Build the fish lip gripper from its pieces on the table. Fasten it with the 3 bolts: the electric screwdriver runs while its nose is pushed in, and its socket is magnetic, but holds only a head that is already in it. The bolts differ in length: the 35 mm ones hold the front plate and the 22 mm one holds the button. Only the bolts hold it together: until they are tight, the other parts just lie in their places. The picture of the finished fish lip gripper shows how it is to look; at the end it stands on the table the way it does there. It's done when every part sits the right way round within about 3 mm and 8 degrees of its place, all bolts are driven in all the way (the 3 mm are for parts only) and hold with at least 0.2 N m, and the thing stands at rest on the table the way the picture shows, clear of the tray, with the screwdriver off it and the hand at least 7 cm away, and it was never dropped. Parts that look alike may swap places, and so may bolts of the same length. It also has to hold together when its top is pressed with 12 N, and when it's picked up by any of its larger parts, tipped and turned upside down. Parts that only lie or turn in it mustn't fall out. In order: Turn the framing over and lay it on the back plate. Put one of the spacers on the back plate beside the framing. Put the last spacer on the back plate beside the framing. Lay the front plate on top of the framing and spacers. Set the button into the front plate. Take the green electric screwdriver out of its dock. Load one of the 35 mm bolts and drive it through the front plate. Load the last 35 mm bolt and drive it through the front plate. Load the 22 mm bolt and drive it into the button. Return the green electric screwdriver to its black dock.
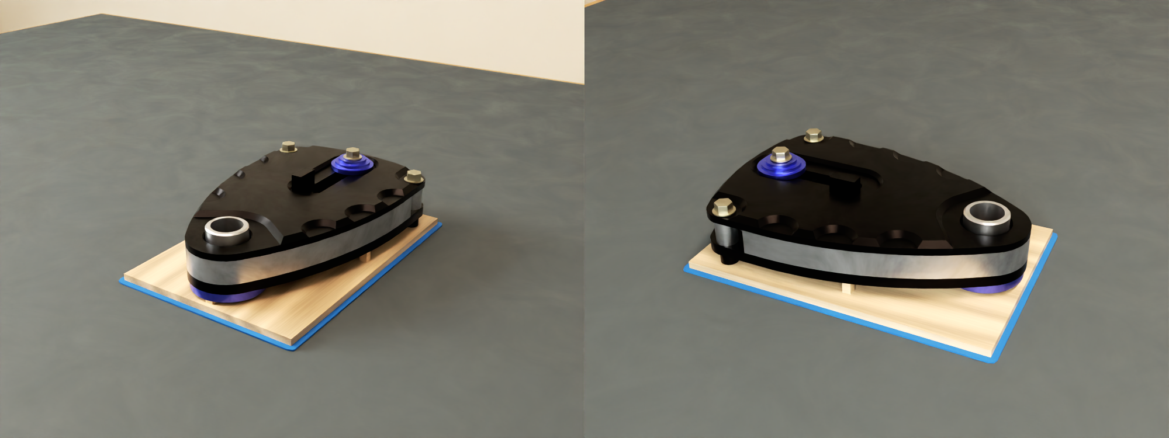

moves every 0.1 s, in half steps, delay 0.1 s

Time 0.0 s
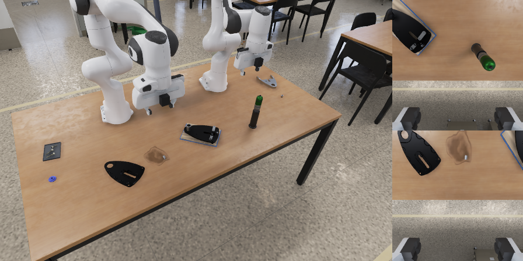C542 R474655448500600500585500552080e401583542 L574655531500600500585500552080e544583645

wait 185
L508500507500498500500
L526502519500496500500
L546506534500492500500
L561510547500488500500
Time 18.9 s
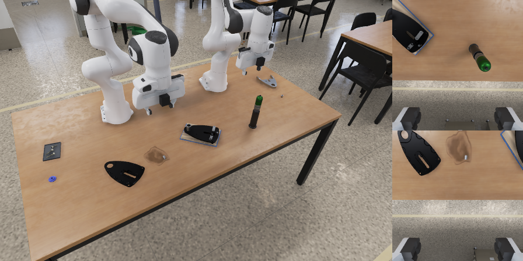C542 R474655448500600500585500552080e401583542 L578656533500600500584500554080e544583646

L570516556500484500500
L573524561500482500500
L570530562499482502500
L568534562500480500500
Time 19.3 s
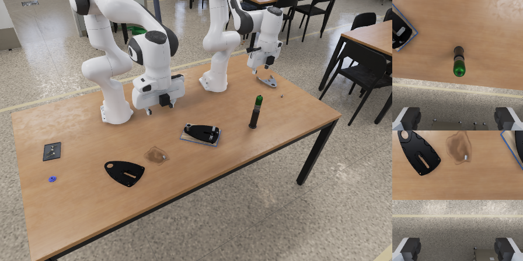C542 R474655448500600500585500552080e401583542 L592660545500600500577500563080e543583651

L566540563502480501500
L561544564502478501500
L559546565500478500500
L555548564500478500500
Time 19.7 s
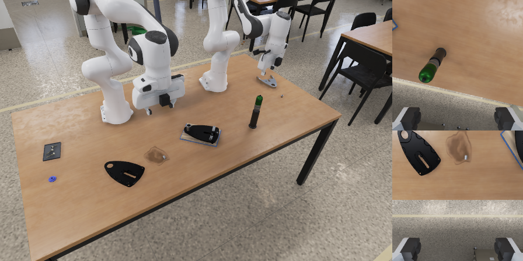C542 R474655448500600500585500552080e401583542 L606669559498600500567501575080e542583654

L553552565500476500500
L550554566502474501500
L550556566503474499500
L548556566501476498500
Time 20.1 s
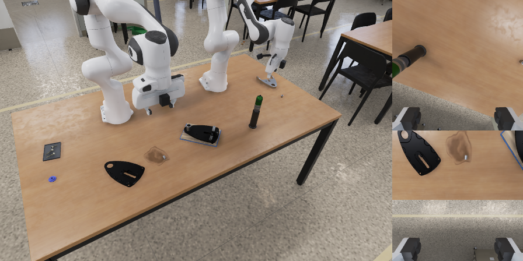C542 R474655448500600500585500552080e401583543 L617680572497600500552501585080e542583654

L544558567500476500500
L541558568500474500500
L539560569502474501500
L538558571502474501500
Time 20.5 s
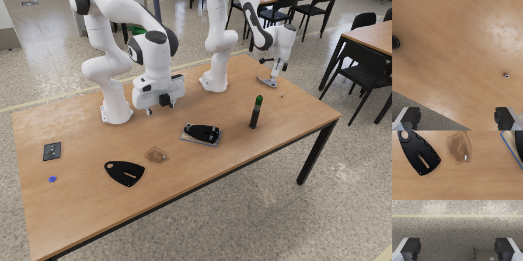C542 R474655448500600500585500552080e401583543 L627692587497600500536501593080e545583651

L536558572503474499500
L536558570501474498500
L536558572500476500500
L534556576502476501500
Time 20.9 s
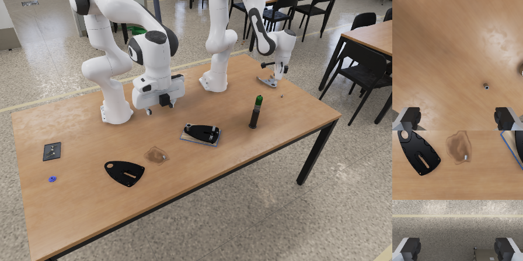C542 R474655448500600500585500552080e401583543 L634704602496600500517501598080e552583647

L534552578503476499500
L531552579503476499500
L529550581502476501500
L526548584502476501500
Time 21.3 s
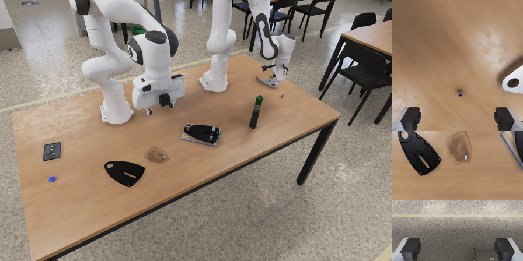C542 R474655448500600500585500552080e401583543 L641715618496600500500500600080e561583643

L525544586501478498500
L522542587501480498500
L519538590502480501500
L518534594502480501500
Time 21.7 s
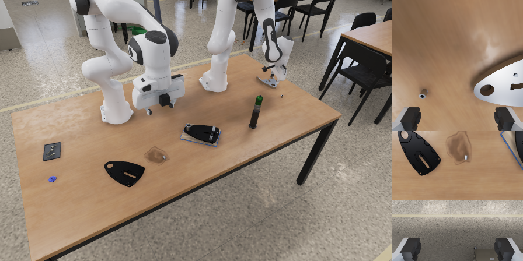C542 R474655448500600500585500552080e401583543 L646725637495600499484500599080e572586640

L517530592503482499500
L514528588503484499500
L510526575502488501500
L508522555502492501500
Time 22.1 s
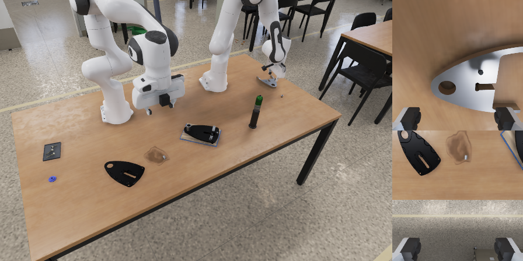C542 R474655448500600500585500552080e401583543 L649731656495600500472499596080e582589639

L504516533503494499500
hold
hold
L500500500
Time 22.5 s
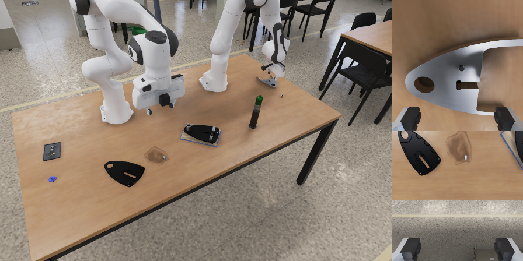C542 R474655448500600500585500552080e401583543 L650733662495600500468498595080e587592640

hold
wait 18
L499506497
L497520497
L494536494
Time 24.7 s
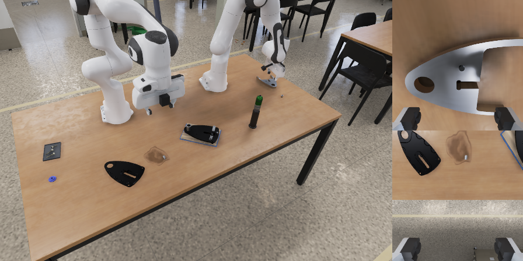C542 R474655448500600500585500552080e401583542 L650734662495600500468498595080e587592639

L492546493
L494546494
L496536499
L498524499
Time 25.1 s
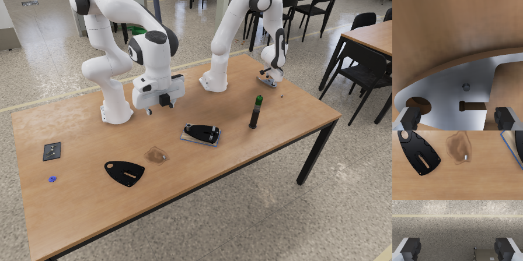C542 R474655448500600500585500552080e401583542 L648742660495600501468498595080e595597638

hold
hold
hold
L500500500500500500460
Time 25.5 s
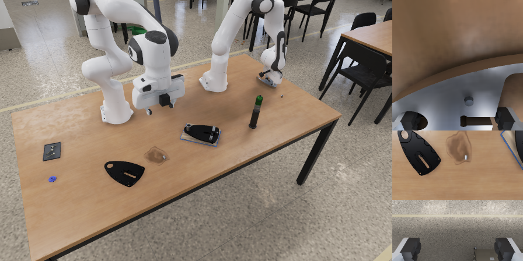C542 R474655448500600500585500552080e401583542 L648745660495600501469498595080e597599638

L500500500500500500460
L500500500500500500460
L500500500500500500490
L500500500500500500490
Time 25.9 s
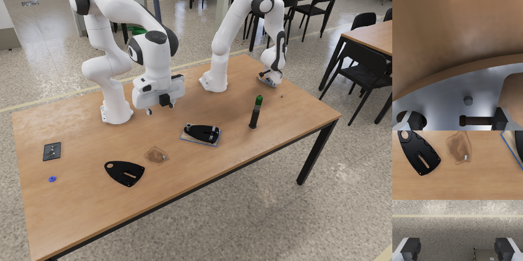C542 R474655448500600500585500552080e401583542 L648745660495600501469498595068e597599638

L500500500500500500490
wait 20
R506500513500504500500 L501488498
R514502534500510500500 L501470498
R523506558507518492500 L502448501500504500500
R531512573519528481500 L500432500500510500500
R532518577533532471500 L498418499498518499500
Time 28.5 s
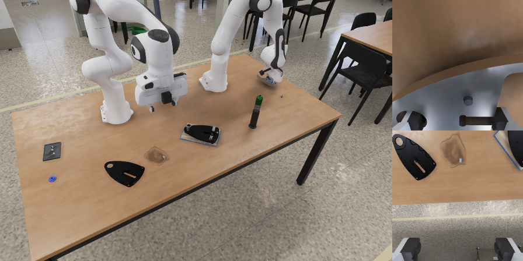C542 R477655455502600502589498546080e400583546 L648740660495600501470498595068e592595638

R529518574544530462500 L499406497497522501500
R526516569552530456500 L497400495499526502500
R525516567556528455500 L494396492499528502500
R522516562560526458500 L490396491495530503500
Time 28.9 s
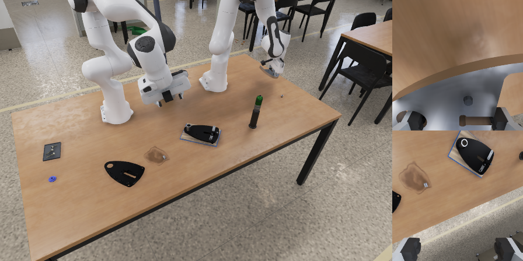C542 R483659470530592526592465519080e396582549 L647722660495600501485498599068e573586645

R521516559563524459500 L489396488492532506500
R523518560565522462500 L488396486491532510500
R522518557566518464500 L485396481489534513500
R522518557568514465500 L482398477484536516500
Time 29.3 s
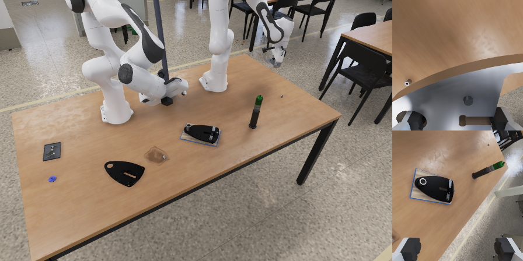C542 R488663483559561552578440482080e395583547 L645701657492600498508503600068e551583655

R522518555570512466500 L479400472482536515500
R524518556571508468500 L473404466482536515500
R524518556571504468500 L467408460481538515500
R527520559571500468500 L458422449478538516500
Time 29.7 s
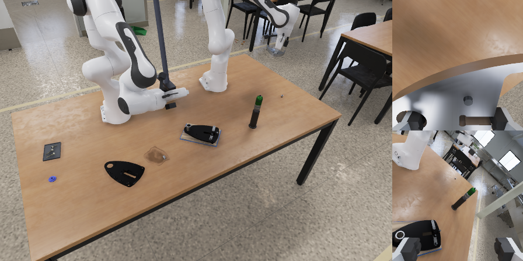C542 R492666495574515565560441446080e401583539 L640681652480598491533516593068e538585661

R531520560570496466500 L447442437476538515500
R537520560567492467500 L438466425474538515500e478508516
R542518558565490468500 L435482422472540514500
R543512549550490476500 L433492420470540514500
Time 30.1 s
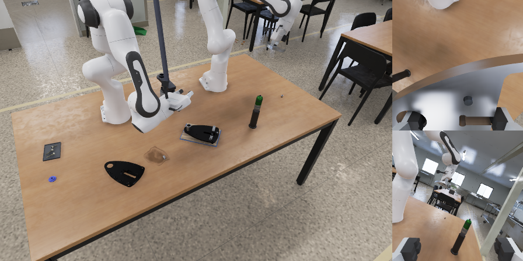C542 R499670508570466563551462423080e416590523 L629668639467593482555534577068e532588666

R539508536528494486500 L433496420469538511500
R527502519511498493500 L433496420467536510500
L433496420465536510500
R504500501 L433494420463536509500
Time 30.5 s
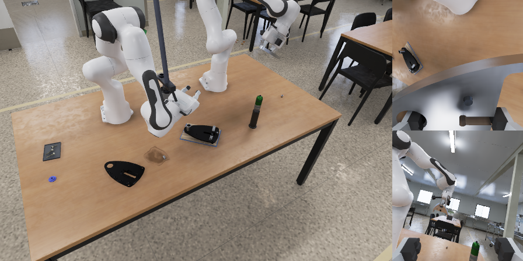C542 R507672516562445555551475418080e428597516 L615668623454585475569552550068e529590671

L433494420462534509500
R500500500 L433494420460532508500
L431496419458532506500
L431496419458530506500
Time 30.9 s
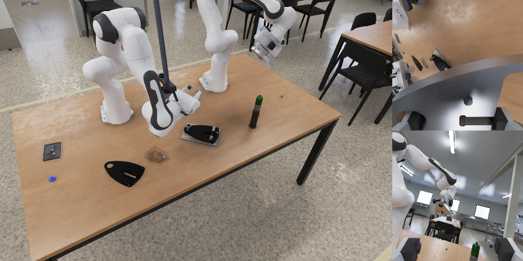C542 R507672516562444555551475418080e429597516 L601667607442574467575565515068e531592677

L433496420456528505500
L435496422456526505500
L433496422455524502500
L433496420455522502500
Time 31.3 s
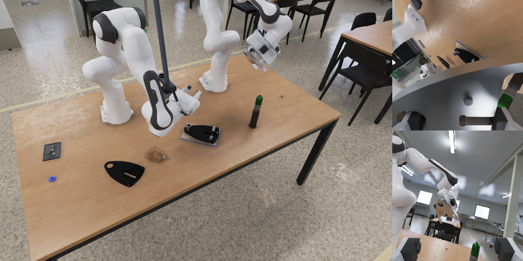C542 R507672516562444555551475418080e429597516 L587667590432561461572566478068e536594683

L433496420455520502500
L433496420455518502500
L433496420456516501500
L435496420456516501500
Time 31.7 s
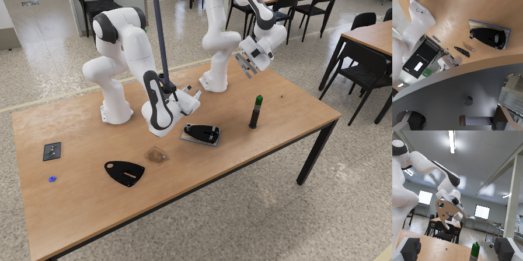C542 R507672516562444555551475418080e429597516 L572666574424547455565555447068e546594685

L433496422456514501500
L433496422458510501500
L435496422458508501500
L437498423458508499500
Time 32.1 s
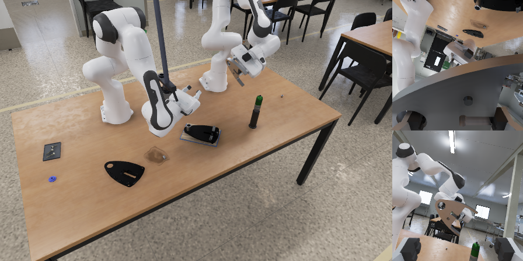C542 R507672516562444555551475418080e429597516 L558666557419533452558534426068e558591678

L437500421460506500500
L435500422462506500500
L433498422463504499500
L433498420463502499500
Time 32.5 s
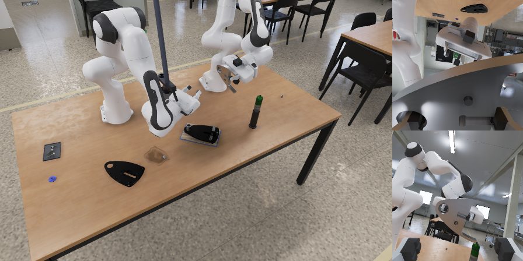C542 R507672516562444555551475418080e429597516 L544666541416519450552510415068e565586661

L433502420465502499500
L437510423468500500500
L439518428470500501500
L451524442477498501500
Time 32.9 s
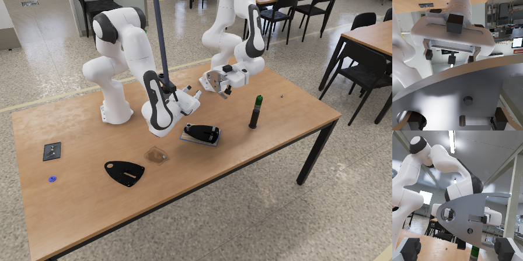C542 R507672516562444555551475418080e429597516 L530666525415507449550488414068e560583640

L465528459483498501500
L483522476489498501500
hold
hold
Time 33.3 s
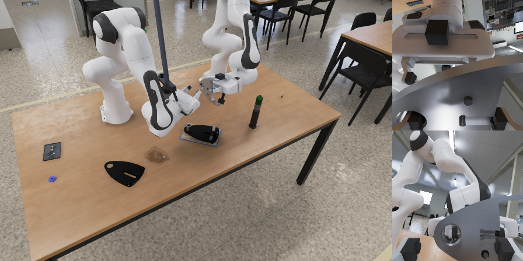C542 R507672516562444555551475418080e429597516 L523672516415500448550477417068e553585624

hold
L498500499
hold
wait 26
R503500503
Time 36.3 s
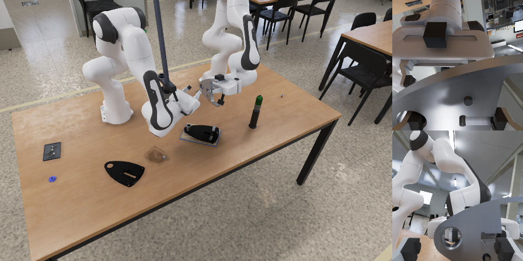C542 R507672516562444555551475418080e429597516 L522672516415500448551476417068e553585624

R521500513
R539500523500502500500
R540502525
R531502521
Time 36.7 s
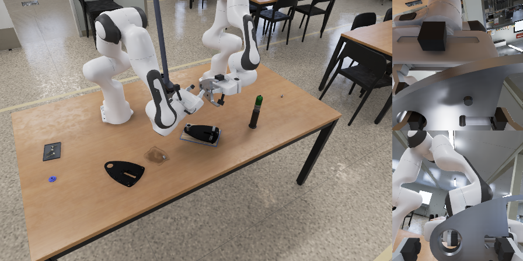C542 R513672520562444555550475417080e430598517 L522672516415500448551476417068e553585624

R521500513
R512498508
hold
R502500501
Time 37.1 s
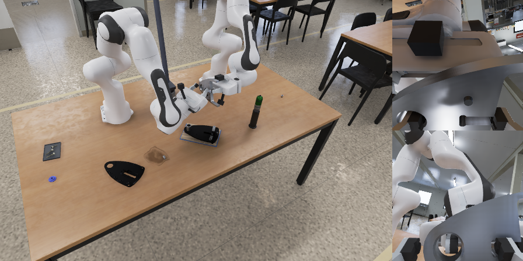C542 R517672522563444554550475417080e432598517 L522672516415500448551476417068e553585624

R500500500500500500460
R500500500500500500460
R500500500500500500460
R500500500500500500460
R500500500500500500490
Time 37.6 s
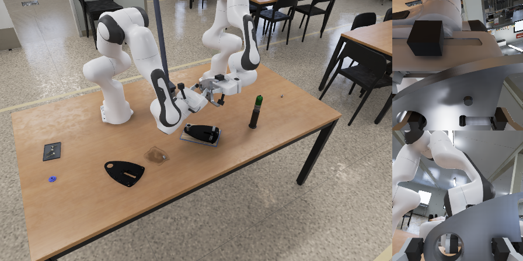C542 R517672522563444554550475417073e432598517 L522672516415500448551476417068e553585624

R500500500500500500490
R500500500500500500490
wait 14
L500500500500500500514
hold
hold
hold
hold
hold
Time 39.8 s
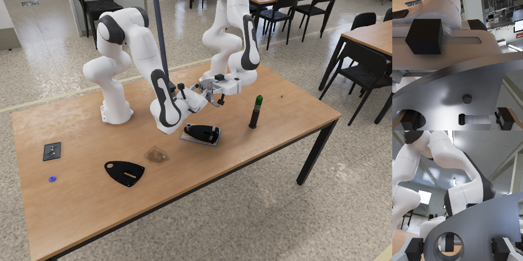C542 R517673522563444554550476417073e432598517 L522672516415500448551476417080e553585624

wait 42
R495498496 L507500504
R479498487 L523500514
R470508482494500504500 L541500524501500498460
R475534488481498519500 L550500533506500496460
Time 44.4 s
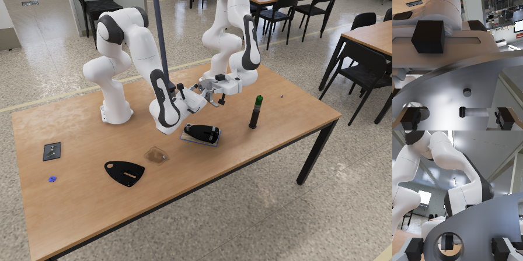C542 R515672521563444554550476417073e431598517 L524672517415500448551476417080e553585625

R485558500466494533500 L561502540511500491460
R491570503454492544500 L571502548519500485460
R494570504449490549500 L579506555525500481466
R495566503448488551500 L584506558528498478500
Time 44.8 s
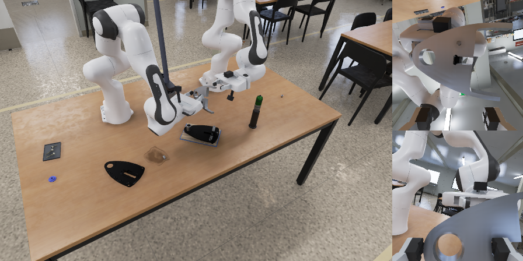C542 R511683520570471566559471425073e427595520 L537672525415509448550480416047e559584635

R495566503447488552500 L584510560531498474500e524506590
R493564502446486552500 L584510560532496472500
R491562501448482551500 L581514562534494471500
R491562501450480551500 L581516562535494469500
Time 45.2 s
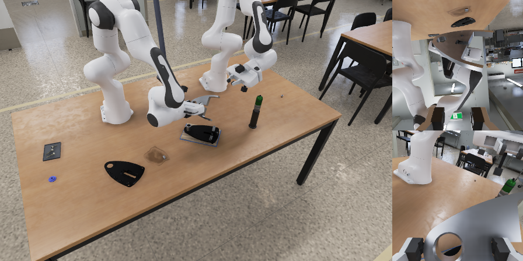C542 R509698520564524573577472442073e422589529 L554674538420534451549490413028e564584652

R491562503452478552500 L582520560536492467500
R489564503454476552500 L584522558536490465500
R487570500458476547500 L584522560538490466500
R489574503468480534500 L583522562539488464500
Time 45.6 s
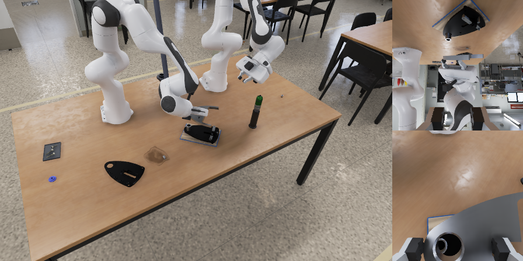C542 R507711520534567566592489463073e424589533 L571678551433562458554501416028e560586664

R487572506479484519500 L583524562538486462500
R490560505 L584528560536484461500
R492542504 L583530562536484461500
R496520501 L583532562534484458500
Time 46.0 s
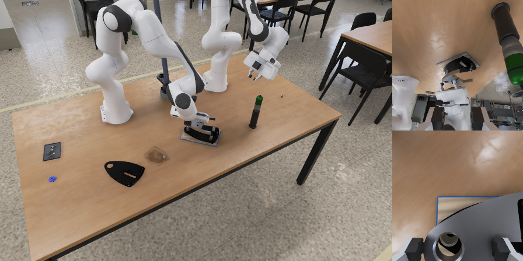C542 R505726521514581556597500475073e433594532 L589683564456585472563508423028e552586667

L581532562534482458500
R499498502 L582534560532482458500
L579536561527482460500
L577540560520482471500
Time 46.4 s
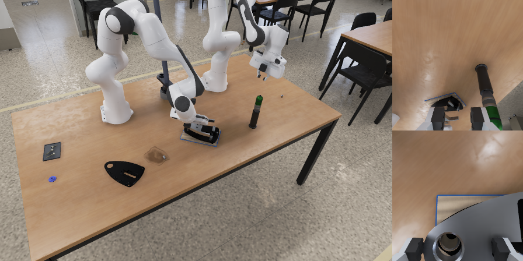C542 R505729521515581556597500474073e434595531 L606690577484598490575505434028e546585663

L576540558514480481500
L574544557507480490500
L573546555504482495500
L571550554501482498500
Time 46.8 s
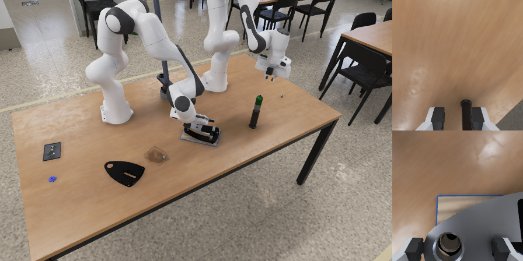C542 R505729521515581556597500474073e434595531 L622698589499600500584500445028e548583655

L571552552501482498500
L570554552501482498500
L568556551501482498500
L568560551501484498500
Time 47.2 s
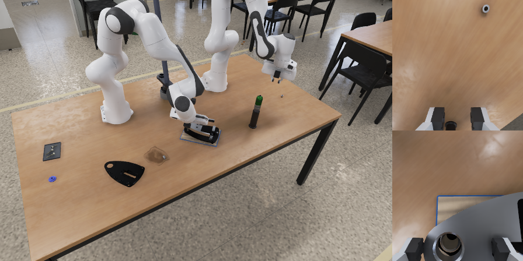C542 R505729521515581556597500475073e434595531 L637709600500600500590500456028e559583645

L566564550501484498500
L563568547501486498500
L559570544501486498500
L554572540503488499500
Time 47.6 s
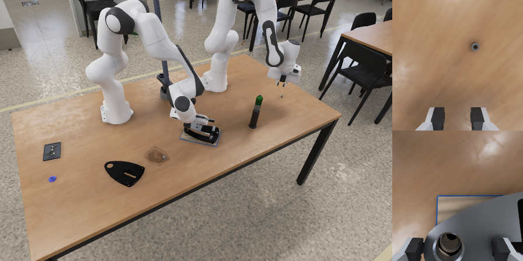C542 R505729521515581556597500474073e434595531 L650721610500600500594500466028e574587631

L545568536503488499500
L532556525500492500500
L519540514
L508520507501498498500
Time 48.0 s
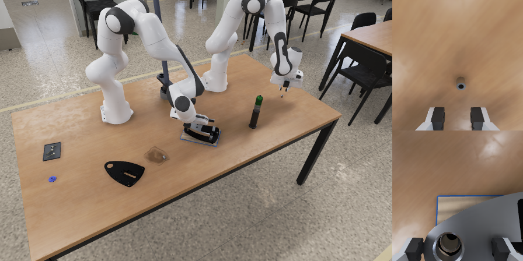C542 R505729521515581556597500475073e434595531 L660735618499600500597501474028e588596622

hold
hold
hold
hold
hold
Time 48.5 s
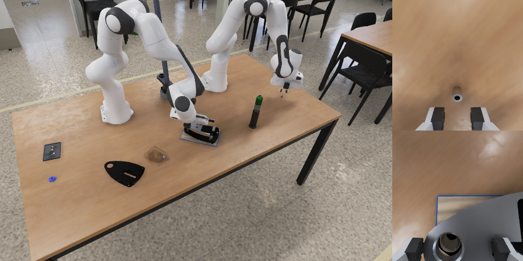C542 R505729521515581556597500475073e434595531 L661737619500600501597500475028e590597621

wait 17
R500500500
R500504500
R500508500498498499500
R500510500
R500510500
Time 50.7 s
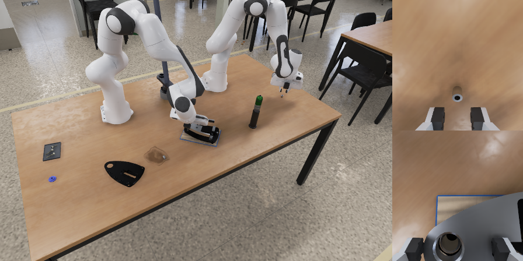C542 R505730521514582556597500475073e435595531 L661737619500600501597500475028e590597621

R499510497
R499510497
R500510500
R500510500
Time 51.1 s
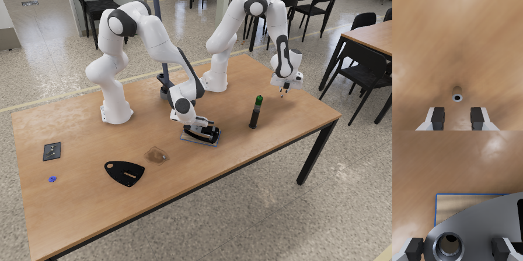C542 R504732521514582556597500476073e437596530 L661737619500600501597500475028e590597621

R500508500
R500510500
R499510497
R499510497
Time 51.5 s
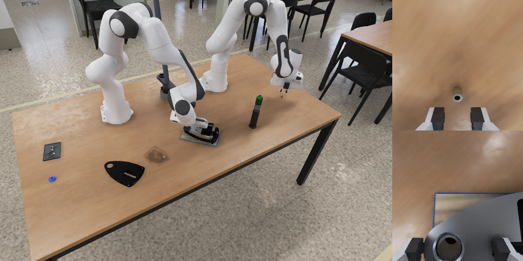C542 R504735521514582556597500475073e438597529 L661737619500600501597500475028e590597621

R498510499
R498508499
R498506499
R499504497
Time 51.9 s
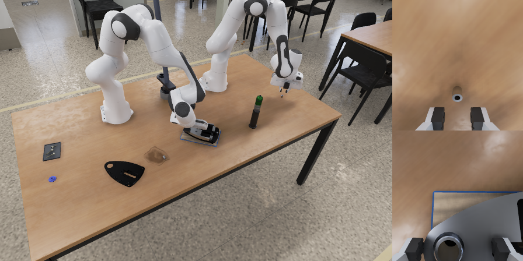C542 R504737521514582556597500475073e440599528 L661737619500600501597500475028e590597621

hold
R500502500
hold
hold
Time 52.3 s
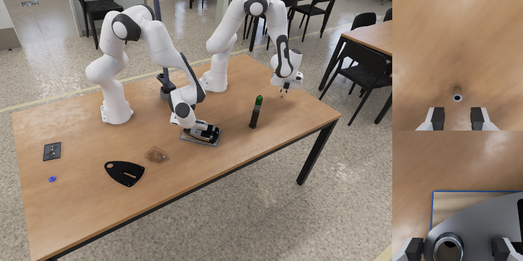C542 R504738521514582556597500475073e440599528 L661737619500600501597500475028e590597621

R503500499
hold
R503500499
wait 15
R503500499500500500514
hold
hold
hold
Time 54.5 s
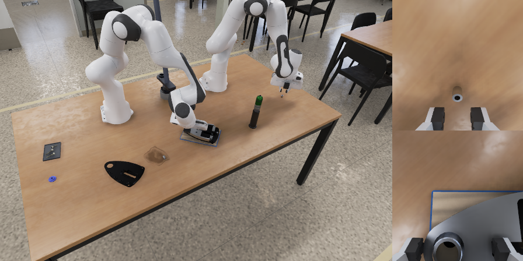C542 R505738521515582556597500475079e440599528 L661737619500600501597500475028e590597621

hold
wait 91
L499514497
L499534497
L496544499
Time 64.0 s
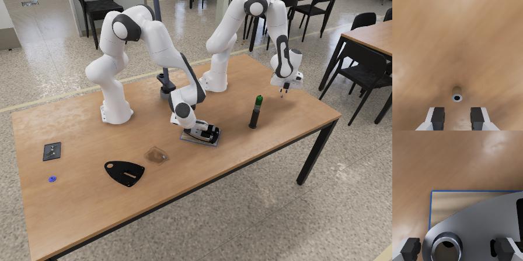C542 R505738521514582556597500475080e441599528 L661738618500600500597500475028e591598620

L498540499
L500524500
L500510500
hold
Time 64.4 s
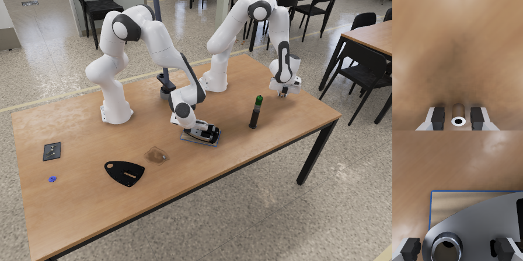C542 R505738521514582556597500475080e441599528 L660746618500600501597500475028e597603618

L500500500500500500493
hold
hold
L500500500500500500493
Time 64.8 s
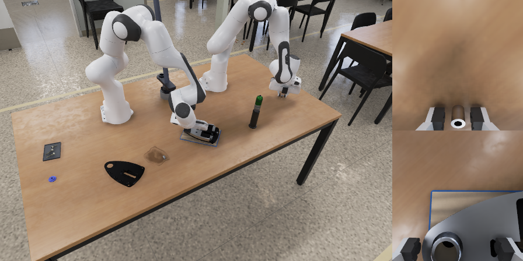C542 R505738521514582556597500475080e441600528 L660746618500600501597500475021e597603619

hold
L500500500500500500495
hold
L500500500500500500495
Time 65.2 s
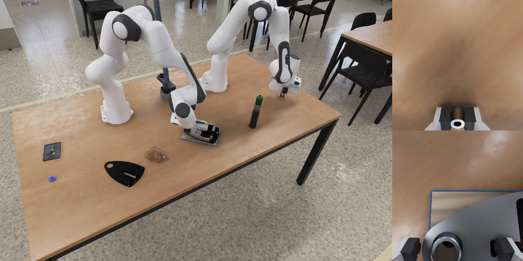C542 R505738521514582556597500475080e441600528 L660746618500600501597500475013e597603619

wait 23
R500492500 L500492500
R500472500 L500474500
R497456491499498497460 L501452498500502500500
R485454468497492495460 L499428497500506500500
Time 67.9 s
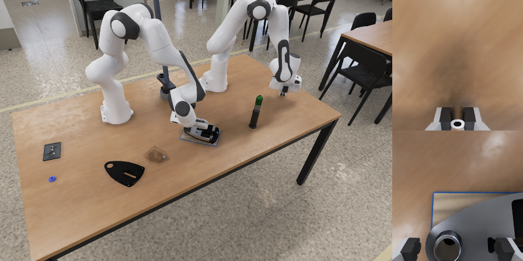C542 R505734521515582556597499475080e439598529 L660743618500600500597500475013e595601619

R472464443497484495460 L497412497500508500500
R462478423501476498460 L495400496500508500500
R455488412503470503468e500508475 L489400494499510502500
R450496406504466506500 L487398489499512502500
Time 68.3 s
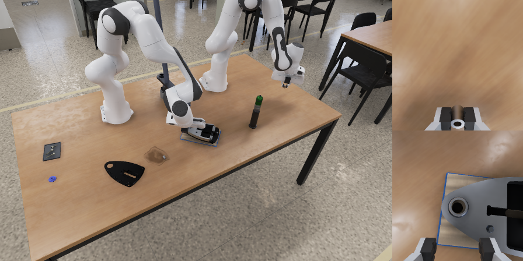C542 R499728508509582557599497489039e433595528 L659724617501600500595499469013e582592626

R452502407506462506500 L481400486499512502500
R450510406509462505500 L479400481500512500500
R452514409511462506500 L473404479500512500500
R450518408511464506500 L467406473500512500500
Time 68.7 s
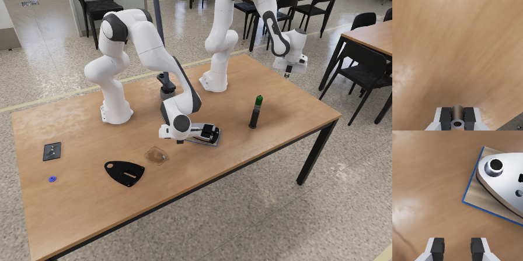C542 R488728489490579560599500516029e436599520 L655703614501600500592499461013e566584641

R453524411513466504500 L458412466499514502500
R455534416513470504500 L449422456501514503500
R462540427511476504500 L437442448501516503500
R473538447508484502500 L427468441499516502500
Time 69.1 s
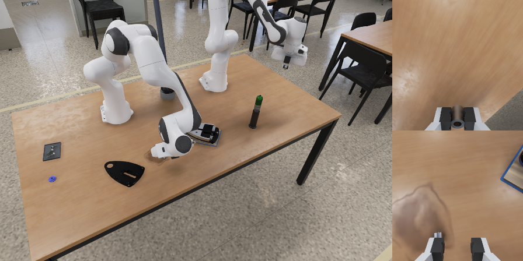C542 R478734470473573563592500539029e441610508 L646686606501600500588500452013e551583654

R483530467504490501500 L421488437499516502500
R494516487 L420498436500516500500
L418500436500516500500
R502500501500500500500 L418502436499516502500
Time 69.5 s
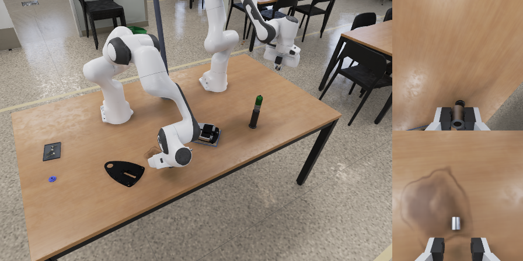C542 R475739464469571563589500545029e443617502 L629683594501600501582499442013e543585660

L418502436499516502500
L416500433499516502500
L416500433497516501500
L416502435499516502500
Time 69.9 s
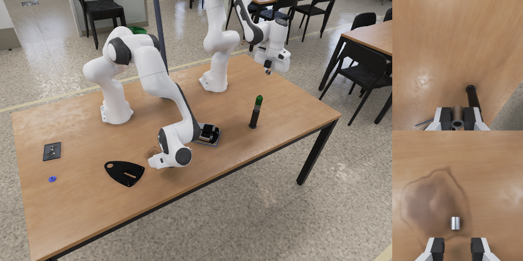C542 R475739465469571563589499545029e443617502 L612683580501600501575500434013e540586664

L418500436499518502500
L418498434499518502500
L420498434499516502500
L420500434499516502500
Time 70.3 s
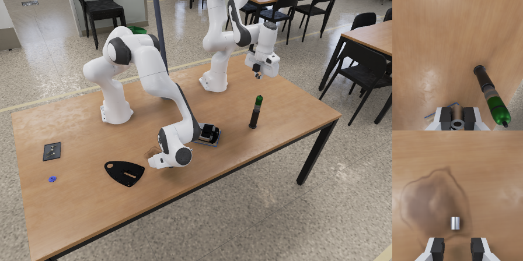C542 R475739465469571563589500545029e443617502 L595683567501600501566500425013e541585663

L418500434499516502500
L416500433497516501500
L417500431497516501500
L416502433499516502500
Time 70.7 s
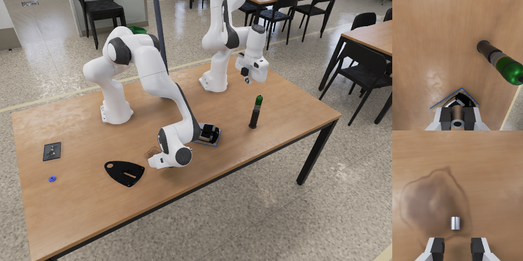C542 R475739465469571563589500545029e443617502 L578683553501600500557500418013e544584658

L416502433499516502500
L418506434500516500500
L420518434498516499500
L427540441499514502500
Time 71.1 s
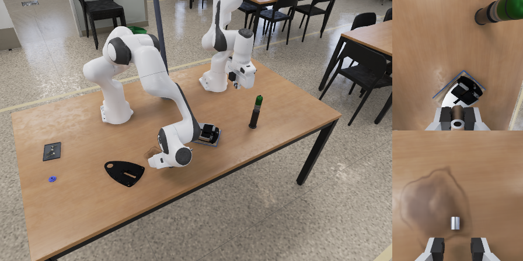C542 R475739465469571563589499545029e443617502 L561684540501600501548500412013e546583649

L434562450499514502500
L446580458499514502500
L457588465497512501500
L467596473497512501500
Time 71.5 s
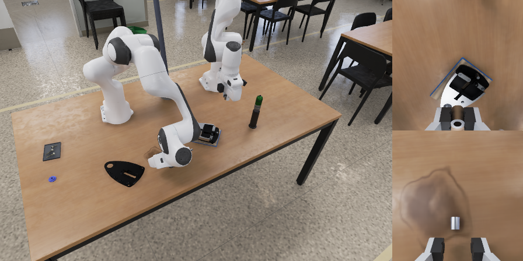C542 R475739465469571563589499545029e443617502 L548697530501600501539501408013e547583632

L473600479497512501500
L480604483497510501500
L485602487497510501500
L490600493500510500500
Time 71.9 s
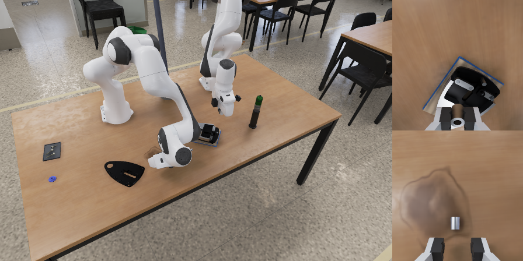C542 R475739465469571563589499545029e443617502 L543717526501600500531500405013e549588614

L493590496500508500500
L496572499
L501546498
L502522501
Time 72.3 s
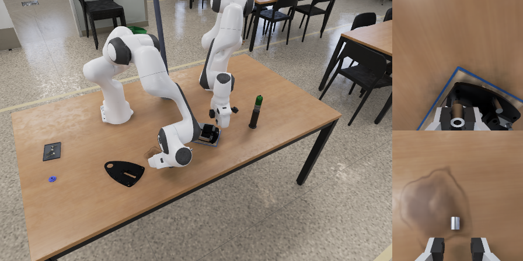C542 R475739465469571563589500545029e443617502 L542734525501600501527501404013e551596599

hold
hold
L500500500
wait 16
L500502500
L498506499
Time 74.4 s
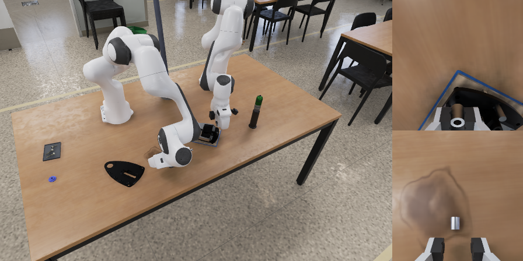C542 R475739465469571563589499545029e443617502 L542736525501600500527500404013e552597597

L498510499
L498512499
L499512502501500498500
L497512501
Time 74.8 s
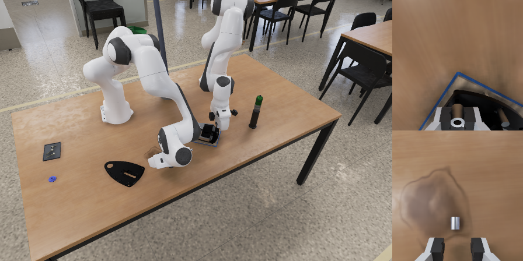C542 R475739465469571563589500545029e443617502 L542738525501600501527500404013e552598595

L498510499
L498510499
L498510499
hold
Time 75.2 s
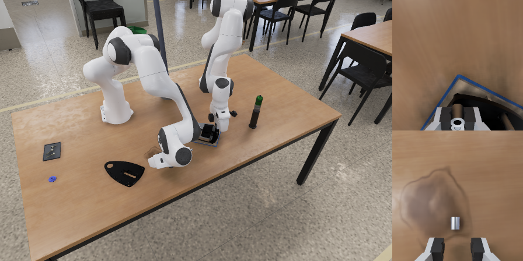C542 R475739465469571563589500545029e443617502 L541740525501600501527500404013e551599594

hold
hold
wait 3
L500500500500500500515
L500500500500500500507
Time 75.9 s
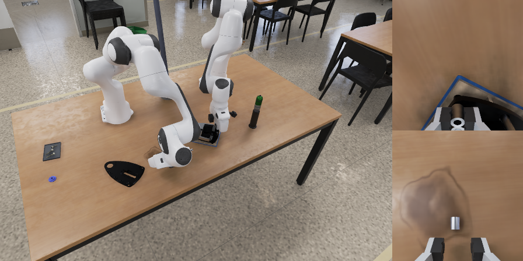C542 R475739465469571563589499545029e443617502 L541741525501600501527500404013e551600593

hold
hold
hold
hold
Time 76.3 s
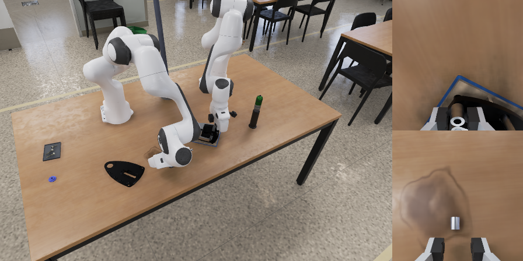C542 R475739465469571563589499545029e443617502 L541741525501600501527500404020e551600593

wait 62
R497504503
R489516513499500502500
R483528522
R481532526
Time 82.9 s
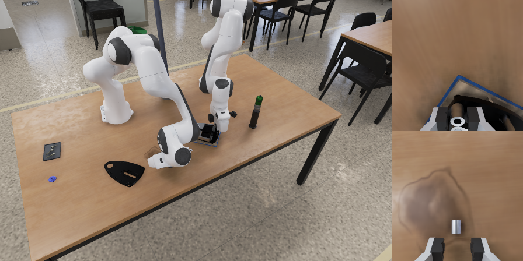C542 R474741466468571563589500545029e443617502 L541741525501600501527500404020e551600593

R485524520
R494512513
hold
hold
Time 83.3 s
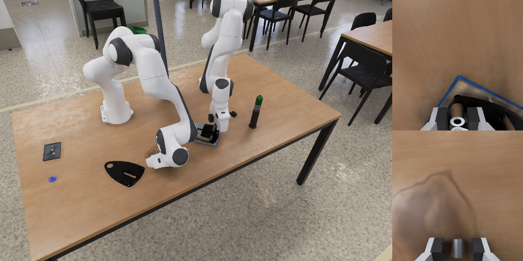C542 R471745470468571563589500545029e444618503 L541741525501600501527500404020e551600593

R500500500500500500493
hold
hold
R500500500500500500493
R500500500500500500493
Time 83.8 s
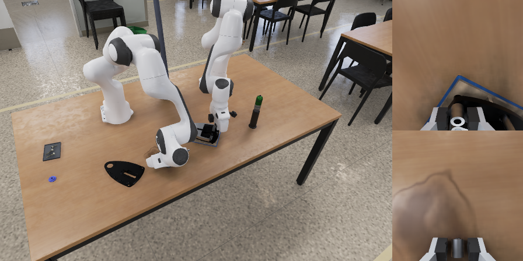C542 R471745470468571563589500545022e444618503 L541741525501600501527500404020e551600593

R500500500500500500493
R500500500500500500495
hold
R500500500500500500495
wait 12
R501496498496502499500
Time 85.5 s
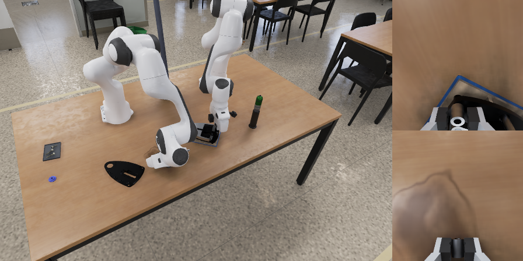C542 R471745470468571563589500545013e444618503 L541741525501600501527500404020e551600593

R501490498486504498500
R501488498472510495500
R503492499457516490500
R501498496447520489500
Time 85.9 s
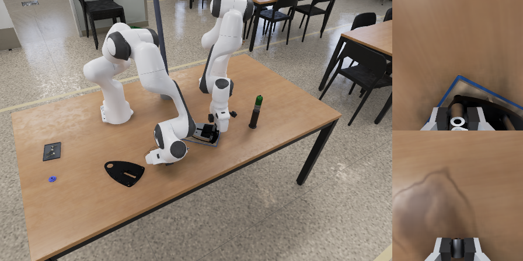C542 R472744469473579555592504539013e442613506 L541741525501600501527500404020e551600593

R502500494441520487500
R502500494439520487500
R502500494439522489500
R501502496439522489500
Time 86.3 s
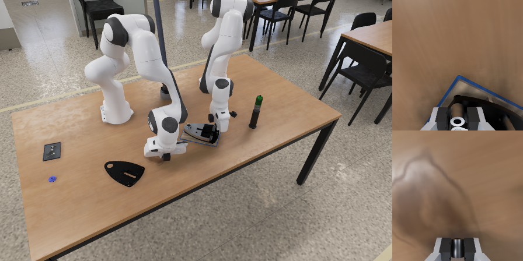C542 R472744468487597521597508521013e438603516 L541741525501600501527500404020e551600593

R501502496439520489500
R501502496440520489500
R501502496442520490500
R499502496451516490500
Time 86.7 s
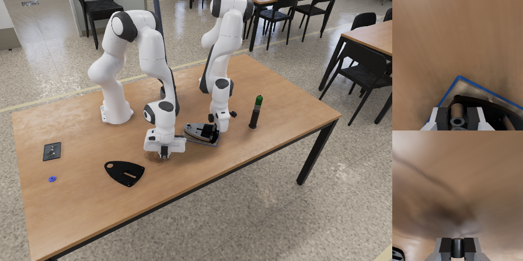C542 R472744467495598481600505502013e443601527 L541741525501600501527500404020e551600593

R499502496462512494500
R499506496476508496500
R503512499
R500514500496500501500
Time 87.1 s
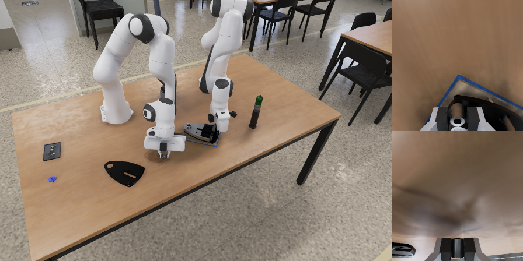C542 R472744467497591459600500493013e455609540 L541741525501600501527500404020e551600593

R500508500
R500502500500500500515
hold
hold
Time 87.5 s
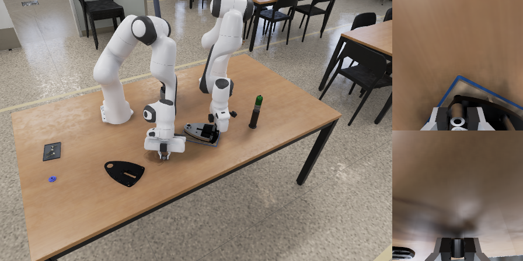C542 R472746467497591458600500493015e457611540 L541741525501600501527500404020e551600593

hold
R500500500507502498500
R501500498520508496500
R499500496535516495500
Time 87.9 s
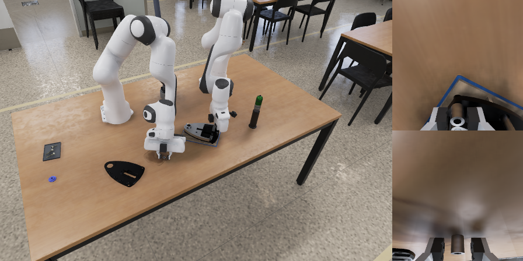C542 R472746467497592461600500492028e456610539 L541741525501600501527500404020e551600593

R499498496544520493500e424458415
R499494496547520492500
R501492496542518493500
R499494496531512495500
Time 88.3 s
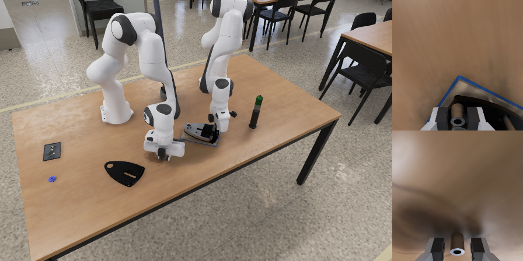C542 R472746466498599490598500478028e443603523 L541741525502600501527500404020e551600593

R500496500516506497500
hold
hold
hold
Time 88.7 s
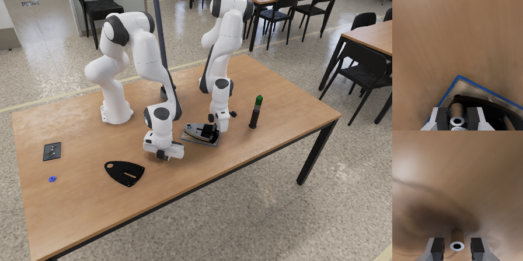C542 R472745466500600500597500474028e438601518 L541741525501600501527500404020e551600593

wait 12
R500502500
R500506500500500500493
R498506499
hold
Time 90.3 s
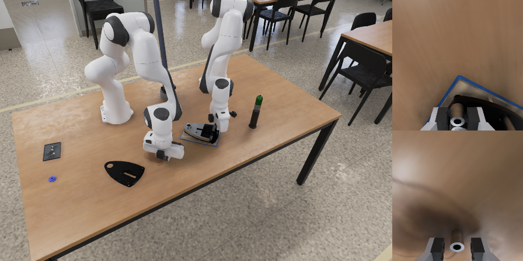C542 R472746466500600500597500474028e438602518 L541741525501600501527500404020e551600593

R500500500500500500493
R500500500500500500493
R500500500500500500493
R500500500500500500495
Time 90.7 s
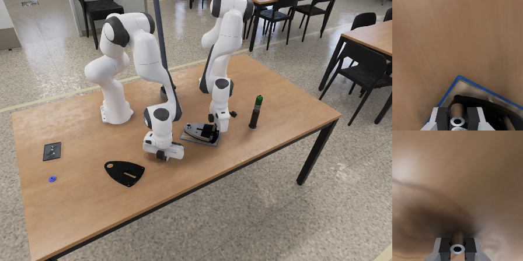C542 R472746466500600500597500474014e438602518 L541741525501600501527500404020e551600593

hold
R500500500500500500495
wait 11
L500498500
R502486501500498500500 L501482498
R504466501500496500500 L501462498500500500540
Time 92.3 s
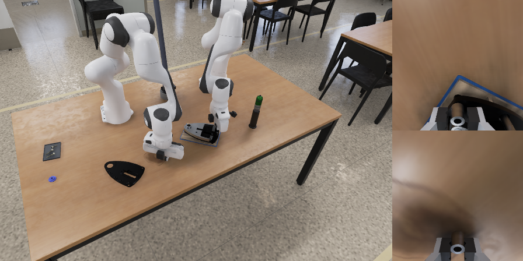C542 R472746466500600500597500474013e438602518 L541740525501600501527500404020e551600593

R522448509500488500500 L506442500500494500500
R543446522500480500500 L514430502500488500500
R565452533500470500500 L522418503500480500500
R578462538500462500500 L527410507500472500500
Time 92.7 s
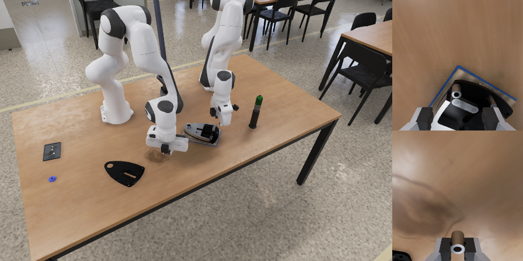C542 R478736469500600500599500485013e434597523 L543728525502600500533500406059e551594602

R587472543500458500500 L535406509500466500500
R591480544500456500500 L541408511500464500500
R591486544503454499500 L549412511500460500500
R593490544503452499500 L553414511500458500500
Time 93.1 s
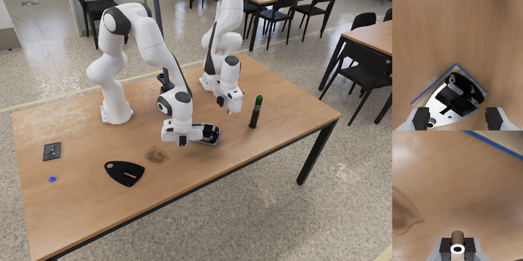C542 R496730478499600500599501517013e435596528 L551708527501600500555499416060e550586618

R593492544501452498500 L559418513500458500500
R595494545499454497500 L565422514502458501500
R593496544501458498500 L572432517502458501500
R593500544500460500500 L580440519500458500500
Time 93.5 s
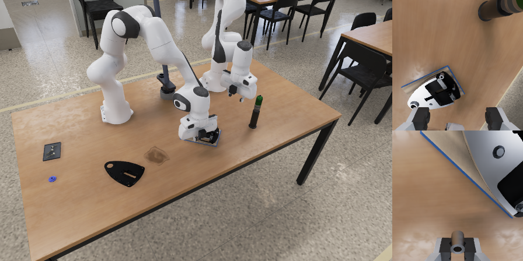C542 R516729487499600500587501550013e440599530 L564691530501600500578499437060e549583632

R588508541500464500500 L586456521500460500500
R578516538501470498500 L592468521500462500500
R553526525501480498500 L594486522502466501500
R525534512501490498500 L590498520500470500500
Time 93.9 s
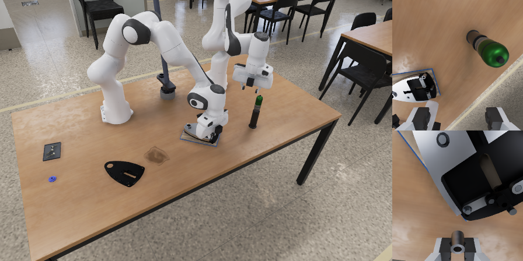C542 R533731496499600500572501569013e449605530 L582683534500600500593500462060e550583638

R506528502 L572514517500478500500
R500512500 L551516512500486500500
L525512506
L510504503501498498500
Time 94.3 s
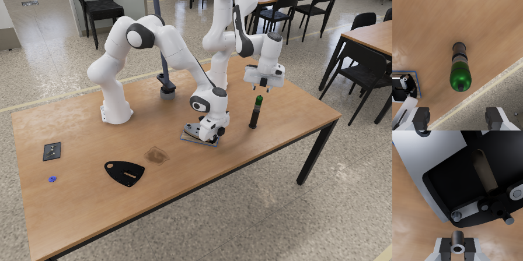C542 R535735497500600500570500571013e452609529 L596685537500600500597500476060e552583636

L500500500
hold
hold
hold
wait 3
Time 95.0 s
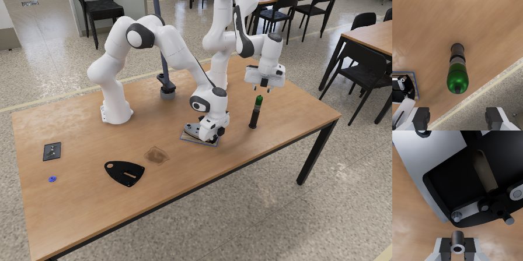C542 R535735497500600500570500571013e452609529 L596685537500600500597500476060e552583636

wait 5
R500502500
R500508500
R500512500
R500512500
R501512498
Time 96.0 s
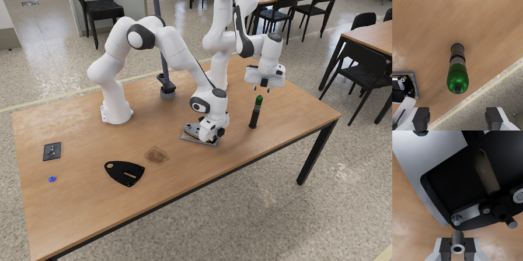C542 R535737497500600500570500571013e453610529 L596685538500600500597500476060e552583636

R500512500
R497512501
R497510501
R497510501
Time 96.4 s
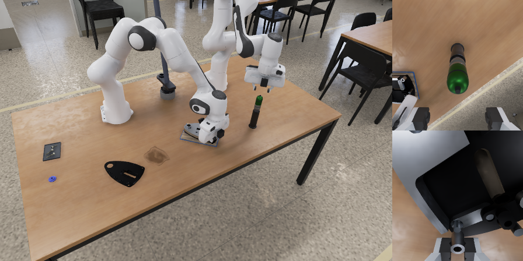C542 R535739497500600500570500571013e454611528 L596685538500600500597500476060e552583636

R500508500
hold
hold
hold
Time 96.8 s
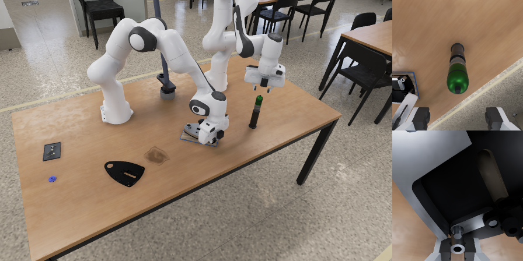C542 R535741497500600500570500571013e455612528 L596685538500600500597500476060e552583636

hold
hold
R500500500500500500514
R500500500500500500506
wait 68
R500496500
R500478500e492488512
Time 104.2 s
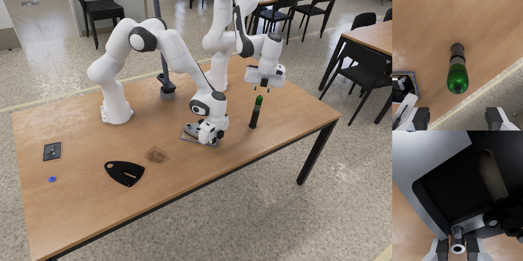C542 R535741497500600500570500571019e455612528 L596685538500600500597500476060e552583636

R496458499500500500505
R480448489500498500500
R459452478500496500500
R433464466500494500500
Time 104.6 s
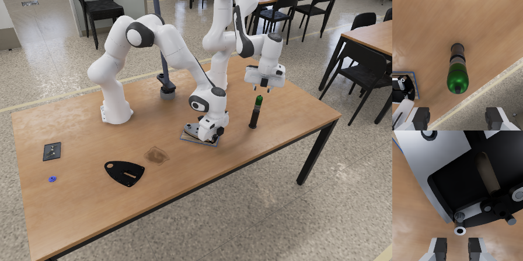C542 R533733496500600500570500571024e451607530 L596685537500600500597500476060e552583636

R419474459500494500500 L500500500
R408486454499494502500
R409492456499492502500
R407498456502490501500
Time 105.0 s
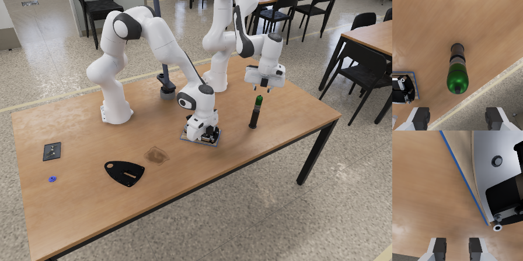C542 R517727488500600500567500575024e440599529 L596685538500600500597500476060e552583636

R407498456502490501500
R407500456499492502500
R409498456499492502500
R406500453500490500500
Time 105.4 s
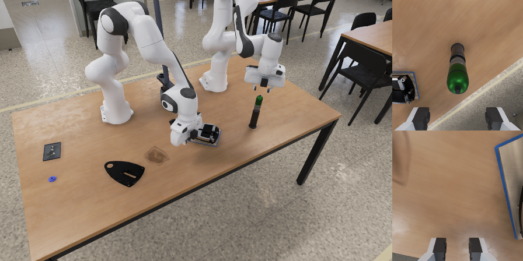C542 R498727479500600500561500579024e431594527 L596685537500600500597500476060e552583636

R406500453500490500500
R405502457501492503500
R407498457500492500500
R407498457500490500500
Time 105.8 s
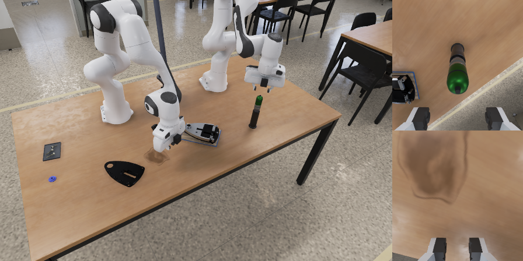C542 R478727469500600500555500584024e423591525 L596685538500600500597500476060e552583636

R407498457500490500500
R407500456499492502500
R408500454499492502500
R408502454499492502500
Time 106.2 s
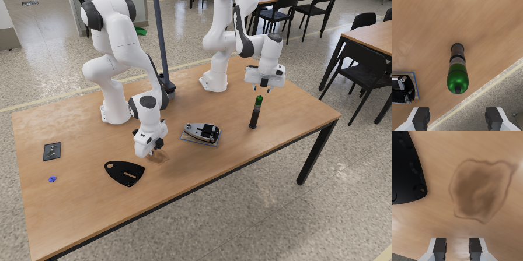C542 R458727460500600500548500587024e416590523 L596685537500600500597500476060e552583636

R410502454500494500500
R412506455500494500500
R417510459500494500500
R434516468
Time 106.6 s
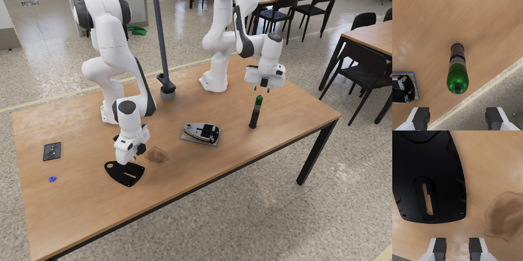C542 R439727451500600500543500590024e411590520 L596685537500600500597500476060e552583636

R456518480499498502500
R478512491
hold
R501500498
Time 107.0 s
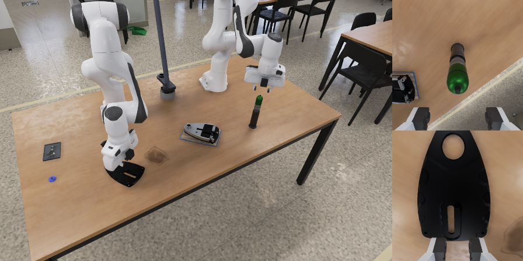C542 R428730446500600500541500591024e410591515 L596685537500600500597500476060e552583636

hold
hold
hold
hold
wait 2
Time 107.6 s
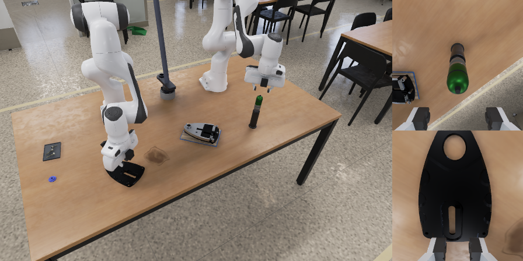C542 R428730446500600500541500591024e410591515 L596685537500600500597500476060e552583636

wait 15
R500510500
R500528500
R500546500
R500556500
R498554499
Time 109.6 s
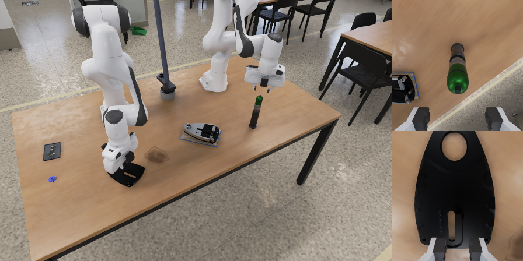C542 R428736445500600500541500591024e413594511 L596685537500600500597500476060e552583636

R497544501
R500526500e512518481
hold
hold
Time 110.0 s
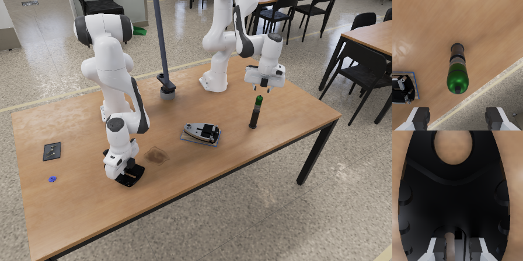C542 R428745445500600500541500591024e416600503 L596685538500600500597500476060e552583636

R500500500
R502500501500500500476
hold
R500500500
hold
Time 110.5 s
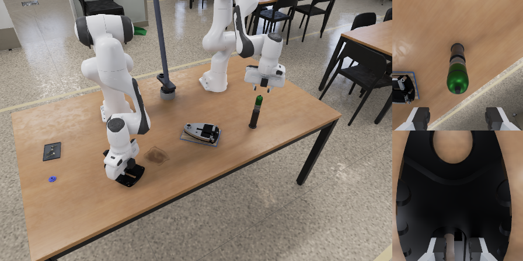C542 R428745445500600500541500591019e416600503 L596685537500600500597500476060e552583636

hold
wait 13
R500490500
R500472500
R504450499
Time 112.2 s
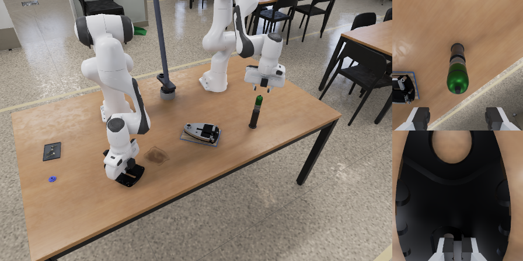C542 R428745446500600500541500591008e416599504 L596685537500600500597500476060e552583636

R508436502500498500500
R520430509
R536426518500496500500
R553432525
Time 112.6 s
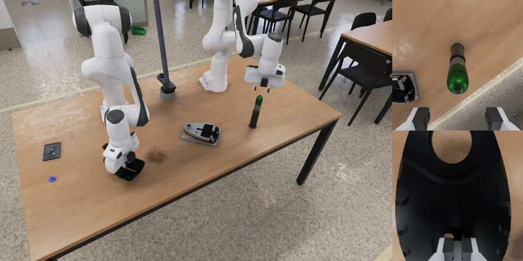C542 R430733446500600500541500591008e413593514 L596685538500600500597500476060e552583636

R566442532500496500500
R576458539502494501500
R583472541500494500500
R587488543500494500500
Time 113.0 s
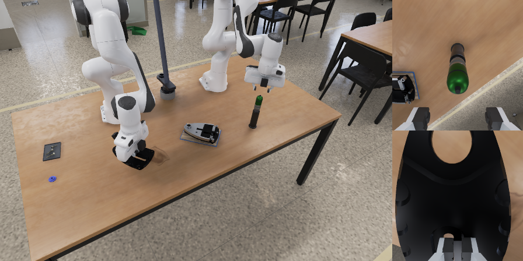C542 R443721453499600500538501593008e409587525 L596685537500600500597500476060e552583636

R588496545501494498500
R588498545501492498500
R587498543
R587498543500494500500
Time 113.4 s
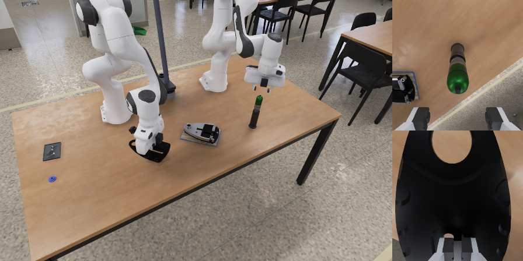C542 R462720462500600500534501594008e413587528 L596685537500600500597500476060e552583636

R587498543500494500500
R587498543501494498500
R586498540501494498500
R587498543500494500500
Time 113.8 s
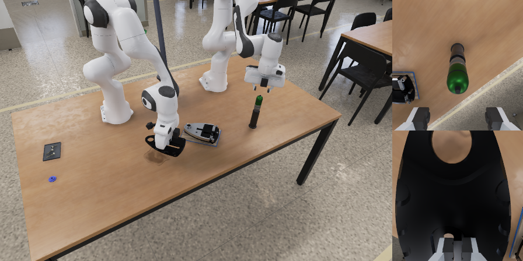C542 R480720471499600500530501595008e419589528 L596685537500600500597500476060e552583636

R587498543500494500500
R587498543
R581498541501496498500
R569498535
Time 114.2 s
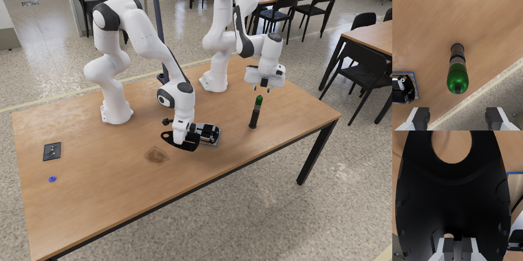C542 R498720480499600500527500596008e426591528 L596685537500600500597500476060e552583636

R551496525500496500500
R531496516
hold
hold
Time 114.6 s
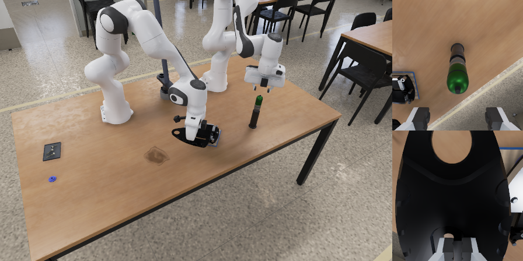C542 R510719486499600500525500597008e431594528 L596685537500600500597500476060e552583636

hold
hold
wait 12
R502498501
R508500513
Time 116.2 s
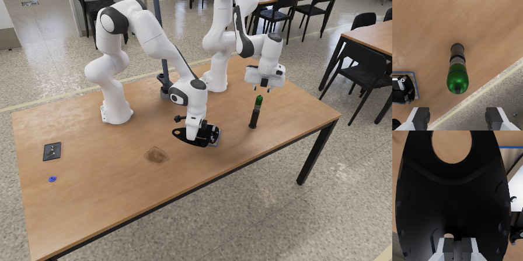C542 R510720486499600500525500597008e431594528 L596685538500600500597500476060e552583636

R517504533
R525510559
R534514576
R541516587499500497500
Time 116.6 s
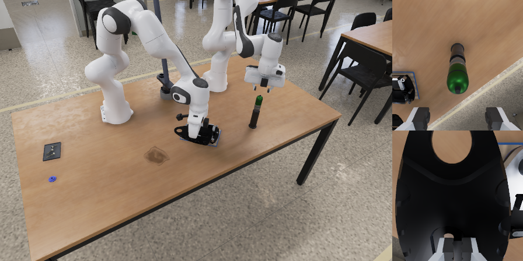C542 R513721492499600500525500597008e433594529 L596685537500600500597500476060e552583636

R543516587
R536518577
R529522562
R519528540e528516511
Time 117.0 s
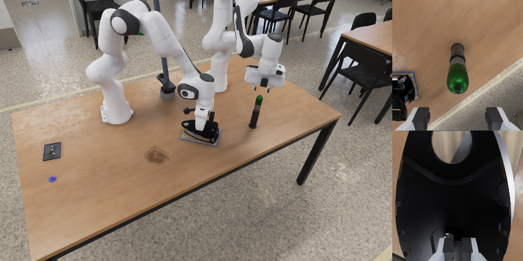C542 R522725510500600499525501597008e438596533 L596685537500600500597500476060e552583636

R512530523
R504522508
hold
hold
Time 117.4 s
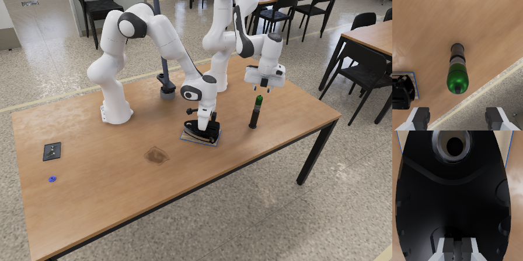C542 R524731516500600500525500597008e443599534 L596685537500600500597500476060e552583636

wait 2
R502498501
hold
R500498500
hold
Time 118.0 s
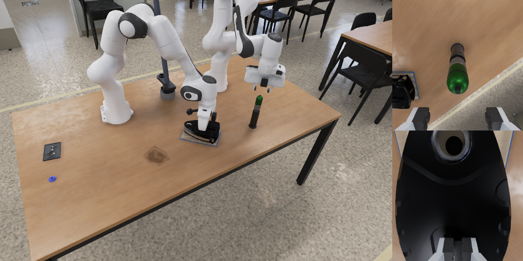C542 R524731516500600500525500597008e443600534 L596685537500600500597500476060e552583636

hold
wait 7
R500498500499500497500
R496498501498500493500
R494498500499500491500
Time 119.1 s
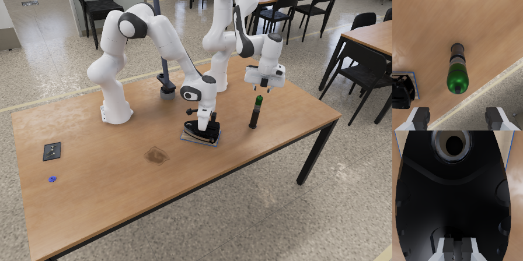C542 R524731516502600499525500597008e443599534 L596685537500600500597500476060e552583636

R496502501
hold
R502502501
R503500499
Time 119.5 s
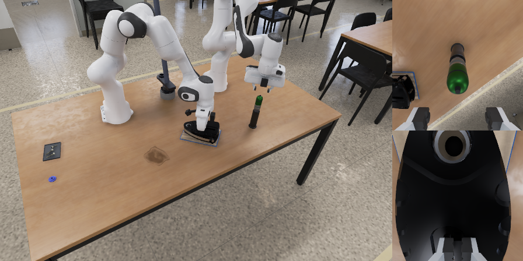C542 R524731516505600499525500597008e442599534 L596685537500600500597500476060e552583636

hold
R502500501
R503502499
R502504501499498502500
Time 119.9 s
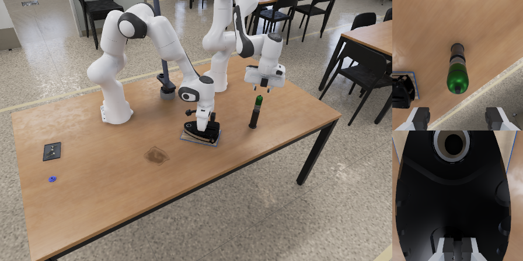C542 R524732516505600499525500597008e443599534 L596685537500600500597500476060e552583636

R500504500501498504500
R500504500500500506500
R499506497500502506500
R499506497
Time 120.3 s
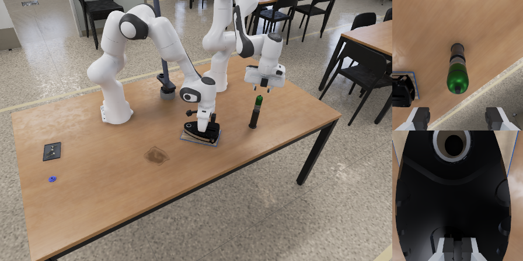C542 R524733516501600499525501597008e444600534 L596685537500600500597500476060e552583636

R498504499502500501500
R498502499
R500502500500498500500
R499502502
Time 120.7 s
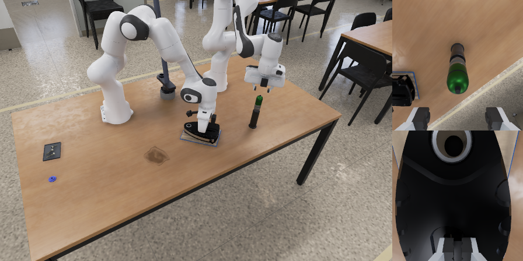C542 R524734516500600500526500597008e445601533 L596685537500600500597500476060e552583636

R499502502
R499502502500498500500
hold
R498500499
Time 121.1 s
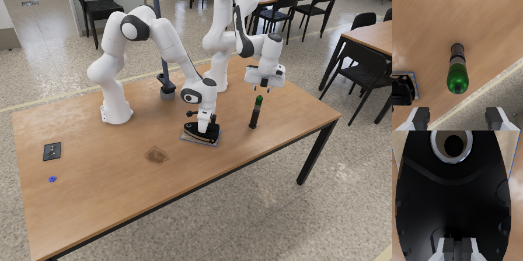C542 R524735516500600500525500597008e445601533 L596685537500600500597500476060e552583636

hold
R498502499
R498504499
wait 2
R498504499
hold
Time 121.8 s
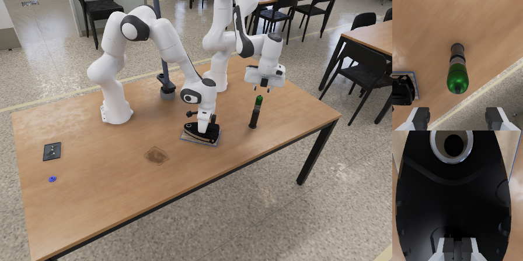C542 R524735516501600500525500597008e445601533 L596685537500600500597500476060e552583636

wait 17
R498500499
hold
R498502499
hold
hold
hold
hold
hold
hold
hold
hold
hold
hold
hold
hold
hold
hold
hold
hold
R498504499499500504514
R498504499499500504509
R498504499501500503500
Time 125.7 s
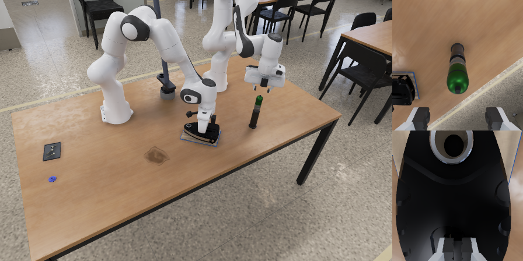C542 R524735516500600499525501597008e446602533 L596685537500600500597500476060e552583636

hold
hold
hold
hold
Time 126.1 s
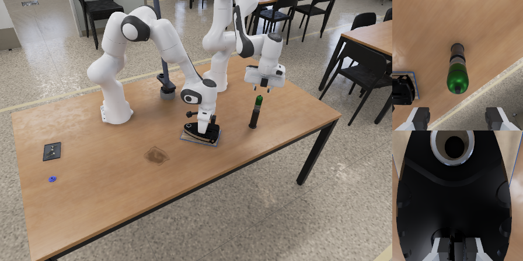C542 R524736516499600500525500597017e446602533 L596685537500600500597500476060e552583636

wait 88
R500484500
R498464499500500500526
R486454485
R469460467
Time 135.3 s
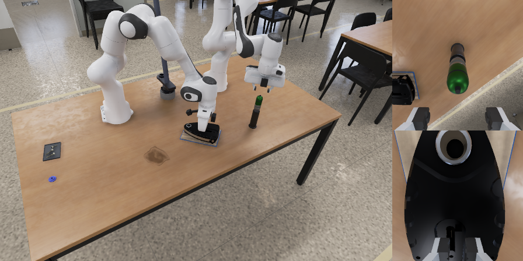C542 R524731516499600500525500597022e444600534 L596685537500600500597500476060e552583636

R448472447
R434482439
R425492434
R425496434
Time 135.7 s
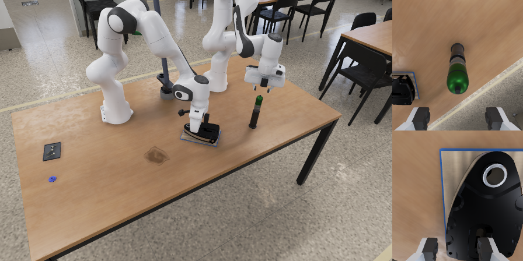C542 R512725505499600500525500597043e435595533 L596685538500600500597500476060e552583636

R425502434
R424506436
R421506437
R419506438
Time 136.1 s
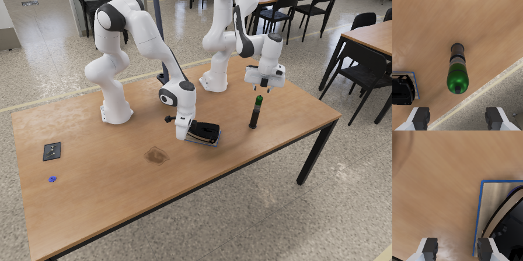C542 R496726491499600500524500597043e428592530 L596685537500600500597500476060e552583636

R416504440
R415506443
R417504444
R415504445
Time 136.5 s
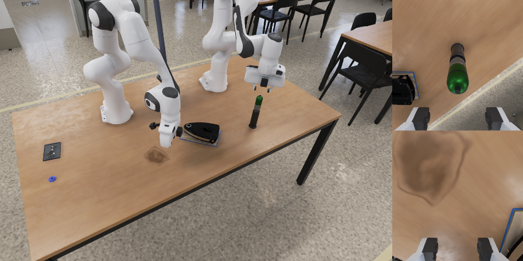C542 R478727478499600500524500597043e422590527 L596685537500600500597500476060e552583636

R412506447
R413506449
R413508451
R413506449
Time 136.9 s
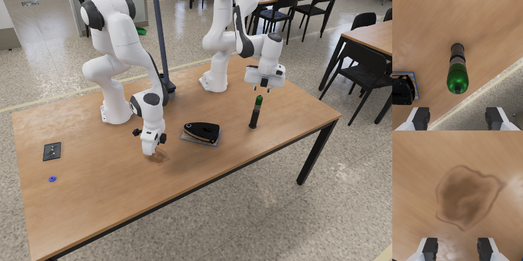C542 R460728467499600500524500597043e417589525 L596685537500600500597500476060e552583636

R410508452
R408508454
R407508457
R407506457
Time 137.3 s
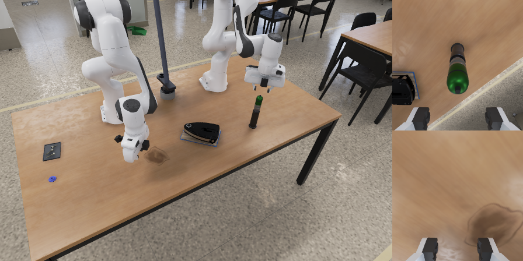C542 R441730457499600500524500597043e412589521 L596685537500600500597500476060e552583636

R408506460
R405508461
R405508463
R406508466
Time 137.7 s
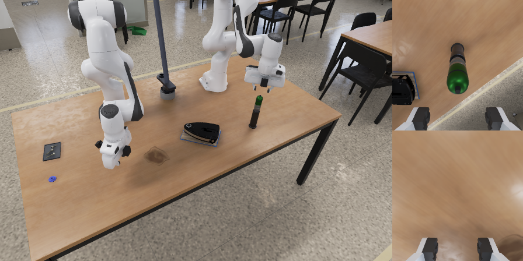C542 R421731449499600500524500597043e407590517 L596685537500600500597500476060e552583636

R406506466498502499500
R403506467
R401506468
R402504473e480510479
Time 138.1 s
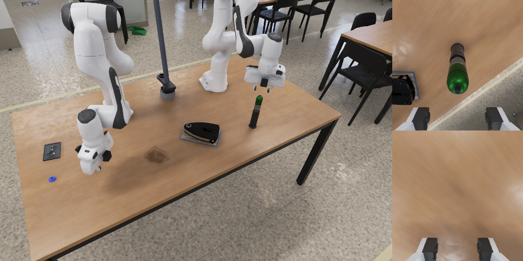C542 R401732442500600500525500597043e402592512 L596685537500600500597500476060e552583636

R402506477
R403504475
R402506479
R402504479500500500500
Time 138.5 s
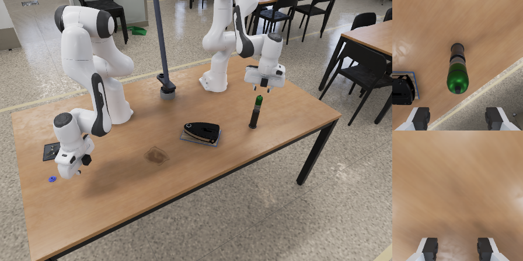C542 R380734437500600500525500597043e397594507 L596685537500600500597500476060e552583636

R401506483
R402506485
R404508486
R406510485
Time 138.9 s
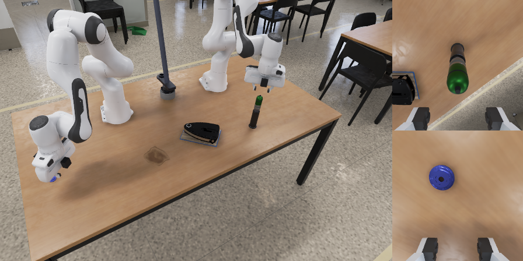C542 R359735433500600500524500597043e390597502 L596685538500600500597500476060e552583636

R423514490
R447516494
R473514498
hold
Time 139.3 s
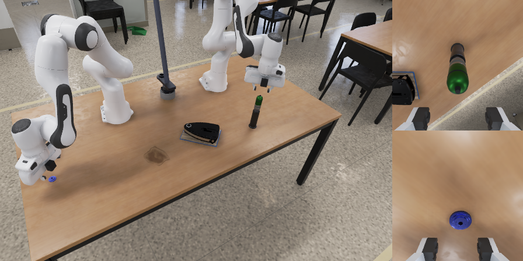C542 R345738431500600500525500597043e383602498 L596685537500600500597500476060e552583636

hold
R501498498
hold
hold
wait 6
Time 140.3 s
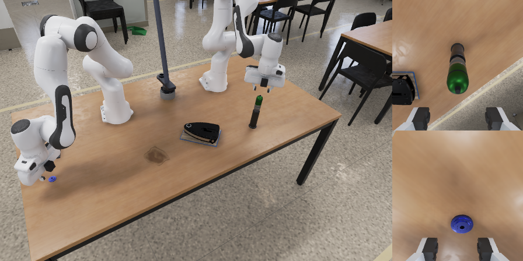C542 R344738431500600500525500597043e382602497 L596685537500600500597500476060e552583636

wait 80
R504508501
R511526506
R514540509
R509542505
R504534501
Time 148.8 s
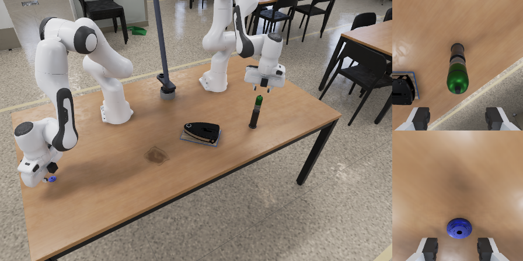C542 R346743432500600500525500597043e382605495 L596685537500600500597500476060e552583636

hold
R500504500
hold
R500502500500500500493
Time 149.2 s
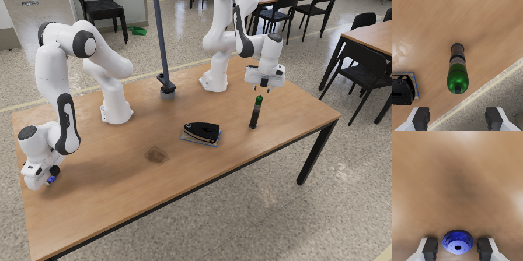C542 R346747432500600500525500597043e381607493 L596685537500600500597500476060e552583636

hold
R500500500500500500493
R500500500500500500493
R500500500500500500493
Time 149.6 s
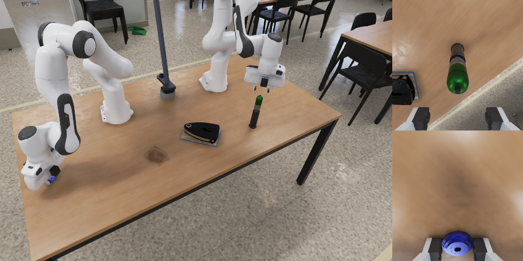C542 R346747432500600500525500597033e381607492 L596685537500600500597500476060e552583636

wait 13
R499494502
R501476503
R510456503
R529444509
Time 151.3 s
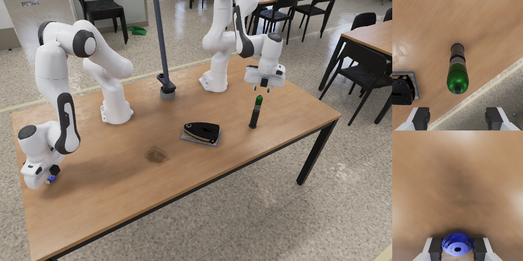C542 R346746432500600500525500597032e381606494 L596685537500600500597500476060e552583636

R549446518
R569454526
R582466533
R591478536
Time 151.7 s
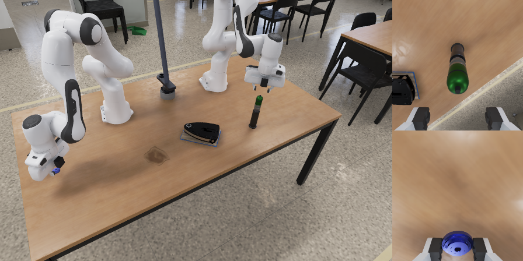C542 R356735436500600499525501597032e387597503 L596685537500600500597500476060e552583636

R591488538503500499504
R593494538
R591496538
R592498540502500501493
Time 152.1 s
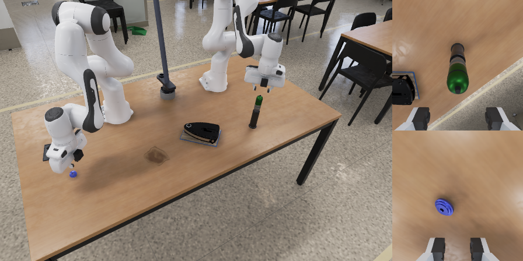C542 R375731443500600500525500597027e393592512 L596685537500600500597500476060e552583636

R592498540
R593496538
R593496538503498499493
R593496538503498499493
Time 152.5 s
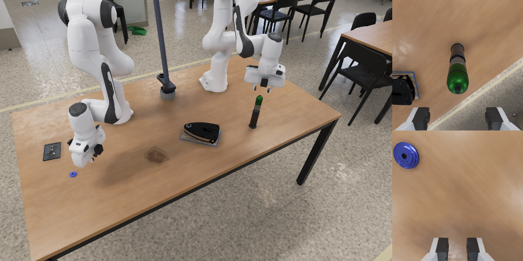C542 R394731452499600500526500597020e398589518 L596685537500600500597500476060e552583636

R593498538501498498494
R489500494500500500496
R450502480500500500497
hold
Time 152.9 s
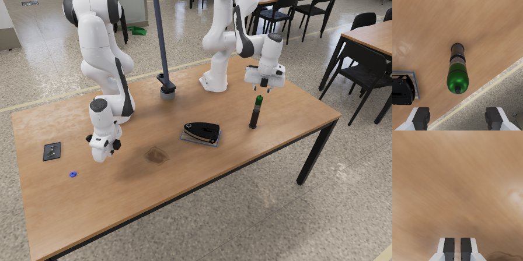C542 R407730457499600500524500597007e401588521 L596685537500600500597500476060e552583636

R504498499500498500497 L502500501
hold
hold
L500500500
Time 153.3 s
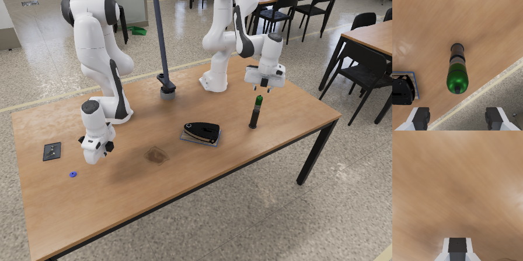C542 R403730455499600501525500597000e400588521 L596685537500600500597500476060e552583636

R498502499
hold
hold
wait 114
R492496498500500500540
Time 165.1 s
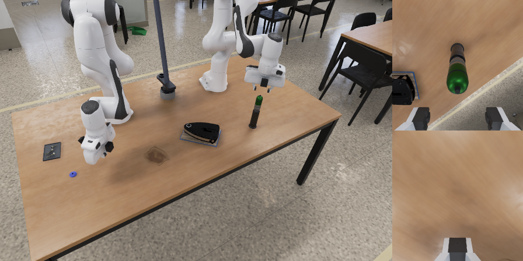C542 R403730455499600501525500597000e400588520 L596685537500600500597500476060e552583636

R474492490500500500540
R452492478500500500540
R430500469500500500540
R415510462
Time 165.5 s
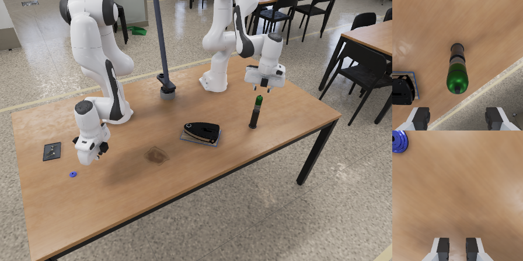C542 R396729452499600501525499597025e398588520 L596685537500600500597500476060e552583636

R410520459
R412524459498502499500
R415528462
R426526468
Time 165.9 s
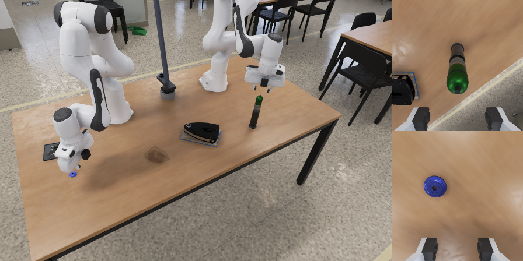C542 R377733444500600500525500597044e395592511 L596685538500600500597500476060e552583636

R447526477
R467520485
hold
hold
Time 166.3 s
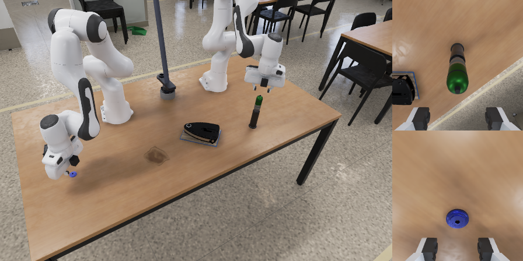C542 R367738439500600500525500597044e390597503 L596685537500600500597500476060e552583636

hold
R500500500
hold
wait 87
R500504500
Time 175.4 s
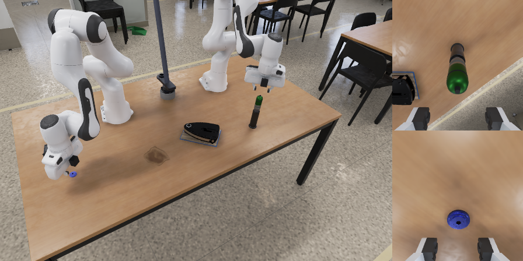C542 R367738439499600500525500597044e390597503 L596685537500600500597500476060e552583636

R500520500
R499538502
R501544504
R499536502
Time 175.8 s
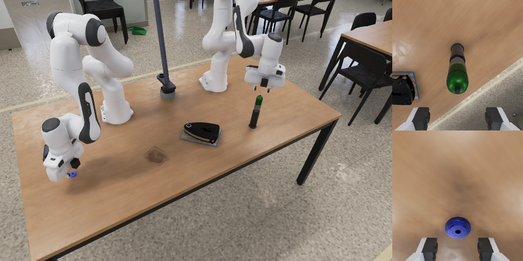C542 R367743439499600500525500597044e390599500 L596685537500600500597500476060e552583636

R501520498
R498508499
hold
R499500502500500500493
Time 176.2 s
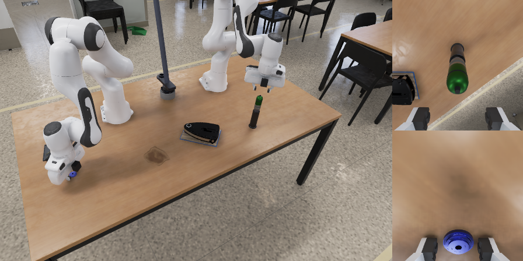C542 R367747439499600500526500597044e389602496 L596685537500600500597500476060e552583636

hold
hold
R500500500500500500493
hold
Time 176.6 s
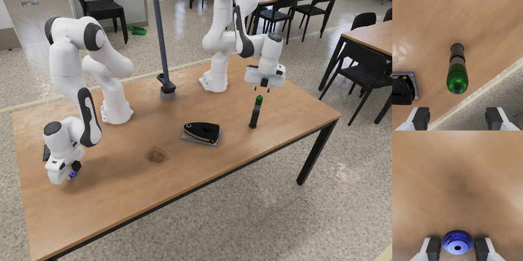C542 R367747440499600500526500597033e389602496 L596685537500600500597500476060e552583636

R500500500500500500493
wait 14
R502496501
R502478501
R508458502
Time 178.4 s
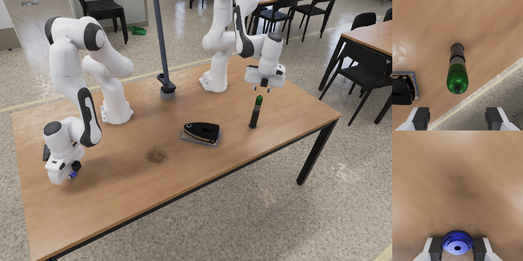C542 R367747440499600500526500597032e389602496 L596685537500600500597500476060e552583636

R528444511
R554444522
R574454530
R585468538
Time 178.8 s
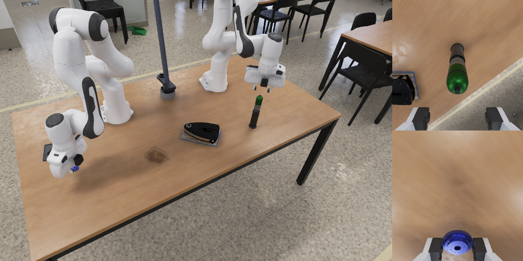C542 R373737442499600499526501597032e392595506 L596685538500600500597500476060e552583636

R594480541
R596488541
R598494540
R597498539
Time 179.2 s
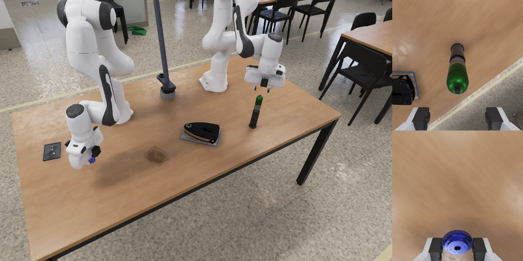C542 R392732450499600500526501597032e398589516 L596685537500600500597500476060e552583636

R597496539
R596496541
R597494539
R596496541
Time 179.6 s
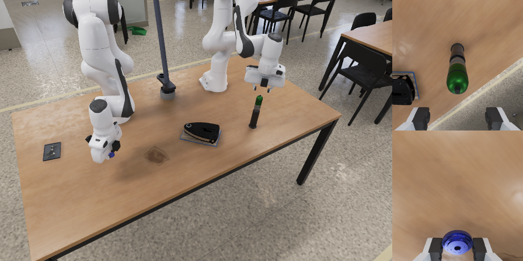C542 R412731458499600500526501597032e402588522 L596685537500600500597500476060e552583636

R597494539
R596494541502498501500
R596494541
R598494542
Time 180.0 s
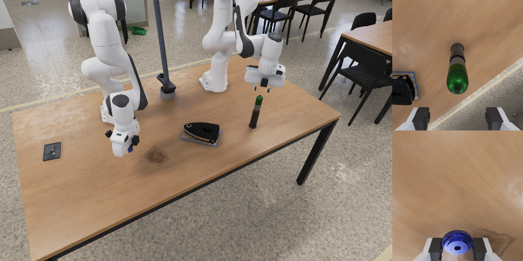C542 R433730467499600500526500597032e407587526 L596685537500600500597500476060e552583636

R598496540
R599496538
R597496539
R596494541
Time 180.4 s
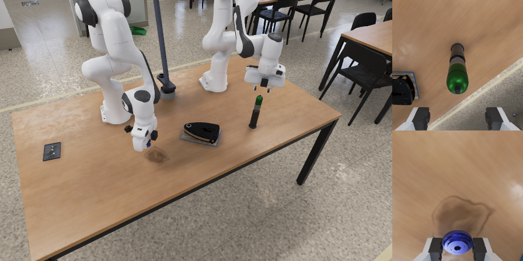C542 R453729476498600500526500597032e412587528 L596685537500600500597500476060e552583636

R597494539
R597494539
R597496539
R597496539
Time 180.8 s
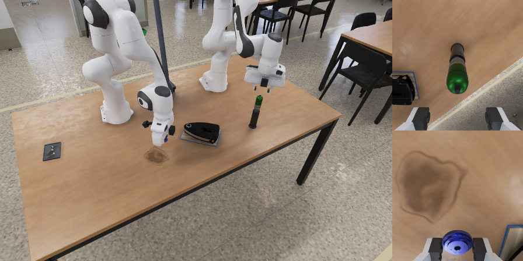C542 R474728484498600500526500597032e418588529 L596685537500600500597500476060e552583636

R596496541
R597496539
R597496539501498498500
R597496539
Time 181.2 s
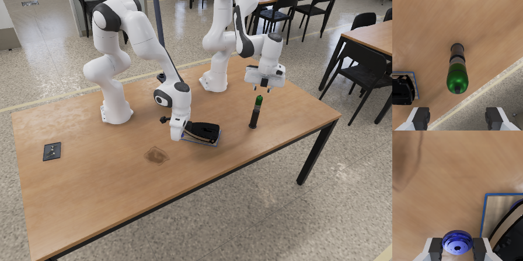C542 R494727493498600500525500597032e426591528 L596685537500600500597500476060e552583636

R597494539
R597496539e547524505
R597500539
R594506541500500500500
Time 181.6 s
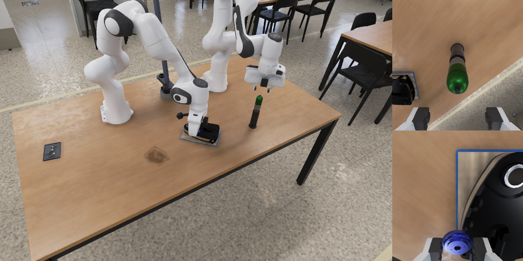C542 R515726501499600501525500597032e435596528 L596685537500600500597500476060e552583636

R588512539
R578518533
R548528520
R523532507501500498500
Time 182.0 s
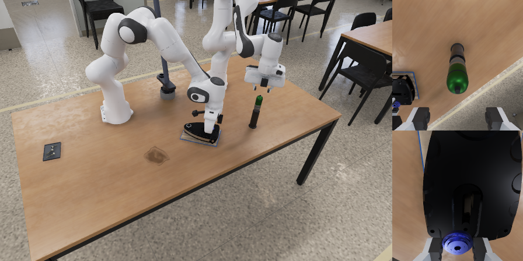C542 R533728509498600501525500597032e446603528 L596685537500600500597500476060e552583636

R504524499
R500508500 L500500500
hold
hold
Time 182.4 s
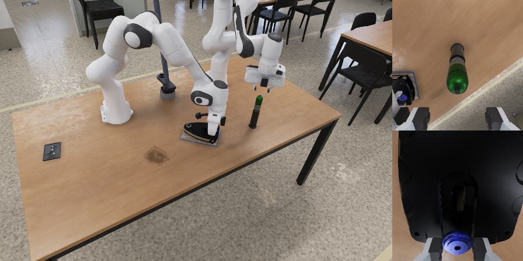C542 R536733510499600501525499597032e449607528 L596685538500600500597500476060e552583636

hold
hold
hold
R500500500
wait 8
R500506500
R502512501
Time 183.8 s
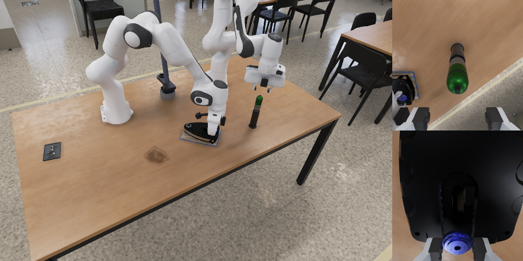C542 R536733510499600501525499597032e449606528 L596685537500600500597500476060e552583636

R502516501
R502512501
R500508500
R500504500
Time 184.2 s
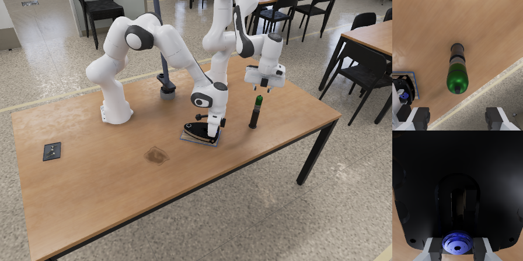C542 R536736510498600501525499597032e451608527 L596685537500600500597500476060e552583636

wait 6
R500502500500500500514
R500502500500500500506
hold
hold
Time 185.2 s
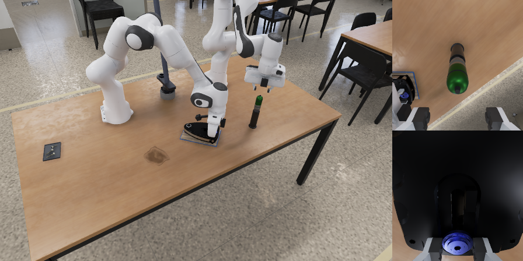C542 R536736510499600501525499597033e451608527 L596685537500600500597500476060e552583636

hold
hold
hold
hold
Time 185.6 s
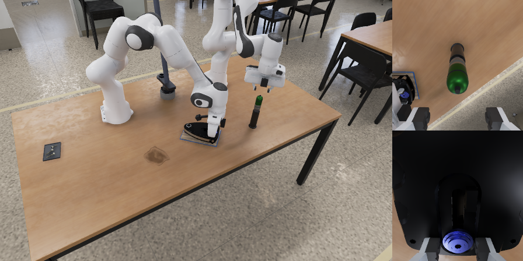C542 R536736510499600501525500597038e451608527 L596685537500600500597500476060e552583636

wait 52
R500498500
R500482500
R499460497500500500473
R485452481500504500500
R464460461502510501500
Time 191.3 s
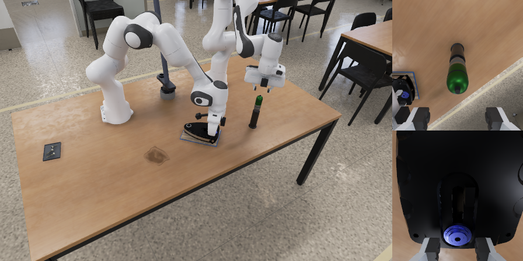C542 R536732510499600501525500597038e449606528 L596685537500600500597500476060e552583636

R443476442502514501500
R432484432500516500500
R425492427500520500500
R422496429500522500500
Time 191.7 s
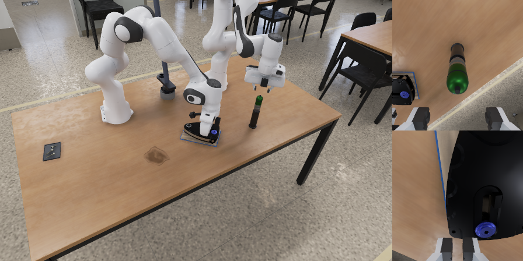C542 R526726499499600501533499594011e441600527 L596685538500600500597500476060e552583636

R421498433499522502500
R418500434499522502500
R418500434499522502500
R416502440500524500500
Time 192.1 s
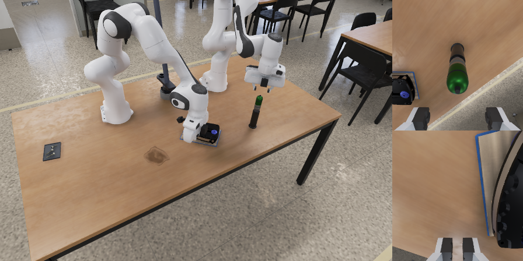C542 R509725485499600501548499588011e433596524 L596685537500600500597500476060e552583636

R413502443500526500500
R412500447499526502500
R410500448499526502500
R410500448499526502500
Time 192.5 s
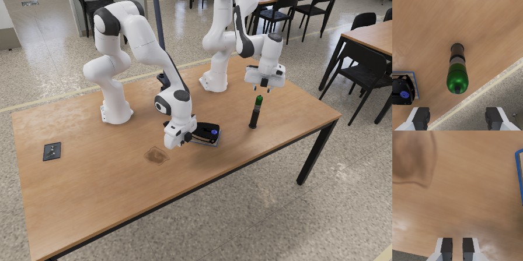C542 R491725472499600501563499577011e427593523 L596685537500600500597500476060e552583636

R407502449500528500500
R410500454500528500500
R406502459499528502500
R405500461499528502500
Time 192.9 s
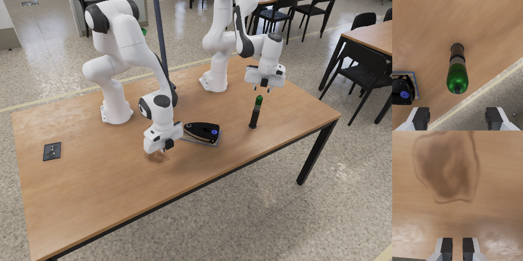C542 R471726462500600502578499563011e420591522 L596685537500600500597500476060e552583636

R402502466499530502500
R400500470500530500500
R399502474500530500500
R396502477499530502500
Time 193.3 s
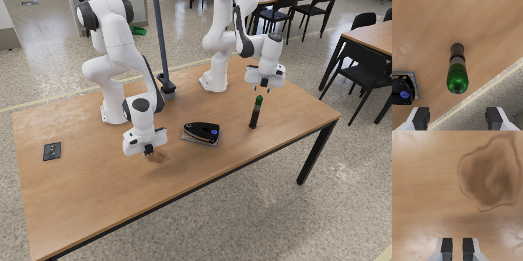C542 R451726455500600501589500545011e414590521 L596685537500600500597500476060e552583636

R396502483499530502500
R397500486497530501500
R398500490499530502500
R397498492500530500500
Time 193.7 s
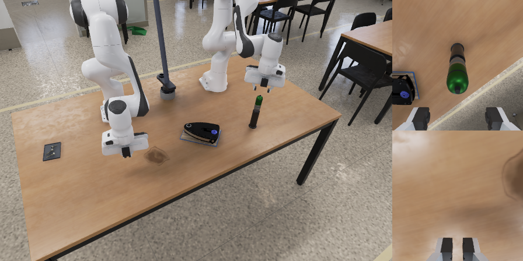C542 R429726451500600501597500524011e408588521 L596685537500600500597500476060e552583636

R394500496500530500500
R393500499499528502500
R396500504499528502500
R396500509500528500500
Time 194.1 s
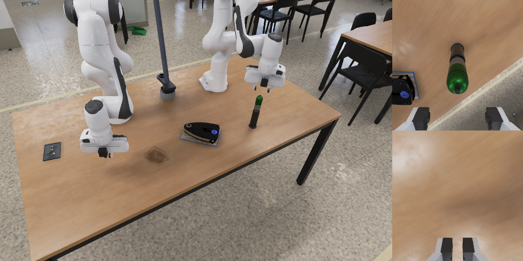C542 R407726449500600501600500503011e401587522 L596685537500600500597500476060e552583636

R398500511500528500500
R396500515499528502500
R398500518499526502500
R398500522500526500500
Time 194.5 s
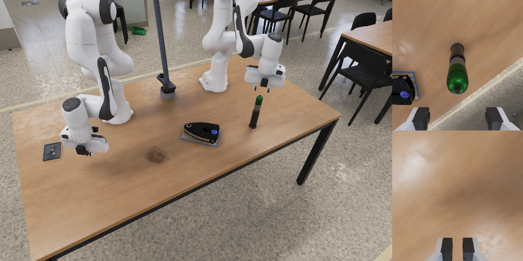C542 R385726452500600500598500482011e396587523 L596685537500600500597500476060e552583636

R400500525500526500500
R400500529499524502500
R402502531499522502500
R401502533500522500500
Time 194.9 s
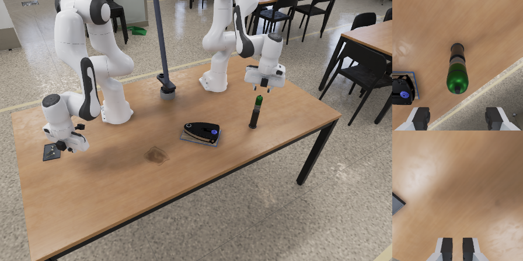C542 R364726457500600500594500465011e391587524 L596685537500600500597500476060e552583636

R402504536502522501500
R402504536501522503500
R408508538499520502500
R412510539500516500500
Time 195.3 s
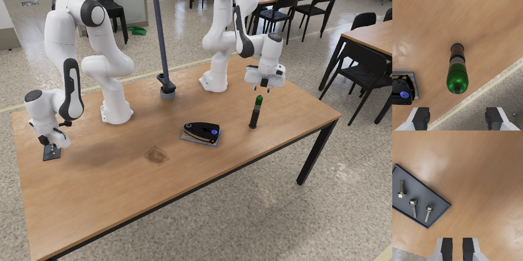C542 R343726464500600500587500450011e386587523 L596685537500600500597500476060e552583636

R433514533500512500500
R453516523501510503500
R475512511
hold
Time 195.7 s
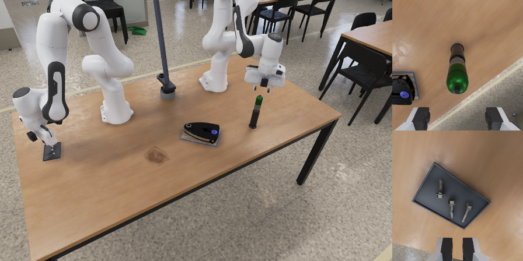C542 R328729471501600500581500442011e383590518 L596685538500600500597500476060e552583636

R500502500500500500500
hold
R500500500
hold
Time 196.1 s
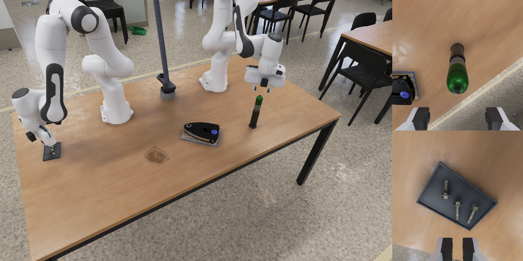C542 R327730472500600500581500441011e382590517 L596685537500600500597500476060e552583636

hold
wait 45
R500504500500500500504 L500504500
R500524500 L499522502
R498544499 L501544503
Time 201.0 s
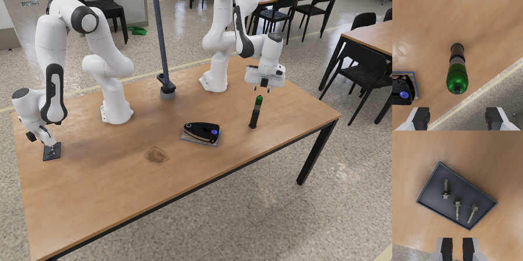C542 R327730472500600500581500441011e382590517 L596686537500600500597500476060e553583636

R500552500500498500500 L501560503
R500546500e487530454 L499564502
R500530500499500502497 L498556499
L500544500
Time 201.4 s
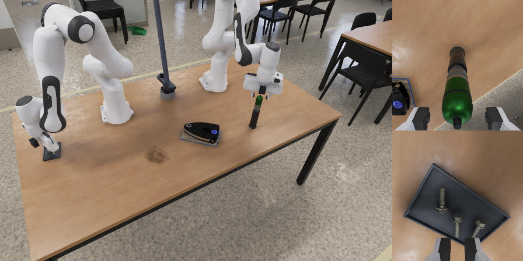C542 R327740471500600500582500442015e380596507 L596698538500600500597500476060e555584630

R500500500500500500500 L500522500
L500508500
hold
L500500500500500500460
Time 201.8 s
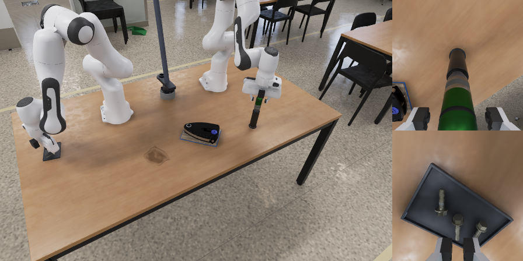C542 R327741471500600500581500442012e379597506 L596702538500600500597500476060e557585626

L500498500500500500460
L500500500500500500460
L500500500
L500500500500500500460
L500500500500500500490
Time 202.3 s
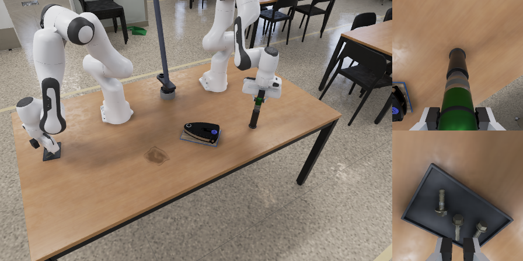C542 R327741471500600500581500442012e379597506 L596702538500600500597500476036e557585626

L500500500500500500490
L500500500500500500490
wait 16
R500508500 L500486500
R500520500500502500500 L502464501
R502528501500504500500 L502434501
R500524500 L502410501
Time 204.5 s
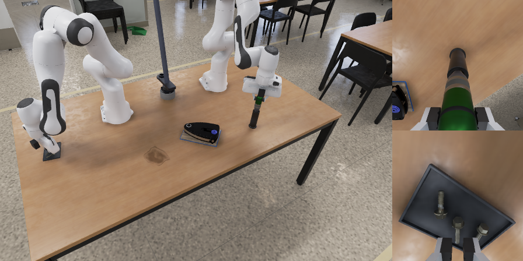C542 R327743472500600501581500442012e378598504 L596700538500600500597500476036e556584628

R500516500 L500398500
L501396498
L501408498
R500500500 L500428500
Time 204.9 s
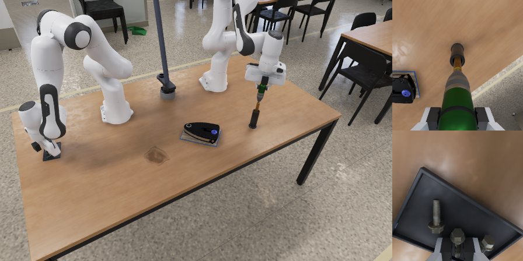C542 R327746471500600500580500441012e376601502 L596680538500600500597500476036e551583639

L500454500
hold
L500494500
hold
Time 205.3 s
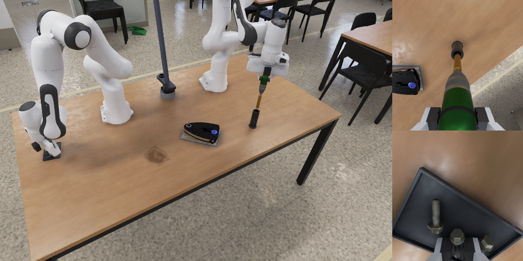C542 R327746471500600500580500441012e376601501 L596670538500600500597500476036e550582643

R500500500500500500488
hold
hold
hold
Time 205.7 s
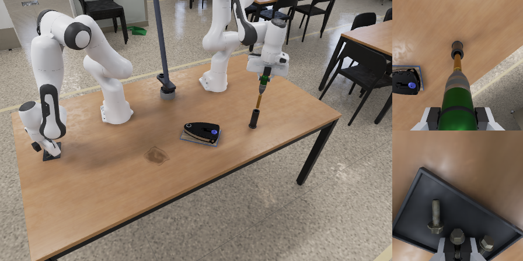C542 R327746471500600500580500441006e376601501 L596670538500600500597500476036e550582643

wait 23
R500488500 L488498492
R500470500 L470498482
R511452497501502496500 L447498470
R530442499503504490500 L429498460
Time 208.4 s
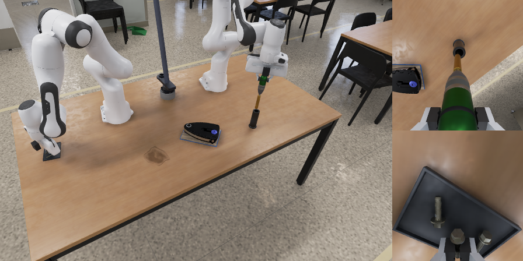C542 R327744472500600500580500441005e378599504 L594670536500600500597500476036e550582642

R556444501507506485500 L417498452
R577454504508506482500 L413500451
R594466503511508480500 L413500451
R600476503511508478500 L411500449
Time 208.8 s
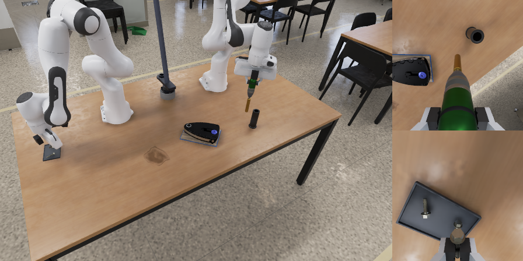C542 R338732472509600503578495437005e384590516 L577670527501600500597499477036e549583638

R602486501512508476500 L411500449
R602494501512508475500 L411502450
R603498499512510475500 L413502451
R606498498513510473500 L413502451
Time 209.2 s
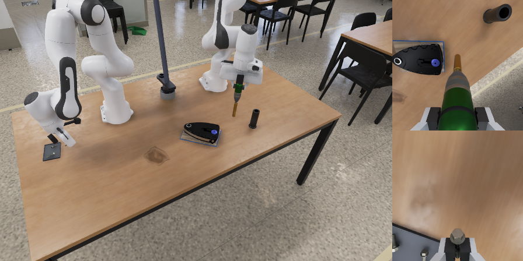C542 R359729472524596510572489432005e387587525 L558670516501600500597499477036e548583631

R604496498515510473500 L413502451
R603496499515510473500 L413502451
R602498501515510471500 L413502451
R602498501517510472500 L413500451
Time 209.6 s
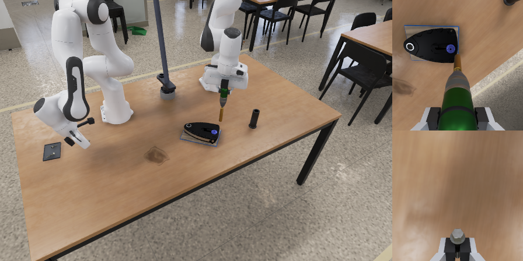C542 R380728472542589517564484425005e390586525 L540671506501600501597500477036e548586621

R601498499517510472500 L413500449
R603498499517508472500 L413500449
R603496499520508471500 L413500449
R603496499520508471500 L413500451
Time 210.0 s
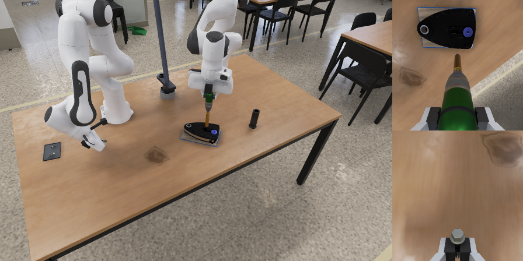C542 R402728472559577524556482419005e394588520 L522671496501600501597499477036e546590609

R605496500519510473500 L414500454
R605498500519510473500 L416500454
R603496499519508473500 L431498461
R601496501519506474500 L447500470
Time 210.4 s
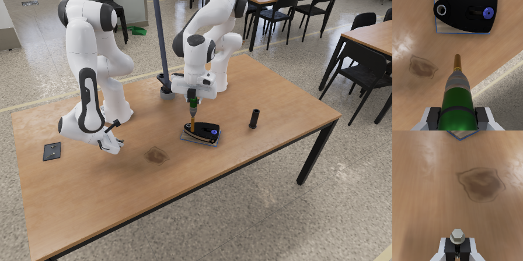C542 R423727472574560530547485413005e399591513 L503671485501600500597500477036e543597597

R601496501519506474500 L468498481
R602496501519506474500
R602498501518506476500 L499498497
R602498501517504478500
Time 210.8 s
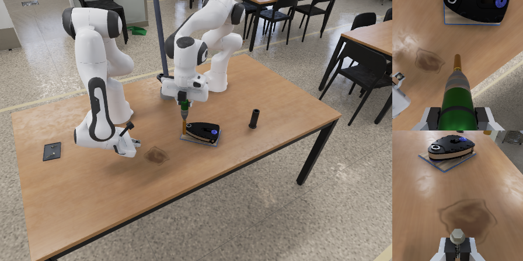C542 R444726473584542534542490410005e405596506 L496672481501600500597499476036e540602591

R602498503517504478500
R601498505517504480500
R600498509516504482500
R598498510514504483500
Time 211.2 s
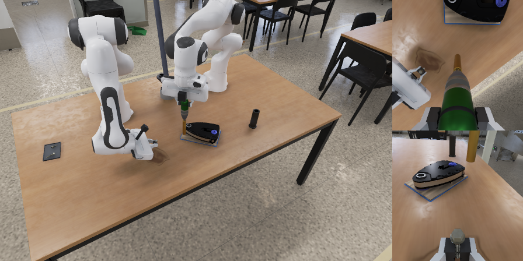C542 R465726473590525536539496408005e411601499 L496672481500600500597500476036e540602591

R590496514511502487500
R577496516507502490500
R565498519
R558500521
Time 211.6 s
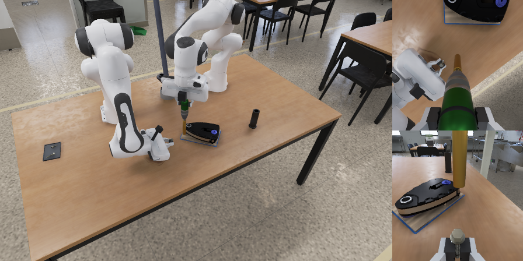C542 R484725476592513537538500407005e417606496 L496672481500600500597500476036e540602591

R555500520
R547500517
R532500512
hold
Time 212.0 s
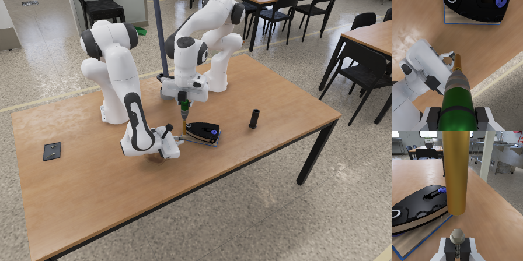C542 R495725480592512537537500407005e422607497 L496672481500600500597500476036e540602591

hold
hold
R500500500
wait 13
R500498500
R500492500
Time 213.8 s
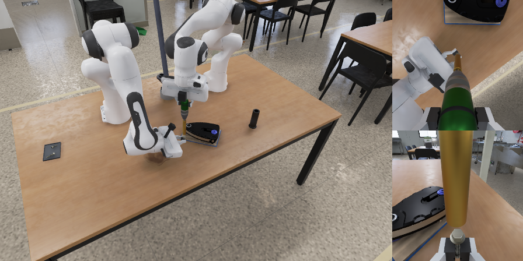C542 R497725481592512536537500407005e422607498 L496672481500600500597500476036e540602591

R501486503
R501484503
R501486503
R500490500
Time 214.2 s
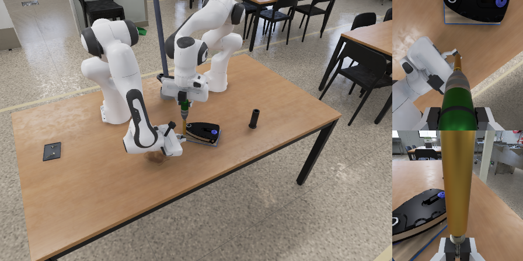C542 R497722481592512536537500407005e422605499 L496672481500600500597500476036e540602591

hold
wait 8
R500498500
R500494500
R500490500
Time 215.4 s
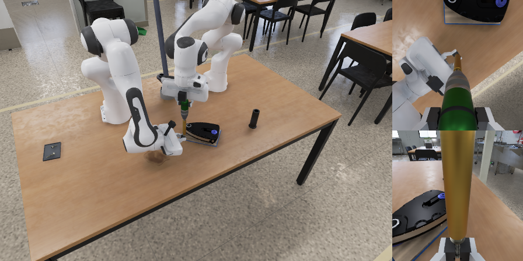C542 R497721481592512536537500407005e421604500 L496672481500600500597500476036e540602591

R500488500
R500486500
R500484500
hold
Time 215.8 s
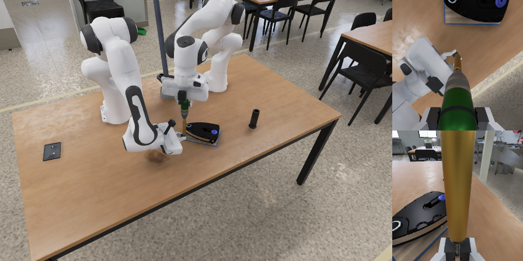C542 R497719481592512536537500407005e421603502 L496671481500600500597500476036e540602591

R500494500
R502498501
R500502500
R500504500
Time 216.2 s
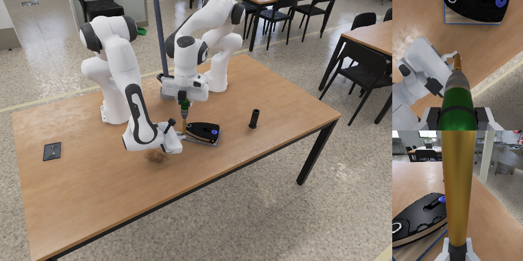C542 R497718481592512536537500407000e420602502 L496671481500600500597500476036e540601591

hold
hold
R500500500
hold
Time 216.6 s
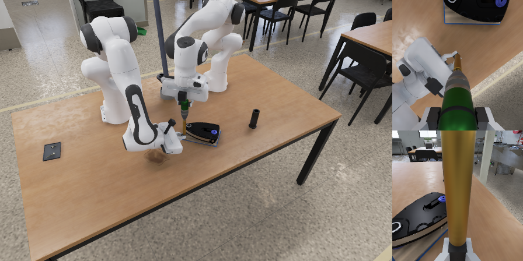C542 R497719481592512537537500407000e420602502 L496672481500600500597500476036e540602591

hold
hold
hold
hold
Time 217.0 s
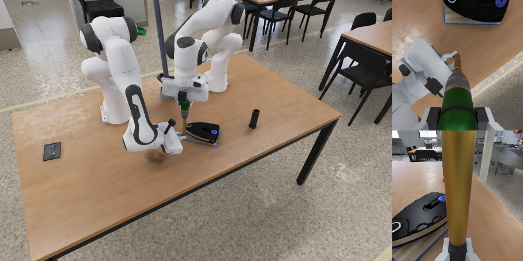C542 R497719481592512536537500407000e421603502 L496672481500600500597500476036e540602591

hold
hold
hold
hold
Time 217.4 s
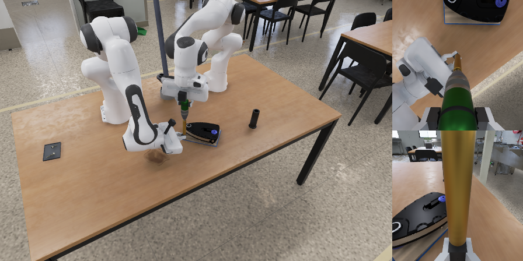C542 R497719481592512536537500407000e420602502 L496672481500600500597500476036e540602591

hold
R500502500500500500520
hold
hold
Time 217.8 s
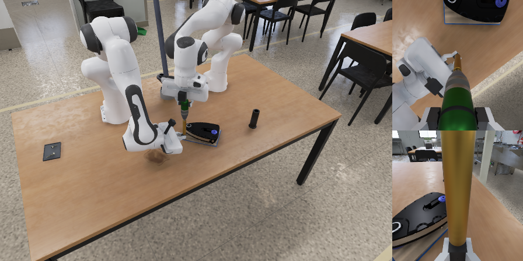C542 R497719481592512536537500407000e421603502 L496672481500600500597500476036e540602591

hold
hold
hold
R489498494 L510498503
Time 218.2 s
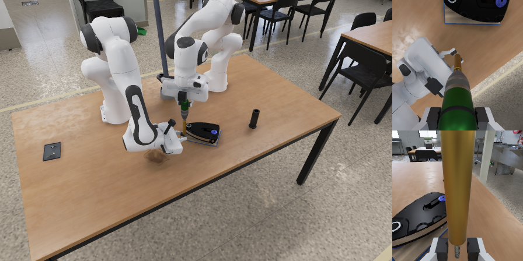C542 R497719481592512536537500407020e421603502 L496672481500600500597500476036e540602591

R470498488 L526498510
R454500481500500500490 L543498516
R445502480 L556498522
R437502482499500504500 L567502528
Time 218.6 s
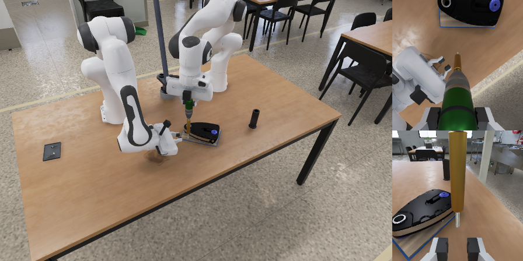C542 R490719478592512536537500407015e418602501 L502672484500600500597500476036e542599594

R420504481494500511500 L582504533
R409506481489498513500 L590510535
R400510485488498517500 L593512538
R397512488488498519500 L585516538500500500500
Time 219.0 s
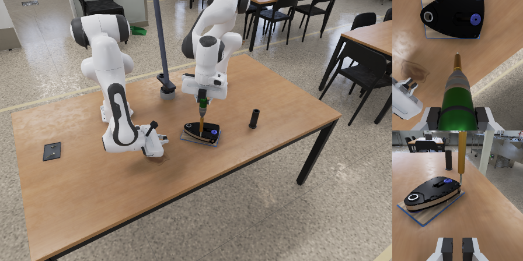C542 R473720475591521536537498407010e412599502 L519674490500600500597500476036e546593603

R394512489486498523500 L576520533
R396514490486498525500 L555528524
R396514492484498524500 L531532514
R396514492483496526500 L508526507
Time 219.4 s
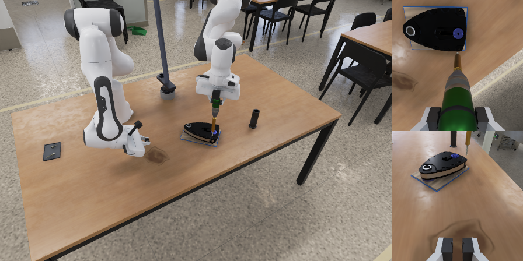C542 R451723473586538533538494408010e406595507 L533679496500600499597500476036e549590609

R396514492483496528500
R396514492485496529500
R396514492485494529500
R395514494482494530500 L500498500
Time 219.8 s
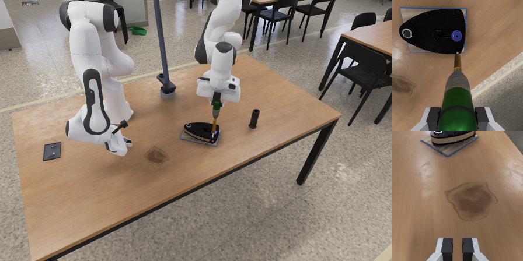C542 R429725471576558530542491410010e400591513 L534682497500600500597500476036e549590609

R395514494482494530500
R395512494484494531500
R394512496483494532500
R394512496483494532500
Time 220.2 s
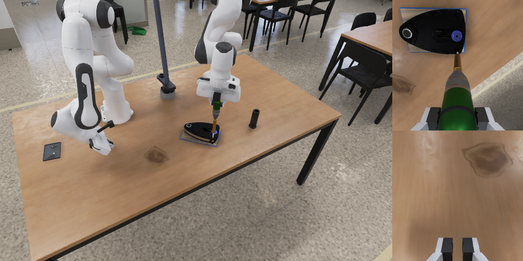C542 R407728470561575524547489413010e395589518 L534682497500600500597500476036e549590609

R395512494483494532500
R395512494484494531500
R393510493484494531500
R393510493486494531500
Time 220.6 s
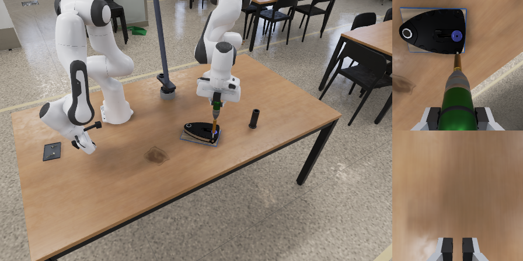C542 R384730469543589517553490416010e392588521 L534682497500600500597500476036e549590609

R393510493486494529500
R393510493488494530500
R393508493489494528500
R394508491490494526500
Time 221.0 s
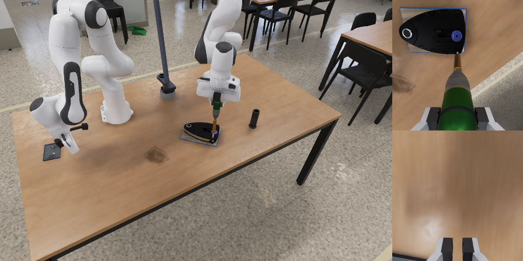C542 R362732468524597510559494419010e389588520 L534682497500600500597500476036e549590609

R393512493490494526500
R396516492490496524500
R399522493491496522500
R420530495493496517500
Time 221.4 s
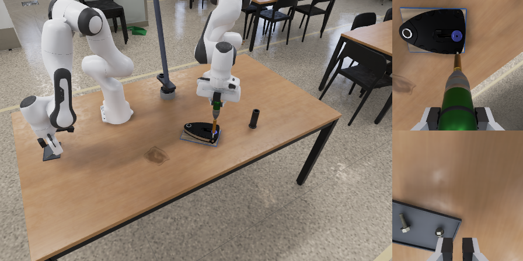C542 R340735466507600503562498422010e386591513 L534682497500600500597500476036e549590609

R451538497494498511500
R478532497
R494516500499500504500
hold
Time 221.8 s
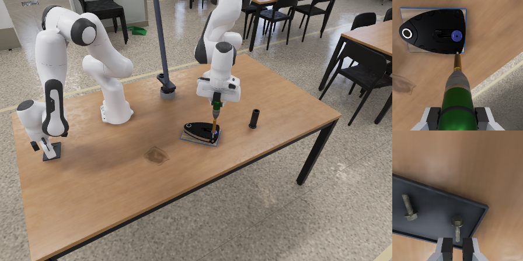C542 R331741466501600500564500423010e382597504 L534682497500600500597500476036e549590609

hold
hold
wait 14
L500502500
L500508500
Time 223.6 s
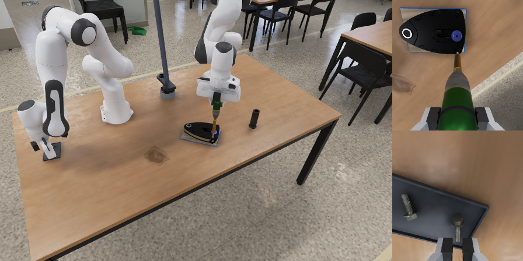C542 R331741466500600500564500423010e382598504 L534682497500600500597500476036e549590609

L500510500
L500510500
L500508500
L500510500
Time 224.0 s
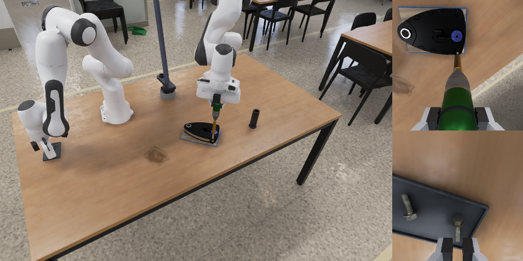C542 R331741466500600500564500423010e382598504 L534684497500600500597500476036e549590608

L500510500
L500510500
L500510500
L500510500
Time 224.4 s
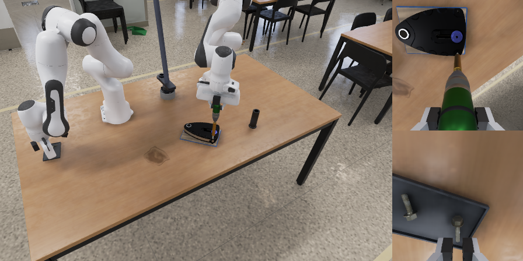C542 R331741466500600500564500423010e382598504 L534687497500600500597500476036e549591607

L500510500
L500510500
L500510500
L500508500
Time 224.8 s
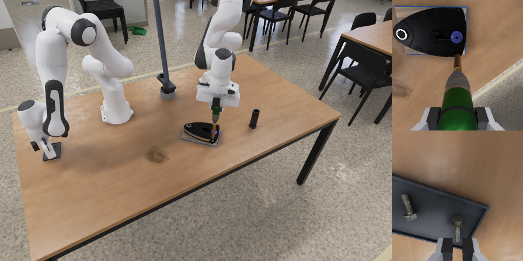C542 R331741466500600500564500423010e382598504 L534689497500600500597500476036e550591606

L500504500
hold
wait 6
L500500500
L500506500
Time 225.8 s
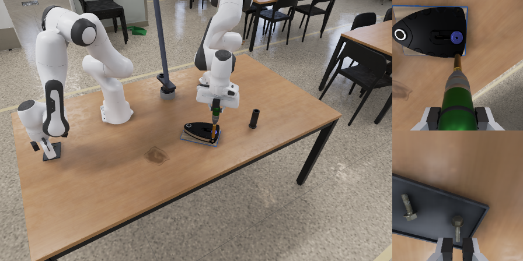C542 R331741466500600500564500423010e382598504 L534691497500600500597500476036e550592606

L500508500
L500508500
L500508500
L500508500
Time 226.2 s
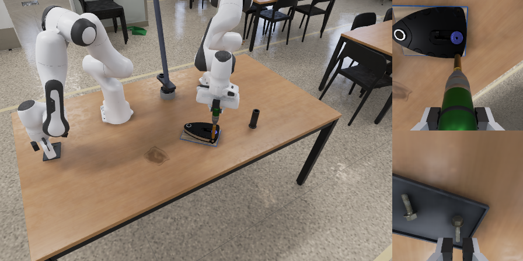C542 R331741466500600500564500423010e382598504 L534692497500600500597500476036e550592605

L500508500
L499510502
hold
hold
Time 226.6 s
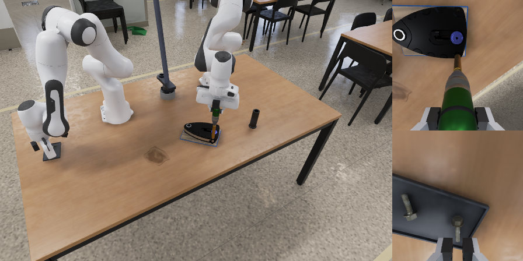C542 R331741466500600500564500423010e382598504 L534692497500600500597500476036e550592605

L500510500
hold
hold
hold
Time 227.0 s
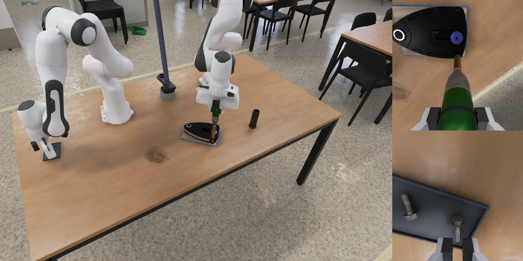C542 R331741466500600500564500423010e382598504 L534692497500600500597500476036e550592605

hold
L499510502
hold
L500510500
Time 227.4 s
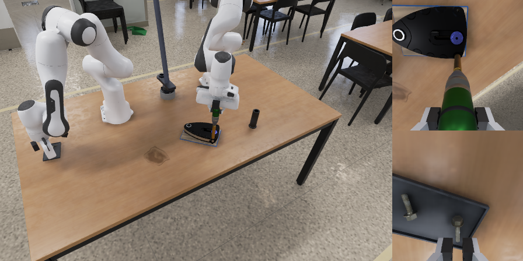C542 R331741466500600500564500423010e382598504 L534692497500600500597500476036e550592605

hold
L502510501
hold
L499510502
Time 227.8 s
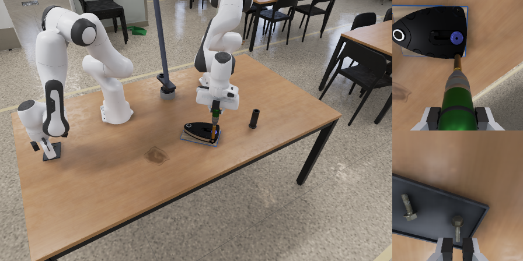C542 R331741466500600500564500423010e382598504 L534693497500600500597500476036e550592604

L499510502
hold
hold
L500510500
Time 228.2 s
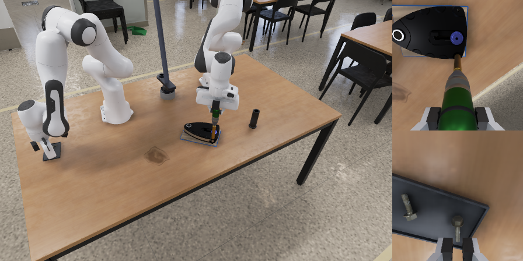C542 R331741466500600500564500423010e382598504 L534693497500600500597500476036e550592604

hold
L500510500
L501510503
hold
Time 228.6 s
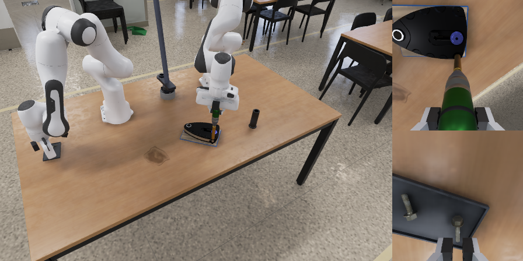C542 R331741466500600500564500423010e382598504 L534693497500600500597500476036e550592604

hold
L499510502
hold
L499510502
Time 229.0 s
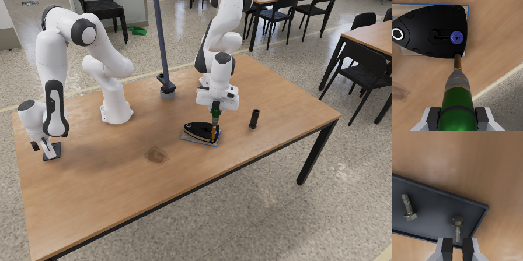C542 R331741466500600500564500423010e382598504 L534694497500600499597500477036e550592604

hold
hold
hold
hold
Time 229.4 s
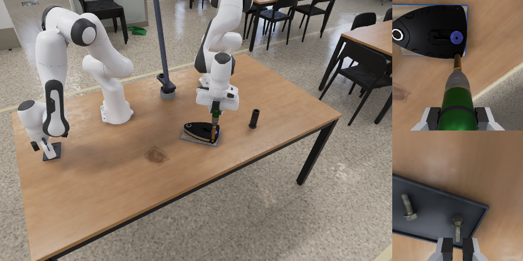C542 R331741466500600500564500423010e382598504 L534694497500600500597500476036e550592604

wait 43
R498504499 L501504503
R498510499 L499494502
R500512500 L499486502
L499482502
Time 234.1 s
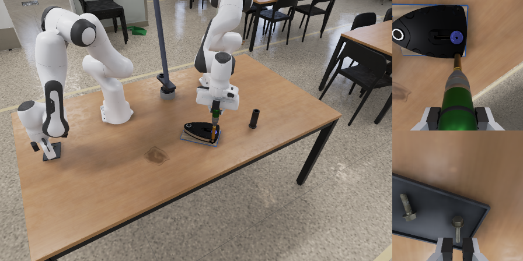C542 R331742466500600500564500423010e381598503 L534693497500600499597500476036e550592605

L500470500
L500464500
L502462501
L502460501
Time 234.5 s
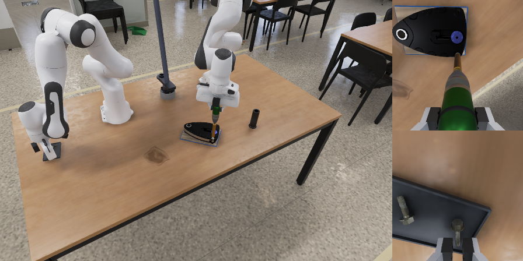C542 R331743466500600500564500423010e381599502 L534688497500600500597500476036e550591607

L500472500
L500486500
hold
hold
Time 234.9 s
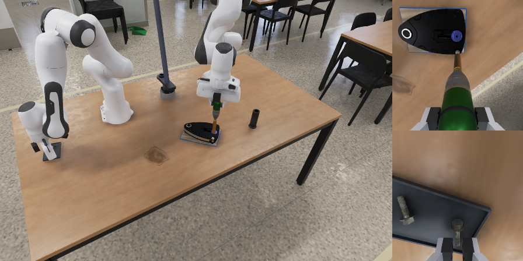C542 R331743466500600500564500423010e381599502 L534683497500600500597500476036e549590609

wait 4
R498506499
R498510499
R500512500
R501510498
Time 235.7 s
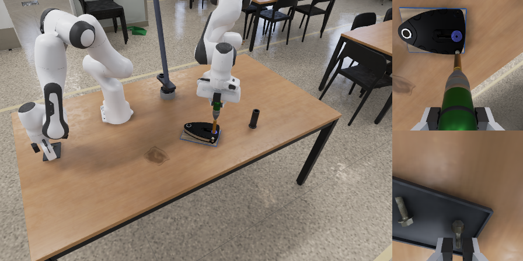C542 R331744466500600500564500423010e380600502 L534683497500600500597500476036e549590609

R500512500
R499510502
hold
hold
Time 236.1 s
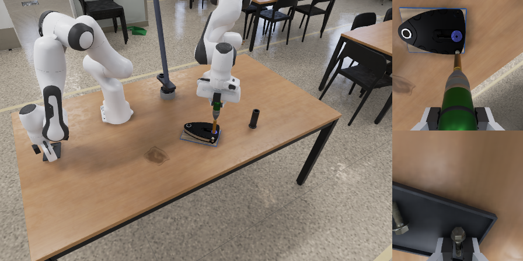C542 R331746466500600500564500423010e379601500 L534683497500600500597500476036e549590609

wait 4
R500500500500500500490
hold
hold
hold
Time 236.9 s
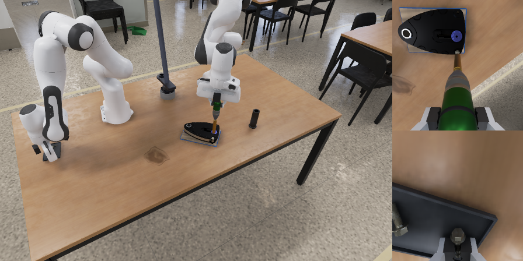C542 R331746466500600500564500423005e379601500 L534683497500600500597500476036e549590609

hold
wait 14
R501492498 L492492498
R501476498 L476480490
R509456499501502496500 L456468482
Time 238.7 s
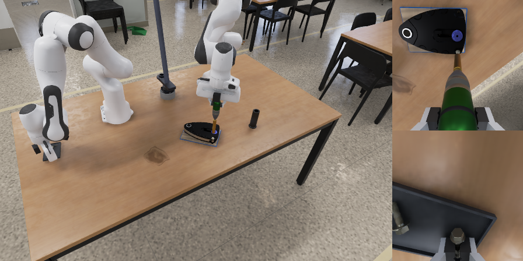C542 R331745466500600500564500423005e379601500 L533682497500600500597500476036e549590609

R527440502501504490500 L433460472
R551438504500506485500 L419460466
R575450507502508482500 L409466462
R594466509503510478500 L405476461498500499500
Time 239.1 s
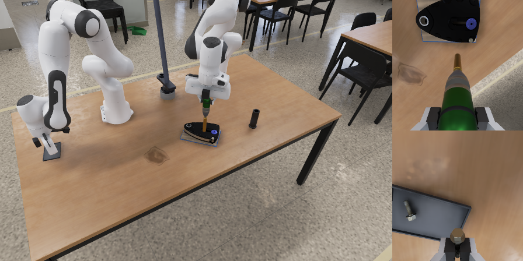C542 R338733466508600500561495421005e384593511 L519674490500600500597500476036e547592605

R600476509504510474500 L406486459
R604486510505510472500 L415492462
R608492511505512470500 L436498471
R608496511505512470500 L456498482
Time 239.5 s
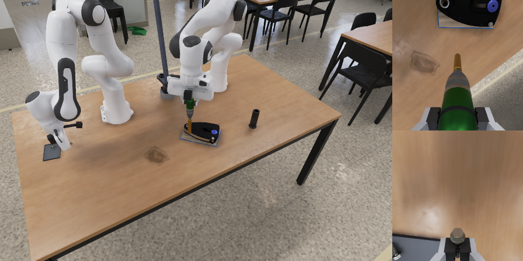C542 R360729468525597501552487416005e387587524 L500672483501600500597499477036e542599595

R608496511506512468500 L478500491
R608496511506512468500
R608496511507512466500
R608496511508512467500
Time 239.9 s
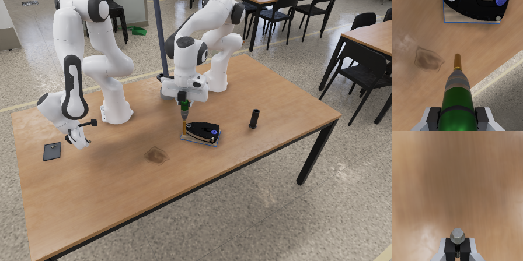C542 R382728471545589501541481411005e389586528 L496672481501600499597499476036e540602591

R606496511509512465500
R606496511509512465500
R604498510511512466500
R604498508511510466500
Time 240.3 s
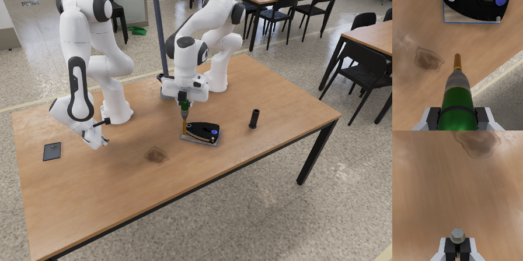C542 R404727473565576502528479406005e392586527 L496672481500600499597499476036e540601592

R604498508511510466500
R606498511513510466500
R606498511513510466500
R604496510512508468500
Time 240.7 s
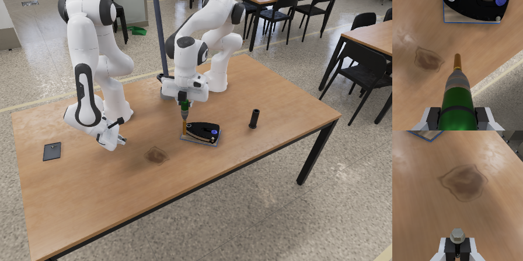C542 R426727475581558503516482403005e397588521 L496672481500600499597499476036e540601592

R602496510512506468500
R603494508512506468500
R603496508514506471500
R602496510513506473500
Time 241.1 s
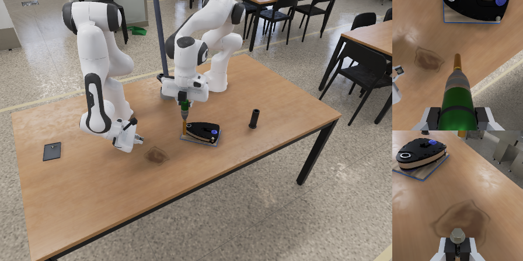C542 R448726477592539503508489401005e403591513 L496672481500600499597499476036e540601592

R602498510510504474500
R604500510510504476500
R604500508512504476500
R601498507511502480500
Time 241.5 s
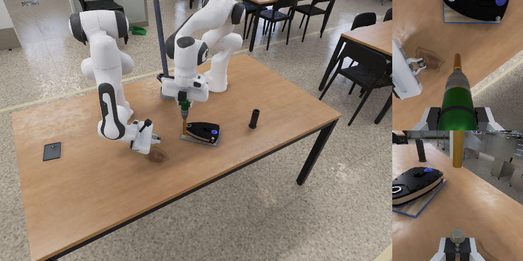C542 R469725479598521503504496400005e411597506 L496672481500600499597499476036e540601592

R587498505507502485500
R575500503503502490500
R566502502
R560500502e530508505
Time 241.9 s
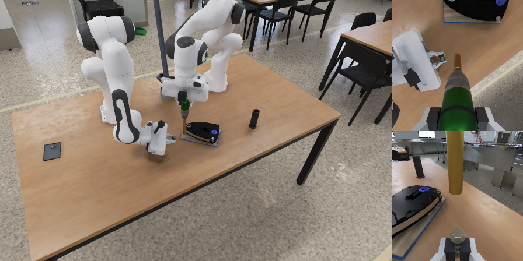C542 R487725480599511503503500400005e418602502 L496672481500600499597499476036e540601592

R552500502
R539502502
R520502502
R506500502
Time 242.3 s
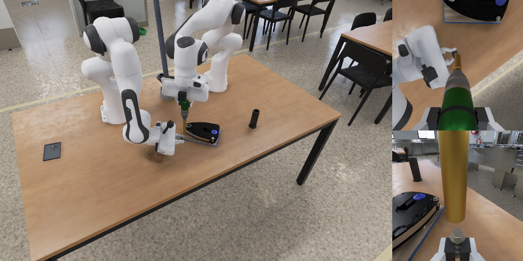C542 R496725480599511503503500400005e423603502 L496672481500600499597499476036e540601592

hold
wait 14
R502494501
R502482501
R502478501
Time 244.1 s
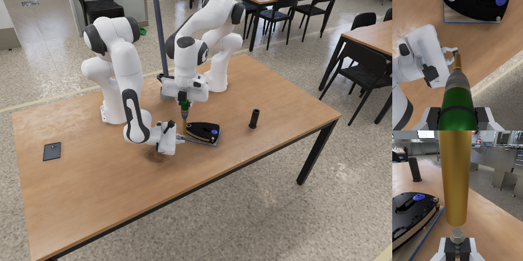C542 R497724480599511503503500400005e423603503 L496672481500600499597499476036e540601592

R502486501
hold
hold
hold
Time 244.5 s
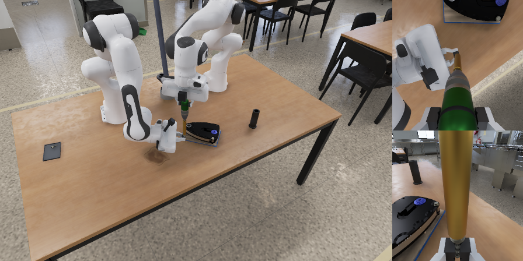C542 R497721480599512503503500400005e422601505 L496672481500600499597499476036e540601592

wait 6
R500494500
R500490500
R500488500
R500488500
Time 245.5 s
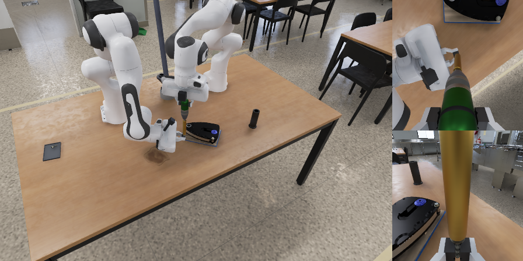C542 R497720481599512503503500400005e422600506 L496671481500600499597499476036e540601592

R500484500
R500486500
hold
hold
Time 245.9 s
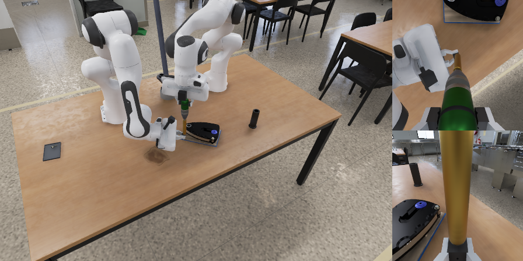C542 R497718481599512503503500400001e421598508 L496671481500600499597499476036e540601592

R500502500
R500506500
L500502500
hold
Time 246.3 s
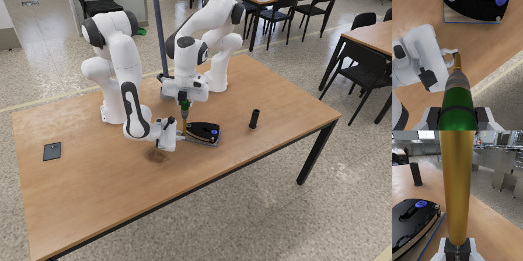C542 R497719481599511503503500400005e421599507 L496672481500600499597499476036e540601592

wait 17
R500502500500500500515
hold
hold
hold
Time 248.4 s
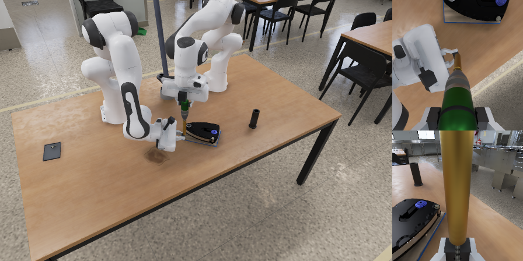C542 R497719481599511503503500400009e421599507 L496672481500600499597500476036e541601592

hold
hold
R492498499 L508498501
R473498500 L527498502
R453500497499500502492 L547498505
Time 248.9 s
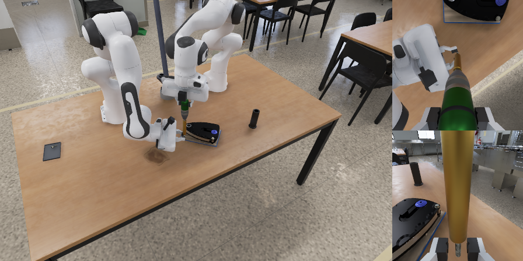C542 R496719481599511503503500400020e421599507 L496672481500600499597499476036e541601592

R445500495 L560498511
R449500477491498510500 L567500526
R456502448478494524500 L575502547
R457504423464490539500 L574502564
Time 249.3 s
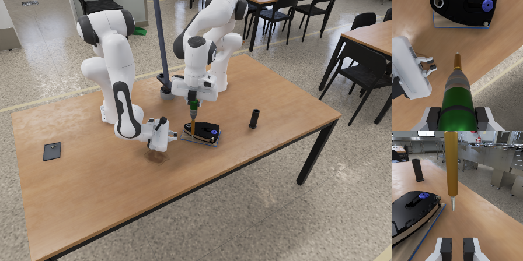C542 R486719479599515503503498400012e417597508 L508672484500600499597500476036e544597597

R452508415457486549500 L566504576
R443510421453480554500 L560504580
R439508428454476557500 L560504582
R435508435456472557500 L559504584
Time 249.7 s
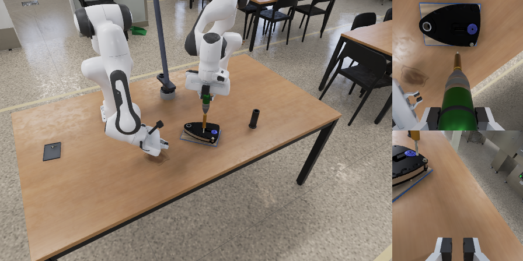C542 R475721463589546504518473406012e414593514 L522673499500600498597500476036e547589612

R432508443458468558500 L559508584502500501500
R430510450463464557500 L556512581
R429508458467462559500 L554516574
R427510464469458557500 L543520556
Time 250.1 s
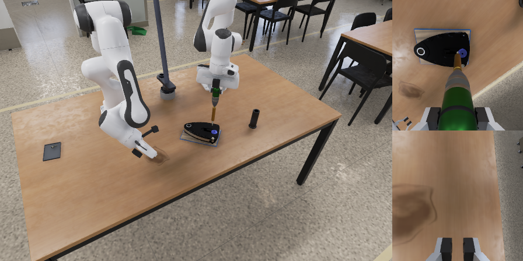C542 R461723451563578504553461424012e413591517 L535676516499600499597500476036e546584629

R428508469473454557500 L525528533
R427508472480454557500 L508526513
R427506479483452553500 L503514503
R421508483488446544500
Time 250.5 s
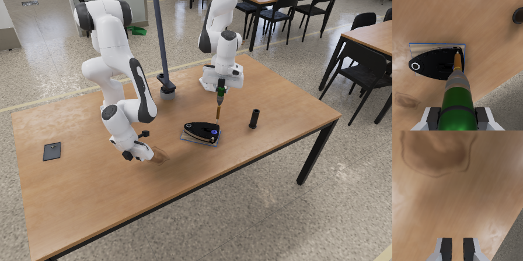C542 R446724445526597503586479453012e413591518 L541681524500600499597500476036e545583635

R412508486490438530500
R404510490494432519500
R401510494498428508500
R400512497499428502500
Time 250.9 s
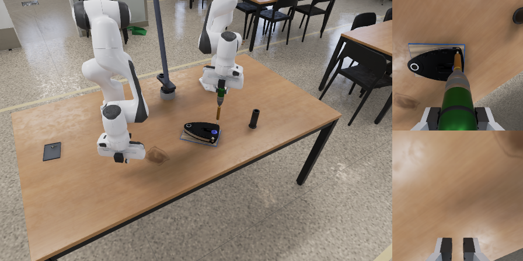C542 R428726442501600501600499497012e411590518 L541682524500600499597500476036e545583634

R398512503498428499500
R400510510498426499500
R401508514499426502500
R402508519499426502500
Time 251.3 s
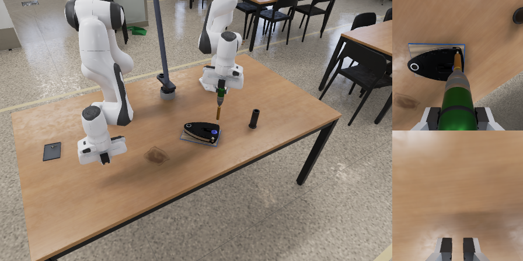C542 R406729443500600500587500550012e404590516 L541682524500600499597500476036e545583634

R402508525500426500500
R403508528500428500500
R404508532500428500500
R404508537499430502500
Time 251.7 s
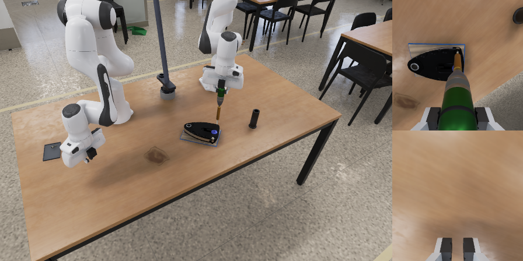C542 R385730448500600500547500588012e396590516 L541682524500600499597500476036e545583634

R407508542499430502500
R410506545500432500500
R411504549500434500500
R411506554500438500500
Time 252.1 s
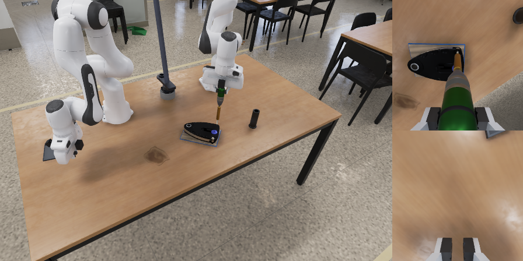C542 R366732456500600499497501600012e389589518 L541682524500600499597500476036e545583634

R413508556501440503500
R414510559501442503500
R419512562500446500500
R423516563500450500500
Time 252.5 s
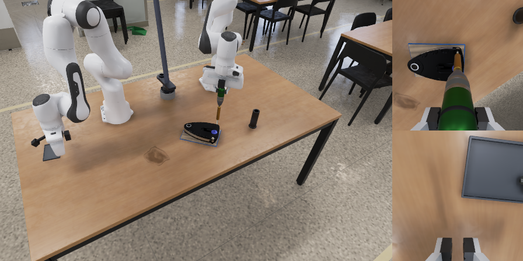C542 R347733468500600499452500588012e382589520 L541682524500600499597500476036e545583634

R427520565500454500500
R439526558502464501500
R461532538501478503500
R482530517499488502500
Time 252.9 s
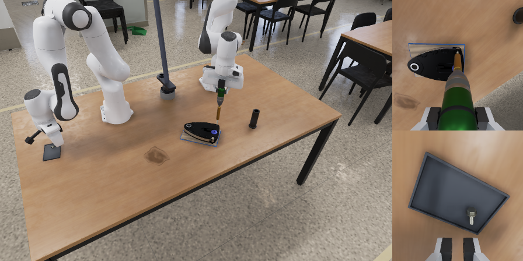C542 R332737481501600499426501567012e373591521 L541682524500600499597500476036e545583634

R494518506
hold
hold
hold
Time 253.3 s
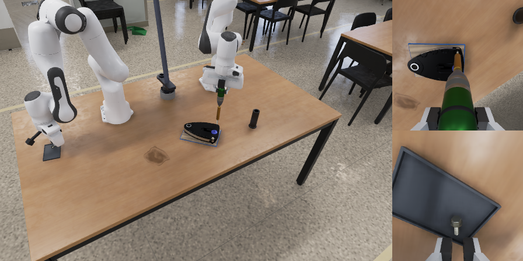C542 R329741483500600499422501563012e369593519 L541682524500600499597500476036e545583634

hold
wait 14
L500500500
L502504501
L502506501
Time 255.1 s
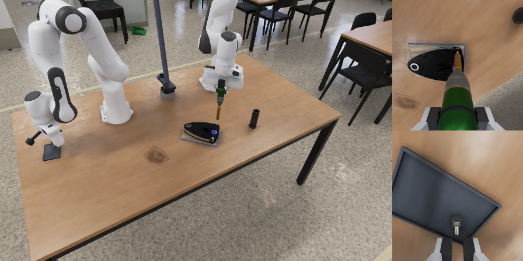C542 R329741483500600499422501563012e369593519 L541682524500600499597500476036e545583634

L502504501
hold
hold
hold
hold
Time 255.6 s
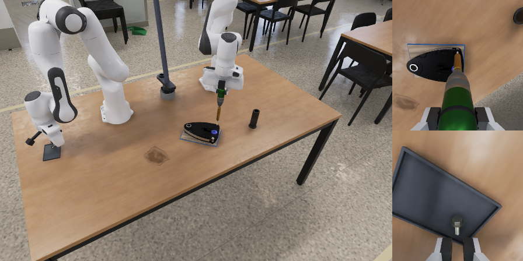C542 R329741483500600499422501563012e369593519 L541683524500600499597500476036e545583634

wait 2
L498500499
L498502499
L498506499
L498508499
L500510500
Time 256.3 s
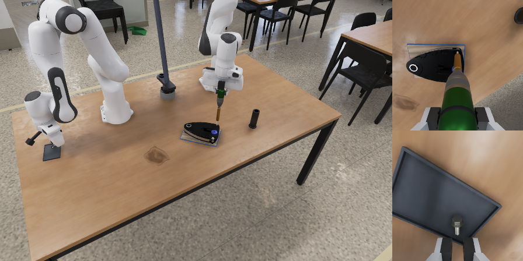C542 R329741483500600499422501563012e369593519 L541684524500600499597500476036e545583633

L500510500
L500510500
L500508500
L500508500
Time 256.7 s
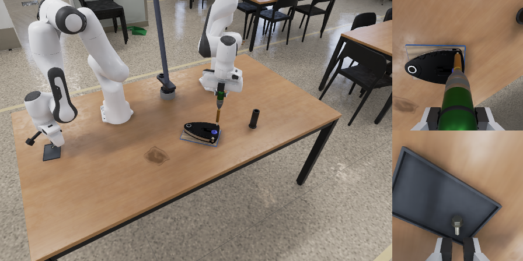C542 R329741483500600499422501563012e369593519 L541686524500600499597500476036e546583632

L500510500
L500510500
L500510500
L500510500
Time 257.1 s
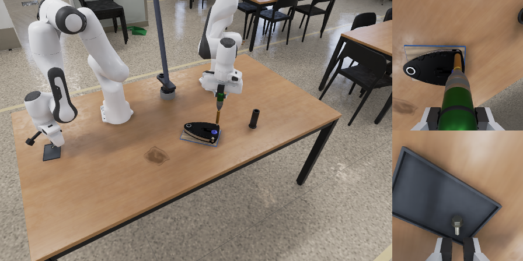C542 R329741483500600499422501563012e369593519 L541689524500600499597500476036e546584631

L500508500
hold
L498500499
hold
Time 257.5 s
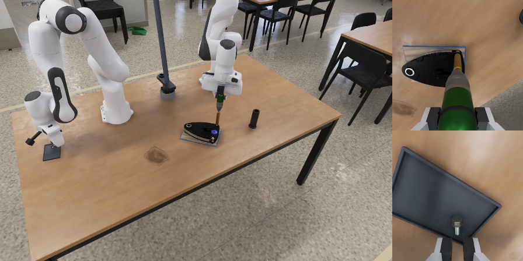C542 R329741483500600499422501563012e369593519 L541690524500600499597500476036e546584630

hold
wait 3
L500502500
L500506500
L500510500
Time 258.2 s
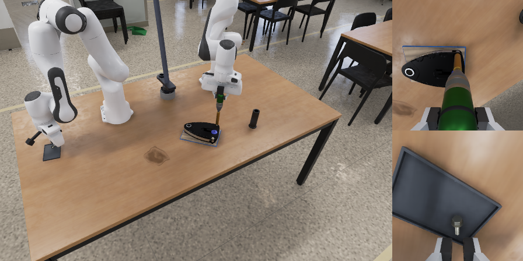C542 R329741483500600499422501563012e369593519 L541691524500600499597500476036e546584629

L500512500
L500512500497500501500
hold
hold
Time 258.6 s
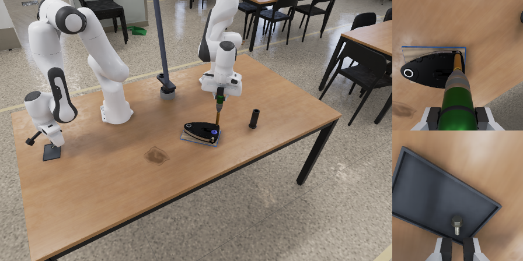C542 R329741483500600499422501563012e369593519 L541692524500600500597500476036e546584628

L500510500
hold
hold
hold
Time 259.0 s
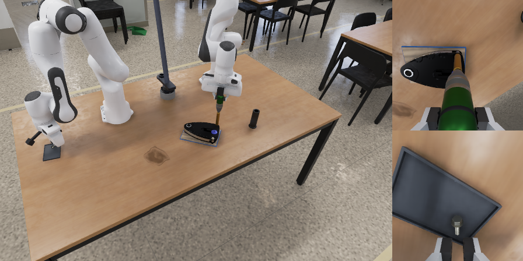C542 R329741483500600499422501563012e369593519 L541692524500600500597500476036e546584628

hold
L499508502
hold
L500508500
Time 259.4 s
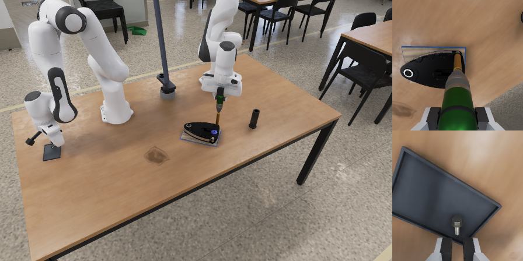C542 R329741483500600499422501563012e369593519 L541692524500600499597500476036e546584628

L500508500
L500510500
hold
hold
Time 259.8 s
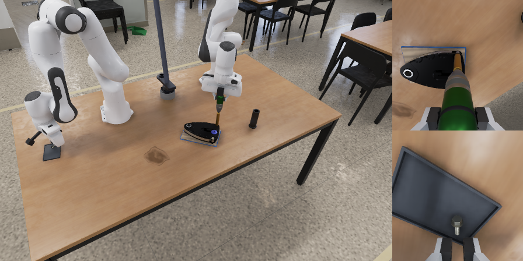C542 R329741483500600499422501563012e369593519 L541693524500600499597500476036e546584628

hold
L500508500
L500510500
hold
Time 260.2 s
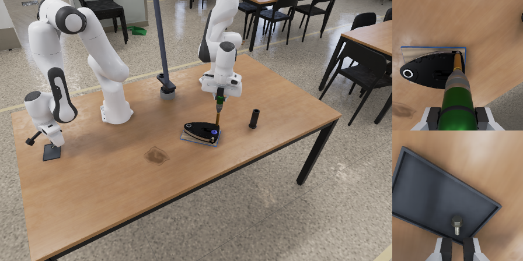C542 R329741483500600499422501563012e369593519 L541693524500600499597500476036e546584628

hold
hold
L497508501
hold
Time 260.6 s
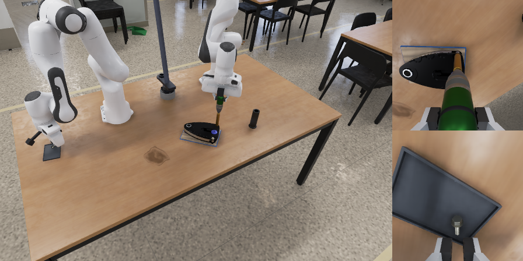C542 R329741483500600499422501563012e369593519 L541693524500600499597500477036e547584628

L499508502
L500510500
L500508500
hold
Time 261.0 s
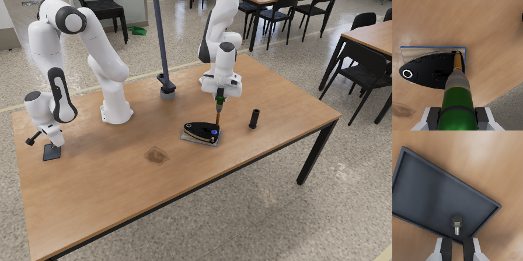C542 R329741483500600499422501563012e369593519 L541694524500600499597500476036e546584628

L499508502
hold
hold
hold
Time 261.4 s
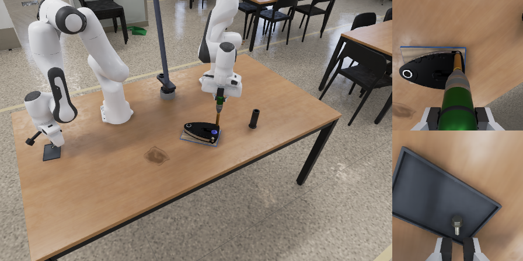C542 R329741483500600499422501563012e369593519 L541694524500600499597500476036e546584628

hold
hold
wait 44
R500508500 L500502500
R501522503 L500494500
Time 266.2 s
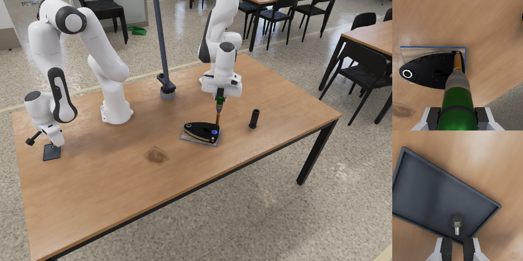C542 R329741483500600499422501563012e369593519 L541694524500600499597500476036e546584628

R501528503500502500500e473518485 L500486500
R502524501 L497482501
R500514500 L498470499
L500464500
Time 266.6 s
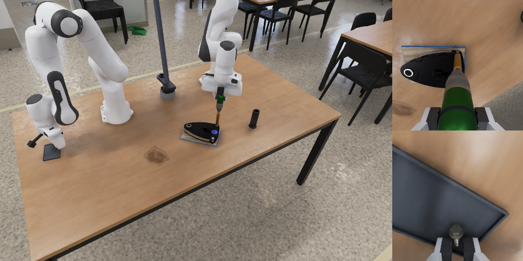C542 R329746484500600499423500564012e365596516 L541691524500600499597500476036e546584629

R498500499500500500500 L502462501
L500464500
L500472500
hold
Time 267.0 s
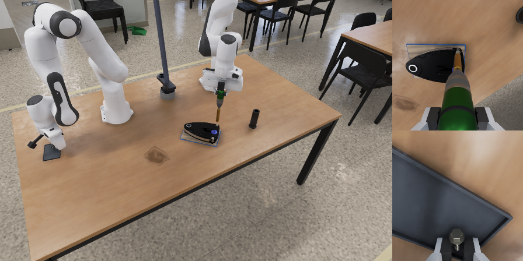C542 R329746484500600499423500564012e364597515 L541684524500600498597500476036e545583633

L500496500
R500500500500500500488
hold
hold
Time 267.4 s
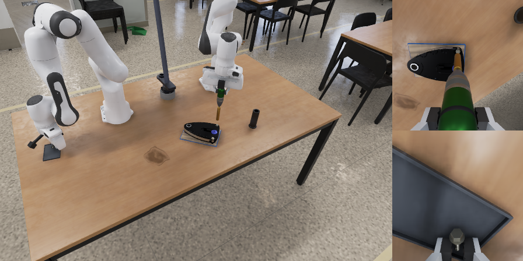C542 R329746484500600499423500564011e364597515 L541683524500600499597500476036e545583634

hold
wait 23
R500498500
R500486500 L491490489
R501466498500502500500 L474480475
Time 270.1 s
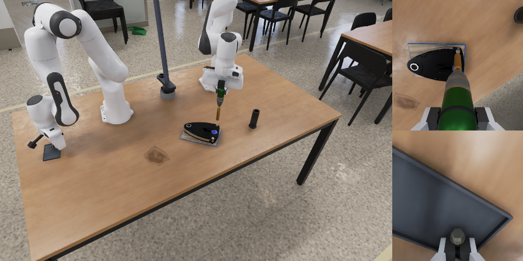C542 R329746484500600499423500564005e364597515 L541683524500600499597500476036e545583634

R515450492503512497500 L455472458
R535440482507526492500 L442468444
R559444473513536487500 L435468435
R579454464515542486500 L432472432
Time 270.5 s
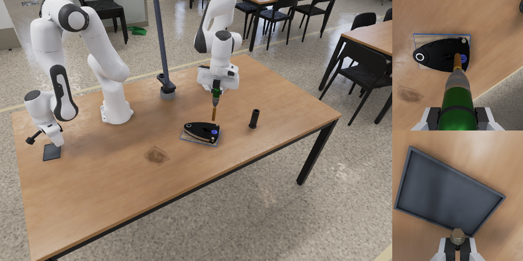C542 R333737482502600501430501571005e373591522 L533678516500600499597500476036e545584628

R593468460517548487500 L428478431
R597478460519552485500 L426482428
R600488463523554486500 L426486428
R602494463526556485500 L424490429
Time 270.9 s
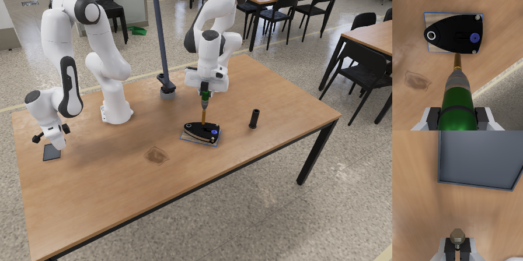C542 R351730474513599510458496591005e382587527 L518673501500600499597500476036e546588614

R603496466529558488500 L426494430
R603498468531560489500 L430498431
R604500470535560490500 L441500443
R603498472538560491500 L455500458
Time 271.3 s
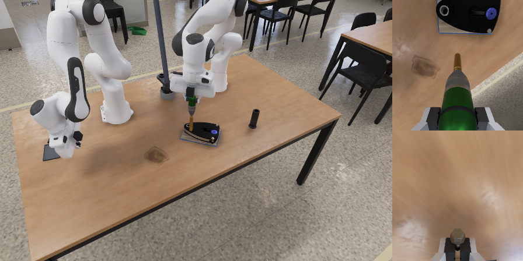C542 R372728467527594521499479598005e386587523 L502671487500600499597500476036e543596598

R605498473542560494500 L474498477
R607496473545560496500 L490498491
R608498478547560496500e502518461
R605496481549558499500
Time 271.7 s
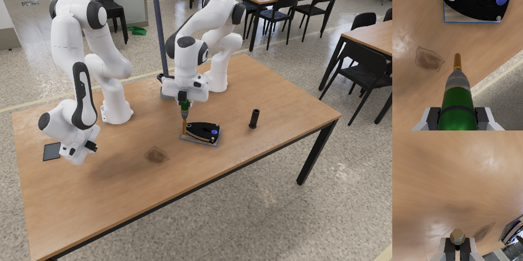C542 R394728461542585533538451578005e389590515 L496672481500600499597500476036e541601592

R602496482552554502500
R604496483556552503500
R605498486557550506500
R609496489559548506500
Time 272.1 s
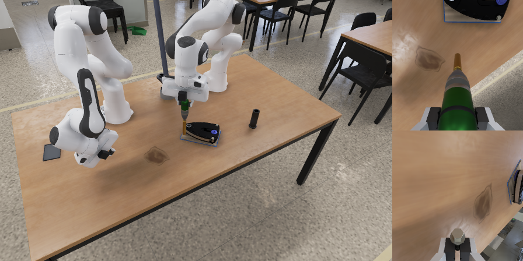C542 R416727457555572542564431534005e390594507 L496672481500600498597500476036e541601592

R607496492559544506500
R607498494560540509500
R608498499560536511500
R606498504560534511500
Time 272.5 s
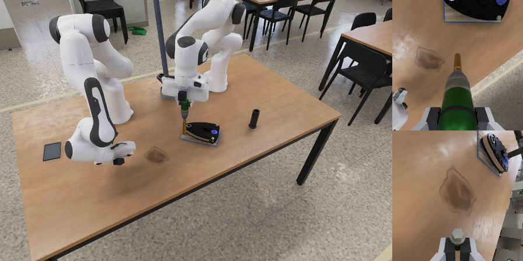C542 R438726455566556550571432481005e394600499 L496672481500600498597500476036e541601592

R606496511560530511500
R606496515558526510500
R606498523555522511500
R602498530553520511500
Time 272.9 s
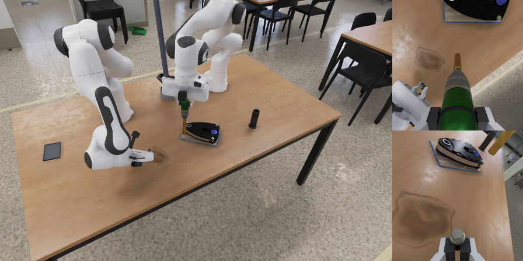C542 R460725457573539556568456441005e399606492 L496672481500600498597500476036e541601592

R597498546551516510500
R587500557547514511500
R572502565537510508500
R556500560525508506500
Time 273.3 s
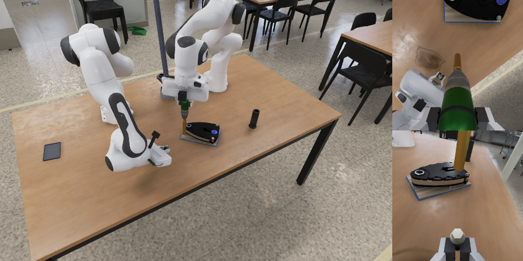C542 R480725465577525558562488423005e405610489 L496672481500600499597500476036e541601592

R550500554516504503500
R550500546
R545502536
R538500531
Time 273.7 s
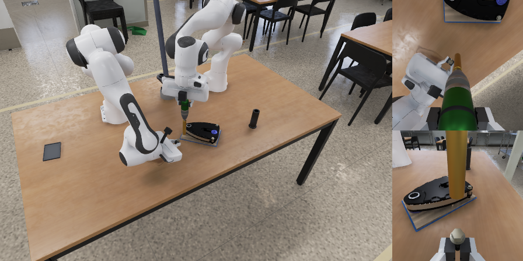C542 R491725476579519559560500420005e410610489 L496672481500600499597500476036e541601592

R525500521
R511500510
hold
hold
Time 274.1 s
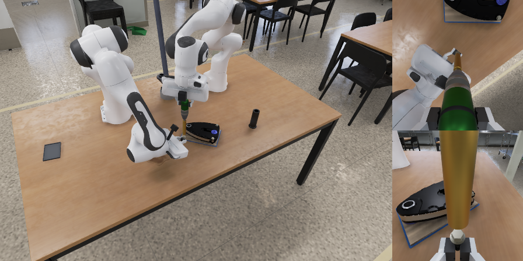C542 R497725481579519559560500420005e412610490 L496672481500600499597500476036e541601592

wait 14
R500494500
R500486500
R502482501
R502482501
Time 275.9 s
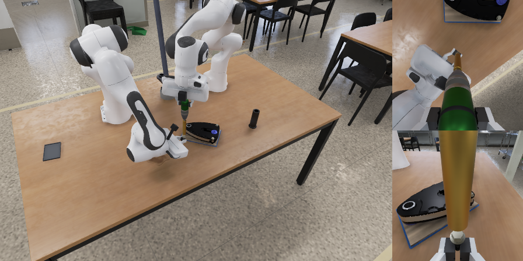C542 R497724481579519559560500420005e412610491 L496672481500600499597500476036e541601592

R500488500
hold
hold
hold
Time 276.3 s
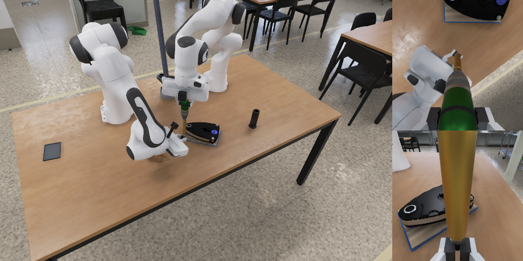C542 R497721481579519559560500420005e412608492 L496672481500600499597500476036e541601592

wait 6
R500496500
R500492500
R500488500
R500488500
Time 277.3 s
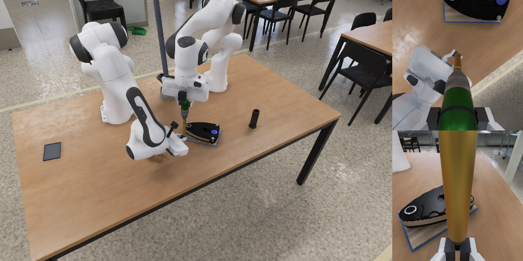C542 R497721481579519559560500420005e412607493 L496671481500600498597500476036e541601592

R500486500
R502484501
R502486501 L500506500
hold
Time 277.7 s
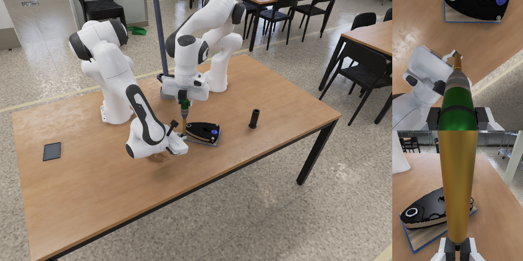C542 R497718481579519558560500420005e411606494 L496670481499600499597500476036e541601592

R500496500
R499504497
R498506499
hold
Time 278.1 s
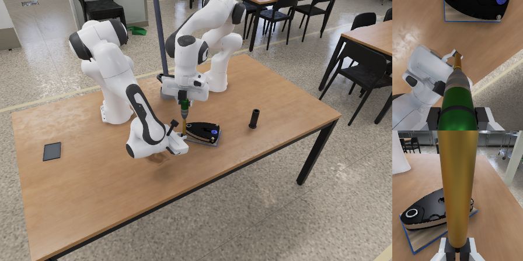C542 R497718481579519559560500420005e411606495 L496671481499600498597500476036e541601592

hold
hold
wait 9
R501500498500500500516
hold
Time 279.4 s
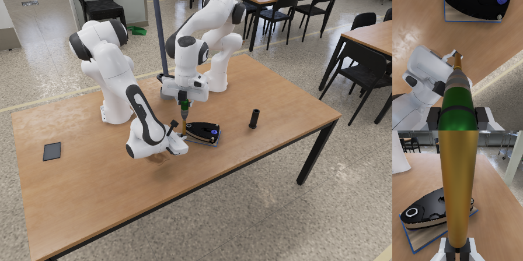C542 R497719481579519559560500420005e411606494 L496671481499600498597500476036e541601592

hold
hold
R496500499 L502496501
R483500488 L513496511
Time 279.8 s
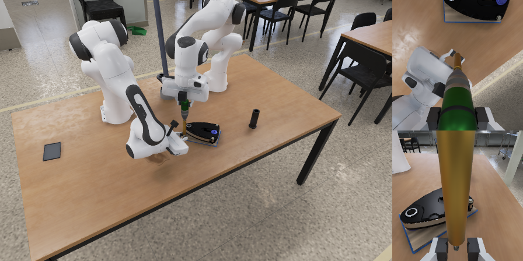C542 R497719481579519559560500420021e411606494 L496672481500600499597500476036e541601592

R466500476 L527498521
R448498460497500503500 L541498530
R436494452493500508500 L551500537
R427488445488500517500 L563502545
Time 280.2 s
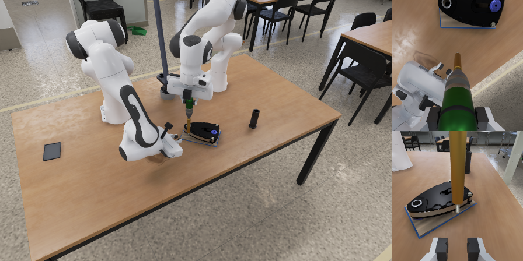C542 R489718475578521558560499420021e409605494 L502672486499600498597500476036e543598596

R427484447484500524500 L572506550
R429482448481500526500 L577508554
R432484451482498524500 L579510555
R446488460485498520500 L577514554
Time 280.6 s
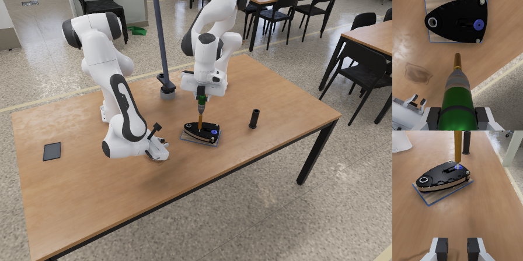C542 R473715464574540554559500420021e405599501 L517674496499600498597500476036e546591608

R463492471489500515500 L576516552
R483496488 L569518547
L559522540
L538528527
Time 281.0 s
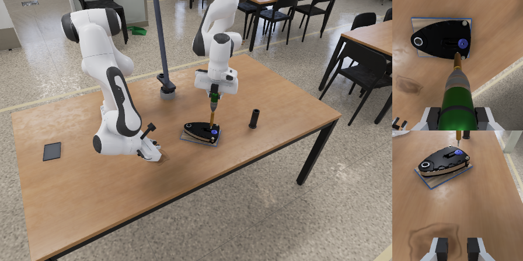C542 R466713459570549552559500420021e404596505 L533678507499600498597500476036e547586619

R500500500 L515528513
L501518503
hold
hold
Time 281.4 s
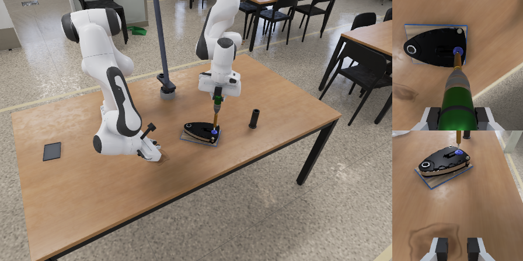C542 R466713459570549552560500420021e404596505 L536683509500600499597500476036e548586620

L500498500
R500500500
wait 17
L500500500
L502504501
L502506501
hold
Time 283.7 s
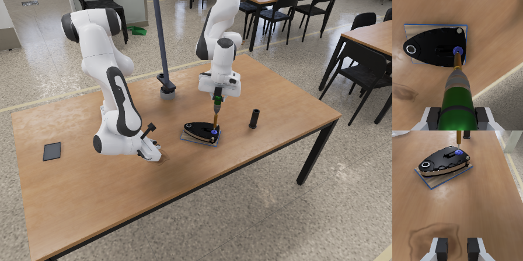C542 R466713459570549552560500420021e404596505 L536683509500600498597500476036e548586620

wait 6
L500500500
L500504500
L500508500
L499510502
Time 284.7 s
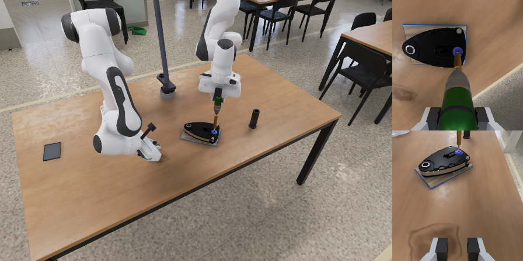C542 R466713459570549552560500420021e404596505 L536684509500600498597500476036e548586619

L499510502
L500510500
L500510500
L500506500
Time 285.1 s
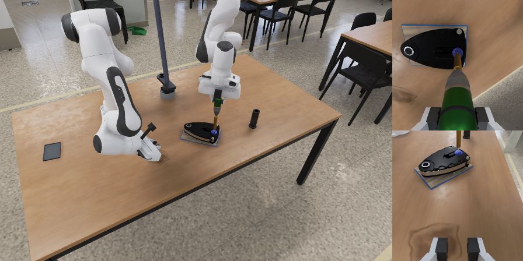C542 R466713459570549552560500420021e404596505 L536687509500600498597500476036e548586618

L500502500
hold
hold
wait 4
L500504500
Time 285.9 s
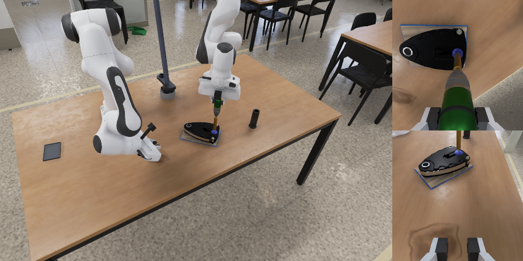C542 R466713459570549552560500420021e404596505 L536688509500600499597500476036e548587618

L500510500
L500514500
L500514500
hold
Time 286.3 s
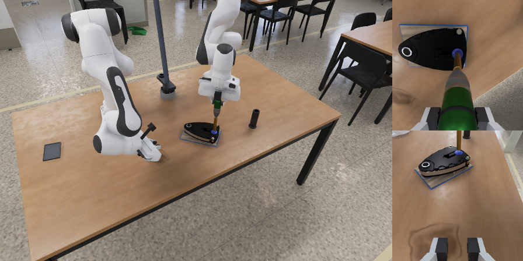C542 R466713459570549552560500420021e404596505 L536689509500600499597500476036e548587617

hold
L499510502
L499512502
hold
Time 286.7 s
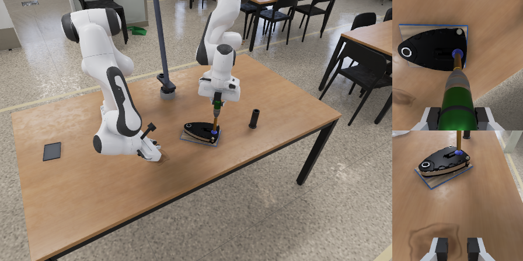C542 R466713459570549552560500420021e404596505 L536690509500600499597500476036e548587617

hold
L501512503
hold
hold
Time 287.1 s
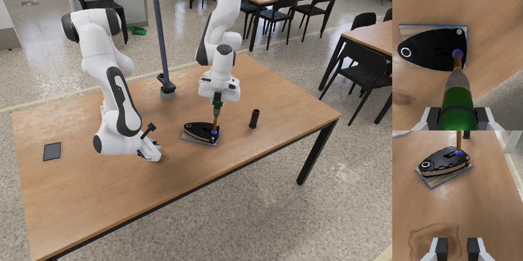C542 R466713459570549552560500420021e404596505 L536690509500600498597500476036e548587616

hold
L499512502
hold
hold
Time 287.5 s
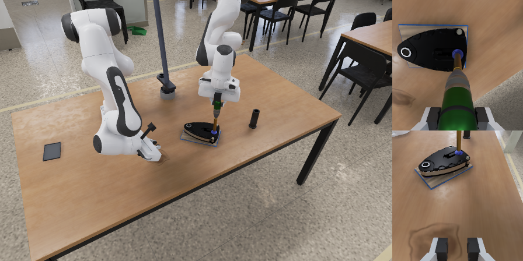C542 R466713459570549552560500420021e404596505 L536691509500600499597500476036e549587616

hold
L501512503
hold
hold
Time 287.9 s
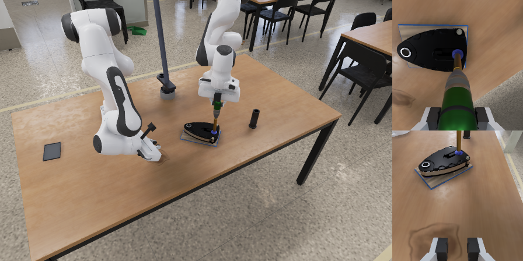C542 R466713459570549552560500420021e404596505 L536691509500600498597500476036e549587616

hold
L499512502
hold
hold
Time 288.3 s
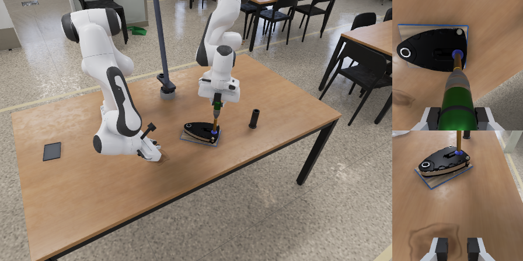C542 R466713459570549552560500420021e404596505 L536691509500600499597500476036e549587616

L501510503
hold
L501512503
hold
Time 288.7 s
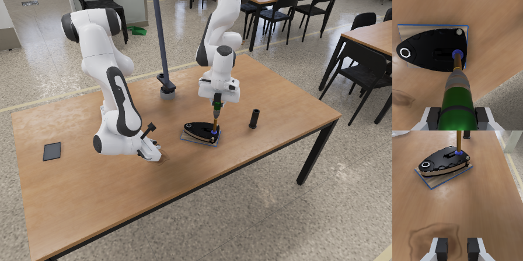C542 R466713459570549552560500420021e404596505 L536691509500600498597500477036e549587616

hold
hold
L499512502
hold
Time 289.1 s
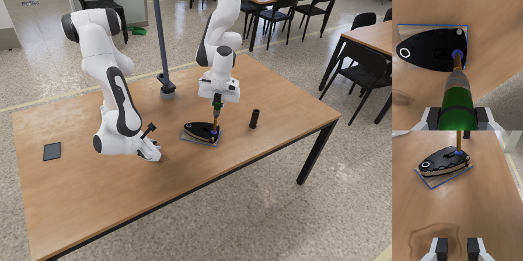C542 R466713459570549552560500420021e404596505 L536692509500600498597500476036e549587616

hold
L501512503
hold
hold
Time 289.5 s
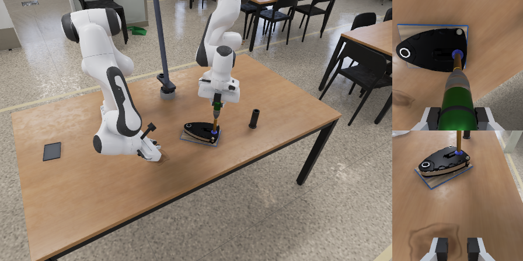C542 R466713459570549552560500420021e404596505 L536692509500600498597500476036e549587616

hold
hold
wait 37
L501508503
L501498503
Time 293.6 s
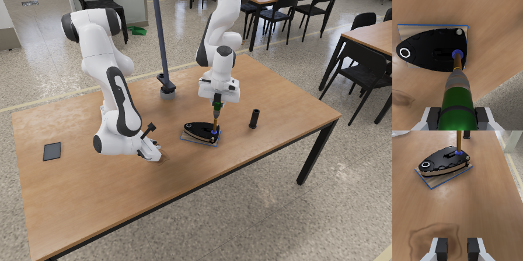C542 R466713459570549552560500420021e404596505 L536692509500600498597500476036e549587616

L501488503
L499484502
L499474502
L500464500
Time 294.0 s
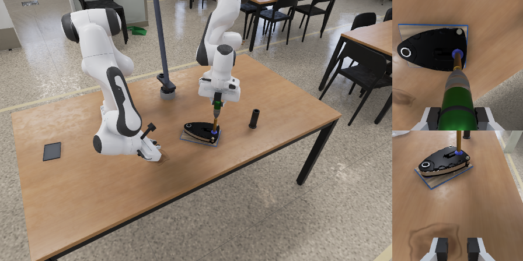C542 R466713459570549552560500420021e404596505 L536690509499600498597500476036e548587617

L508458502
L520446509
L537434516
L555434526
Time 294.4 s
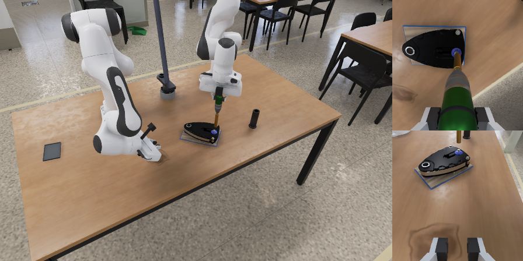C542 R466713459570549552560500420021e404596505 L538682510500600498597500476036e548585622

L573444534
L582454539
L586466540
L587478543
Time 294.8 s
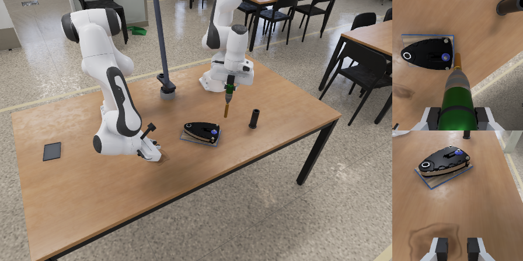C542 R466713459570549552560500420021e404596505 L552670517499600498597500476036e547583633

L589484543
L589486543
L591488544
L591490544
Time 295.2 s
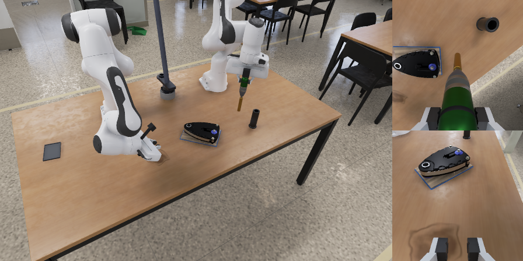C542 R466713459570549552560500420021e404596505 L571666526499600498597500476036e547583640

L590494541
L588504541
L575514535
L550522522
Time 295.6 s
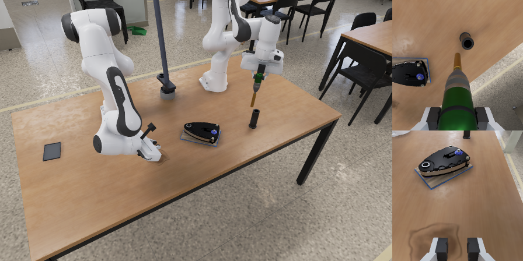C542 R466713459570549552560500420021e404596505 L589665535499600498597500476036e548583644

L524522510
L507514504
hold
hold
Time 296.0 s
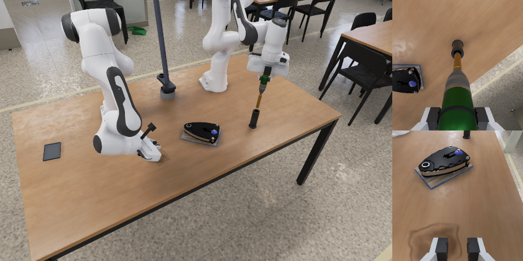C542 R466713459570549552560500420021e404596505 L597670538499600499597500476036e549582643

L500498500
hold
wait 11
L500512500
L498532499498500499500
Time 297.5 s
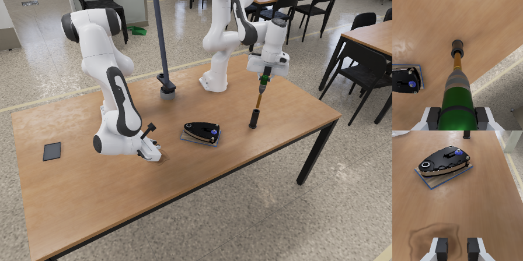C542 R466713459570549552560500420021e404596505 L597670538500600498597500476036e549582643

L497554501
L498562499
L500566500
L500566500
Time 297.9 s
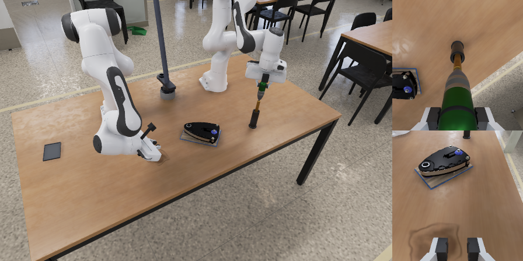C542 R466713459570549552560500420021e404596505 L596681538500600498597500476036e550583639

L499566502
L499566502
L500556500
L500542500
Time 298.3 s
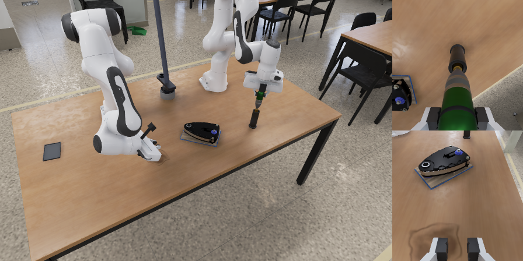C542 R466713459570549552560500420021e404596505 L596696538500600498597500476036e554583632

L500526500
L500518500
L500510500
L500506500
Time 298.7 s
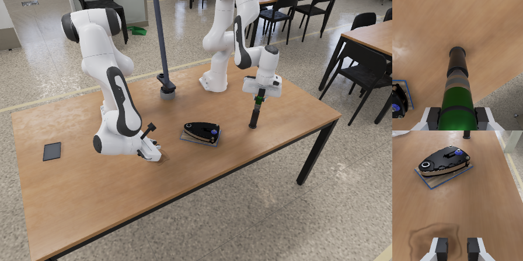C542 R466713459570549552560500420021e404596505 L596701538500600498597500476036e556584628

hold
hold
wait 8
L499502502500500500525
hold
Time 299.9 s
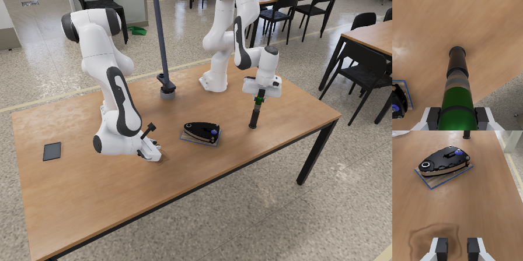C542 R466713459570549552560500420021e404596505 L596702538500600497597499476036e556584628

hold
hold
hold
hold
L500488500
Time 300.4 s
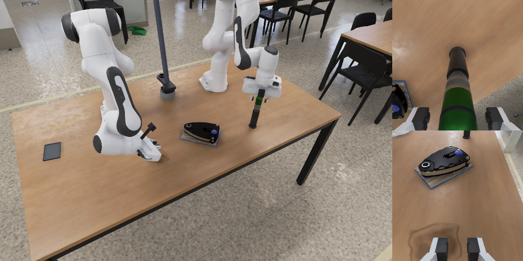C542 R466713459570549552560500420021e404596505 L596702538500600497597499476061e556584628

L500468500
L501446498
L501428498
L501428498
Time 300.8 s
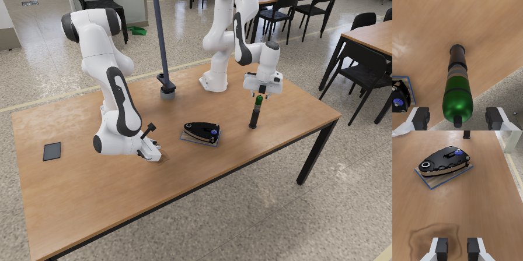C542 R466713459570549552560500420021e404596505 L596694538500600497597499476061e554584631

L501440498
L498464499502500501500
L500484500
L500496500
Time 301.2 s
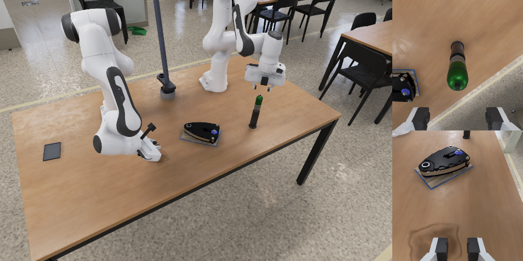C542 R466713459570549552560500420021e404596505 L596683538500600497597499476061e551583638

hold
hold
hold
hold
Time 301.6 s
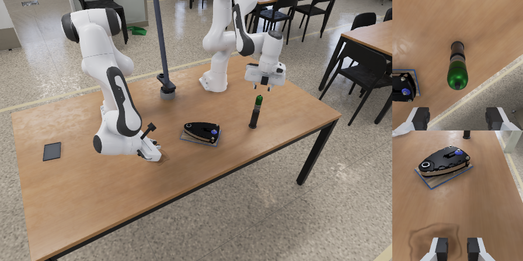C542 R466713459570549552560500420021e404596505 L596683538500600497597500476061e551583638

hold
hold
hold
hold
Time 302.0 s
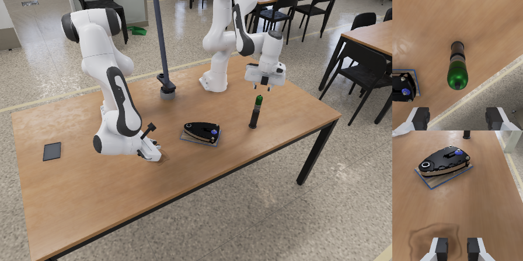C542 R466713459570549552560500420021e404596505 L596683538500600497597500476061e551583638

done
